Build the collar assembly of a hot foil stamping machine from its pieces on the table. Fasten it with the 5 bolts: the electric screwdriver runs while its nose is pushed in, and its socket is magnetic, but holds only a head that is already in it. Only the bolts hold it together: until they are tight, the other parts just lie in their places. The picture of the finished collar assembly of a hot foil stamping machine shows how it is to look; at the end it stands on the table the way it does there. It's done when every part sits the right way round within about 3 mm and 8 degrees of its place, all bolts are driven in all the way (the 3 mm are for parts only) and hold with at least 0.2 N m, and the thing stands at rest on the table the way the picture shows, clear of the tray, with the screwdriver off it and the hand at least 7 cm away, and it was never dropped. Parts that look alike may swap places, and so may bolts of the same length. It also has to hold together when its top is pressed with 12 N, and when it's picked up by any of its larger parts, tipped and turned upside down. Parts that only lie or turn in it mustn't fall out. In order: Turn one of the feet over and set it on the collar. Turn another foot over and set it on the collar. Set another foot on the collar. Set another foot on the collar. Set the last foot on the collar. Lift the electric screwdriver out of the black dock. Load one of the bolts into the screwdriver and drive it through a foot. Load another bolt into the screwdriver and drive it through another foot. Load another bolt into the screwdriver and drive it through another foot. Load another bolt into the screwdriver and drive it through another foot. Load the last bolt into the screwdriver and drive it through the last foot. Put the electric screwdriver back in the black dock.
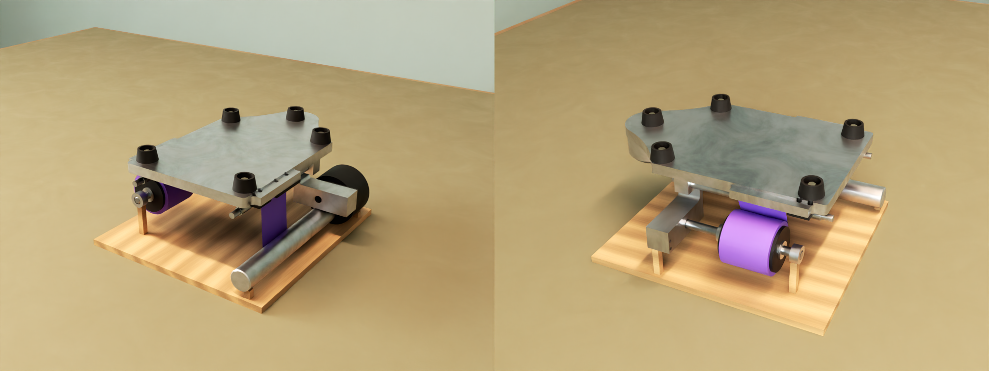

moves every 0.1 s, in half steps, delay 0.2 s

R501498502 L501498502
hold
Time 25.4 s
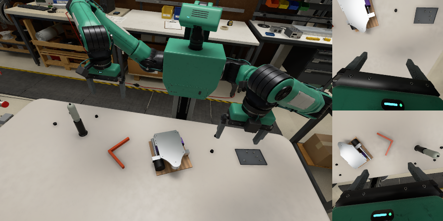C544 R449606379500600500401500514110e407549463 L564607333500600500599500486110e640592368

hold
hold
R503498503
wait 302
R501494502 L503494503
R501486502e503486495 L503486503
R503474501e503474495 L503474501
R503464503e500464494 L501466502e497466499
R501458504e500458494 L501458504e497460499
R501450502e500448494 L501450504e499452498
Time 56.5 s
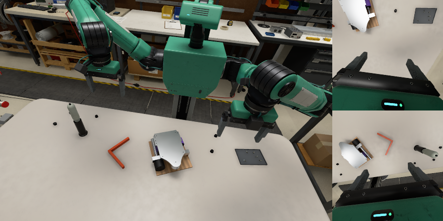C544 R449600379500600500401500514110e407545463 L564601333500600500599500486110e640587369

R501442502e502440493 L503442501e499444498
R503432501e500432494 L503434501e497436499
R503428503e498426492 L501428504e499432496
R501424504e493418492 L501424504e499428496
R501424504e490412489 L501422502e500424494
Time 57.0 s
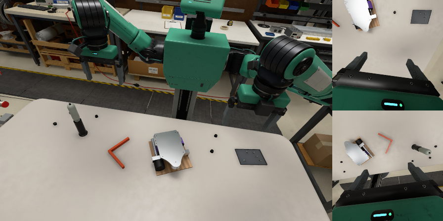C544 R449585379500600500401500514110e409531464 L564587333500600500599500486110e640572369

R501422502e485404486 L503422501e503422491
R503420501e480398483 L503422501e505422488
R503422503e474394483 L503424503e506422485
R501426504e469390481 L501426502e508424480
R501432502e463388478 L501430502e510428478
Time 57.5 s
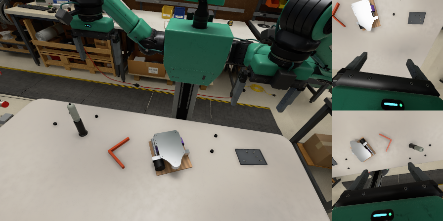C544 R449565379500600500401500514110e412515465 L564567333500600500599500486110e639552371

R501438502e459390478 L501438502e511432475
R501444504e455392477 L501444502e512438473
R501452504e452398476 L501452502e513446470
R501460504e452404476 L501460504e513454470
R501470504e452414476 L501470504e514464472
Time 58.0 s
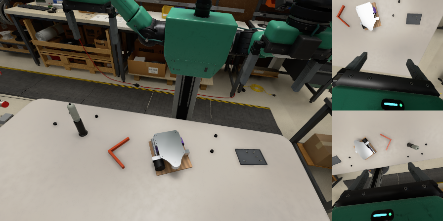C544 R449550379500600500401500514110e413501465 L564551333500600500599500486110e638537372

R501480504e455428477 L501480502e512474473
Re459442478 Le511486475
Re463456478 L503496501e510494478
Re471468482 Le507498483
Re480478485
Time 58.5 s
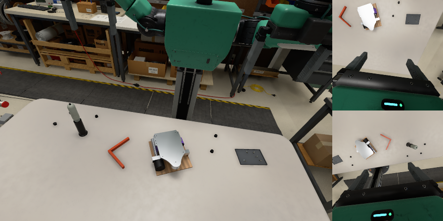C544 R449546379500600500401500514110e410492464 L564547333500600500599500486110e639532370

Le500500494
hold
hold
R503494501
B494498500
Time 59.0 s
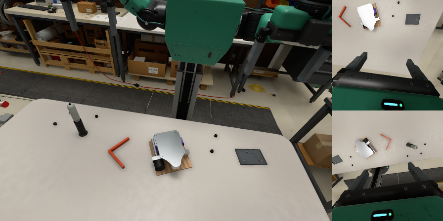C544 R449546379500600500401500514110e407490463 L564547333500600500599500486110e640532369

B481494500
B467488500
B458485500
B456485500
B463488500
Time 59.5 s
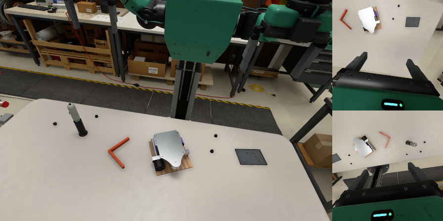C544 R446545394500600500401500514110e405490476 L561546348500600500599500486110e638531381

B478492500
hold
hold
hold
hold
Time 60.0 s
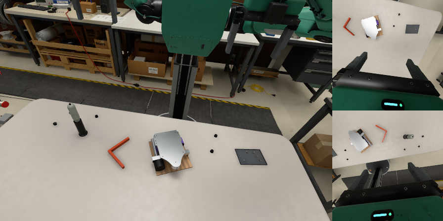C544 R444546401500600500401500514110e403489485 L559547355500600500599500486110e635532391

hold
hold
hold
hold
hold
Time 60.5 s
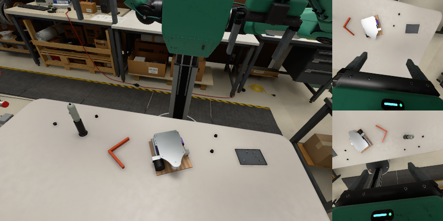C544 R444545403500600500401501514110e403490486 L559546357500600500599500486110e636531392

L503500501
hold
hold
hold
hold
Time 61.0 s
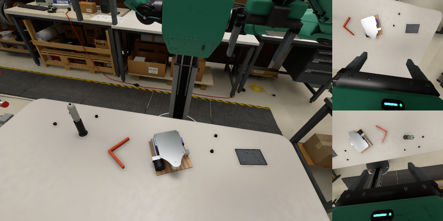C544 R444546402500600500401500514110e403490486 L559547356500600500599500486110e636532391

hold
hold
hold
hold
hold
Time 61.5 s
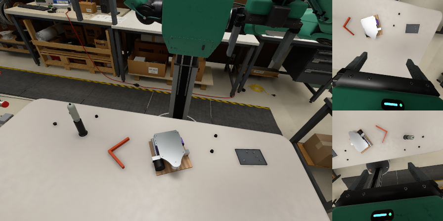C544 R444546402500600500401500514110e403490486 L559547355500600500599500486110e636532391

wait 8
L503498501
hold
hold
hold
hold
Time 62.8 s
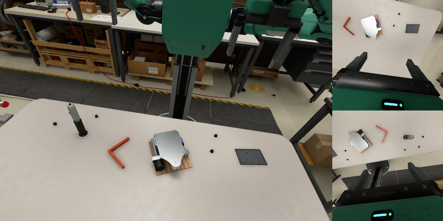C544 R444546402500600500401500514110e403490486 L559547355500600500599500486110e636532391

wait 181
R499498503500502500500
R494500502500506500500
R485502501497514499500
R477502499496522499500
R466504499496530499500
R457508497496538499500
R446510496495544497500
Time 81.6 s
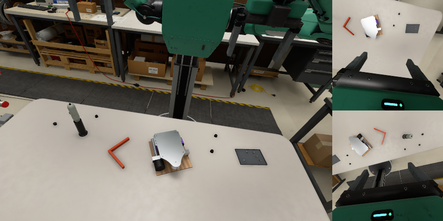C544 R438547401501600498405502532110e401491488 L559547355500600500599500486110e636532391

R439512499494550496500
R429516500494560496500
R421522503494566496500
R415526504494570494500
R412532508494574494500
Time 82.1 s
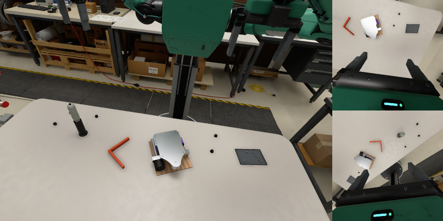C544 R420552400503600492434508575110e397496495 L559547355500600500599500486110e636532391

R408538513496580493500e485522530
R402546517495586491500
R400552522495588491500
R401562526496590489500
R400570530498592488500e477544526
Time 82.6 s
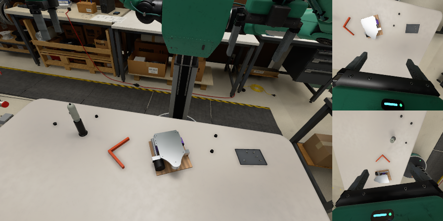C544 R397562403503599486495514599110e391504505 L559547355500600500599500486110e636532391

R406578535500594487500
R411586537500594487500e478550524
R416592540500594487500e478556522
R426598543502592487500e478558518
R435604544504590486500e481556513
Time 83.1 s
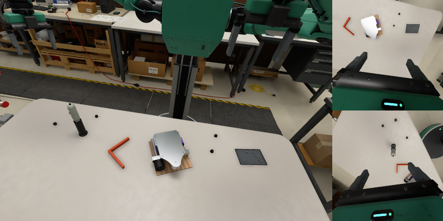C544 R370587413502599483578509562110e386517513 L559547355500600500599500486110e636532391

R443612544504590486500e482560510
R453612543505586488500e483562506
R461614542507584489500e484564503
R469612542508580491500e485562499
R479610538508576491500e486562496
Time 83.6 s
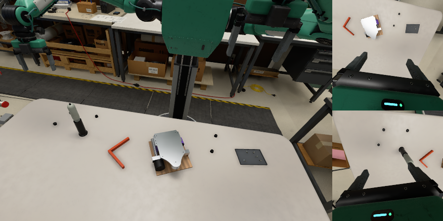C544 R357614422502599486600497496110e382531516 L559547355500600500599500486110e636532391

R486606536508572493500e487560494
R494602533508568493500
R499598530507564496500e492554490
R503592528508558498500
R506584523508554498500
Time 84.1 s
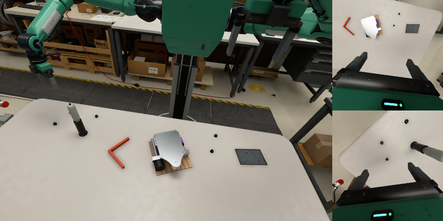C544 R353645432502600492573493432110e379544515 L559547355500600500599500486110e636532391

R507576523508548498500
R511568520506544500500
R510560518504538501500
R511552515504534501500
R511544513504530501500
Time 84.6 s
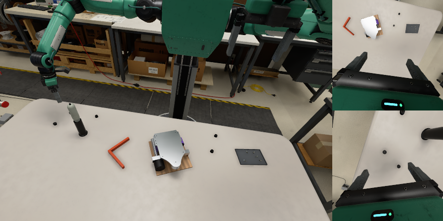C544 R355662436501600497543496410110e378554511 L559547355500600500599500486110e636532391

R510538511504524501500
R507528508503520501500
R506520506501514502500
R506512506501510502500
R504506505e499506492
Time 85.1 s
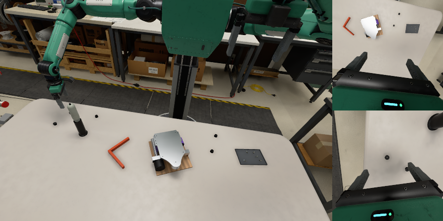C544 R356672439501600499523499403110e378560510 L559547355500600500599500486110e636532391

hold
R502498499500500500500
hold
hold
hold
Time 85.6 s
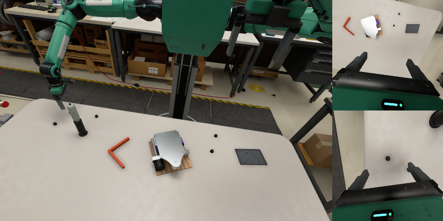C544 R357673439500600500521500402110e378560509 L559547355500600500599500486110e636531391

hold
hold
R503496501
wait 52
R503504501500500500486
R503528503
R501552504500500500460
R501570502501500502460
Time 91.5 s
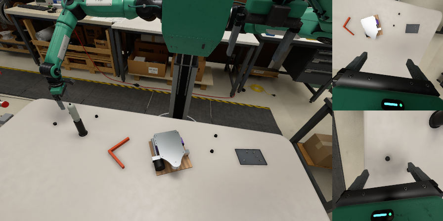C544 R357677439501600500521500402110e378562508 L559547355500600500599500486110e636531391

R502570499501500502460
R502556499501500502460
R501534502501500502466
R501514502
hold
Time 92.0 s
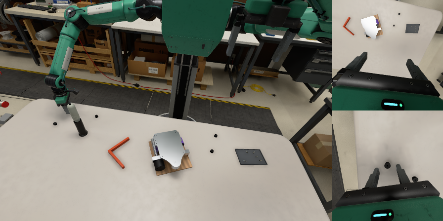C544 R356692439500600501521501402034e380574504 L559547355500600500599500486110e636531391

hold
hold
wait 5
R503498501500500500497
R503506501
R503512501500500500497
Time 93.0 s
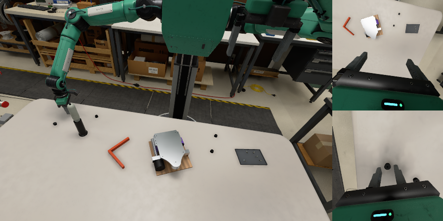C544 R356692439500600501521501402032e380574504 L559547355500600500599500486110e636531391

R503514503
R501510504
hold
R503500501
R503498501498500501485
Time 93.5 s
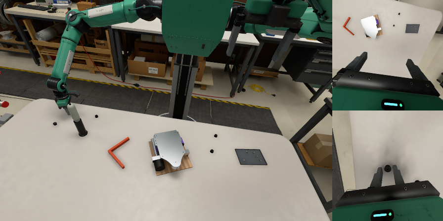C544 R357695439500600501521501402029e380577503 L559547355500600500599500486110e636531391

hold
R503498501500500500500
hold
hold
hold
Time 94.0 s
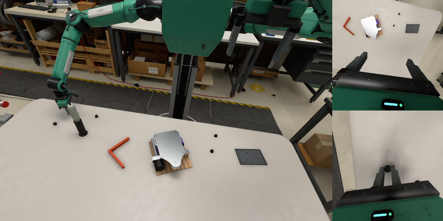C544 R357695439500600501521501402018e380577503 L559547355500600500599500486110e636531391

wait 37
L503500503
R503484501 L497518511501496508500e515502506
R503468501 L491542524502488518485e538504515
R506440500497500497500 L484566535507480534500e561532518
R516420497493500492500 L478580543511472547478
R531410492492500488500 L474586544519468557500
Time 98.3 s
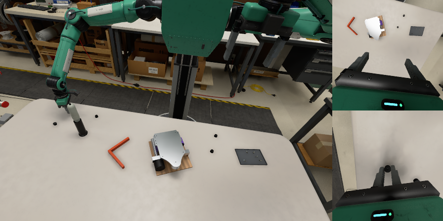C544 R357689439501600500521500402018e379572505 L557555359488599501599512494095e644533394

R552412485489500485500 L474578542522466560486
R572420476488500483500 L473570540526466561500
R587434470487500481500 L475564540530468560487e569590551
R597448468486500477500 L477562539532472559500
R602454471484500476500 L477562539534474558486
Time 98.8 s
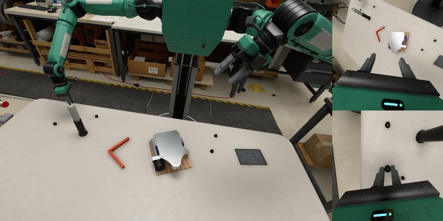C544 R371669434513599491520488403018e378556510 L549574369440579509578556528053e663557404

R603456473484500476500 L476558537538476557500
R605458472485500473500 L478560537540480558488
R605456468484498471500 L479564540542484558500
R606456465484498471500 L482564542544488557500
R605454466486498471500 L482566542544490557500
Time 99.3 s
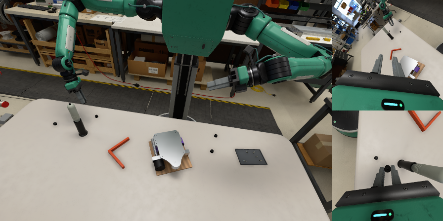C544 R400657425537590476515469406018e378551512 L542592380406530514532569565027e673581419

R604454470486496471500 L481568540543494555500
R603454473488496470500 L466562538539498548500
R603454475488496470500 L449546536529500539500e438610537
R599452474488496470500 L447522526518502524500
R599450474490494470500 L457506516508502510500
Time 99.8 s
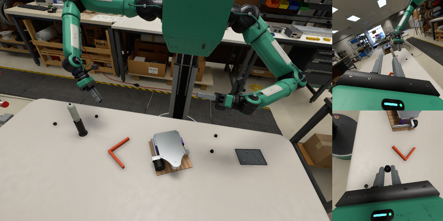C544 R427645417559575469508456411018e378553511 L533607389402485513504551586027e666613434

R601448473493494471500 L475496508
R602450471493494471500
R605450472493494473500
R603450473493492473500
R601452474496492474500e506558460
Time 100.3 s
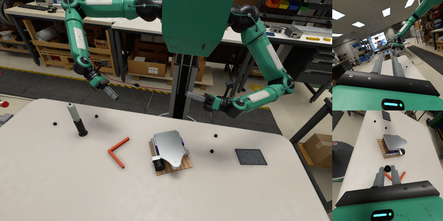C544 R453632409577555468501449414018e378564506 L529607391403482514503549587027e661618434

R601452473498492473500
R601452473498490475500
R601454475499490477500
R599454476500490479500
R600454478500490481500
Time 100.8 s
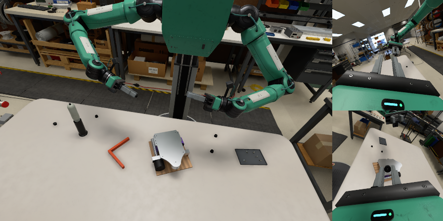C544 R479621402590536475497448415018e381579495 L529607391403482514503549587027e661618434

R599454474501492483500
R600452472501492485500
R599456474502492487500
R598460477502492487500
R597472481503492489500
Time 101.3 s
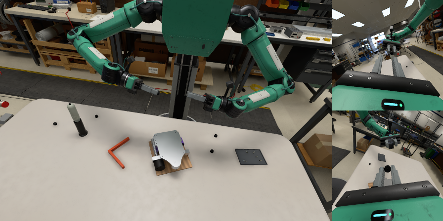C544 R505609395596523483496450414018e389593476 L529607391403482514503549587027e661618434

R589484484501494491500
R572494489
R551500496
R525500500
L499498504
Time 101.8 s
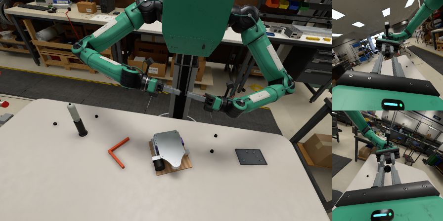C544 R522607391597518487497451413018e399600460 L529607390403482514503549587027e661618434

R501498502
hold
hold
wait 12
L494500502
L487500500
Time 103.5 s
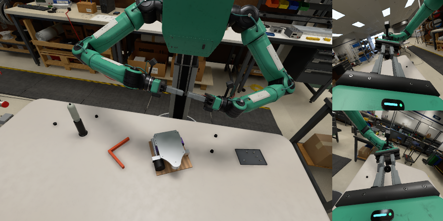C544 R524607391597518486497451413018e399600459 L529607391403482514503549587027e661618434

L484498501
L486496502
L489496506
R501498502 L491496505
L493498504
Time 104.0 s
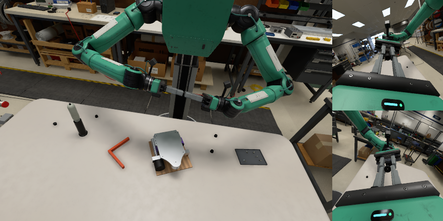C544 R524607391597518486497451413018e399600459 L525607391403482514503549587027e658619432

hold
hold
L501498504500500500486
hold
hold
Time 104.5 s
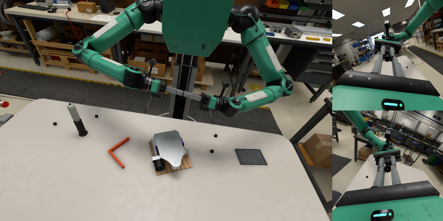C544 R524607391597518486497451413018e399601459 L524607391403482514503549587025e658619432

hold
hold
L501500502500500500496
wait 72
R501498502499500498514
R501498502499500498512
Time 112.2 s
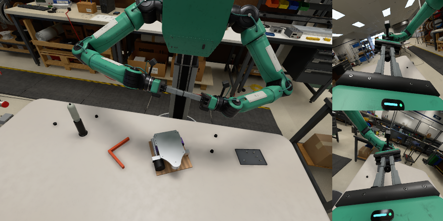C544 R524607391597518487497451413018e399600459 L524607391403482514503549587016e658619432

R501498502500500500500
hold
R497498503
R477498506 L514506498
R451496510498500501500 L527518491499500498500
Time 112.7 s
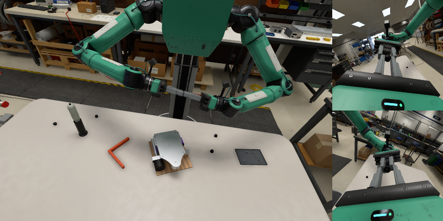C544 R523607391598518487497451413030e399601459 L525607391403482514503549587016e658619432

R423506517494502506500 L521546481492500482500
R408520520489502510500 L505572471483500459500e516440453
R398532523484504516500 L497582465477500442500
R398536523482504516500 L495580464474502435500
R399540527482504521500 L498572467473504431500
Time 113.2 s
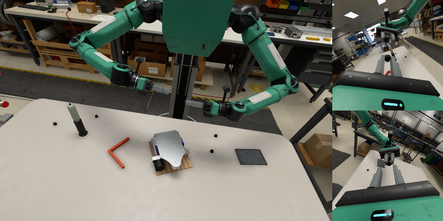C544 R504610394596523483499445417030e390595474 L527621385401507514516555582016e661609425

R400540528480504523500 L503566472473506429500
R399540531479502526500 L508562472473508429500
R399540533479502526500 L508560472473510431500
R402540530480500528500 L507560470475512430500e419410419
R402542528480500530500 L511560469479514429500
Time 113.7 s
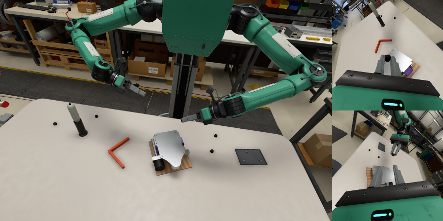C544 R474622402588540474511430429030e381581494 L528640376429570510558550564016e654581402

R400544528481498533500 L512562467481514428500
R399546533482498535500 L513562468481516428500
R399542533482494535500 L512566467483516430500
R397540532485492537504 L512568465487516435500
R398540529487492538500 L505562471492512456500
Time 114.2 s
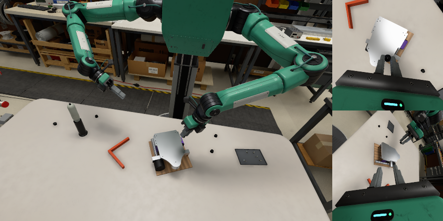C544 R448634410574560468535426443031e378564506 L531657367485599502586512549016e626567387

R400540530489490537497 L502550480496506480500
R399540531492488539500 L504532492
R400538528493488538500 L503512501
R397540525495486537500
R394540524497486537500
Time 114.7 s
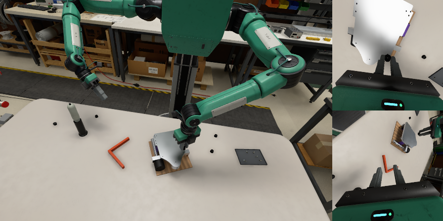C544 R423644416556577468561436452031e378552511 L531666362500600499589501545016e612570384

R390540525500484538500
R394540524503484535505 L501498502
R399536518504484532500
R399534514506482532500
R397534506508482531497
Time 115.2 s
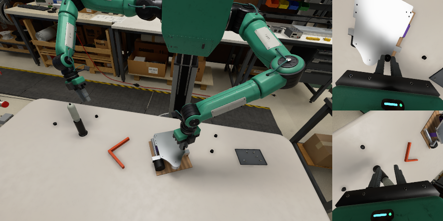C544 R392655422532592476585461464036e378550512 L531666363499600500589501545016e612570384

R396536498509484529500
R395536488511484526500
R395536482512484523500
R400542476513486521500
R407550473513486519500
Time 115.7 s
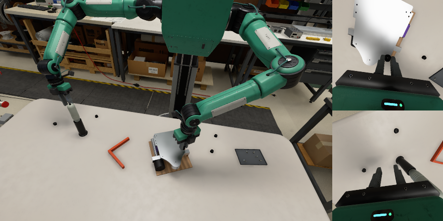C544 R364665419513598488596485476033e378564507 L531666363499600500589501545016e612570384

R418562474512488517500
R431572476511490515500
R451578486510490511500
R467576496508492510500
R481560500
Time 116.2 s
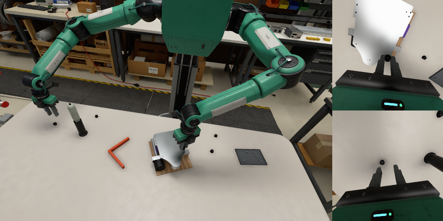C544 R347682414503600499599497484033e383587491 L531666363499600500589501545016e612570384

R492540501
R498520501
R502506499
hold
hold
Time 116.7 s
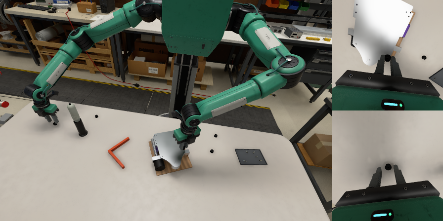C544 R343692414500600500599500486033e387593486 L531666363499600500589501545016e612570384

hold
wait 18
R503498503500500500503 L503500501
R505504503 L504508499
R505512503500500500493 L506518498
R504514501 L506522498
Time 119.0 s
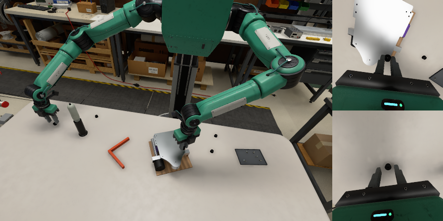C544 R344693414500600500599500486036e387594485 L531668362499600500589501545016e612571385

R503510501501500502490 L504520499500500500500e487510500
R501504502 L504516499
R501502502500500500487 L503512501
L503506501
L501504502
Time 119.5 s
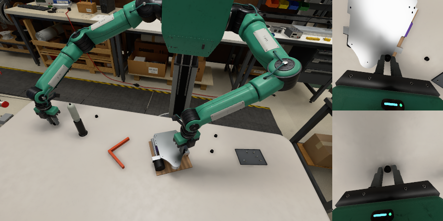C544 R344695414500600501599501486018e388596484 L531672362500600500589500545016e611573385

hold
L501500504500500500515
L503498503500500500514
L503498501
hold
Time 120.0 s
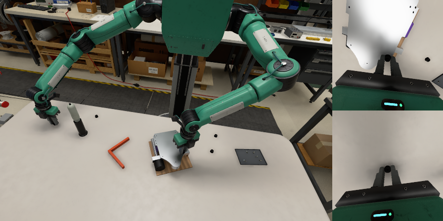C544 R344695414500600501599500486018e388596484 L531673362500600500589500545030e611574385

hold
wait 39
R503490501 L504486505
R503474501 L507462508501498504500
R505450503497498499500 L511448515504492518503
R512426505495492497500 L515452527509480539500
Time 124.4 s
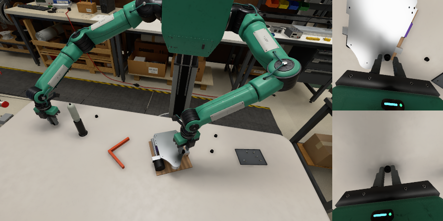C544 R344693414500600500599500486018e387595485 L532668363498600500589502546033e612572385

R528410508492486494500e472438543 L516464535514470556495
R549406509491484490500 L516474535518468561500
R567416512488480489500 L512480532520468563500
R583428511486478488500 L508484531525470563500
R592440512485476486500 L507482529529472562500
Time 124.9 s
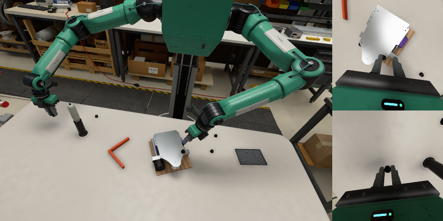C544 R355671416506600493600494500018e380578498 L535661371449586507565532569028e642577394

R599446514485474486500 L509480529532474561500
R602448515483472487500 L511478528534478560500
R604446515482472485500 L513476527537480562500
R606448514482472483500 L516476529539484561503
R607452511480470483500 L516476529539486561500
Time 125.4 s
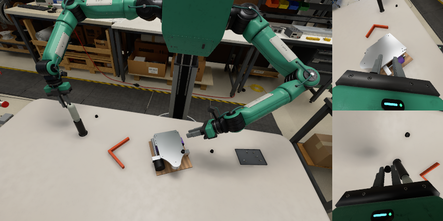C544 R377659419518597482596486522018e378559509 L537656377414550513533534588028e660598415

R610458508480470483500 L516472530541490560496
R611462504479470482500 L517468532543494562500
R613466499479470480500 L509464533541498560500e476572561
R613470493477470480500 L497464535538502557500
R613474486477470482500 L485468530529502543500
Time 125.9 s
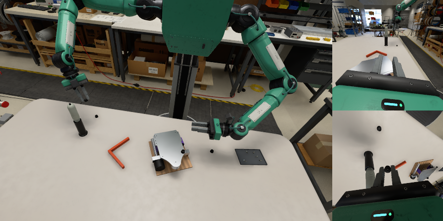C544 R405648420538588473584478550018e378548512 L540648384401496514513511598028e660619435

R612476482477472482500 L474478523516502524500
R611478479477472480500 L475486512
R612482476477474480500 L485492507
R614486475479474482500 L499498503501500502500
R614488475479476482500
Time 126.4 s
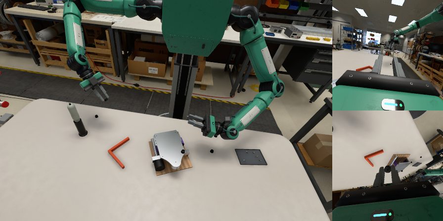C544 R434643415559574469565479573018e378556510 L535643389404474513514501599028e654626439

R613488474479476482500
R609490473479478482500
R609492473481478481500e517586455
R606492472482480483500
R608492469482482483500
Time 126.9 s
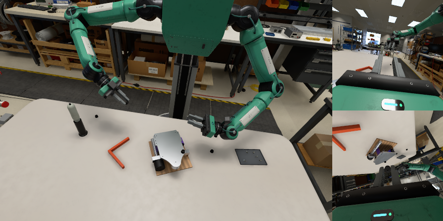C544 R466641407578556473542485589018e380577501 L535643389404473513514500599028e654627439

R608496469484482482500
R607496467486484483500
R609498467487484485500
R607498467487486485500
R608498471487488485500
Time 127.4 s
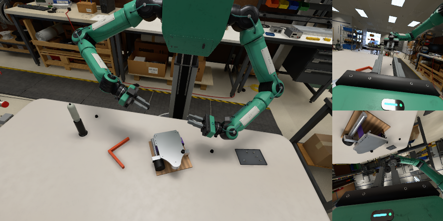C544 R491640399588542478527492596018e390600486 L535643389405473513514500599028e654627439

R608498471489490487500
R604496470490490489500
R599498474491490490500
R594500480493492492500
R580504489496496495500e550530454
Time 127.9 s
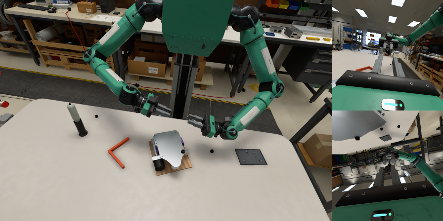C544 R521640390595528485516499599018e407618471 L536643389405473513514500599028e654627439

R557510494
R531508498497500499500
R511504503
hold
hold
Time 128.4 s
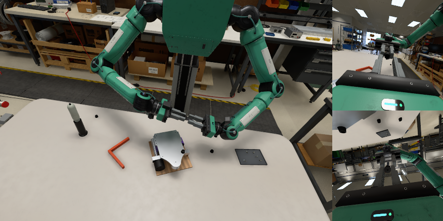C544 R532642389596526486514500599018e415623464 L536643389405473513514500599028e654627439

hold
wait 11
L497498503
L492496502
L488494502
L488494502
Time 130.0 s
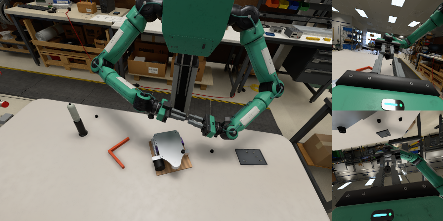C544 R531642389596526486514500599018e415623464 L535643389405473513514500599028e654627439

L488494502
L490496503
L492496502
hold
hold
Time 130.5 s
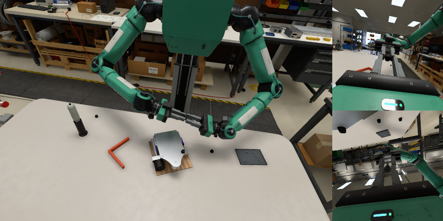C544 R531642389596526486514500599018e415623464 L532642389405473513514500599028e652627439

L501498502500500500485
hold
hold
hold
hold
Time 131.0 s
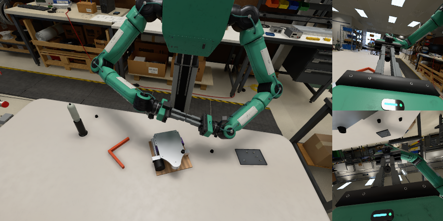C544 R531642389596526486514500599018e415623464 L532642389405473513514500599016e652627439

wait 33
R501498502500500500515
R501498502500500500512
hold
hold
R487496504 L506502498
R463492510 L515510487
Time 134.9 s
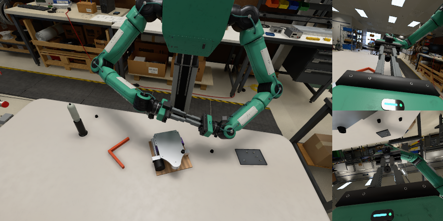C544 R531642389596526486514500599030e415623464 L532642389405473513514500599016e652627439

R436496517497500505500 L512518471492500490500
R414506526494498513500 L492524456482498470500e500468449
R401516532489496518500 L477528449470498453500
R400522537488494523500 L474530454463498445500
R403524538487492525500 L479530461462502441500
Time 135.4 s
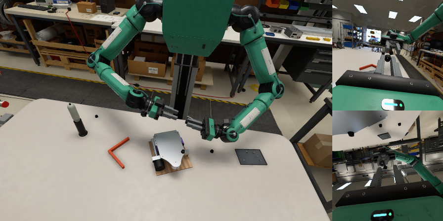C544 R516642393594531486514504599030e404616474 L532646382402487514514507599016e652622430

R404526540486490528500 L483526466461504439500
R402528540485488530500 L487524466461508437500e486388399
R399528539483486533500 L488522468461512437500
R398528535482486535500 L491520467463518438500
R399530537485484537500 L494522468467520437500
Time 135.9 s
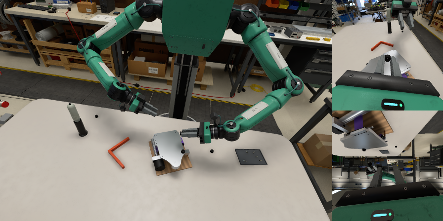C544 R491649402585551488503519598030e391601485 L527654371411543513527530591016e651597407

R403528538485482537504 L498522467469522437500
R402526540485480538500 L499520465471524436500e394394427
R400524541487480538500 L499518465473526437500
R397524540488478540500 L496516461477528436500
R401526539490476539500 L493516460481528435500
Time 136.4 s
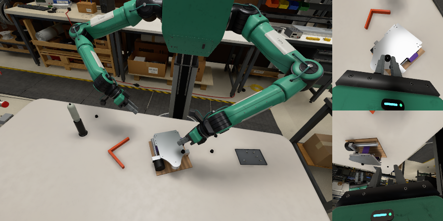C544 R461658413563577490477531592034e383585495 L525661361455589507565528571016e628570388

R403526538491476537500 L490516455484530438500
R399526537493476536503 L486518456488524451500
R396524536493476536500 L484520463496512474500
R396522536495476535497 L486518477499504492500
R399520539498476534500 L496510493
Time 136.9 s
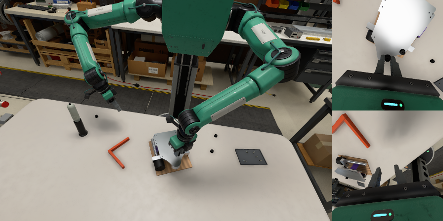C544 R434665422537593494448526582037e379573502 L522665349499600500585501553016e597564383

R399526539500476532500
R403536538499478528500 L501498504500500500500
R412552533500480527500
R425566529502482525500
R444574520502486520500
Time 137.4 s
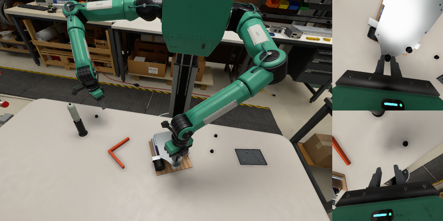C544 R411672431514599497429512570034e378567506 L521667348500600500585500553016e595566383

R463572514501488515500
R480560509501492510500
R489544506
R495526504
R501510502
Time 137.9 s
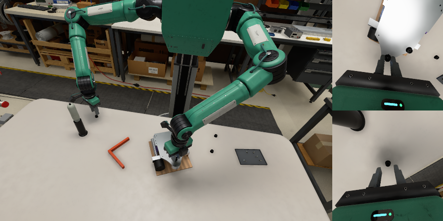C544 R399690435501600500421500561034e380576504 L521667348500600500585500553016e595566383

hold
R503498501
hold
hold
hold
hold
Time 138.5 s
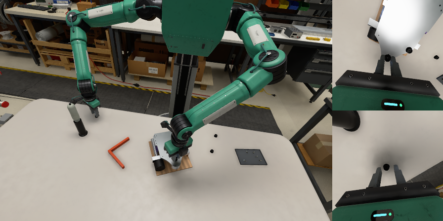C544 R398693435500600500421500562034e380577504 L521667348500600500585500553016e595566383

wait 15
R504502501498500501497 L504504501
R506510500 L505512503
R508514499e502514487 L508520504
R506512498 L507520502
R502506499500500500496 L505518503
R503504501 L503514503
R503500503500500500487 L503510503
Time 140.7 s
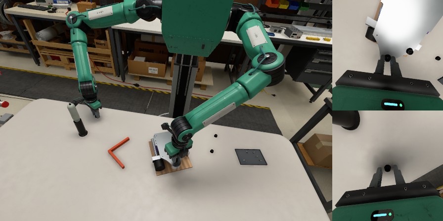C544 R399696434500600499421501562027e381579502 L522671348500600500585500553016e595569384

L503506501
hold
hold
R500498500500500500496 L501498502500500500515
L501498502500500500514
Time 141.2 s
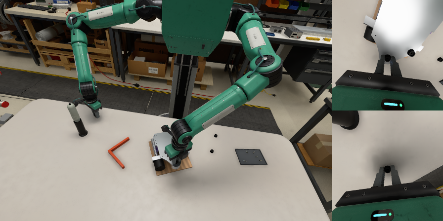C544 R399696434500600499421501562018e381579502 L522673348500600500585500553016e594571384

R503498501
hold
hold
hold
hold
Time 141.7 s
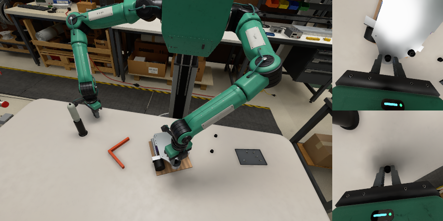C544 R399696434500600500421501562018e381579502 L522673348500600500585500553030e594571384

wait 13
R504494501 L505492503
R513484496 L510470505e509476495
R528470489 L523454512
R546452481 L550458526
R559436474 L577474542
R568426469 L589492549
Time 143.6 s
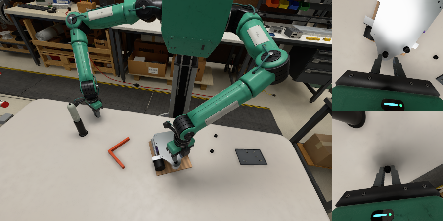C544 R404691432500600499421501562018e380578502 L527667351500600500585500553030e601564383

R573422466 L593502552501500502504
R577426464 L593508554
R581432463 L591512552e574484514
R586440459 L589512553e575494518
R591452456 L589516553e586518527
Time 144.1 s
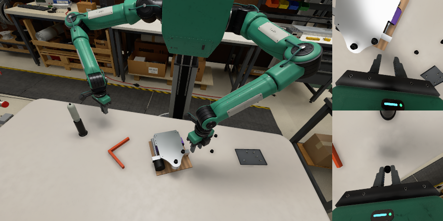C544 R423672423500600500421501562018e381579497 L550667363499600500585501553034e623558385

R595470454 L589528553
R597478449501500502500 L586536545e578532532
R600496453 L573558537e560552529
R600500451 L555570528e546570531
R597498449 L533572519
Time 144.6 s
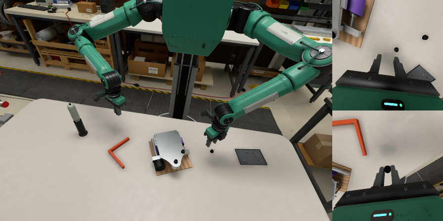C544 R450665409500600500421499562018e388595481 L573678376499600500585501553034e644565392

R600500451 L520570515
R600502453 L507554508
R602498452 L504536505
R598498453 L501516502
R598496453
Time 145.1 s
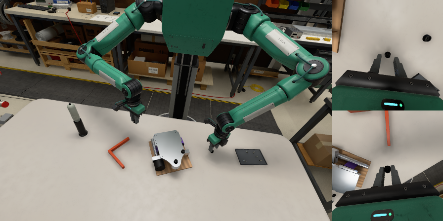C544 R473666397499600500421499562018e405608460 L576692378499600500585500553034e645576396

R595498454
R587500457e576526437
R565510468
R540514481
R516508493
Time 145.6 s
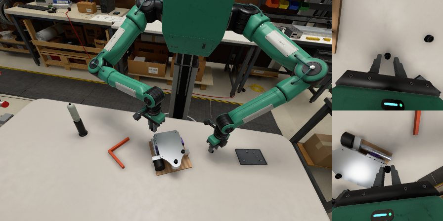C544 R497667385499600501421499561018e423615443 L577692378499600500585501553034e645577396

hold
hold
hold
hold
hold
hold
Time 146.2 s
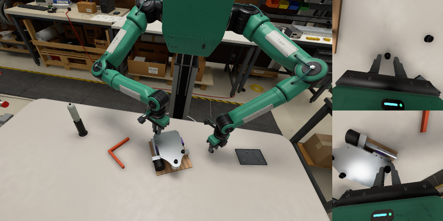C544 R498668384500600500421500561018e425616442 L576692378499600500585500553034e645577396

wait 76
R499504503 L501504502500500500497
R501514504 L501512502
R501520504 L499516503500500500505
R499520504 L499514503
R499518503 L499510503500500500490
R499514503 L501504502
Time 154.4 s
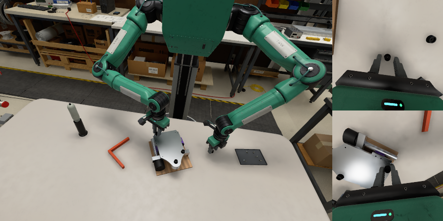C544 R498672385499600500421499561018e425617443 L576696378499600500585500553024e644579396

R501510502 L501500502500500500490
R499506503
R499504503
hold
R499500503500500500515 L501498502500500500496
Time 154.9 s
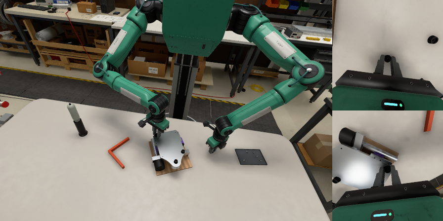C544 R498674385500600500421500561018e426618443 L576696378499600501585500553018e644579396

R501498502500500500512
hold
hold
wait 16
R499490503 L496494501
R496466506 L489482497
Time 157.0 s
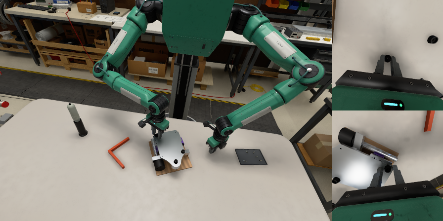C544 R498674385500600500421500561030e426618443 L577696378499600501585500553017e644579396

R483444506 L477464493
R456434508 L462442487
R428434511500500500505e446470522 L449424485
R408442515 L437414483
R401450518500500500506 L430414479e458458474
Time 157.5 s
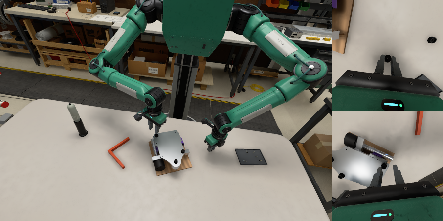C544 R487660386500600500421500561035e418612445 L568683375499600501585501553018e642574393

R399454514 L422422475
R401454511502500499504 L415436471
R401452511 L408452469
R403454513500500500505 L405470468
R404454516 L401484467498500501500
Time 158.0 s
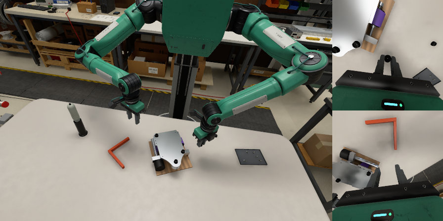C544 R461648389500600500421500561046e400601457 L546667367499600501585500553017e628566387

R405452518500500500505 L399494468
R408452520 L399498468
R407452518500500500505 L398500466
R409456517 L403500466
R406458516501502502505 L410504470
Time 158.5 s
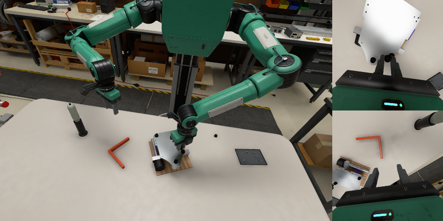C544 R436636394501600500421501561056e388587472 L519666358500600501585500553017e603570384

R402464517 L434508479
R398474516500500500500 L461512490
R394488518 L484508497
R396502517
R400512516
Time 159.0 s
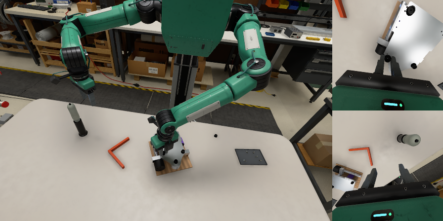C544 R409631397501600500421501562061e381576485 L506668354499600500585500553018e586575386

R408514513
R430512512
R455508510
R478502505 L503498501
hold
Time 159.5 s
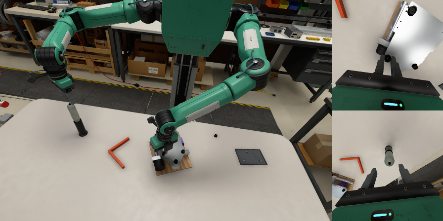C544 R391634400501600500421501562061e379571493 L506668354499600500585500553017e586575386

R503496501
hold
hold
hold
hold
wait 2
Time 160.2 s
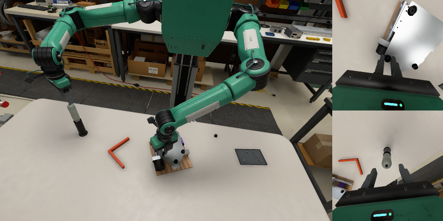C544 R390634400500600500421500562061e379571493 L506668354499600500585500553017e586575386

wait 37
L503500501
L503508503
L502516506
L502518506
L501516504
L503514501
L503510501
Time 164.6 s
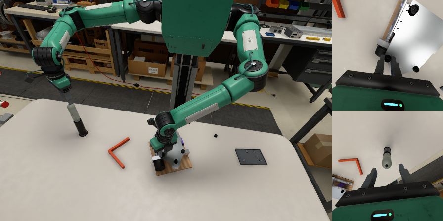C544 R390634400500600500421500562061e379571493 L506672355499600500585500553017e585578387

L503506501
hold
L503500503
L503500501500500500515
L503498501500500500513
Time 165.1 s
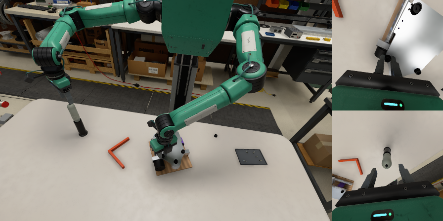C544 R390634400500600500421500562061e379571493 L506674355499600500585501553017e585579387

hold
hold
hold
hold
hold
hold
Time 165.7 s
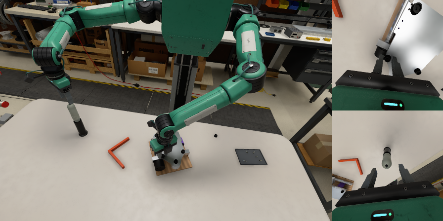C544 R390634400500600500421500562061e379571493 L506674355499600500585500553030e585579387

L503492503
L506470504e503478495
L518452511
L544452526
L571470544
L585486554
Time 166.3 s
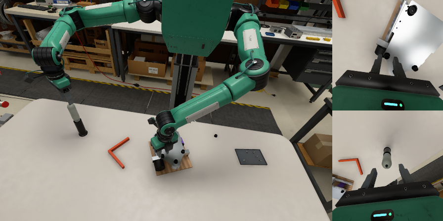C544 R390634400501600500421500562061e379570493 L510667357499600500585501553030e591572385

L591496559
L589502559
L590504557
L592506556
L591508554502500499504
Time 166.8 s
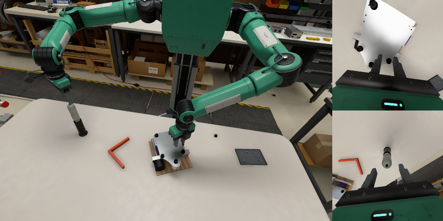C544 R390634400500600500421500562061e379570493 L530665370499600500585501553030e615567384

L591508554e573490516
L590510557
L586508558
L587510560
L590510557
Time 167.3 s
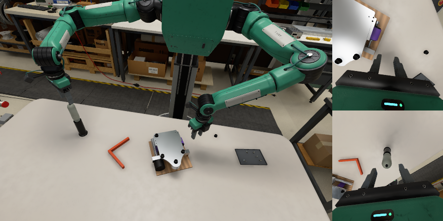C544 R390634400500600500421500562061e379570493 L553668384499600500585501553034e635565389

L589512555
L588520558
L584532559e576532551
L574552552499500498500
L561568539e546558546
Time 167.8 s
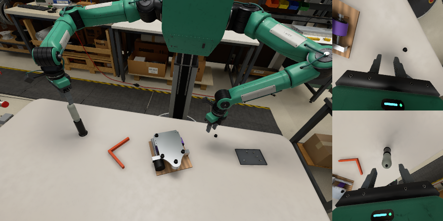C544 R390634400500600500421500562061e379570493 L578673400499600500585500553034e656567400

L540576525e526562536
L526574517
L514556510
L506534504
L503516501
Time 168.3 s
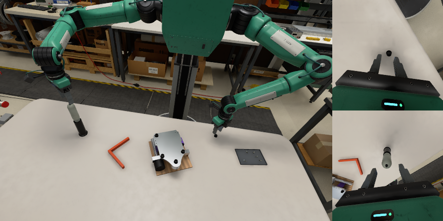C544 R390634400500600500421500562061e379571493 L587690406500600500585500553034e662580408

hold
hold
hold
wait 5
L503500501500500500497
L503504501500500500507
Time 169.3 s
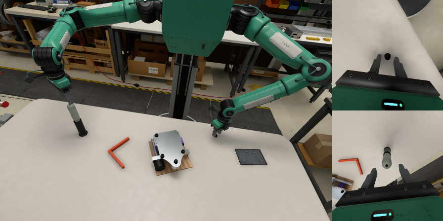C544 R390634400500600500421500562061e379571493 L588693406500600500585500553034e662582408

L503512501
L503514501
L502512499500500500495
L500508500
L500504500
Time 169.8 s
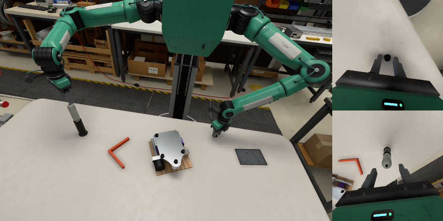C544 R390634400500600500421500562061e379571493 L588695406500600500585500553026e661583408

hold
hold
L503498501500500500487
hold
L503500501
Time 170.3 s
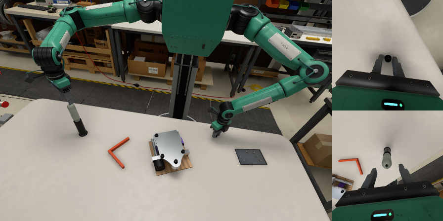C544 R390634400500600500421500562061e379571493 L588696406500600500585500553017e661583408

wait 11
L498496501
L492484501
L480466498
L467444494
L455430491e479470475
L446422490
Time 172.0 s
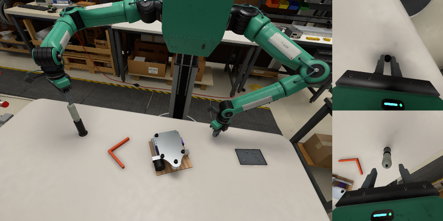C544 R390634400500600500421500562061e379571493 L585691405500600500585500553017e660581406

L441422488
L436426485
L427432484
L420450480e434484458
L411464479
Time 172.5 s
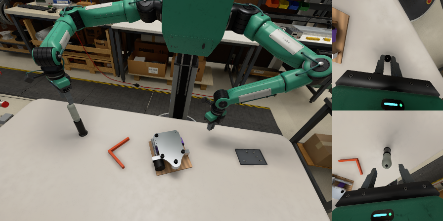C544 R390634400500600500421500562061e379570493 L570672402500600500585499553017e651574398

L403480479
L401492482
L400496484
L405496485499500503500e408510477
L407498484
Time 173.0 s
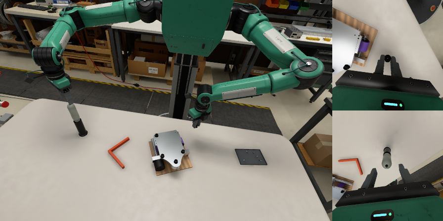C544 R390634400500600500421500562061e379570493 L543666396501600501585499553017e628575389

L417502485
L440508490
L463510495
L485506499
hold
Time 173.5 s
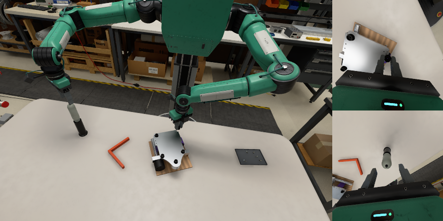C544 R390634400500600500421500562061e379571493 L524667392500600501585500553017e610578386

hold
L503500503
hold
hold
hold
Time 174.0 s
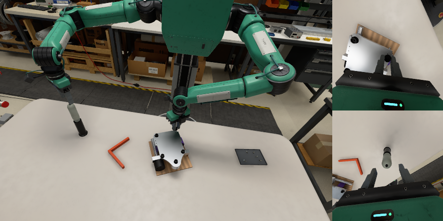C544 R390634400500600500421500562061e379571493 L523668392500600500585500553017e610578386

L503498501
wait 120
R503506501 L503502501
R504526501 L501510502
R506548500500500500503 L501516502
R506564500 L501518502
R504568501500500500490 L502518499
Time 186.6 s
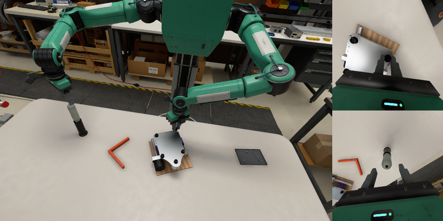C544 R390639400500600500421500562064e380572492 L523670392500600500585500553017e609580386

R503564503 L503514501
R503556503500500500491 L503510501
R503542503 L503506501
R503526501
R501510502 L501500504
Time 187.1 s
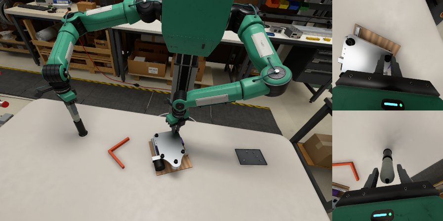C544 R390655400501600501421500562052e381578490 L523673392500600500585500553017e609582387

hold
hold
R503498501501500502490 L503498501
R503498501
R503498501500500500500
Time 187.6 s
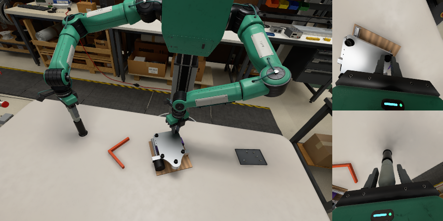C544 R390657400501600500421500562050e381579490 L523674392500600500585500553017e608582387

hold
R503496503500500500483 L503498501500500500515
L503498501500500500513
hold
hold
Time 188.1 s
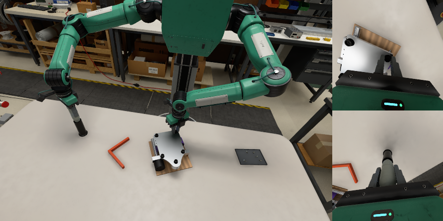C544 R391657400500600500421500562035e381579490 L523674392500600500585500553030e609582387

R501496504500500500490 L503490501
L509466501
L525450498500496500500
L558456490500492500500
L589472482500486500500
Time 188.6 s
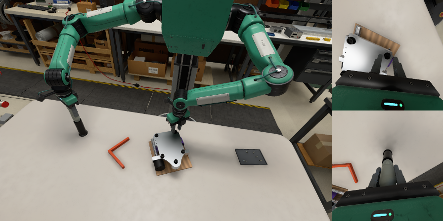C544 R390657400501600500421501562035e381579490 L525668392500600500585500553030e611579386

L605488480500482500500
L607496480500480500500e595480520
L605498480500480500500
L605498480500478500503
L606500482500474500500
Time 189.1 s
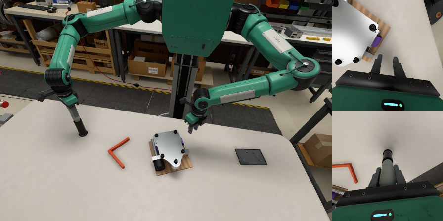C544 R390657400501600500421501562035e381579490 L552664386499600500574500567030e635573390

L604504483500472500492
L605508480502472499500
L611514479502472499491e574488545
L606516478500472500500
L606514476499472498497
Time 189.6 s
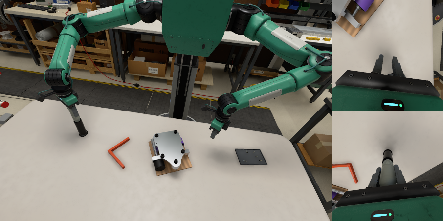C544 R390657400501600500421501562035e381579490 L580667380499600501555500584023e658570402

L604514477499472498500
L606514478500470500497
L605516479500472500500
L606516478500472500500e541492543
L605514479500472500500
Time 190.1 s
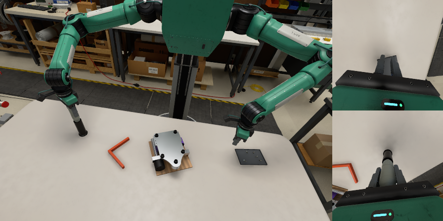C544 R390657400501600500421501562035e381579490 L604671374499600501534499594017e674569415

L605512480498474501496
L603514481498478501500
L601522482499478498500
L592538480499480498500
L579554483500482500500e497514499
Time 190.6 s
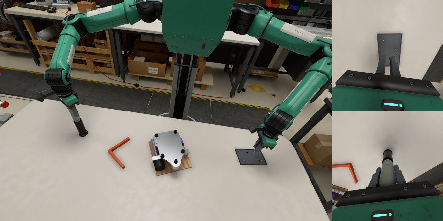C544 R391657400500600500421501562035e381579490 L631675369499600501512500599013e683568426

L555568488500488500500
L530566495500492500500
L513554502
L503532503
L499512504497500499500
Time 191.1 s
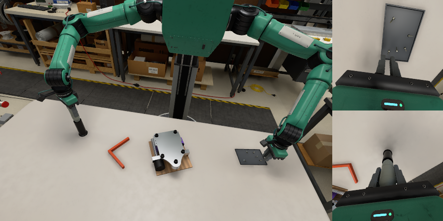C544 R391657400500600500421500562035e381579490 L643692366499600501502499600013e680573424

L501502502
hold
hold
hold
hold
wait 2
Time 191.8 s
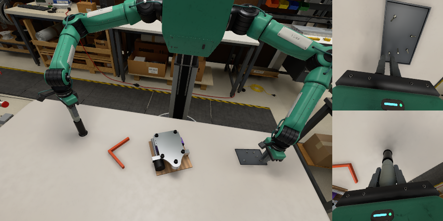C544 R391657400500600500421500562035e381579490 L643693366500600500502500600013e680574424

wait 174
L501500504500496500500
L502500506500490500500
L502504506500490500500
L501508504500494500500
L501510502
L501510502
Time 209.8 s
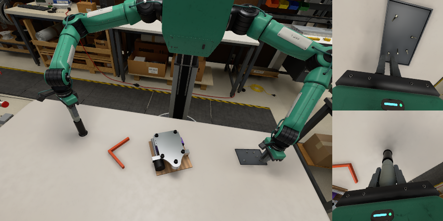C544 R391657400500600500421500562035e381579490 L644694366500600501496499600013e680575424

L501510502
L501510502
L501512502
R501498502500500500500 L501498502
hold
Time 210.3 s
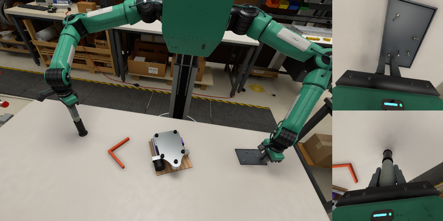C544 R390657400501600499421501562035e381579490 L644696366500600500496500600013e679576423

hold
hold
hold
hold
L501498502500500500497
hold
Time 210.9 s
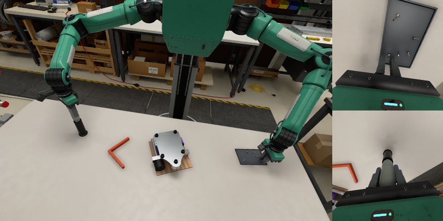C544 R390657400501600500421501562035e381579490 L644696366500600501496499600013e679576423

L501500504500500500497
hold
L501498502500500500497
hold
hold
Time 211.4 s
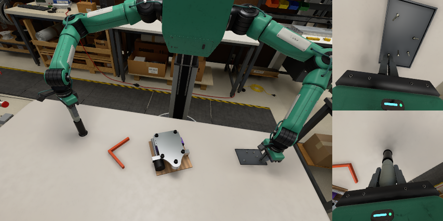C544 R390657400501600500421501562035e381579490 L644696366500600501496499600001e679576423

hold
hold
L499500503500500500508
hold
hold
L501498502
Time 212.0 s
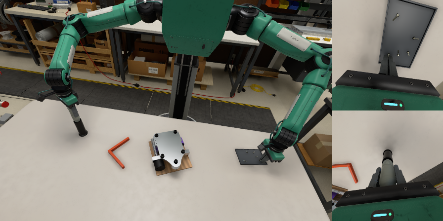C544 R390657400501600500421500562035e381579490 L644696366500600501496499600002e679576423

hold
L501500502500500500508
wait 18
R501494502 L501496502498500501492
R501480502 L499482503499500503500
R501460502 L495462504499500504500
R501436502 L480438504498500513500
R501416502 L465422507497498524500
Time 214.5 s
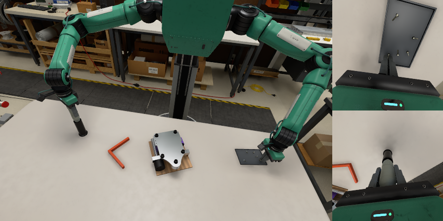C544 R390654400501600500421500562035e381578490 L643693367499600500496500600002e680574425

R501400502 L436426510497498535500
R503390503 L409436513495498544500
R508388504 L395454513495498548500
R515392501 L391462514496498554500
R541408497 L385466516496498558500e501518508
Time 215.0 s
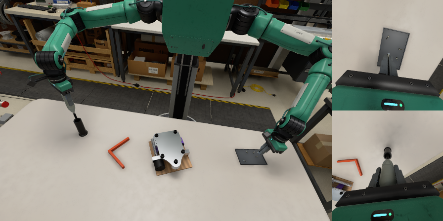C544 R391630400501600500421500562035e379570493 L625676369469595496494502600002e687570433

R572432494 L385466516494496559500
R593460489 L385466514494496559500
R603482486 L387468516496496560500
R608492484 L390468517496498558500
R609494486 L392470518495498556500
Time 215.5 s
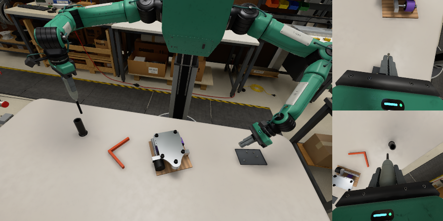C544 R406615398500600500421500562035e380572485 L599668372430571492491502600002e686578436

R608492488 L395472520496498552500
R608492488 L397474519497498547500e466582507
R609492487 L401478518496498539500
R611494485e531512421 L410484515497498530500
R609494487e529492421 L432492512500500519500
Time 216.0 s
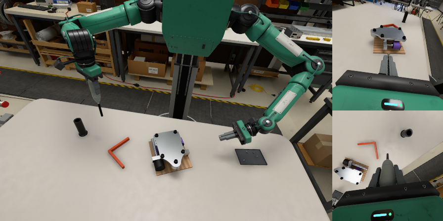C544 R437614393500600500421500562035e386581469 L568660377405530489489500599002e679598438

R611490487e532484418 L453496509499500511500
R612488489e538480416 L475498506
R610486489e542474417
R608488490e549476417
R608488488e555486417
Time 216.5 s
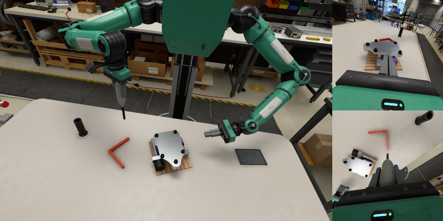C544 R466612390500600500421500562035e395577448 L557659378403521489488500599002e674605438

R609488486e561478417
R613486484 L501498502
R609488486
R608492490e576482429
R608490488e577464433
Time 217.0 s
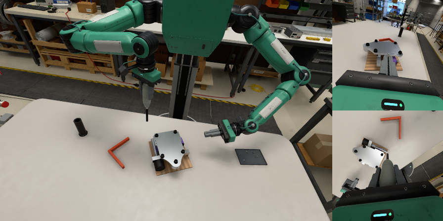C544 R494610385500600500421500562035e413573426 L558660378403521489488500599002e674605438

R605488487
R603490487
R604492489
R606494489
R606500491
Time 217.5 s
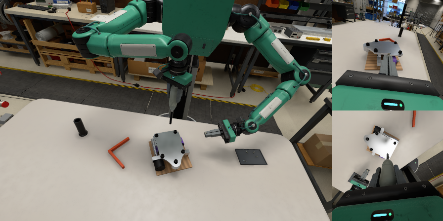C544 R522609382500600500421500562035e435568411 L558660378403521489488500599002e674605438

R606508491
R602514490
R590514492
R572512494
R547508495
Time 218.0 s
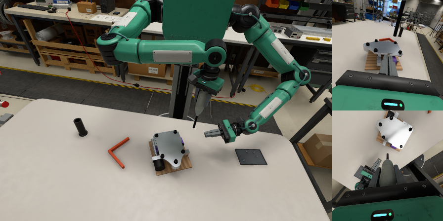C544 R550612378500600500421500562035e460568403 L558660378403521489488500599002e674605438

R529504499
R513500500
hold
hold
hold
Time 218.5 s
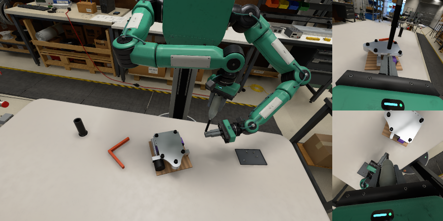C544 R557614377500600500421500562035e468569402 L558660378403521489488500599002e674605438

hold
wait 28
R502502506
R502506508
R502508508
R502506506 L499496503
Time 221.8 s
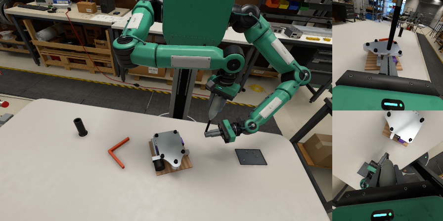C544 R558615378500600500421500562035e468569402 L558660378403521489488500599002e674605438

R499504504
R499502504
hold
hold
hold
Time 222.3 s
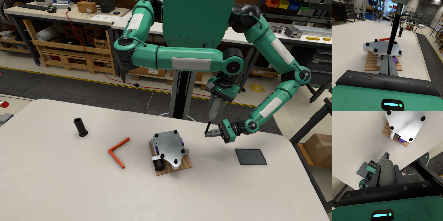C544 R558617378500600500421500562035e468570402 L558659378403521489488500599002e674605438

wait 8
R497498503
hold
hold
R499498503
R501498502
hold
R499496504
R497496505
R495496504499502498500
R496498501500530500500
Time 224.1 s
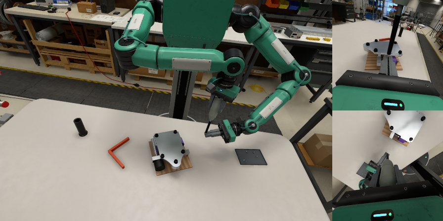C544 R558617378500600500421500562035e468570402 L558659378403521489488500599002e674605438

R498498501500564500500
R501498502500584500500
R499498503498590501500
R499498503498592501500
R498496501500590500500
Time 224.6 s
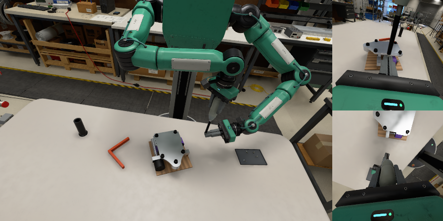C544 R558617378500600500464500593035e469572402 L558659378403521489488500599002e674605438

R498496501500590500500
R498496501498588501500
R499496503497548499500
R497496503497500499500
R497496503498480501500
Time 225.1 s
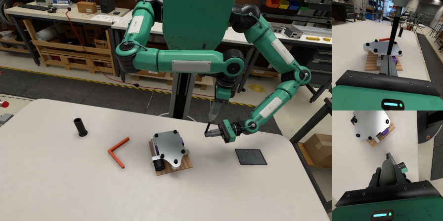C544 R558617378500600500534500594035e469575403 L558659378403521489488500599001e674605438

hold
hold
R498498501
Re495454491
hold
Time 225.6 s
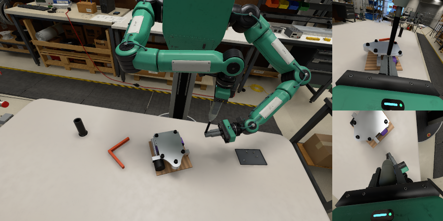C544 R558617378500600500526500597035e469574403 L558659378403521489488500599002e674605438

hold
hold
hold
hold
hold
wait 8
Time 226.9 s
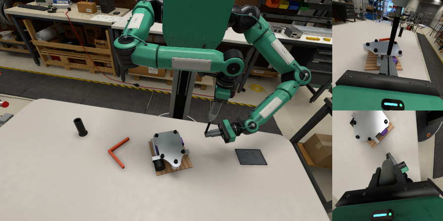C544 R558617378500600500526500597035e468569402 L558660378403521489488500599002e674605438

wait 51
L499498503500500500514
L499498503500500500510
hold
hold
L505498503
L525496505
R496496501 L551496507496502495500
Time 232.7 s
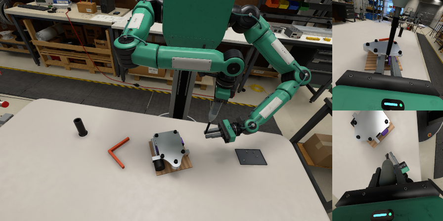C544 R558617378499600499526501597035e468569401 L558659378403521489488500599012e675605438

R484498495 L578504506484506478500
R470500487 L592516504474510460500
R460502481 L592524499467514450500
R458504480 L586528499466520448500e529422486
R460504479 L582526501467524445500
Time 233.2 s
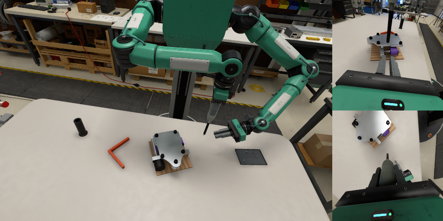C544 R554618375499600499526501597035e464569402 L575662379408538489494514599012e684592441

R463504478 L578524500471526444500
R464502480 L573524499473530444500
R463502483 L573524497476534445504
R460502481 L573524499478536444500
R460504479 L577524502480538445497
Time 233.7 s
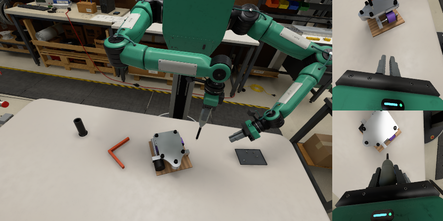C544 R545620369499600500525501597035e457569403 L596669378434574493530535589012e688576437

R462504479 L580524501485542446500
R464504480 L582530499490544444500
R467510483 L579542497493544446500
R470518487 L571554498496542449500
R478524490 L552564500501536458500e466520454
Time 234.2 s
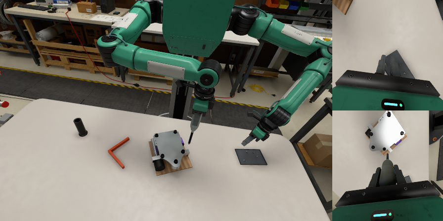C544 R536622364499600500526501597035e451570405 L617676377474596497572522565013e686572433

R489524497 L534566500503526470500
R494514502 L515556501501514485500
L506540504
L500518506499500498500
hold
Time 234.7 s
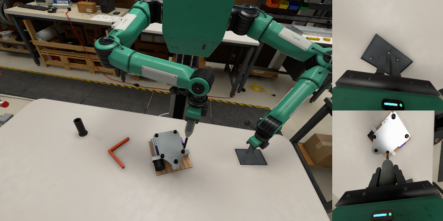C544 R532628361499600500526501597035e449572406 L627692376500600500589500546013e680578426

hold
hold
hold
hold
hold
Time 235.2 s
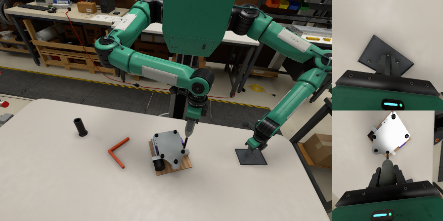C544 R532628362499600500526501597035e449572406 L627693377500600500589500546013e680578425

hold
hold
hold
hold
hold
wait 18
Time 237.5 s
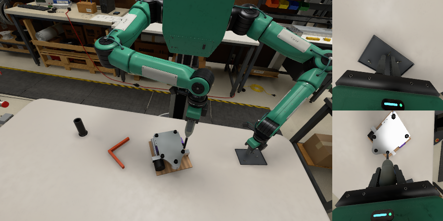C544 R532628362499600500526501597035e449572406 L627693377500600500589500546013e680578425

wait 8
L498494501500496500500
L500488500500482500500
L502482499500466500500
L506480498500450500500
L511482496500442500500
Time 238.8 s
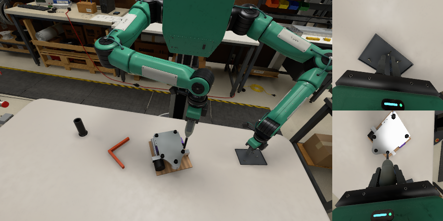C544 R532628362499600500526501597035e449572406 L627692376500600500582500557013e680578426

L515486493500438500500
L516490491500436500500
L514496491500436500500e499500498
L516500491499436498500
L516502491499438498500
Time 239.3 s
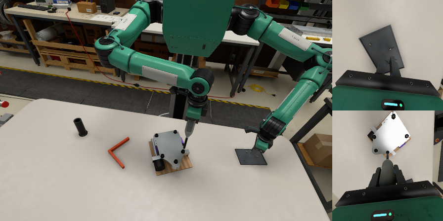C544 R532628362499600499526501597035e449572406 L632689374500600501534500594013e682577428

L515504493500438500500
L511510496500440500500
L508516498500448500500
L504516499498460501500
L503512501498474501500
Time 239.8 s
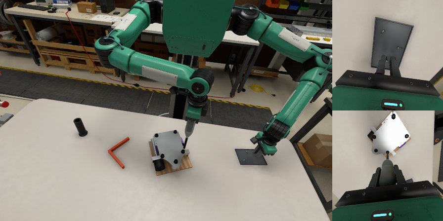C544 R532628362499600499526501597035e449572406 L635692372500600501487499599013e682580429

L501504502499488498500
hold
L497498503500500500500
hold
hold
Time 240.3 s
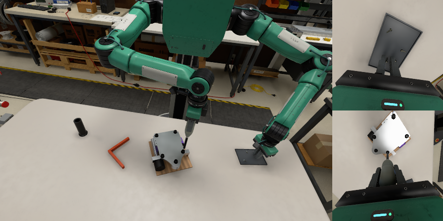C544 R532628362499600499526501597035e449572406 L635694372500600501475499597013e681581429

hold
L498496501
hold
hold
hold
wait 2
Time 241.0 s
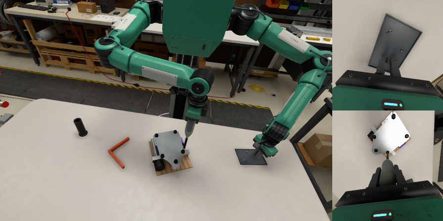C544 R532628362499600499526501597035e449572406 L635694372499600501475499597013e681581429

hold
hold
hold
hold
hold
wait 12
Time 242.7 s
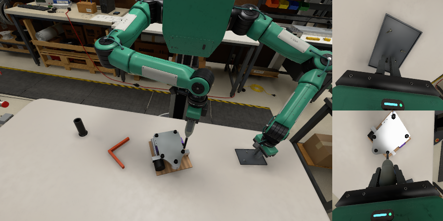C544 R532628362499600499526501597035e449572406 L635694372499600501475499597013e681581429

hold
hold
hold
hold
hold
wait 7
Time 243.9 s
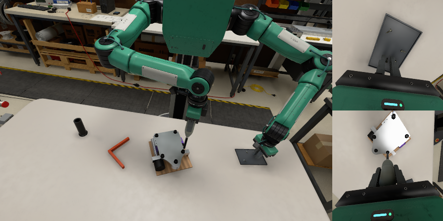C544 R532628362499600499526501597035e449572406 L635694372499600501475499597013e681581429

hold
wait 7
L499498503
L499502503
L499506503
L499508503
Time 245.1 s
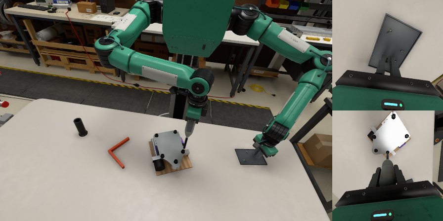C544 R532628362499600499526501597035e449572406 L635694372499600501475499597013e681581429

L499510503
L499510503
L499508503
L499498503
hold
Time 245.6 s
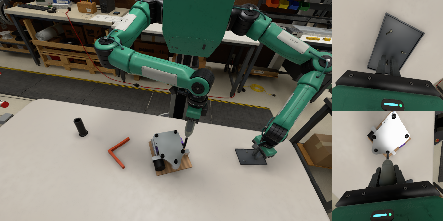C544 R532627362499600499526501597035e449572406 L635696372500600500475500597013e680582428

hold
hold
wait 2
L499496503500500500497
hold
hold
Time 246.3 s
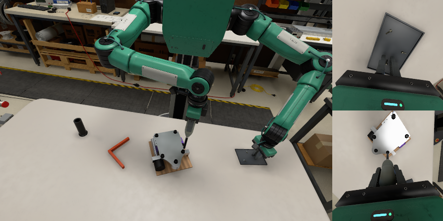C544 R532628362499600499526501597035e449572406 L635696372500600501475499597013e680582428

L498498501499500498497
hold
L499498503500500500497
hold
hold
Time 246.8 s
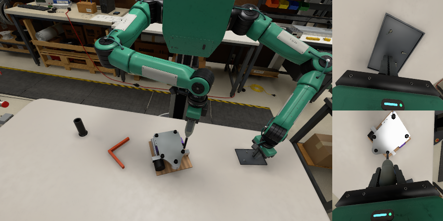C544 R532628362499600499526501597035e449572406 L635696371500600501475499597002e680582428

hold
hold
L499496503498500501508
hold
hold
hold
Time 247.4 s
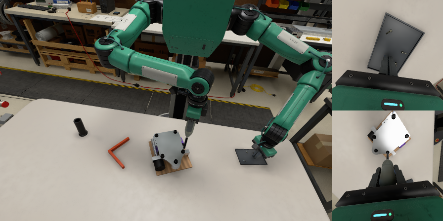C544 R532628362499600500526501597035e449572406 L635696372499600500475500597002e681582428

L498498501500500500508
hold
hold
hold
hold
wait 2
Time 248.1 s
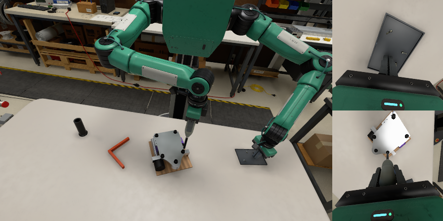C544 R532628362499600499526501597035e449572406 L635696372499600500475500597002e681582428

hold
hold
hold
hold
hold
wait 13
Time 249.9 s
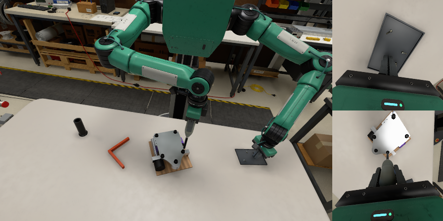C544 R532628362499600499526501597035e449572406 L635696371499600500475500597002e681582428

hold
hold
hold
hold
hold
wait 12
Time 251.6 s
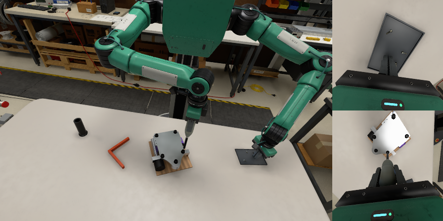C544 R532628362499600499526501597035e449572406 L635696371499600500475500597002e681582428

hold
hold
hold
hold
hold
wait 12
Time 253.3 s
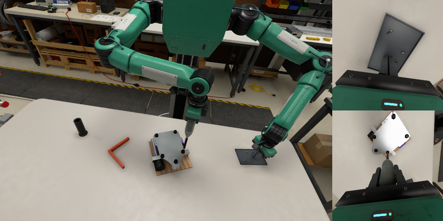C544 R532628362499600499526501597035e449572406 L635696371499600500475500597002e681582428

hold
hold
hold
hold
hold
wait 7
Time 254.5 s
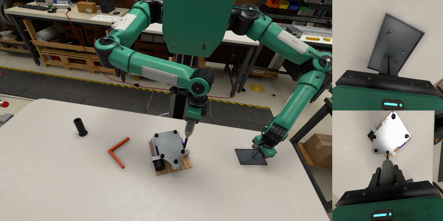C544 R532628362499600499526501597035e449572406 L635696371499600500475500597002e681582428

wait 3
R497500503
R497504505
R497508505
R497508505
R497508503
R499506503
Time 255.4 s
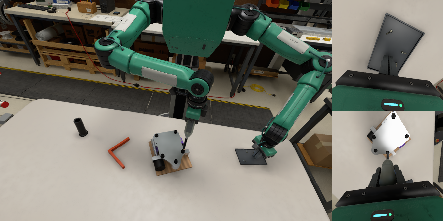C544 R532630362499600500526501597035e449573406 L635696371499600500475500597002e681582428

R499504503
R499502503
R497500503
R497500503
hold
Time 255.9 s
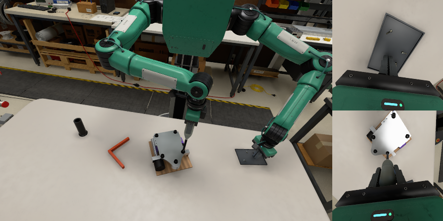C544 R532632362499600499526501597035e449574406 L635696371499600500475500597002e681582428

R497498503
R499498503
R499500503
R499500503
R499502503
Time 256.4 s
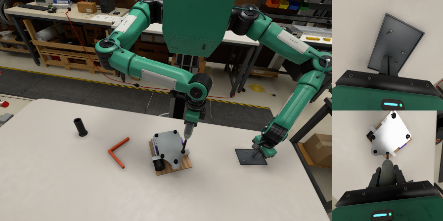C544 R532632362499600500526501597035e449575406 L635696372499600500475500597002e681582428

R499496503
hold
R497496503
hold
hold
hold
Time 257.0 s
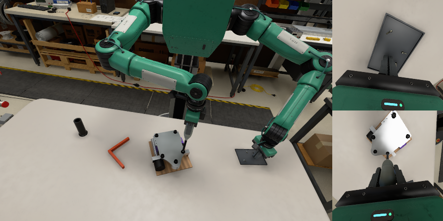C544 R531632362500600499526501597035e449575406 L635696371499600500475500597002e681582428

R499496503
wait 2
R499496503
R501496502
R501496504
hold
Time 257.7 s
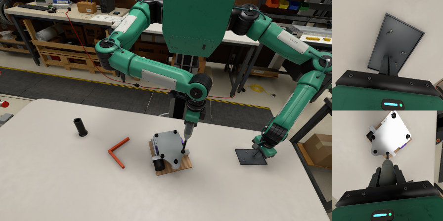C544 R532632362499600500526501597035e449575406 L635696372499600500475500597002e681582428

R497496505
hold
R497496503
R496496501
hold
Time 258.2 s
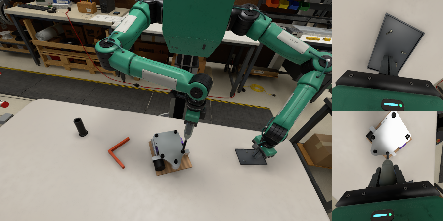C544 R532632362499600499525501597035e449575406 L635696372499600500475500597002e681582428

R498498501
hold
hold
R499496504
hold
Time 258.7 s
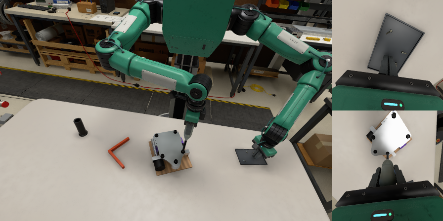C544 R531633362499600500526501597035e449575406 L635696371499600500475500597002e681582428

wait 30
R499496503
R501496502
R503498501
hold
R501498502
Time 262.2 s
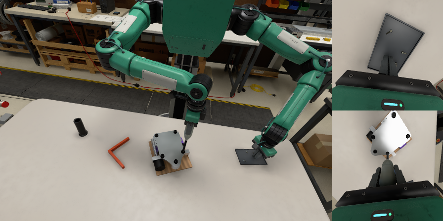C544 R532633362499600500526501597035e450575406 L635696372499600500475500597002e681582428

R499498503
hold
R497498503
hold
R498498501
R498498501
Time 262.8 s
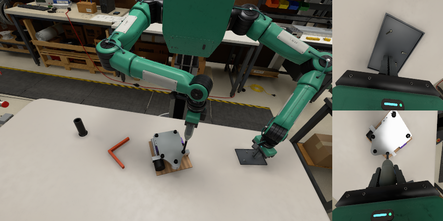C544 R532633362499600499526501597035e450575406 L635696371499600500475500597002e681582428

R499500503
hold
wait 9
R499496504
R497496505
hold
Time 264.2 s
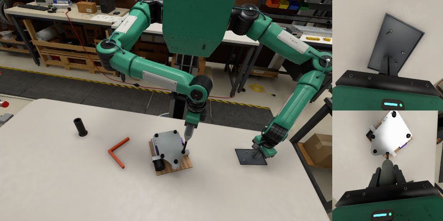C544 R532634362499600499526501597035e450575406 L635696371499600500475500597002e681582428

R496496501
hold
R498498501
hold
R501498502
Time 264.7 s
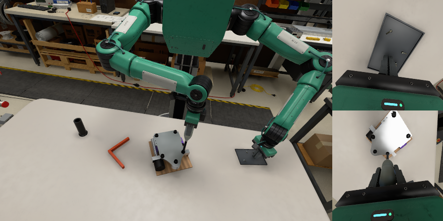C544 R532634362500600500526500597035e450575406 L635696372499600500475500597002e681582428

hold
R501496504
hold
R499496503
hold
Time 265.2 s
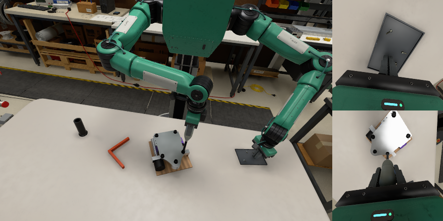C544 R532634362499600500526501597035e450575406 L635696371499600500475500597002e681582428

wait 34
L499498503500500500492
R497500503
R497502503
R499504503
R499508503
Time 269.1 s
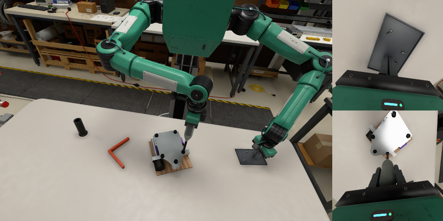C544 R532634362499600500526501597035e450575406 L635696372499600500475500597002e681582428

R499508503
R499508503499500498500
hold
hold
hold
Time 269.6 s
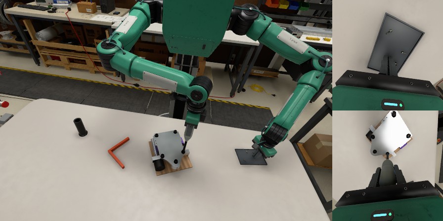C544 R532635362499600499526501597035e450576406 L635696372499600500475500597002e680582428

R499506503
hold
hold
hold
hold
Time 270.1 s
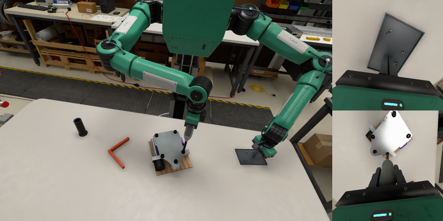C544 R532635362499600499526501597035e450576406 L635696372499600500475500597002e680582428

R498506501
hold
hold
hold
hold
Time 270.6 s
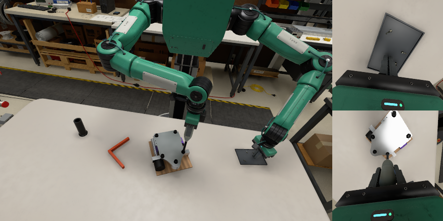C544 R532635362499600500526500597035e450576406 L635696372499600500475500597002e680582428

hold
hold
hold
hold
L498486501500498500500
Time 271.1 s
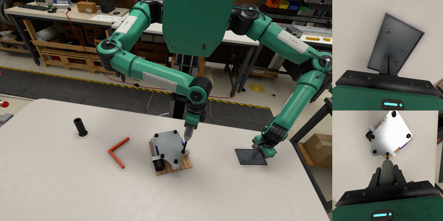C544 R532635362499600500526500597035e450576406 L635696372499600500475500597002e680582428

L496466501501496502500
R499506503 L486446502505484509500
L473432507513464521500
L457434510520450529500
L442442510523442532500
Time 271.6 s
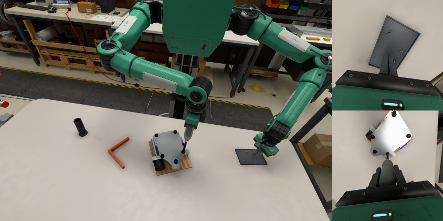C544 R532635362499600500525501597035e450576406 L632687372492600504463494593002e683578431

L434456509528440533500
L434466509531442530500
L434472509533442529500
R498506501 L436476510535442529500
L440478509536442528500
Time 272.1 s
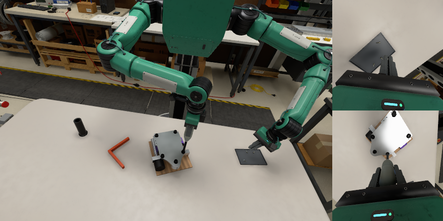C544 R532635362499600500526500597035e450576406 L618676374463592515431463562002e684579432

L442478508538444526500e494512496
L440478509540446525500
L441478507542448524500
L441478505546448525500
R499506503 L444478503548452524500
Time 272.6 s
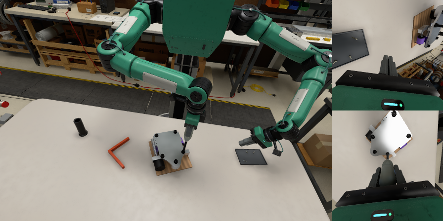C544 R532636362499600500526500597035e450576406 L601671376432572517427432498002e683582432

L444478503550452524500
L446478503550452524500
L445480505552454523500
L445482505554458522500
L442482504554460522500
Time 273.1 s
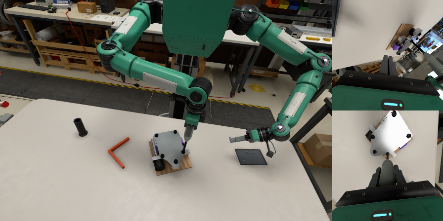C544 R532636362499600500526500597035e450577406 L589666376415551511452432445002e682587433

L441480505556460524500
L438480503558462523500
L434482505558464523500
L428484506556468522500
L428486506551470521500
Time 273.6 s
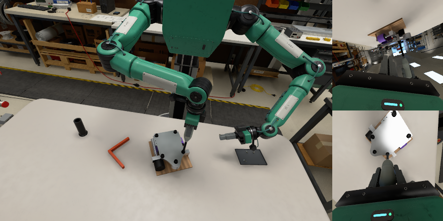C544 R532636362499600500525500597035e450577406 L572661377404527497494470405002e679594434

L435490507542478518500
L449492506522488510500e480520490
L466494505509494503500
L484496503503498501500
hold
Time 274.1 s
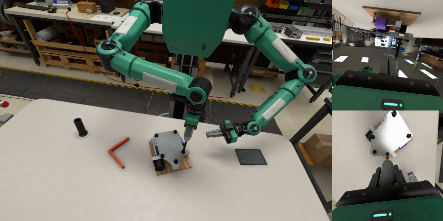C544 R532636362499600500525500597035e450576406 L557659378402517488512500401002e675601433

hold
hold
hold
hold
hold
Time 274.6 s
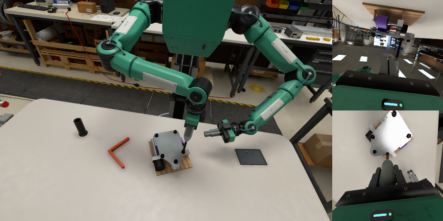C544 R532636362499600500526500597035e450576406 L557659378402517488512500401002e674601433

hold
hold
hold
hold
hold
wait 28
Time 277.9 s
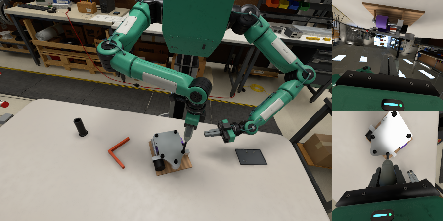C544 R532636362499600500526500597035e450576406 L557659378402517488512500401002e674601433

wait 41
R499498503
R499490503
R499482503
R499472503
R499448504 L499498504
R505430509
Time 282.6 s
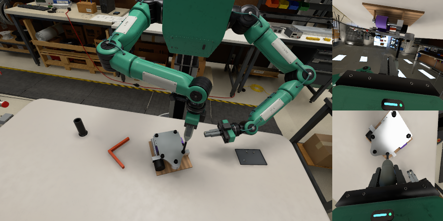C544 R532633361500600499526501597035e450575406 L557659378402517488512500401002e674601433

R525418524
R547418540
R567428550
R578444552
R578466552
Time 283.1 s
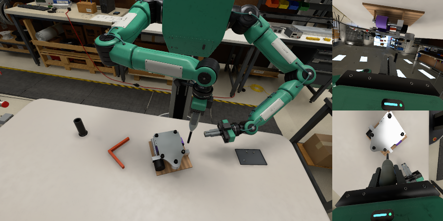C544 R539616367500600499526501597035e455566403 L557659378402517488512500401002e674601433

R567490550
R545506536
R526512523
R512508511
hold
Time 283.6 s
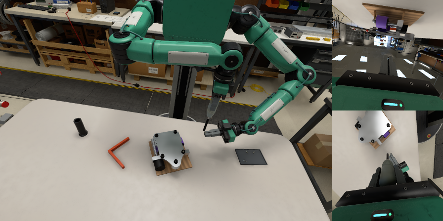C544 R556613378500600499526501597035e466566401 L557659378402517488512500401002e674601433

R499496503
hold
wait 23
R499500503
R499504503
R501508504
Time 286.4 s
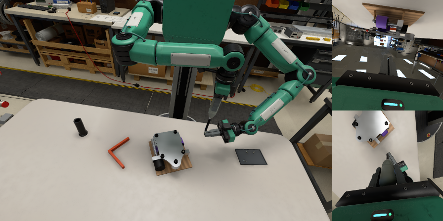C544 R557613378500600499526501597035e467566401 L557659378402517488512500401002e674601433

R501506502 L499496503
R499504503
R497502503
R497500503
hold
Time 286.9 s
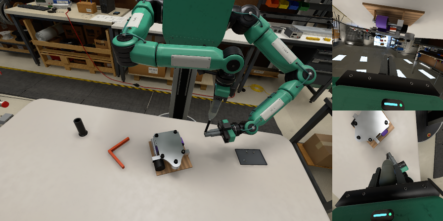C544 R557616378500600499526501597035e467567401 L557659378402517488512500401002e675601433

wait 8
R499498503
R501498502
hold
hold
R498496501
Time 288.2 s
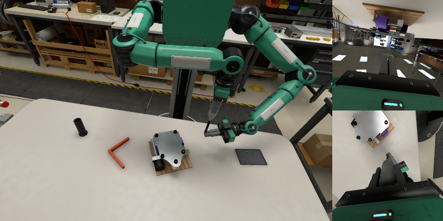C544 R558616378500600500526500597035e467567401 L557659378402517488512500401002e675601433

R499496503
hold
hold
R497496503
R497498503500494500500
R497498503500464500500
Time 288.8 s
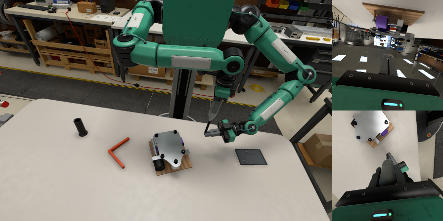C544 R558616378500600500525501597035e468567401 L557659378402517488512500401002e675601433

R497498503500430500500
R497498503498412501500
R497498503498410501500
R496498501500410500500
R496498501500410500500
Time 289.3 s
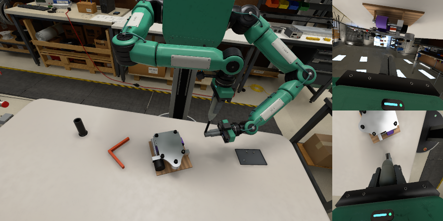C544 R557616378500600499468501595035e467565401 L557659378402517488512500401001e674601433

R496498501498410501500
R497496503498418501500
R498494501500464500500 L499498503
R499496503498508501500
R499496503498518501500
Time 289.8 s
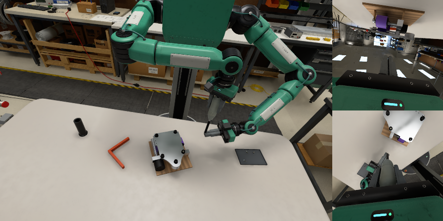C544 R557616378501600500416501555035e466564401 L557659378402517488512500401001e674601433

hold
R497496503500502500500
hold
Re502484499
hold
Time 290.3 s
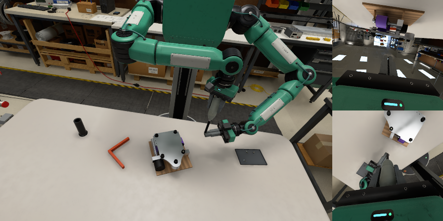C544 R557617378501600500421501561035e466564401 L557659378402517488512500401002e674601433

hold
R499498503
hold
hold
hold
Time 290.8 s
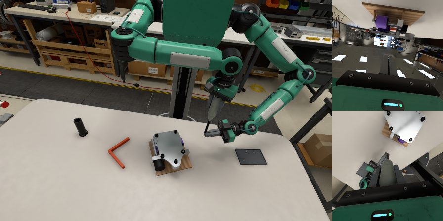C544 R557617378500600500421500561035e466562401 L557659378402517488512500401002e674600433

hold
hold
hold
hold
hold
R497496503498500501500
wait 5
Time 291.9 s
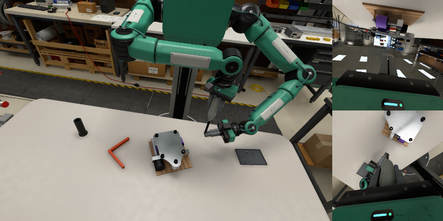C544 R557617378500600500421501561035e466562401 L557659378402517488512500401002e674600433

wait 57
L499498503500500500514
L499500503500500500510
hold
L514496504
L538494507
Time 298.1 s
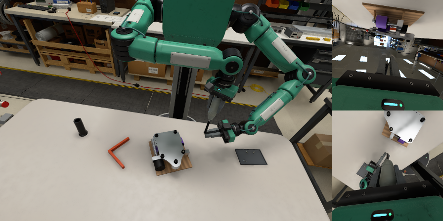C544 R557617378500600499421501561035e466562401 L557659378402517488512500401012e674601433

R490496508 L564500509487510494500
R477500514 L582510511470526487500
R465502516 L585516508457538478500
R459502516 L578520506456542474500
R459502516 L571520504455544473500
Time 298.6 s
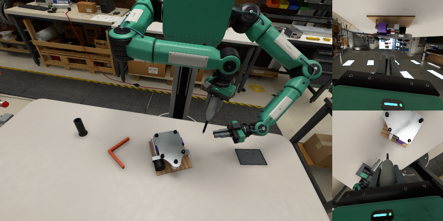C544 R552617380500600499421501562035e462562402 L576661380404526501493478403012e679593435

R459502517 L567522506457544470500
R463502521 L563522507458544467500
R463502521 L564522504459544465504
R460502519 L564522502460544462500
R460502519 L563522500462542460497
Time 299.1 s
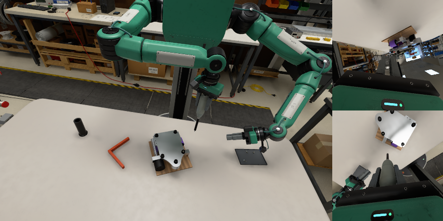C544 R543619384500600499421501561035e452563404 L594668380420556521448454428016e682584431

R461504517 L563522500463540457500
R461504517 L567522499464540455500
R464502518 L567522499466538454500
R462502519 L568526497466536452500
R462504519 L570534494465534450500e498478486
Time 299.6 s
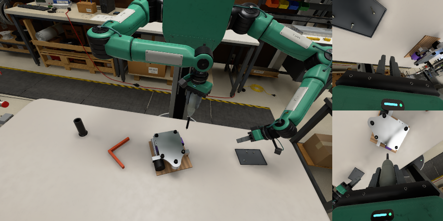C544 R534620388500600499421501561035e442564407 L609673380452585522415462463013e683575430

R462504519 L569546492466532448500
R463508516 L556558492470528453500
R466514513 L541568495475522462500
R474522511 L525564498483514474500
R484528507 L511548501
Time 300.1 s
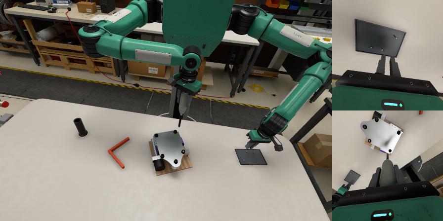C544 R525623392500600499421501561035e434565411 L625687378494600503400495495013e681574426

R492522507 L501526502
L499508503
R499498503
hold
hold
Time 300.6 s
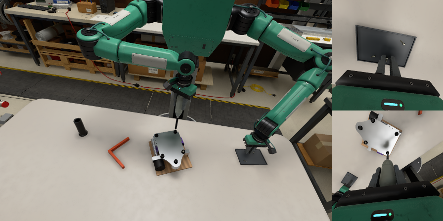C544 R523628392500600499421501561035e432568412 L626694378500600500400500497013e679577424

hold
hold
L499498503
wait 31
L501498504500496500500
L502500506500494500500
L502502506
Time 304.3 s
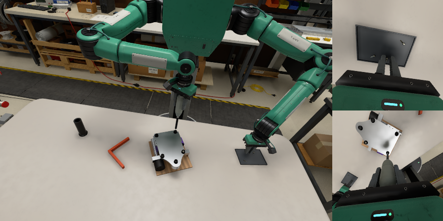C544 R523628392500600499421501561035e432568412 L626694378499600500400499496013e679577425

L499504504499498498500
L499508504
L497510503
L499510503
L499510503
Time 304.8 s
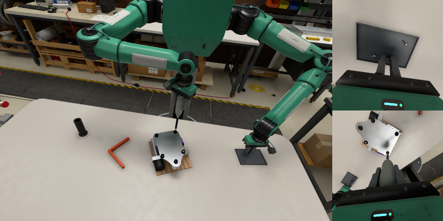C544 R523628392500600499421501561035e432568412 L626696378500600500400500494013e679578424

L501510504
L499498503
hold
hold
L501498502
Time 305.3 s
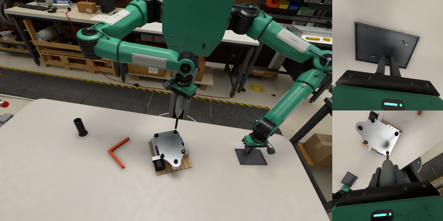C544 R523628392500600499421500561035e432568412 L626696378500600500400500494013e678579424

hold
hold
L501498502500500500497
hold
L499498503500500500497
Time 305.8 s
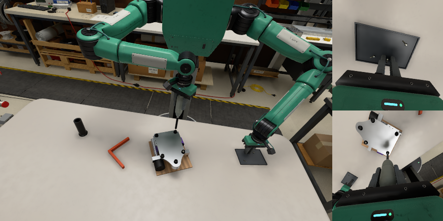C544 R523628392500600499421501561035e432568412 L627696378500600500400500494009e679579424

hold
hold
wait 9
L497496499
L497494490
L497496484
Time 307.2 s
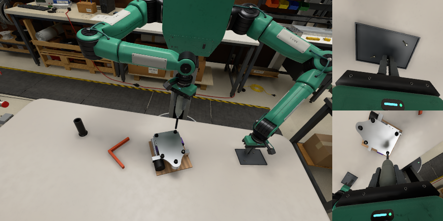C544 R523628392500600499421501561035e432568412 L627696378500600500400500494006e679579424

L496498482
L496500487
hold
L498498501500500500507
hold
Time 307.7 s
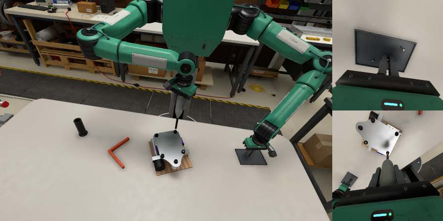C544 R523628392500600499421501561035e432568412 L626696374500600500400500494006e677579422

hold
hold
L499496509
L497494518
L495496525
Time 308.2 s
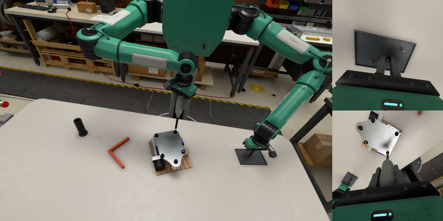C544 R523628392500600499421501561035e432568412 L626696375500600500400500494013e677579423

L495500523
L497502518
hold
hold
L499498503500500500497
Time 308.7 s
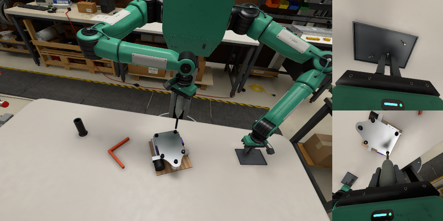C544 R523628392500600499421501561035e432568412 L625696379500600500400500494013e678579424

hold
L499498503500500500497
hold
L499498503500500500497
hold
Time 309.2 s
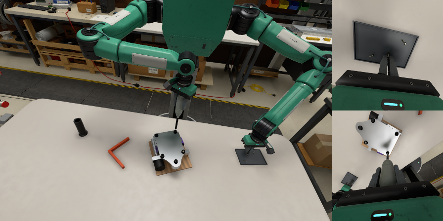C544 R523628392500600499421501561035e432568412 L626696379500600500400500494004e679579424

hold
hold
hold
L499498503500500500508
hold
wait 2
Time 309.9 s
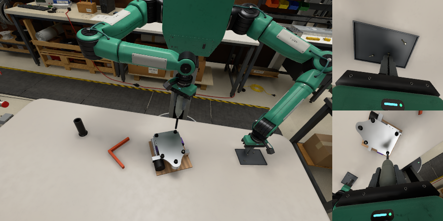C544 R523628392500600499421501561035e432568412 L626696379500600500400500494002e679579424

hold
hold
hold
hold
hold
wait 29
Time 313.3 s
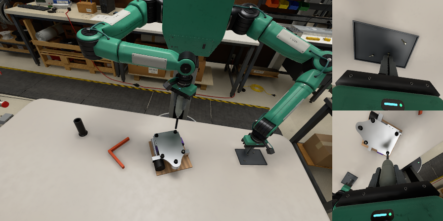C544 R523628392500600499421501561035e432568412 L626696379500600500400500494002e679579424

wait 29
L499498503500500500508
hold
hold
hold
hold
hold
hold
hold
R499500503
R499504504
R499508504
R499508504
R499508504
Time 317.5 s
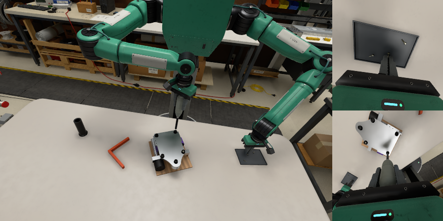C544 R523629392500600499421500561035e432569412 L626696379500600500400500494002e679579424

R499506504
R499504503
hold
R496500501
hold
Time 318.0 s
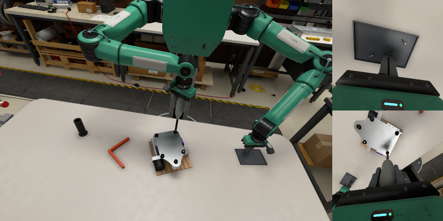C544 R523632393500600499421501561035e432570412 L626696379500600500400500494002e679579424

hold
R499498503
R499500503
R499500504
R499500504
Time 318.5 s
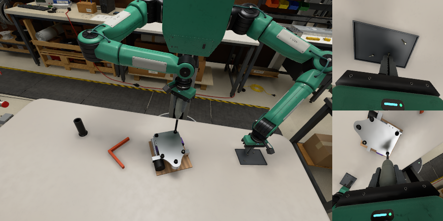C544 R523632392500600499421501561035e432570413 L626696379500600500400500494002e679579424

R499500503
R501500502
R501500502
R499500503
hold
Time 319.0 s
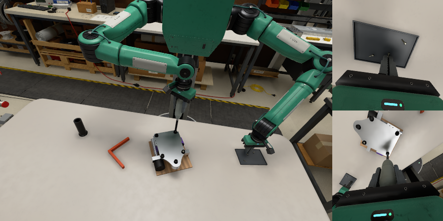C544 R523633392500600499421501561035e432571412 L626696379500600500400500494002e679579424

hold
hold
R499498503
R499500503
hold
R497498503
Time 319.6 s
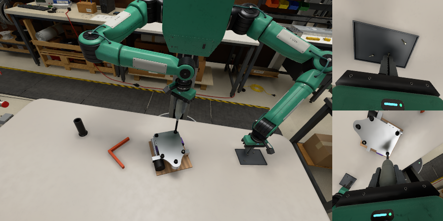C544 R523634392500600499421501562035e432571413 L626696379500600500400500494002e679579424

R499498503
hold
R499498504
R499498503
hold
R499496503
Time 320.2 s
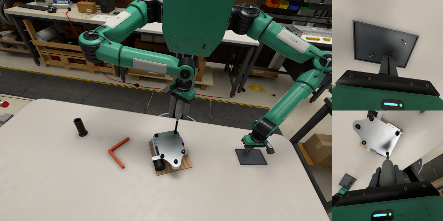C544 R523634393500600499421501561035e432571412 L626696379500600500400500494002e679579424

R499498503
hold
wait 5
R497498505
hold
R496498506
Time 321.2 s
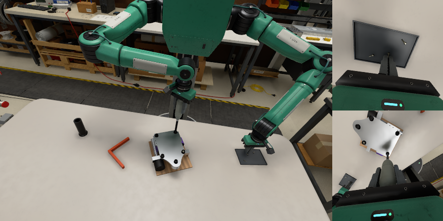C544 R523634392500600499421501561035e432571413 L626696379500600500400500494002e679579424

R495498504
R496500501
R497500499
hold
hold
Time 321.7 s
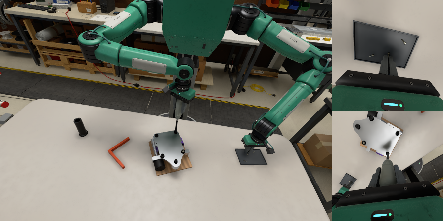C544 R523634392501600499421501561035e432571413 L626696379500600500400500494002e679579424

hold
hold
hold
hold
hold
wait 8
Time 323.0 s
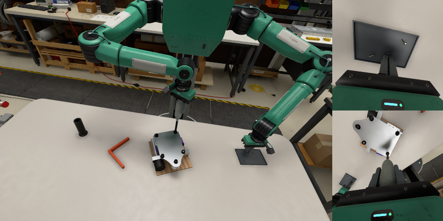C544 R523634392501600499421501561035e432571413 L626696379500600500400500494002e679579424

hold
hold
hold
hold
hold
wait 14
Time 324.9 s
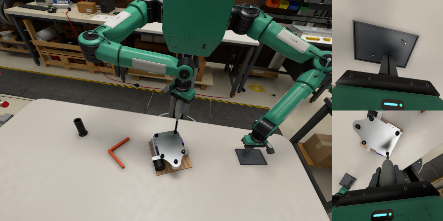C544 R523634392501600499421501561035e432571413 L626696379500600500400500494002e679579424

hold
hold
hold
L499498503500500500492
R499502503
R499504503
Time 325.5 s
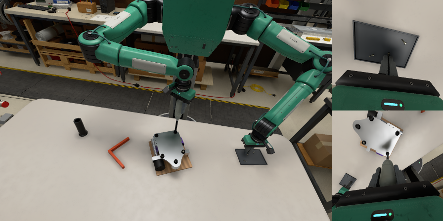C544 R523634392501600499421501561035e432571413 L626696379500600500400500494002e679579424

R497506503
R497506503
R497506503
R497506503
R498506501
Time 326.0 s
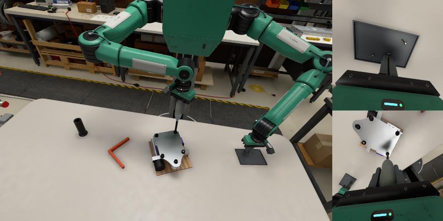C544 R523635392501600499421501561035e432572413 L626696379500600500400500494002e679579424

R498506501
hold
R497506503
hold
hold
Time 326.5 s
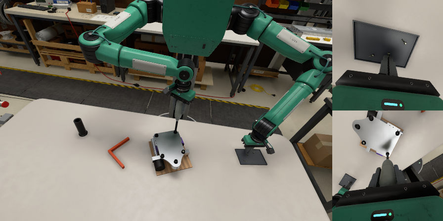C544 R523635392500600499421501562035e432572413 L626696379500600500400500494002e679579424

R499506503
hold
hold
R497506503
hold
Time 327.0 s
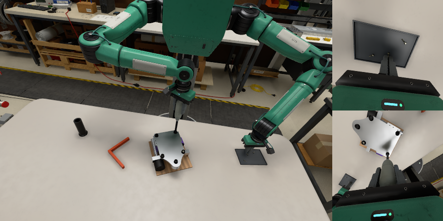C544 R523635392500600499421501561035e432572413 L626696379500600500400500494002e679579424

hold
hold
hold
hold
hold
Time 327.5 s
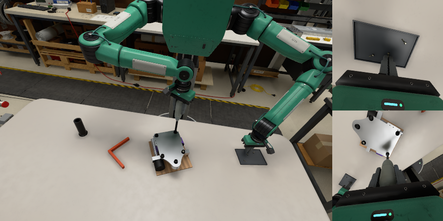C544 R523635392501600499421501561035e432572413 L626696379500600500400500494002e679579424

hold
L498484501500502500500
L496466499501504502500
L485444499500516513500
R499506503 L468428500500534527500
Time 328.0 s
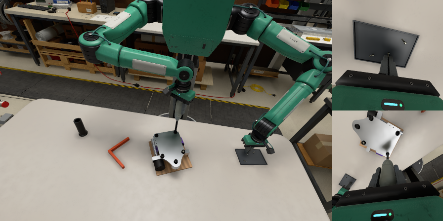C544 R523636392500600499421501561035e432572413 L626694379499600500400499495002e680578425

L452428501500546538500
L435438502497552543500
L427454501491554545500
L427464501488554546500
L429472502484550547500
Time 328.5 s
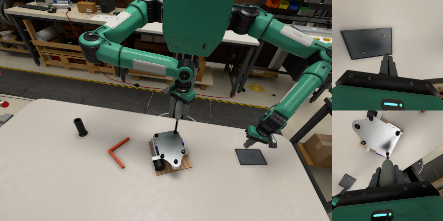C544 R523636392500600499421501561035e432572413 L615678379472596504409472529002e684573430

L432474503480548549500
L432474503476546548500
L435474502471544547500
L434472503467542548500
L434472503466538549500
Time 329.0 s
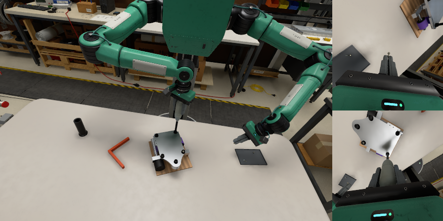C544 R523636392500600499421501561035e432572413 L595671379435576509452450573002e684579432

L429472502462536550500
L430472500460532551500
L424474499458528552500e468566500
L420474501455524550500
L416476500457518548500
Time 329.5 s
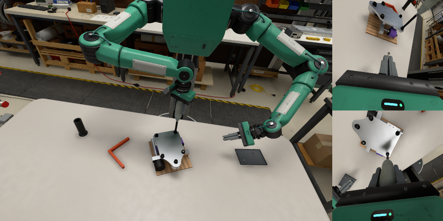C544 R523636392500600499421501561035e432572413 L578664378411544513498469595002e679594434

R497504503 L414478501459514543500
L425486501469508533500
L441492500483504518500
L466496499494500506500
L485498501
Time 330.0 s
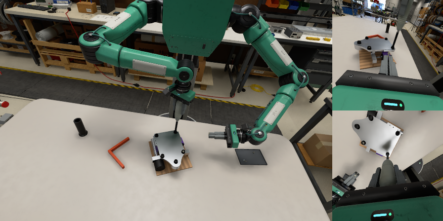C544 R523636392501600499421501561035e432572413 L560660378403518514514500599002e667610434

hold
hold
hold
hold
hold
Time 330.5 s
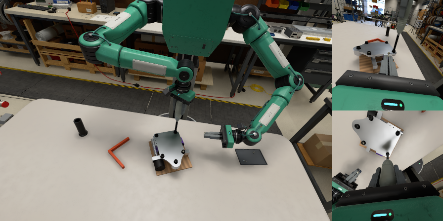C544 R523636392500600499421501561035e432572413 L557660378402517513514501599002e667611433

hold
hold
hold
hold
hold
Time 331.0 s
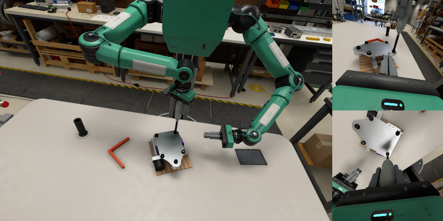C544 R523636392500600499421501561035e432572413 L557660378402517513514501599002e667611433

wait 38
R499498503
R499492503
R499486503
R497482505
R497464505
R499448503
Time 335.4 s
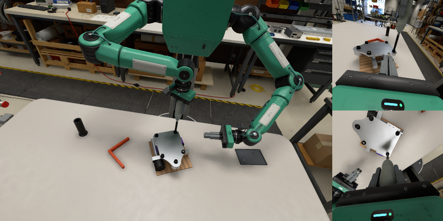C544 R523634392500600499421501561035e432571413 L557660378402517513514501599002e667611433

R513432496
R532422488
R555430476
R574444468
R587456463
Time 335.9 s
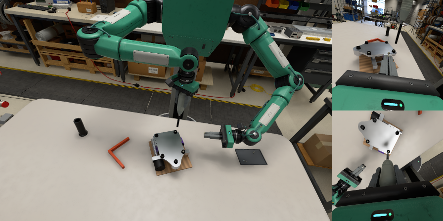C544 R529618390500600499421500562035e438563409 L557660378402517513514501599002e667611433

R591462462
R583476465
R572494468
R553508476
R534512487
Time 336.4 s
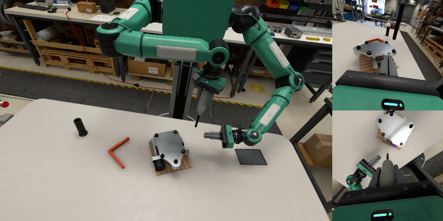C544 R551611380500600500421500562035e460559402 L557660378402517513514501599002e667611433

R515510495
hold
R499498503
hold
hold
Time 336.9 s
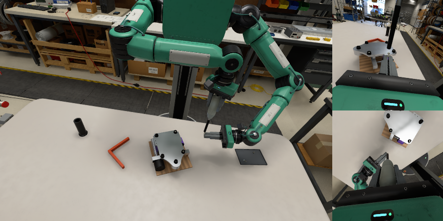C544 R556614377500600499421501562035e465560401 L557660378402517513514501599002e667611433

hold
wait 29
R502500506
R502504508
R502506508 L499496503
R501504504
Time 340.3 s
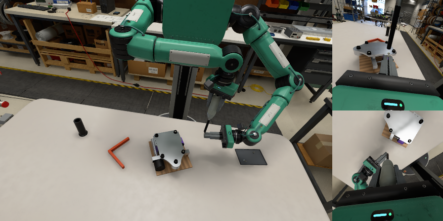C544 R556614378500600499421501561035e466561401 L557660378402517513514501599002e667611433

R501504504
R499502503
hold
hold
hold
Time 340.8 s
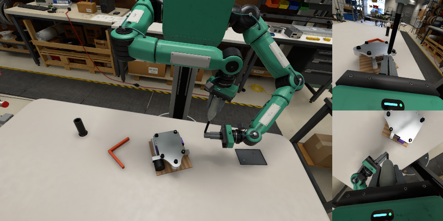C544 R557616378500600499421501561035e466562401 L557660378402517513514501599002e667611433

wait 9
R499498503
hold
hold
R499496504
hold
R497498505
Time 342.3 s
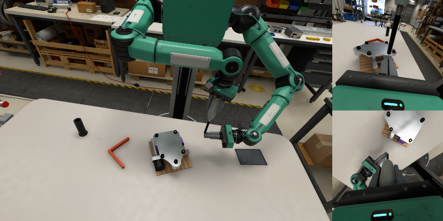C544 R557617378500600499421500562035e466562401 L557660378402517513514501599002e667611433

R497498503
R497498503500520500500
R499498503500554500500
R501500502500580500500
R500500500500588500500
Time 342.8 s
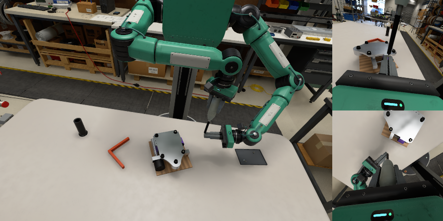C544 R557617378500600499433501574035e466562401 L557660378402517513514501599002e667611433

R499498503500590500500
R499498503499590498500
R497498503500592500500
R498498501500590500500
R499498503500562500500
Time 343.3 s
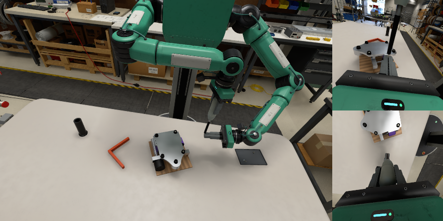C544 R557617378499600500508501600035e467564401 L557660378402517513514501599001e667611433

R499496503500512500500
R499496503500484500500
R497496503500484500500
hold
hold
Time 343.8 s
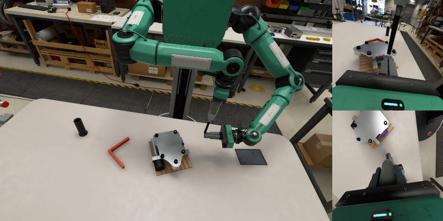C544 R557617378499600500526500596035e467564401 L557660378402517513514501599002e667611433

hold
Re502482499
hold
hold
hold
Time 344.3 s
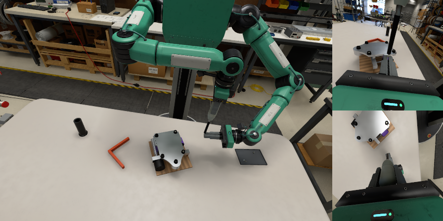C544 R557617378499600500525501597035e467561401 L557660378402517513514501599002e666610433

R499496503
hold
hold
hold
hold
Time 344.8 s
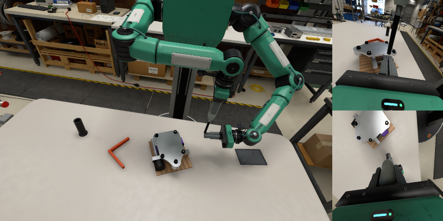C544 R557617378499600500525501597035e467562401 L557660378402517513514501599002e666610433

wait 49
L499498503500500500515
L499498503500500500510
hold
hold
L501498502
L519498500
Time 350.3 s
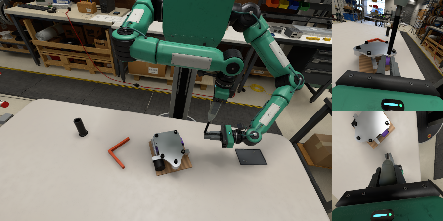C544 R557617378499600500525500597035e467562401 L557660378402517513514501599012e666610433

R496496501 L542496495497500499500
R484498490 L568506490491502484500
R467500475 L584520487481504466500
R450502462 L589528484474508452500
R443504455 L585532485471510444500
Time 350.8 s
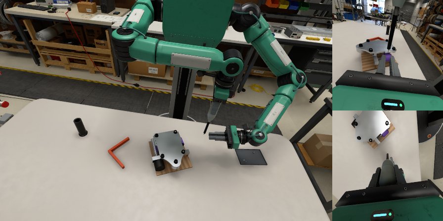C544 R555617376499600500525501597035e465562401 L567661376404525513515504599012e672604435

R442504452 L581530484470512440500
R443504453499500498500 L580530487470514440504
R443504455 L578528487474518441500
R439506455 L577526485476520438497e503450472
R441506454 L579528483478520438500
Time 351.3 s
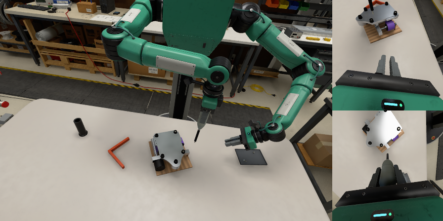C544 R540620363500600500525500597035e456562403 L591670371433574509533519592016e680588432

R441506454 L579530483478522440500
R443510455 L580542487482524439500
R447514459 L574550488485524440500
R458522469 L556560490490520449500
R474530483 L536566495494514462500
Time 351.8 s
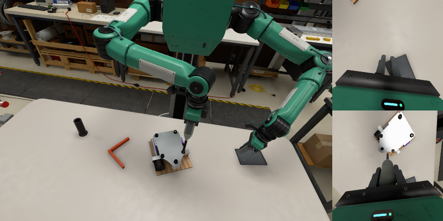C544 R527623351500600500525500597035e449563405 L610679367477597503557511582013e678581425

R488524495 L517558501497508478500
L507542502
L501522502
L499508504
hold
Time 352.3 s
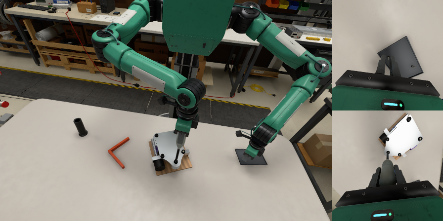C544 R522628347500600500525500597035e449565405 L617693365500600500565500576013e672587421

R497496503
hold
hold
hold
hold
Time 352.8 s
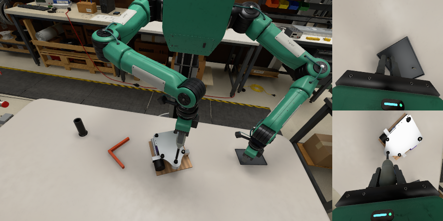C544 R522628348500600500525500597035e448565405 L617694366500600500565500576013e672587421

hold
hold
hold
hold
hold
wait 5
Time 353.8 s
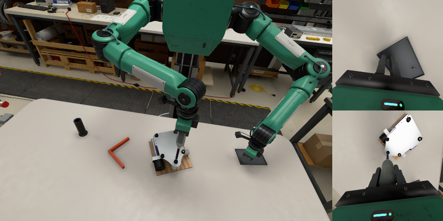C544 R522628348500600500525500597035e448565405 L617694366500600500565500576013e672587421

hold
hold
hold
hold
hold
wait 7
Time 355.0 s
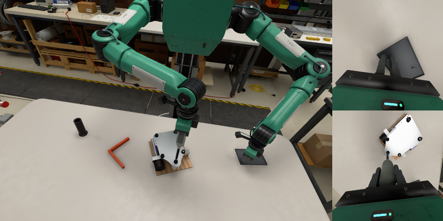C544 R522628348500600500525500597035e448565405 L617694366500600500565500576013e672587421

hold
hold
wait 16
L499496503500496500500
L499498504500482500500
L499500504500472500500
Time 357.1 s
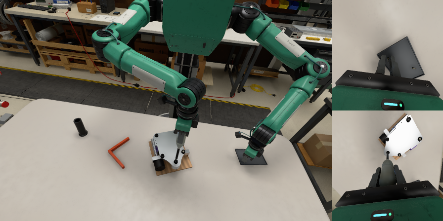C544 R522628348500600500525500597035e448565405 L617693366500600500564500577013e672587421

L499504504499480498500
L499504504
L499508504
L499510503
L499510503
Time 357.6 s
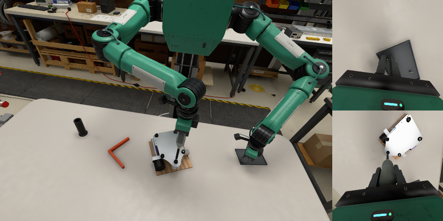C544 R522628348500600500525500597035e448565405 L617695366500600500554500584013e672588422

L499508503
L499498503
hold
hold
hold
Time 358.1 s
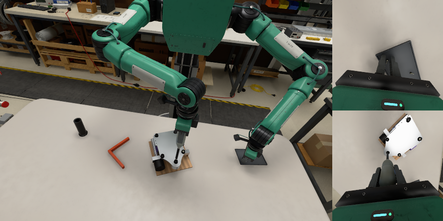C544 R522628348500600500525500597035e449565405 L617696366500600500554500584012e671589421

hold
hold
L499498503500500500497
hold
L499498503500500500497
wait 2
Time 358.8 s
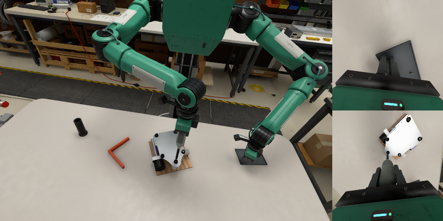C544 R522628348500600500525500597035e449565405 L617696366500600500554500584006e671589421

hold
hold
hold
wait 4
L499498504
L500496513
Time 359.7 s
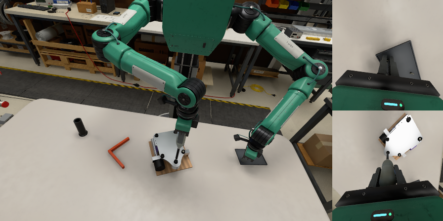C544 R522628348500600500525500597035e448565405 L617696366500600500554500584006e671589421

L501496523
L502496518
L501498508500500500507
hold
hold
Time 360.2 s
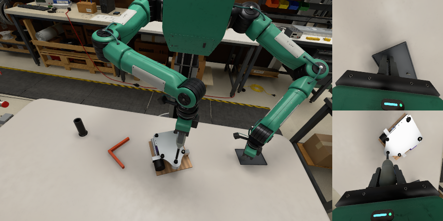C544 R522628348500600500525500597035e448565405 L618696369500600500554500584006e673588423

hold
hold
L506496498
L515496493
L518498492
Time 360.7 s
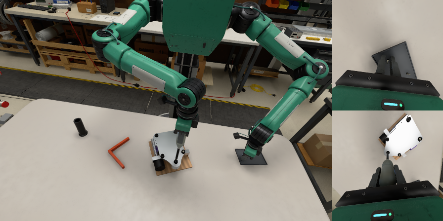C544 R522628348500600500525500597035e448565405 L619696368500600500554500584013e673588423

L516500493
hold
hold
hold
L499498503500500500497
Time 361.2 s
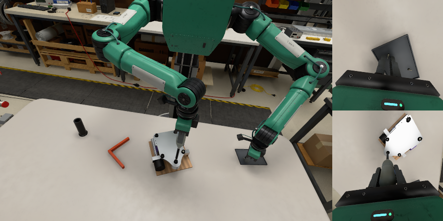C544 R522628348500600500525500597035e448565405 L622696367500600500554500584013e673588423

hold
L499498503500500500497
hold
L499498503500500500497
hold
hold
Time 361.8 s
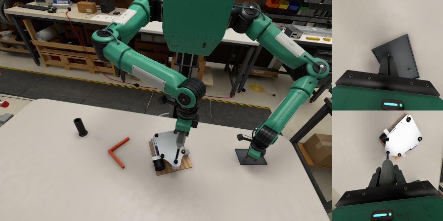C544 R522628348500600500525500597035e449565405 L622696367500600500554500584002e673588423

hold
hold
L499498503499500498508
hold
hold
hold
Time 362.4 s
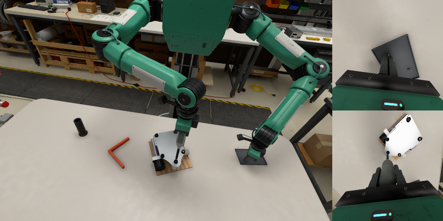C544 R522628348500600500525500597035e448565405 L622696367500600500554500584002e673588423

hold
L498498501500500500508
hold
hold
hold
hold
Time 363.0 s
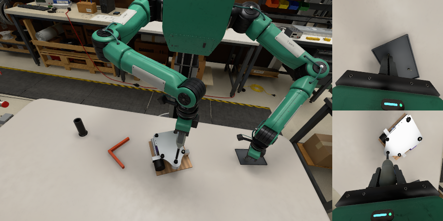C544 R522628348500600500525500597035e448565405 L622696367500600500554499584002e673588423

hold
hold
hold
hold
hold
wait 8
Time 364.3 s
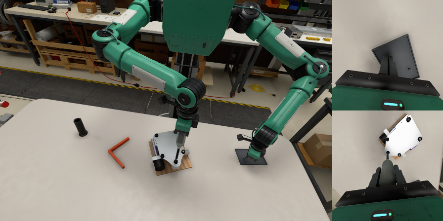C544 R522628348500600500525500597035e448565405 L622696367500600500554499584002e673588423

hold
hold
hold
hold
hold
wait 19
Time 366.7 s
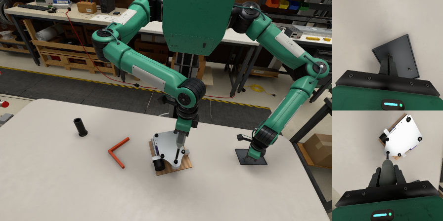C544 R522628348500600500525500597035e448565405 L622696367500600500554499584002e673588423

hold
hold
hold
hold
hold
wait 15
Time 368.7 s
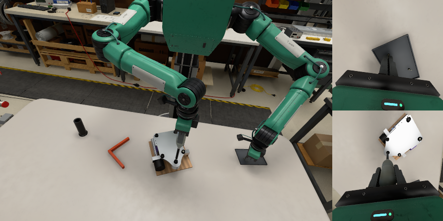C544 R522628348500600500525500597035e448565405 L622696367500600500554499584002e673588423

hold
hold
hold
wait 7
R499500503
R499504504
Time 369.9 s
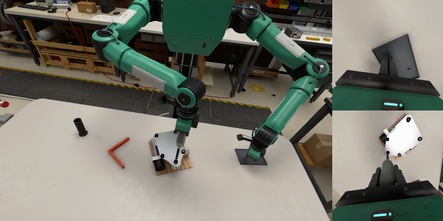C544 R522628348500600500525500597035e448565405 L622696367500600500554499584002e673588423

R497508505
R497508505
R497508503
R499506503
R499504503
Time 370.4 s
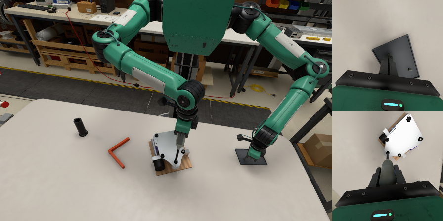C544 R522631348500600500525500597035e448567405 L622696367500600500554499584002e673588423

R499502503
R499500503
R499498503
R499498504
hold
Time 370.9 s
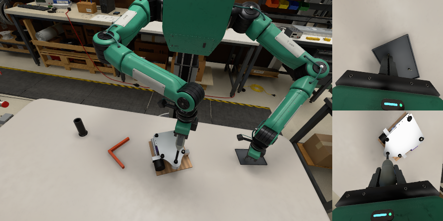C544 R522632348500600500525500597035e449568405 L622696367500600500554499584002e673588423

R499496503
hold
R499496503
hold
hold
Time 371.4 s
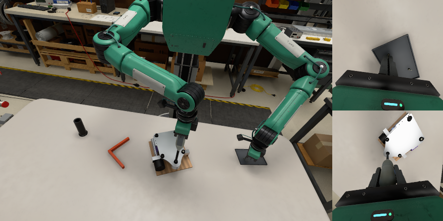C544 R522632348499600500525500597035e449568405 L622696367500600500554499584002e673588423

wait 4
R499496503
hold
R501496504
R499496504
R497496505
hold
R497496503
R496496501
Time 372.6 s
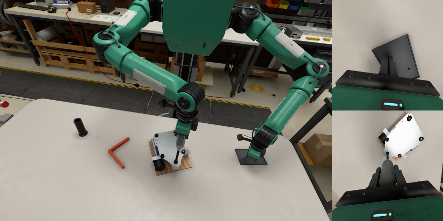C544 R522632348500600500525500597035e449568406 L622696367500600500554499584002e673588423

hold
R498496501
hold
R499498504
hold
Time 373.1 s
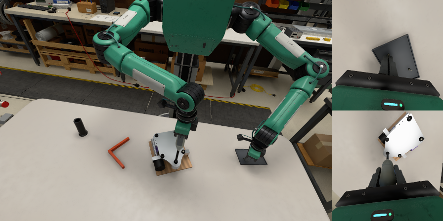C544 R522632348500600500525500597035e449568405 L622696367500600500554499584002e673588423

hold
hold
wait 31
R499498503
hold
R499498503
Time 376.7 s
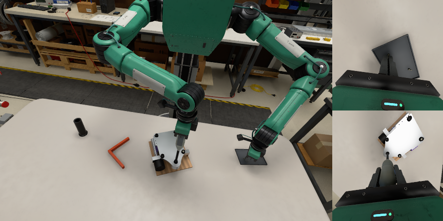C544 R522633348500600500525500597035e449568406 L622696367500600500554499584002e673588423

R499498503
R499500503
hold
R499498503
R497498503
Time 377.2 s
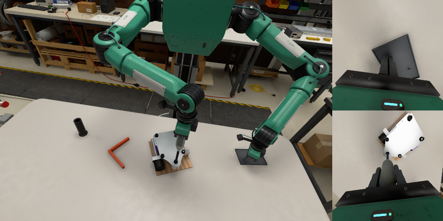C544 R522634348500600500525500597035e449568406 L622696367500600500554499584002e673588423

hold
R497498503
R499498503
hold
hold
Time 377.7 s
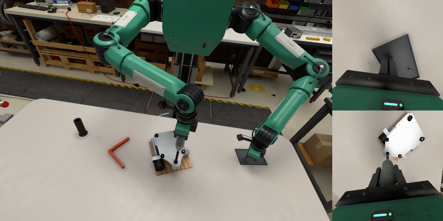C544 R522634348500600500525500597035e449569406 L622696367500600500554499584002e673588423

R499498504
hold
R499496503
R496498501
hold
hold
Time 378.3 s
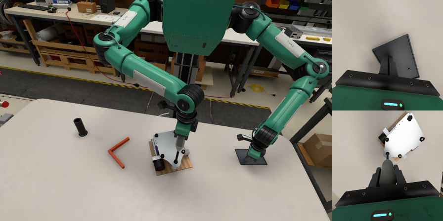C544 R522634348500600500525500597035e449569406 L622696367500600500554499584002e673588423

hold
hold
hold
hold
R497500503
hold
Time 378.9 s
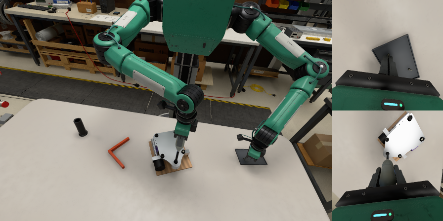C544 R522634348500600500525500597035e449569406 L622696367500600500554499584002e673588423

R496500501
hold
R497500499
R500500500
hold
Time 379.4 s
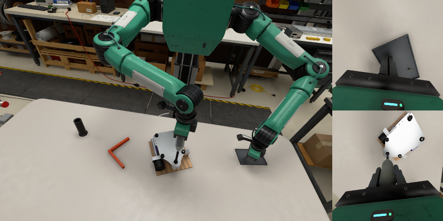C544 R522634348500600500525500597035e449569406 L622696367500600500554499584002e673588423

R499498503
R499498504
hold
R497500503
hold
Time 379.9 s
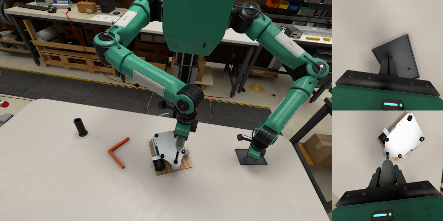C544 R522634348500600500525500597035e449569406 L622696367500600500554499584002e673588423

hold
hold
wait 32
L499498503500500500492
R498502501
R498504501
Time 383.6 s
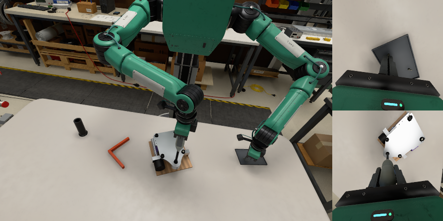C544 R522634348500600500525500597035e449569406 L622696367500600500554499584002e673588423

R499506503
R499508503
hold
R496506501
R497506503
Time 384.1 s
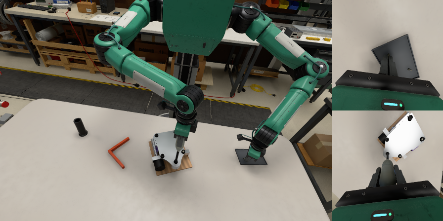C544 R522635348500600500525500597035e449569406 L622696367500600500554499584002e673588423

hold
R497506503
R496506501
hold
hold
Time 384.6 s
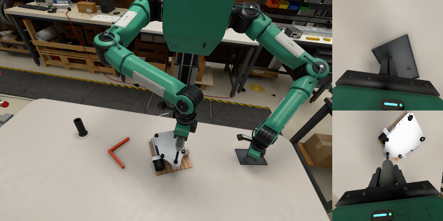C544 R522635348500600500525500597035e449569406 L622696367500600500554499584002e673588423

hold
R499506503
hold
hold
hold
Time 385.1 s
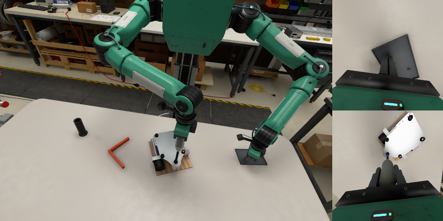C544 R522635348500600500525500597035e449569406 L622696367500600500554499584002e673588423

hold
hold
hold
hold
hold
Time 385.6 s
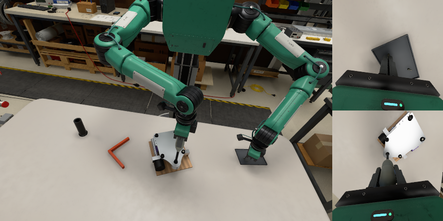C544 R522635348500600500525500597035e449569406 L622696367500600500554499584002e673588423

L498496501
L498482501
R498506501 L496464499499498504500
L482440502497492518500
L465424507498484532500
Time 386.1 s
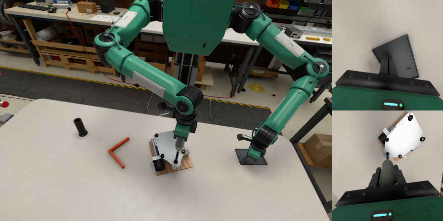C544 R522635348500600500525500597035e449569406 L621693367499600500554500584002e674586424

R497506503 L440422511498478547500
L418432514502474556500
L407448518503472562500
L407458518506472563500
L409462517508474565500
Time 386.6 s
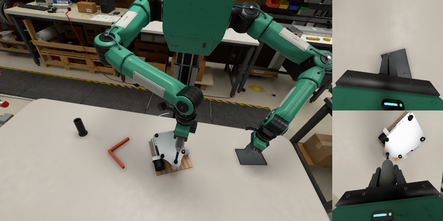C544 R522636348500600500525500597035e449569406 L608677369465594497535517592002e683582432

R499506503 L408460515510476564500
L408460515513478565500
L409460517515480565500
R496508501 L407462518517482564500
L404464521519486563500
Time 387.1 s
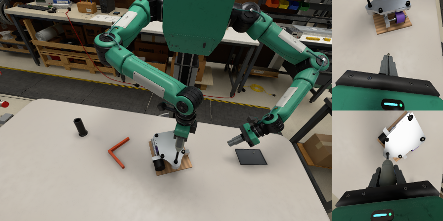C544 R522636348500600500525500597035e449570406 L583666373418557491501517599002e682592440

L406470522519490557500
L416478519514492544500e454576515
L431488514509496529500
L451494510502498514500
L473498507
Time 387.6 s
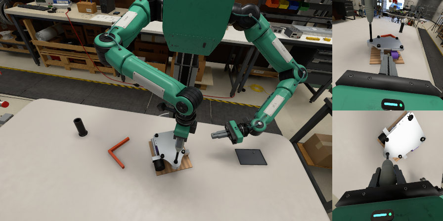C544 R522636348500600500525500597035e449570406 L561659377402519489488500599002e673611445

L490498503500500500500
hold
hold
hold
hold
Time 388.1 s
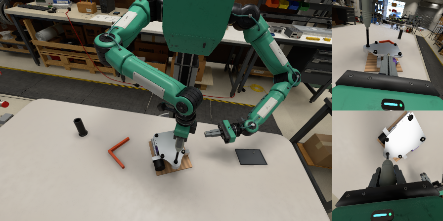C544 R522636348500600500525500597035e449570406 L558659378402517489488500599002e671613445

hold
hold
hold
hold
hold
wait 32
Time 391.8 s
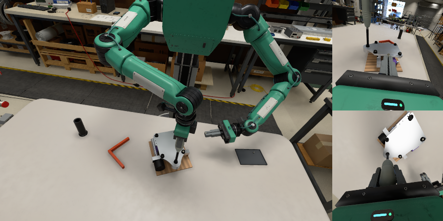C544 R522636348500600500525500597035e449570406 L558659378402517489488500599002e671613445

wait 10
R499502503
R498496501
R498490501
R496486501
R497474503
R499450504
R506432511
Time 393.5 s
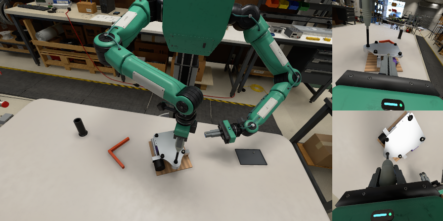C544 R522634348500600500525500597035e449569406 L558659378402517489488500599002e672613445

R522424522
R541428537
R561442552
R570456561
R574462566
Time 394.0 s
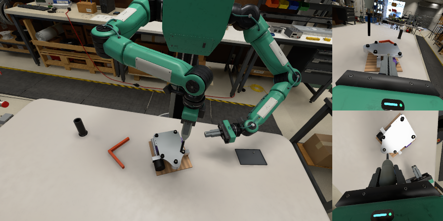C544 R530617354500600499525501597035e450560404 L558659378402517489488500599002e672612445

R572464567
R572472567
R569482564
R560498556
R548510545
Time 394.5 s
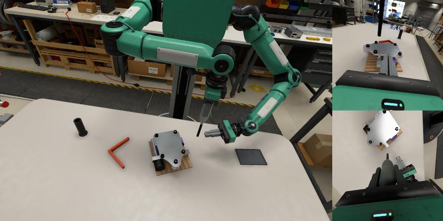C544 R551610372499600500525501597035e461558401 L558659378402517489488500599002e671613445

R532514534
R518510522
hold
hold
hold
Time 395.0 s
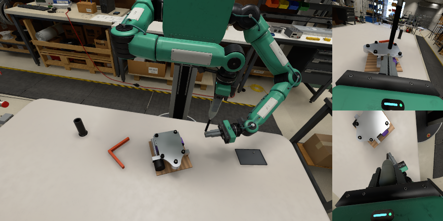C544 R557613378500600500525500597035e467559401 L558659378402517489488500599002e671613445

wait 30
R501500504
R503506503
R503508503
R501508502
R501506502
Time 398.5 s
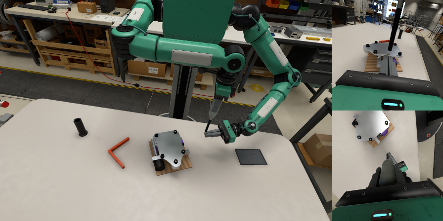C544 R558615378500600500525500597035e468560401 L558659378402517489488500599002e671613445

R499502503
hold
hold
hold
hold
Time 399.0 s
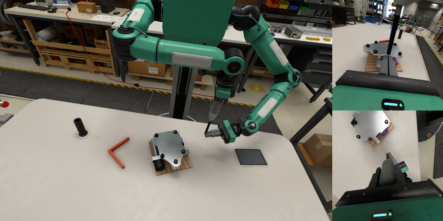C544 R558616378500600500525500597035e468561401 L558659378402517489488500599002e671613445

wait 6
R499498504
R499500504
R499502504
hold
R499498503
hold
R499496503
R499496504
R497496505
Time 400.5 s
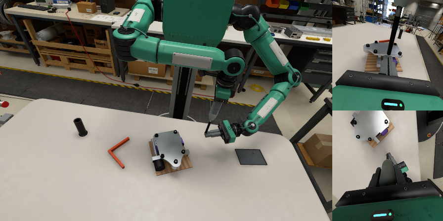C544 R558617378499600500525500597035e468561401 L558659378402517489488500599002e671612445

R497498503500496500500
R497498503500468500500
R497498503500434500500
R497498503500414500500 L499496503
R497498503500410500500
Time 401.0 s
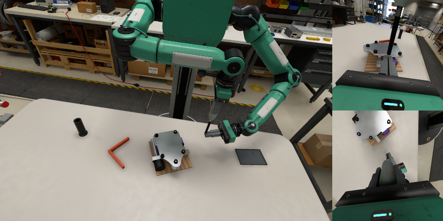C544 R558617378500600499502501600035e468561401 L558659378402517489488500599002e671613445

R497498503500408500500
R497498503500410500500
R497498503500410500500
R497496503500414500500
R499494503500456500500
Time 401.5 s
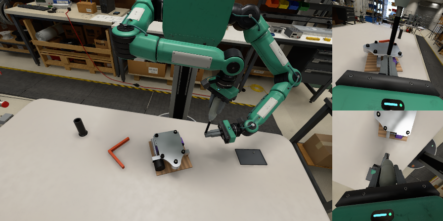C544 R558617378500600499429501570035e467559401 L558659378402517489488500599001e671612445

R499496503500504500500
R499496503500520500500
hold
hold
hold
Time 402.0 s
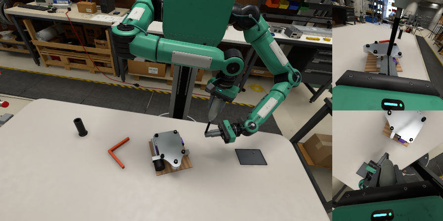C544 R558617378500600500421500561035e467559401 L558659378402517489488500599002e672612445

Re502494499
hold
hold
hold
hold
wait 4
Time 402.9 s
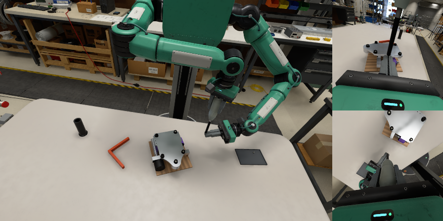C544 R558617378500600500421500561035e467558401 L558659378402517489488500599002e672613445

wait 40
L499498503500500500514
L499500503500500500510
hold
L514496504
L537492505
R482498497 L568500503505498488500
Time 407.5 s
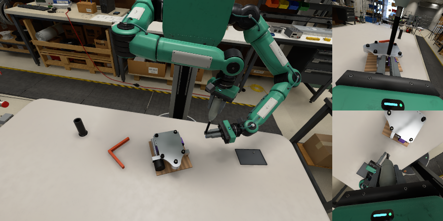C544 R558617378500600500421500561035e467558401 L559659378402517489488500599012e672612446

R460500488 L591514502514498472500
R438502478 L601526499522496457500
R428502473 L604532496525494448500
R426504472 L606532495527490441500
R429504475 L605530499528486436504
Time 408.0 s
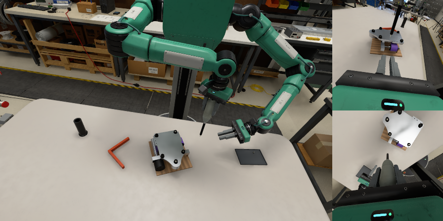C544 R545618373500600500421500561035e458558402 L584665377413549490483488598012e684594445

R431504474 L606528501527484434500e518412471
R430502472 L604528504525482435500
R427504471 L606528501521478436497
R425504470 L606528501519478435500
R427502469 L608536501517478436500
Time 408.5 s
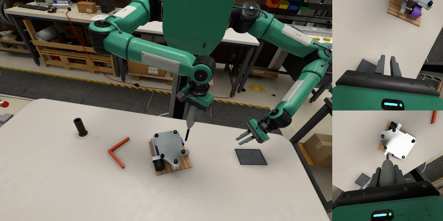C544 R529620366500600500421500561035e445559406 L609672377450586494461483591013e689574440

R429502469 L603552500514478439500
R429506469 L583566502510480448500
R429510469 L553574502507486462500
R443520474 L524564503503492478500
R462530485 L508550504503496489500
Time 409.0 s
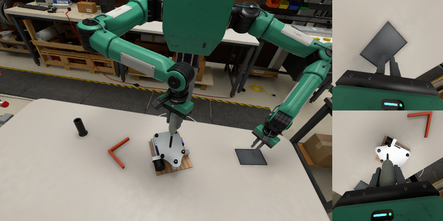C544 R509623356500600500421500561035e434559410 L633688377497600500440498580013e685576434

R482526497 L501528504
hold
hold
R499494503
L497498503
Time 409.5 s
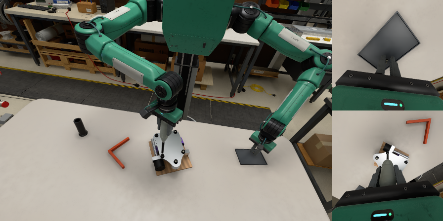C544 R506628355500600500421500561035e432562412 L634693377500600501439499579013e682580431

hold
hold
hold
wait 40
L503498503500498500500
L505500503500494500500e498496494
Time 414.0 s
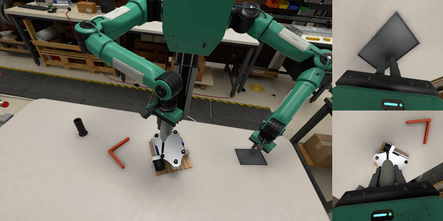C544 R506628354500600500421500561035e432562412 L634693377500600501439499579013e682580431

L505502503
L501506502
L499508504
L497510503
L499508503
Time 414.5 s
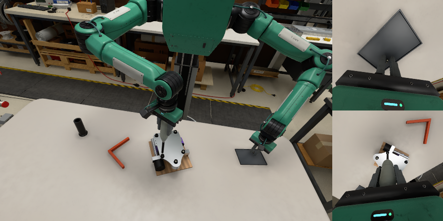C544 R506628354500600500421500561035e432562411 L635695377500600501437499578013e682580431

L499510503
L499498503
hold
hold
hold
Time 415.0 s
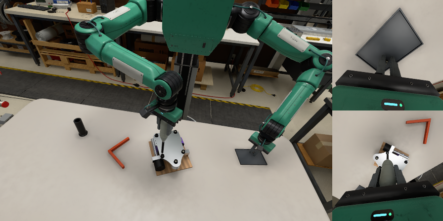C544 R506628355500600500421500561035e432562411 L634696377500600501437499578012e682581431

hold
hold
L499498503500500500497
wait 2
L499498503497500499497
hold
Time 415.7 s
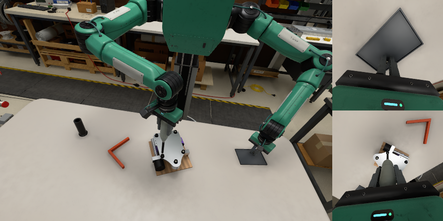C544 R506628354500600500421500561035e432562411 L635696377500600501437499578009e682581431

L499498503500500500500
hold
hold
hold
hold
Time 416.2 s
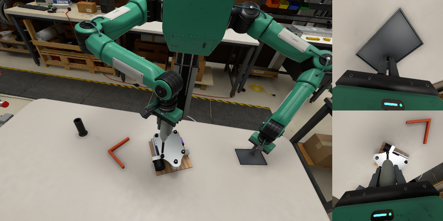C544 R506628354500600500421500561035e432562411 L635696377500600500437500578006e682581431

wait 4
L499498498
L502498487
L501496479
L501496485
L501498496500500500507
L501498502
hold
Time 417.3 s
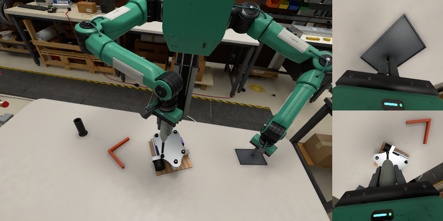C544 R506628354500600500421500561035e432562411 L635696374500600501437499578013e681582429

hold
L501496504
L508496510
L514496517
L517498520
L514500517
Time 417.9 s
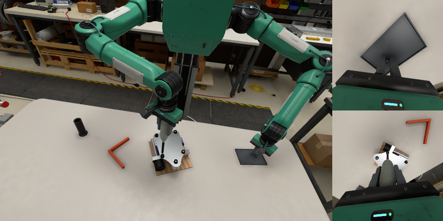C544 R506628354500600500421500561035e432562411 L636696375500600501437499578013e682581431

L508500510
hold
L499498504500500500497
hold
L499498504500500500497
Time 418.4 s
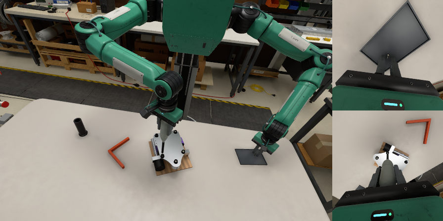C544 R506628354500600500421500561035e432562412 L639696377500600500437499578013e683580432

L499498503
L499498503499500498497
hold
hold
hold
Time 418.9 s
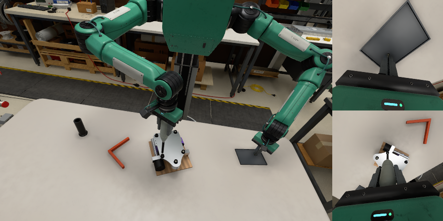C544 R506628355500600500421500561035e432562411 L639696377500600500437500578002e683580432

hold
L498498501500500500508
hold
hold
L499498503
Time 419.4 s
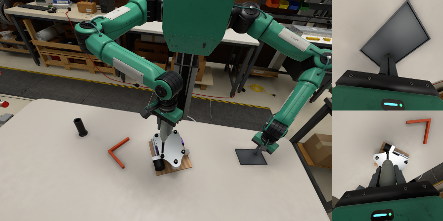C544 R506628354500600500421500561035e432562411 L639696377500600500437500578002e683580432

hold
L499498503500500500508
hold
hold
hold
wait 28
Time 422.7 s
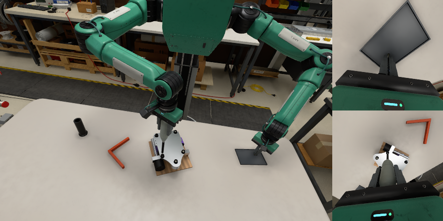C544 R506628354500600500421500561035e432562411 L639696377500600501437500578002e683580432

hold
hold
hold
hold
hold
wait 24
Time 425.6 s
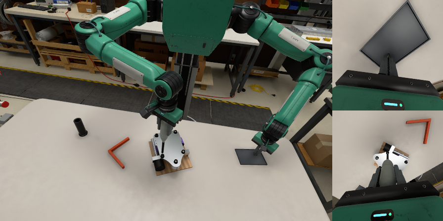C544 R506628354500600500421500561035e432562411 L639696377500600501437500578002e683580432

hold
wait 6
R499500503
R499504504
R499508504
R499508504
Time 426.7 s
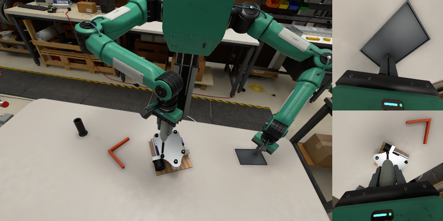C544 R506629355500600500421500561035e432562411 L639696377500600501437500578002e683580432

R499508503
R497508503
R497506503
R499504503
hold
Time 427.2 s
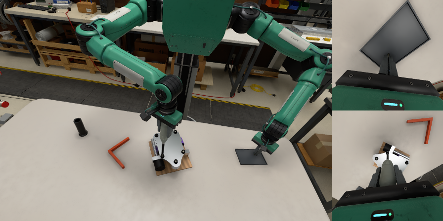C544 R506631355500600500421500561035e432564412 L639696377500600501437500578002e683580432

R499500504
hold
R497498503
hold
R499498503
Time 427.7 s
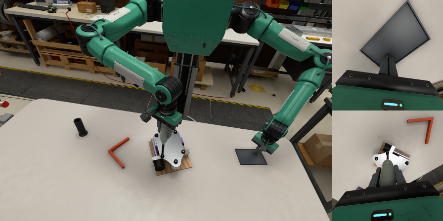C544 R506632355500600500421500561035e432564412 L639696377500600501437500578002e683580432

R501500502
hold
R497496503
hold
hold
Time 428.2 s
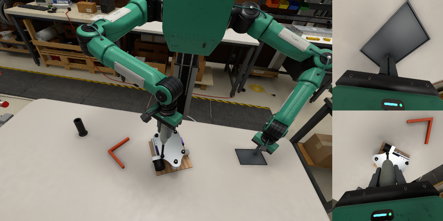C544 R506632355500600500421500561035e433564411 L639696377500600501437500578002e683580432

hold
hold
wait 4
R501498502
hold
R499498504
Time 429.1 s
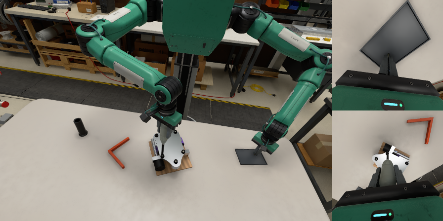C544 R506632355500600500421500561035e432564412 L639696377500600501437500578002e683580432

hold
R497498505
R497496503
hold
hold
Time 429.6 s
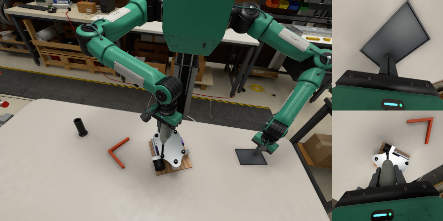C544 R506632355500600499421500561035e432564412 L639696377500600501437500578002e683580432

R498496501
hold
R501498502
hold
R499498504
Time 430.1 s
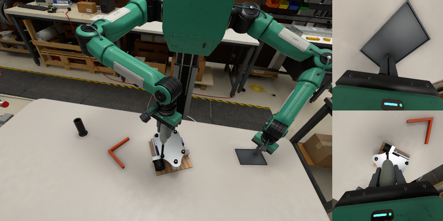C544 R506632355500600500421500561035e432564412 L639696377500600501437500578002e683580432

hold
hold
hold
hold
hold
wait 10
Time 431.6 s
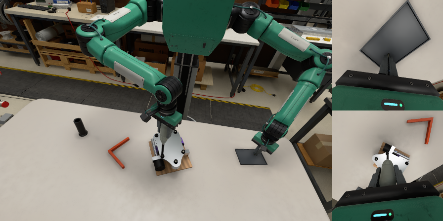C544 R506632355500600499421500561035e432564412 L639696377500600501437500578002e683580432

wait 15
R499496503
R501494502
R503494501
R503496501
R499498503
R499500504
hold
hold
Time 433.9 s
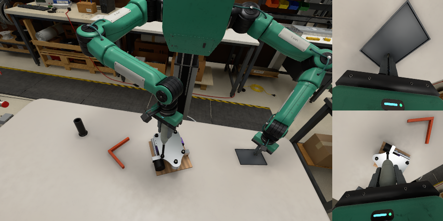C544 R506632355500600500421500561035e433564411 L639696377500600501437500578002e683580432

R497498503
hold
R496498501
hold
R498496501
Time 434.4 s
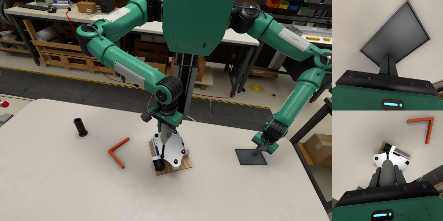C544 R506632355500600499421501561035e432564412 L639696377500600501437500578002e683580432

hold
R501496502
R499496504
hold
R497498503
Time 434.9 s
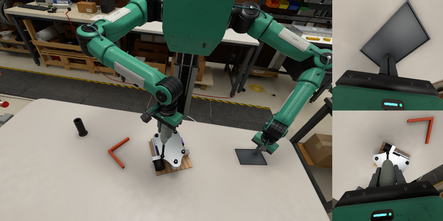C544 R507632355500600500421500561035e433564411 L639696377500600501437500578002e683580432

R497500503
hold
hold
R499502503
hold
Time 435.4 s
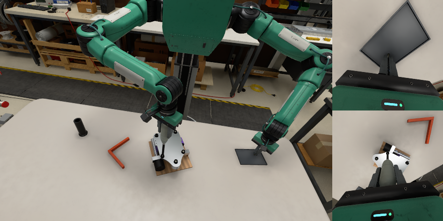C544 R506632355500600500421500561035e433564412 L639696377500600501437500578002e683580432

hold
hold
Re504520501
hold
hold
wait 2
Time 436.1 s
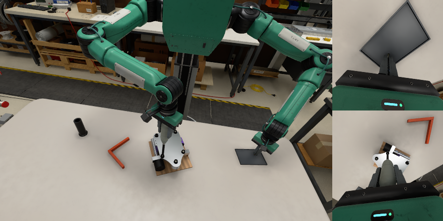C544 R506632355500600500421500561035e433567412 L639696377500600501437500578002e683580432

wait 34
R497500503
R497496503
hold
hold
R498498501
R496498501
hold
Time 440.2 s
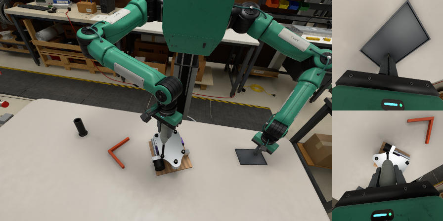C544 R506632355500600500421500561035e432567412 L639696377500600501437500578002e683580432

R497496503
R499496503
R501496502
hold
R499498504
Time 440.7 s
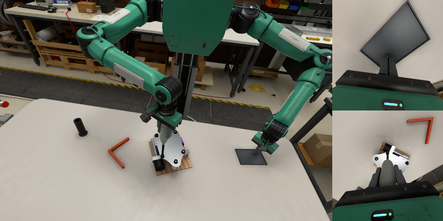C544 R506632355500600500421500561035e433567412 L639696377500600501437500578002e683580432

hold
hold
R497498503
hold
R496498501
R499498503
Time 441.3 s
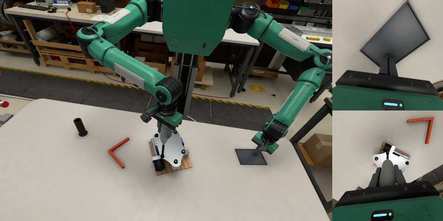C544 R506633355500600500421500561035e432567412 L639696377500600501437500578002e683580432

R501500502
hold
R499498503
hold
hold
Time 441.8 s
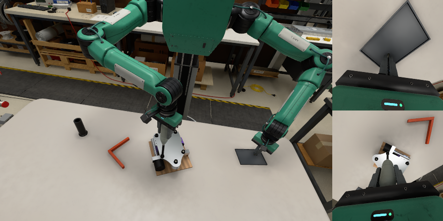C544 R506634355500600500421500561035e433567412 L639696377500600501437500578002e683580432

hold
hold
Re504512501
hold
hold
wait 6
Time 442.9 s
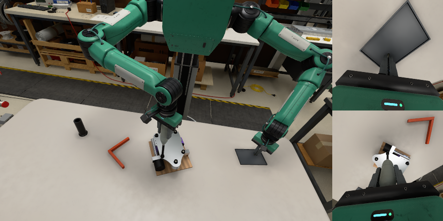C544 R506633355500600500421500561035e433569412 L639696377500600501437500578002e683580432

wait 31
R499498503
R501498502
R501498502
R501498502
hold
R499498503
R497498503
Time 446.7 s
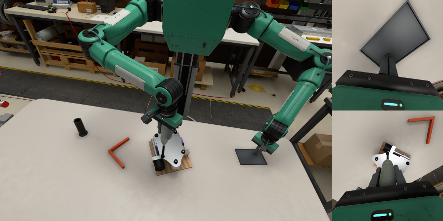C544 R507634355500600500421500561035e433569412 L639696377500600501437500578002e683580432

hold
R499500503
R499500503
R499496503
hold
hold
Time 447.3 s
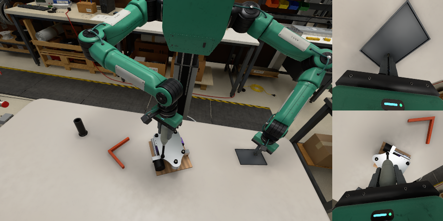C544 R507634355500600500421500561035e433569412 L639696377500600501437500578002e683580432

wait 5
R498496501
R499496503
hold
hold
R497498503
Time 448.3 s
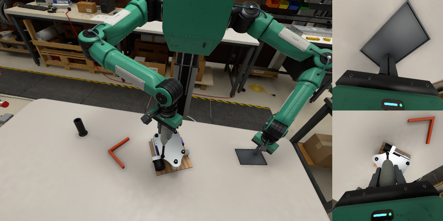C544 R507634355500600500421500561035e433569412 L639696377500600501437500578002e683580432

hold
R496498501
hold
R498498501
R501498502
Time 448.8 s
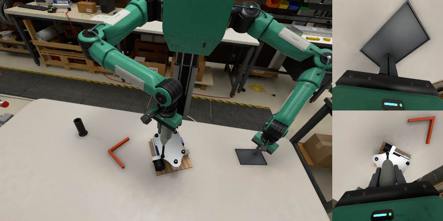C544 R506634354501600500421500561035e433569412 L639696377500600501437500578002e683580432

hold
hold
R497496503
hold
hold
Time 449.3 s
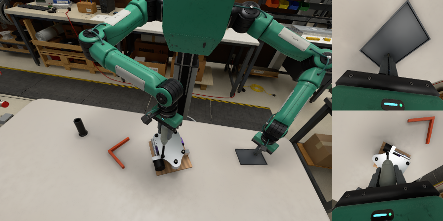C544 R507634354500600500421500561035e433569412 L639696377500600501437500578002e683580432

hold
hold
hold
hold
hold
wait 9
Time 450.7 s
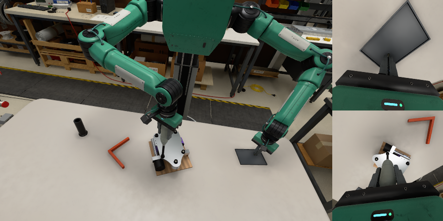C544 R506634354500600500421500561035e433569412 L639696377500600501437500578002e683580432

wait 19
R499498503 L499498503500500500492
R499500503
R499504504
R497506505
R497508503
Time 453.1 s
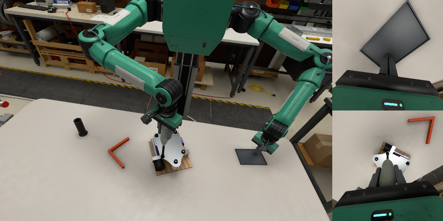C544 R507634355500600500421500561035e433569412 L639696377500600501437500578002e683580432

R497508503
R499508503
hold
hold
hold
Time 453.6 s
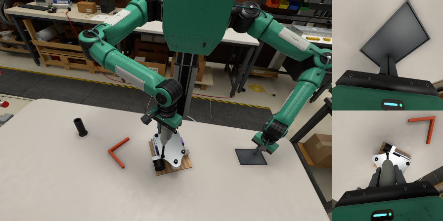C544 R507635355500600499421500561035e433569412 L639696377500600501437500578002e683580432

hold
R499506503
hold
hold
hold
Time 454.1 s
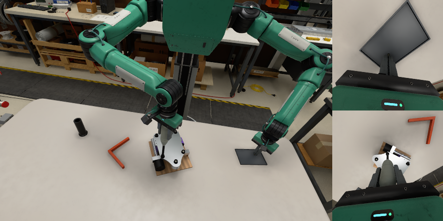C544 R507635355500600500421500561035e433569412 L639696377500600501437500578002e683580432

R497506503
hold
hold
hold
hold
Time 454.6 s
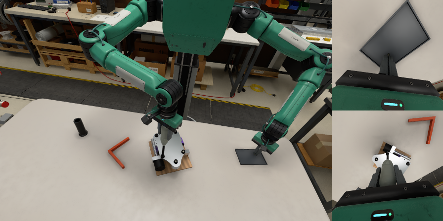C544 R507635355500600500421500561035e433569412 L639696377500600501437500578002e683580432

hold
hold
hold
L498492501
L498478501
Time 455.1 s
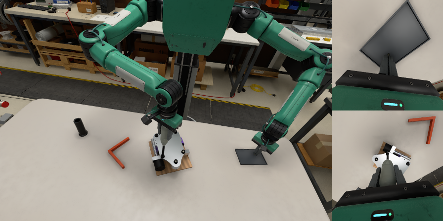C544 R507635355500600500421500561035e433569412 L639696377500600501437500578002e683580432

L492460502499502504500
R499506503 L480440502496506514500
L463428502495510525500
R497506503 L437430500495514535500
L411438498491518545500
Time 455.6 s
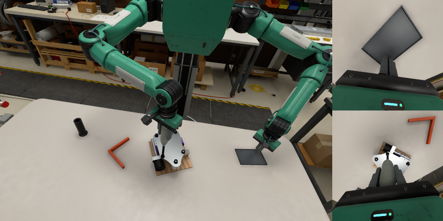C544 R507635355500600500421500561035e434569412 L636687377494600499440497580002e687575436

L394452499489520550500
R499506503 L387462501486520555500
L383464502481520559500
R499506503 L385464504480520561500
R499506503 L389464502477520560500
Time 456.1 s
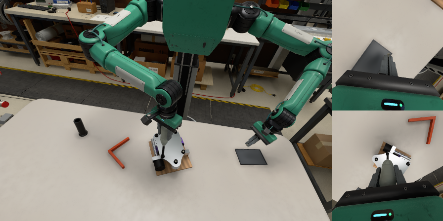C544 R507636355500600500421500561035e433570412 L609673377448585494461483590002e689575440

L389464501474516561500
R499508503 L391466502472514557500
L390466504474512555500
L394468505474508550500e458592512
R497506503 L398470504477506545500
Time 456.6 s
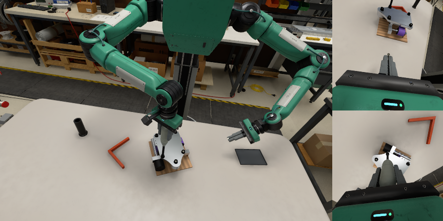C544 R507636355500600500421500561035e434570412 L584665377415551490482488598002e684592443

R497508503 L409476504482504535500
L422484505487502525500
L442490502492500515500
L463496502
L482498502
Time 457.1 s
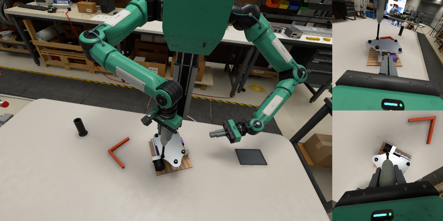C544 R507636355500600500421500561035e434570412 L561659378403519488488499599002e673610445

L494498502
L498498501498500501500
hold
hold
L499498503
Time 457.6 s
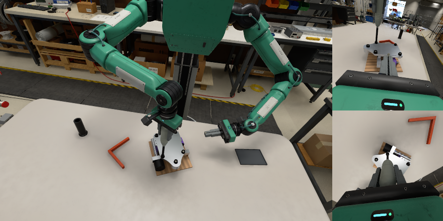C544 R507636355500600500420500561035e434570412 L557659378402517488488500599002e671612445

hold
hold
hold
hold
hold
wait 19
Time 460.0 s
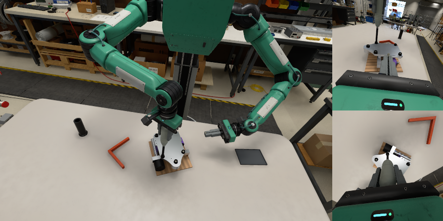C544 R507636355500600500421500561035e434570412 L557659378402517488488500599002e672612445

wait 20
R497504505
R497496505
R497490503
R499484503
R499474503
R501454502
R506440506
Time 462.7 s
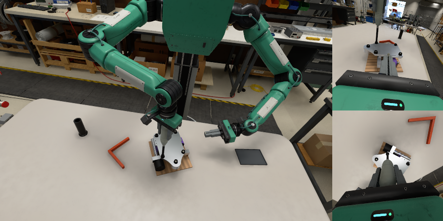C544 R506633354500600500421500561035e433568412 L557659377402517488488500599002e672612445

R524428515
R546428525
R568442535
R583460540
R588468543
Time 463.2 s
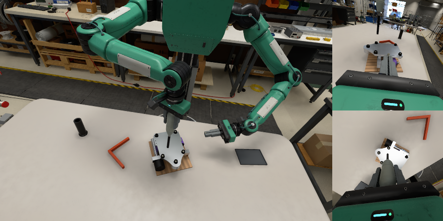C544 R515618359500600500421500561035e437561409 L557659378402517488488500599002e672612445

R590468542
R587470541
R588472543
R588482543
R583492540
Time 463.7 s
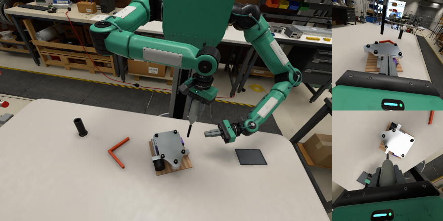C544 R541610370500600500421500561035e452558404 L557659378402517488488500599002e672612445

R569506537
R554514529
R536514520
R523508513
R509502508
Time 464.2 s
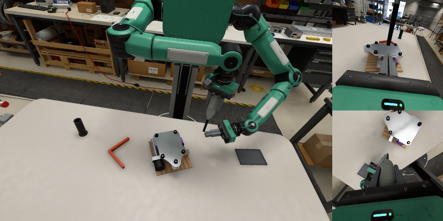C544 R556613377500600500421500561035e466560401 L558659378402517488488500599002e672612445

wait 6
R499496503
hold
hold
hold
hold
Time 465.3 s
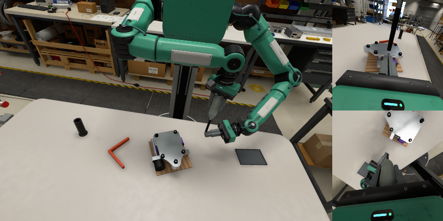C544 R557613377500600500421500561035e467560401 L557659378402517488488500599002e672612445

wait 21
R499500504
R500504506
R501506508
R500504506 L499496503
R499502504
R499502503
hold
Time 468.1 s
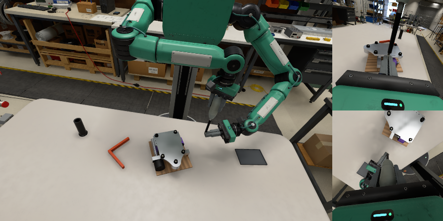C544 R558615378500600500421500561035e467561401 L558658378402517488488500599002e672612445

hold
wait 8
R498498501
hold
R498498501
hold
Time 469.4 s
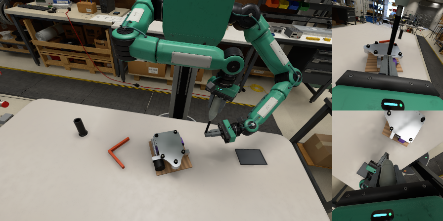C544 R558616378500600500421500561035e467561401 L558659378402518488488500599002e672611445

hold
R499496503
hold
R497496505
hold
R497496503500506500500
R496498501500536500500
R498498501500570500500
R498498501500588500500
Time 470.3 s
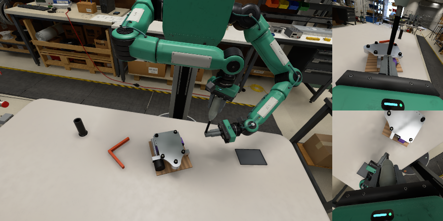C544 R558616378500600500423500564035e467561401 L557658378402517488488500599002e672611445

R499498503498590501500
R499498503498590501500
R498496501500592500500
R498496501500590500500
R499496503498582501500
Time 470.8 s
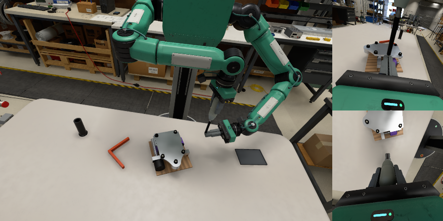C544 R558616377500600500499500600035e468563401 L557658378402517488488500599001e672611445

R499498503498540501500
R497498503498494501500
R497498503500480500500
hold
hold
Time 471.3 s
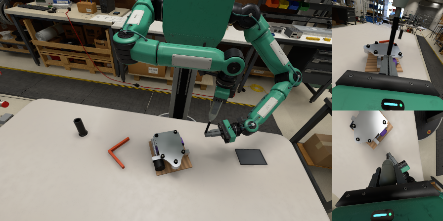C544 R558617377500600500526500597035e468564401 L558659378402518488488500599002e672612445

hold
Re501480497
hold
hold
hold
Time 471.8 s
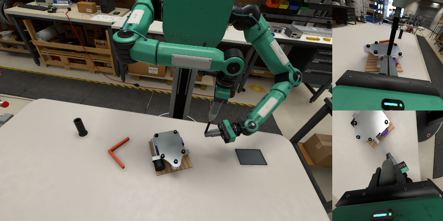C544 R558617377500600500525500597035e468562401 L557659378402517488488500599002e672612445

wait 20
L499498503500500500514
L499498503500500500510
R499496503
hold
hold
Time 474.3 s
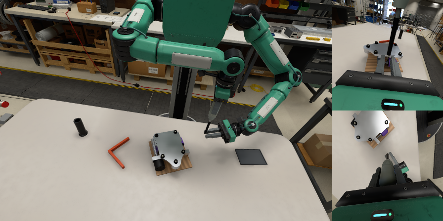C544 R558617377499600500525500597035e468562401 L557659378402518488488500599012e672612445

L516496503
R497496503 L539492504
R480498504 L567490499
R458502505 L585492491
R431504508 L595492482e528466510
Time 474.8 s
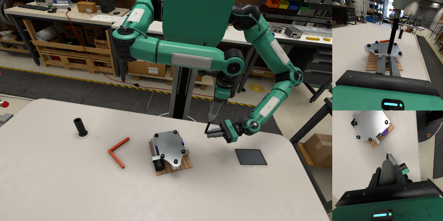C544 R557617378499600500525500597035e467562401 L565658378402518488488500599012e675609447

R418506512 L592492480
R409506513 L580492480
R412506514500500500500 L559496487
R414504513 L541496491
R414504513 L532496494
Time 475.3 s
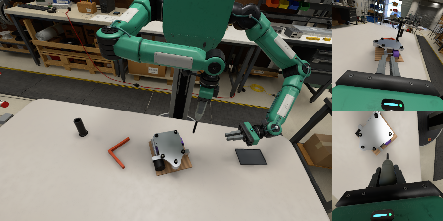C544 R537619380500600500525500597035e447563405 L587656373402518488488500599012e682601450

R414504513 L518496498
R415504515 L506498500
R416504515
R418506512
R419510510
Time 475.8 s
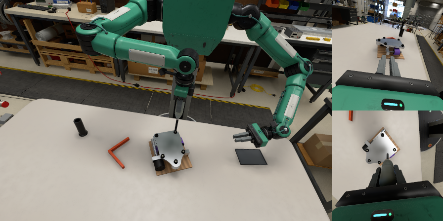C544 R515621383500600500525500597035e427563414 L592656371402518488488500599012e682600450

R423514510
R442522508
R466530507
R487524504
hold
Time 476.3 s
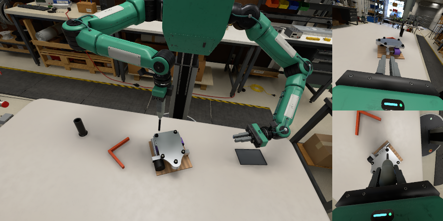C544 R499626384500600500525500597035e415565423 L592656371402518488488500599012e682600450

hold
hold
hold
hold
hold
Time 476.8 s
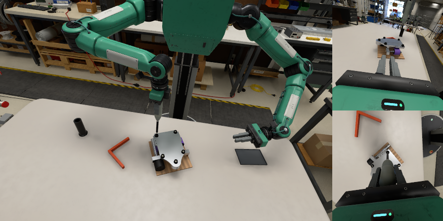C544 R498628384499600500525500597035e414566424 L592656371402518488488500599012e682600450

hold
hold
hold
hold
hold
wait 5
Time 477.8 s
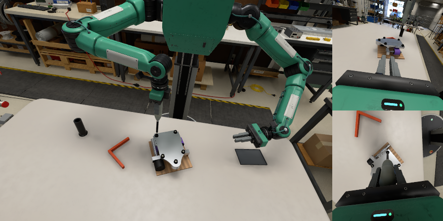C544 R498628384499600500525500597035e414566424 L592656371402518488488500599012e682600450

hold
hold
hold
hold
hold
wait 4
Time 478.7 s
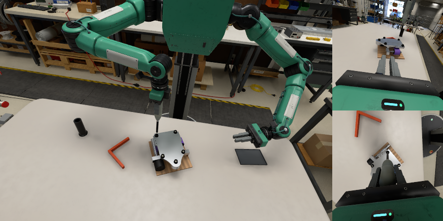C544 R498628384499600500525500597035e414566424 L592656371402518488488500599012e682600450

hold
hold
hold
hold
hold
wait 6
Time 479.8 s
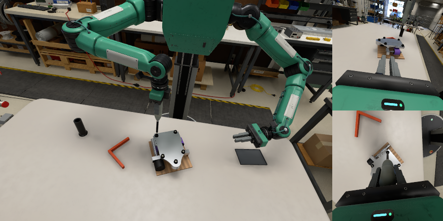C544 R498628384499600500525500597035e414566424 L592656371402518488488500599012e682600450

hold
hold
hold
hold
hold
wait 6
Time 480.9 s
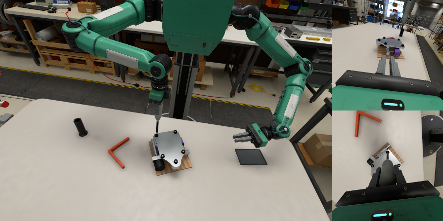C544 R498628384499600500525500597035e414566424 L592656371402518488488500599012e682600450

hold
hold
hold
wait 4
R497500503
R497506503
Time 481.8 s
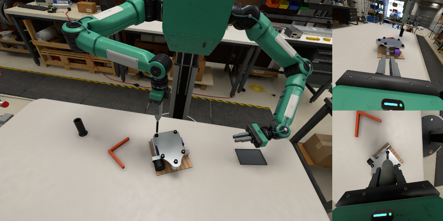C544 R498628384499600500525500597035e414566424 L592656371402518488488500599012e682600450

R495508504
R496508506
R497508505
R499506504
R499504503
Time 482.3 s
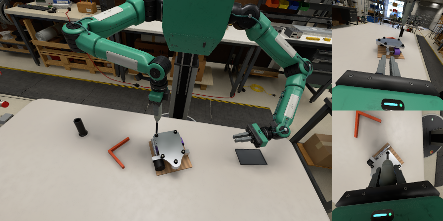C544 R498631385499600500525500597035e414567424 L592656371402518488488500599012e682600450

hold
R499500503
hold
R499500503
hold
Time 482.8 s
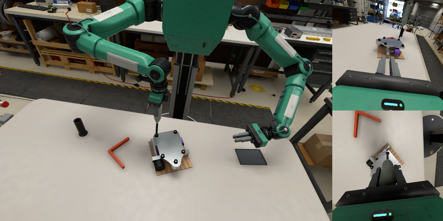C544 R498632385499600500525500597035e414568424 L592656371402518488488500599012e682600450

hold
R497500503
hold
R499496503
hold
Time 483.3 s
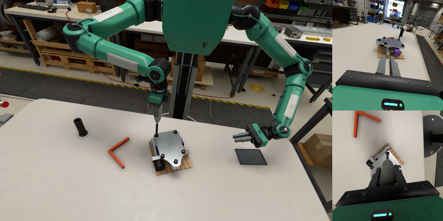C544 R498632385500600500525500597035e414568425 L592656371402518488488500599012e682600450

hold
hold
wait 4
R498498501
hold
R501498502
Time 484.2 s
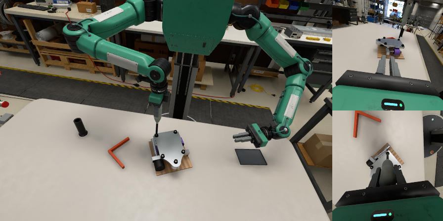C544 R498632384499600500525500597035e414568424 L592656371402518488488500599012e682600450

R499498504
hold
R497498505
R497498505
R495498504
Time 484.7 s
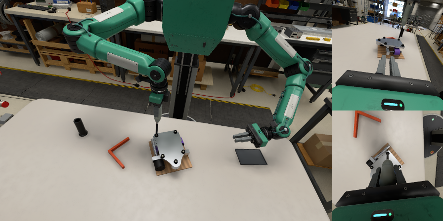C544 R498632385499600500525501597035e414568424 L592656371402518488488500599012e682600450

hold
hold
R499498503
hold
hold
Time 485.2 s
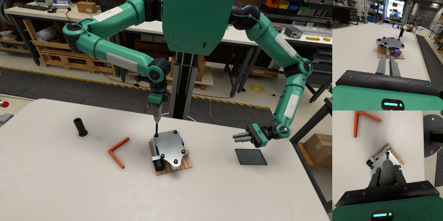C544 R498632385500600500525500597035e414568425 L592656371402518488488500599012e682600450

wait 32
R499496504
hold
hold
R501498502
hold
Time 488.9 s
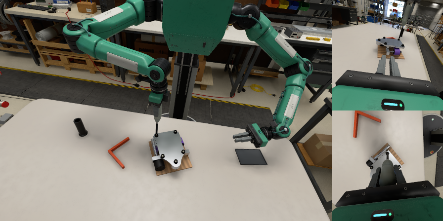C544 R498632385499600500525500597035e414568425 L592656371402518488488500599012e682600450

hold
hold
R497498503
hold
hold
R498498501
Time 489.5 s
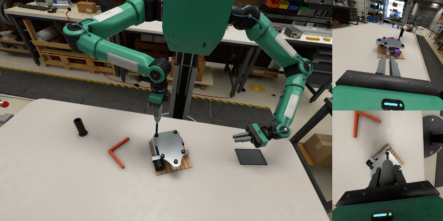C544 R498632385499600500525500597035e414568425 L592656371402518488488500599012e682600450

R500498500
hold
R501498502
hold
R499498504
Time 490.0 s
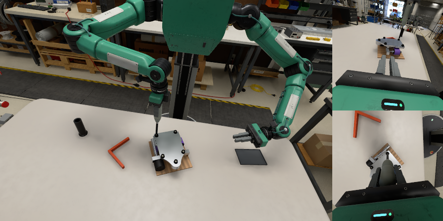C544 R498632385499600500525500597035e414568424 L592656371402518488488500599012e682600450

hold
R499498503
hold
R499500503
R499500503
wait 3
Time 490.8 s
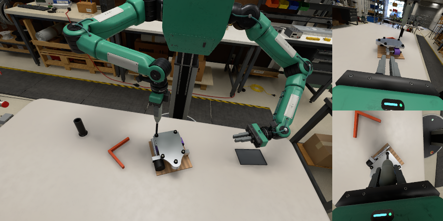C544 R498632385499600500525500597035e414568424 L592656371402518488488500599012e682600450

Re502550512
hold
hold
hold
hold
hold
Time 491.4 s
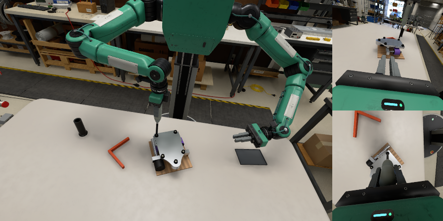C544 R498633385500600500525500597035e414575426 L592656371402518488488500599012e682600450

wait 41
R499498503
hold
R499500503
R499500503
R497500503
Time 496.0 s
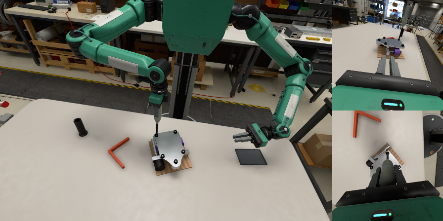C544 R498633385499600500525500597035e415575426 L592656371402518488488500599012e682600450

hold
R498498501
hold
R501500502
hold
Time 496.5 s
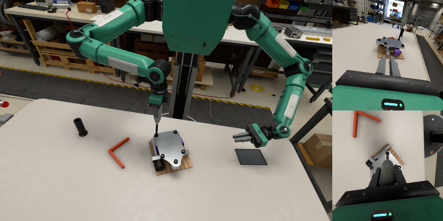C544 R498634385499600500525500597035e415575426 L592656371402518488488500599012e682600450

R499498504
hold
R497498505
hold
R497498503
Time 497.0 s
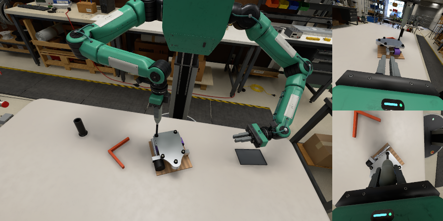C544 R498634385500600500525500597035e415575426 L592656371402518488488500599012e682600450

R496500501
hold
R499500503
hold
hold
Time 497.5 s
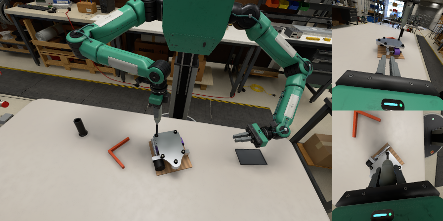C544 R498634385500600500525500597035e414575426 L592656371402518488488500599012e682600450

hold
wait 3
Re504532507
hold
hold
hold
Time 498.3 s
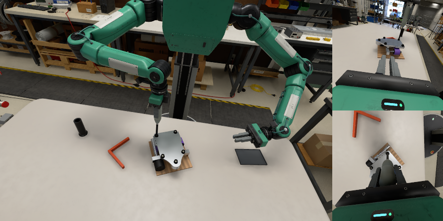C544 R498634385500600500525500597035e415579427 L592656371402518488488500599012e682601450

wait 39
R497504503
R497506503
R499508503
R499508503
hold
hold
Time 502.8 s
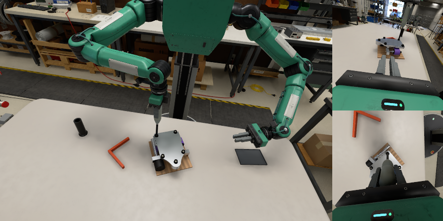C544 R498635385500600500525500597035e415579427 L592656371402518488488500599012e682600450

R499506503
hold
R497506503
hold
hold
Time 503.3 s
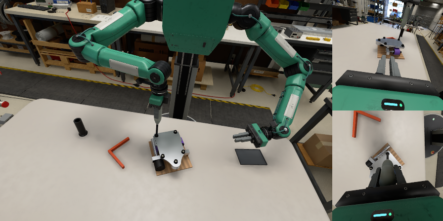C544 R498635385499600500525500597035e415579427 L592656371402518488488500599012e682601450

hold
R499506503
hold
hold
hold
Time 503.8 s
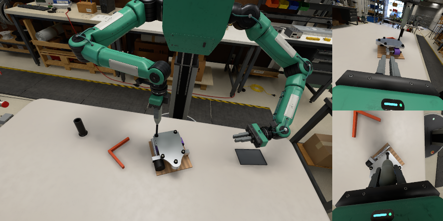C544 R498635385499600500525500597035e415580427 L592656371402518488488500599012e682601450

hold
hold
hold
hold
hold
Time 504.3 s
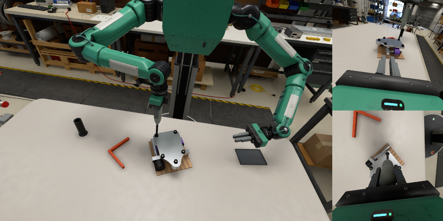C544 R498635385499600500525500597035e415580427 L592656371402518488488500599012e682601450

hold
hold
hold
R498506501
hold
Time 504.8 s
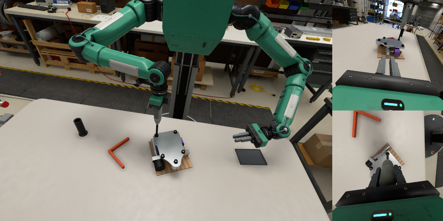C544 R498635385499600500525500597035e415580427 L592656371402518488488500599012e682600450

R499506503
hold
hold
hold
R497506503
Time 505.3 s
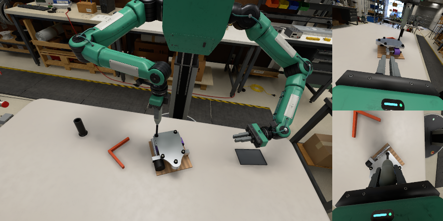C544 R498636385499600500525500597035e415580427 L592656371402518488488500599012e682600450

hold
hold
R499506503
hold
hold
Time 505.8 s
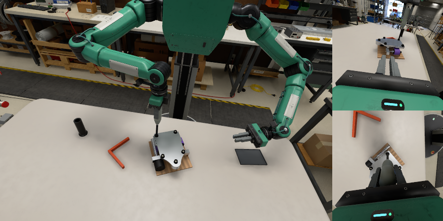C544 R498636385499600500525500597035e415580427 L592656371402518488488500599012e682600450

hold
hold
hold
hold
hold
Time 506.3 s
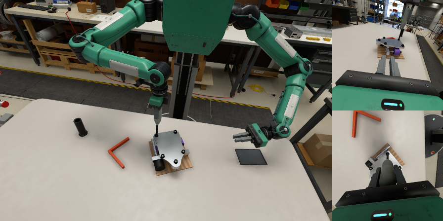C544 R498636385499600500525500597035e415580427 L592656371402518488488500599012e682601450

hold
hold
hold
hold
hold
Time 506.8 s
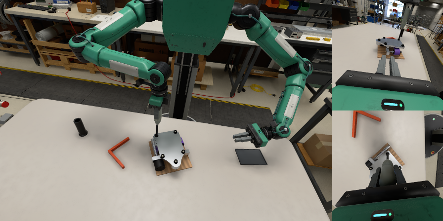C544 R498636385499600500525500597035e415580427 L592656371402518488488500599012e682601450

hold
hold
hold
hold
hold
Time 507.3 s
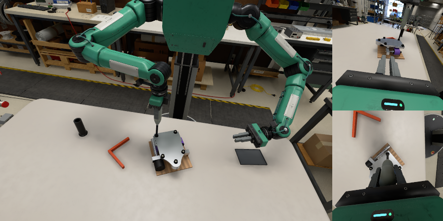C544 R498636385499600500525500597035e415580427 L592656371402518488488500599012e682600450

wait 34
R499502503
R499496503
R499488503
R499482503
R497470503
R495446504
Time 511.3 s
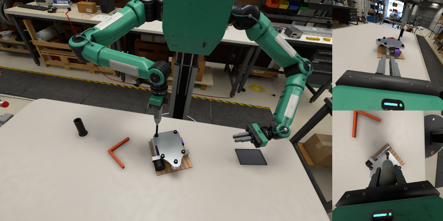C544 R498635385499600500525500597035e415579427 L592656371402518488488500599012e682601450

R483432506
R456434506
R424452512
R402472517
R390486519
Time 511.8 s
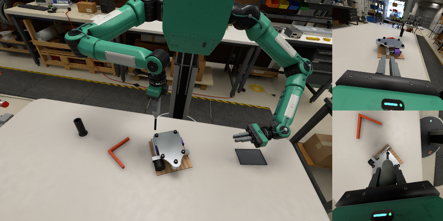C544 R490621386500600500525500597035e408572431 L592656371402517488488500599012e682600450

R389494520
R388496518
R390496519
R390496519
R392496518
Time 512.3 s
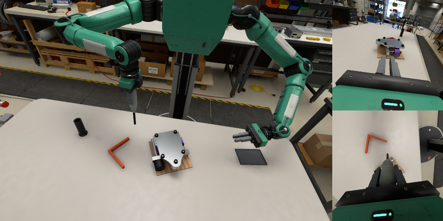C544 R464620390500600500525500597035e391568452 L592656371402518488488500599012e682600450

R390496517
R392494518
R390496519
R392496518e477476566
R392494516
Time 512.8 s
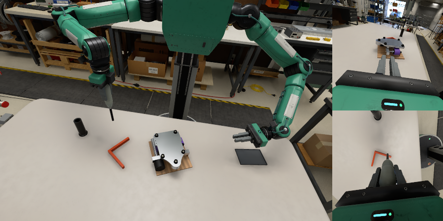C544 R433619394500600500525500597035e382564473 L592656371402518488488500599012e682600450

R393492514
R395492513
R394494516
R396502515
R413520516
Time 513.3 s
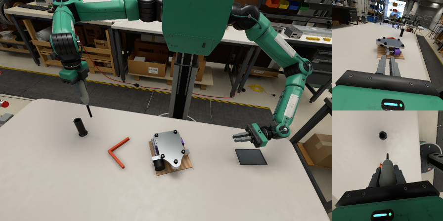C544 R405619398500600500525500597035e378559487 L591656371402518488488500599012e682601450

R437534512
R469536508
R490528503
R501514502
hold
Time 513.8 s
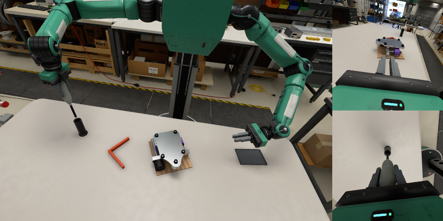C544 R390626400500600500525500597035e378559492 L591656371402518488488500599012e682601450

hold
hold
R503496501
hold
hold
hold
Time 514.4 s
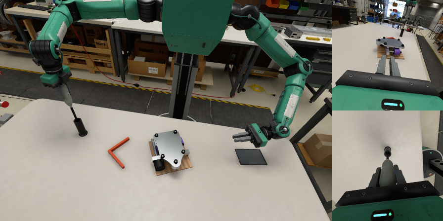C544 R390627400500600500525500597035e378559492 L591656371402518488488500599012e682601450

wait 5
R501500504
R503520503
R503544503
R503558501
R501562504
R501564504e503512484
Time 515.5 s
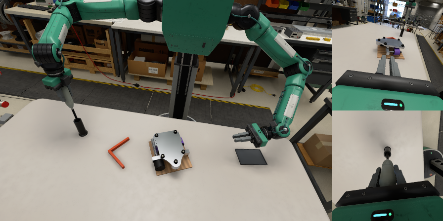C544 R391634400500600500525500597035e378561490 L591656371402518488488500599012e682601450

R503564503
R503558501
R503550503
R501534502
R503522501
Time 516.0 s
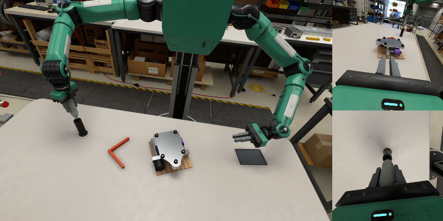C544 R391651400500600500525500597035e379565487 L591656371402518488488500599012e682601450

R501514502
R501510502
R501506502
hold
hold
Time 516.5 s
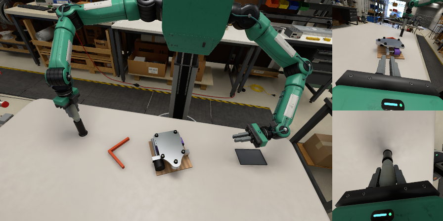C544 R391657400499600500525500597035e380567486 L591656371402518488488500599012e682601450

hold
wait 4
R503500503499500498527
hold
hold
R501498502500500500500
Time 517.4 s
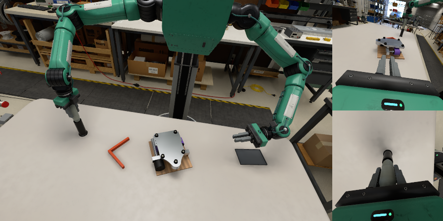C544 R391657400500600500525500597056e380567486 L591656371402518488488500599012e682601450

hold
R501482502
R501462502
R499438503
R498424501
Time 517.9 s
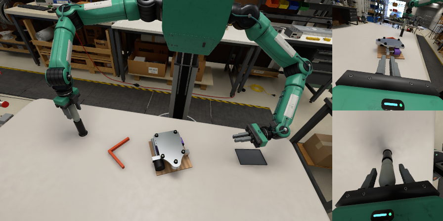C544 R391653400500600500525500597062e379566487 L591656371402518488488500599012e682601450

R500416500
R500418500
R503430501
R503446501
R501468504
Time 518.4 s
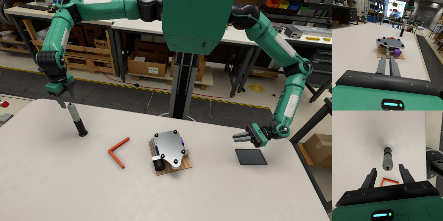C544 R391633400500600499525501597062e378561491 L592656371402518488488500599012e682601450

hold
hold
hold
hold
hold
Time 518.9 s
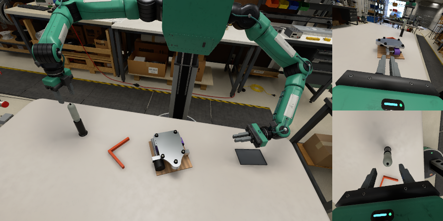C544 R391631400500600500525500597062e378560491 L591656371402518488488500599012e682601450

hold
hold
hold
hold
hold
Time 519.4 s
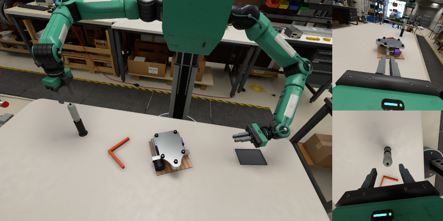C544 R391631400500600500525500597062e378560491 L591656371402518488488500599012e682601450

done
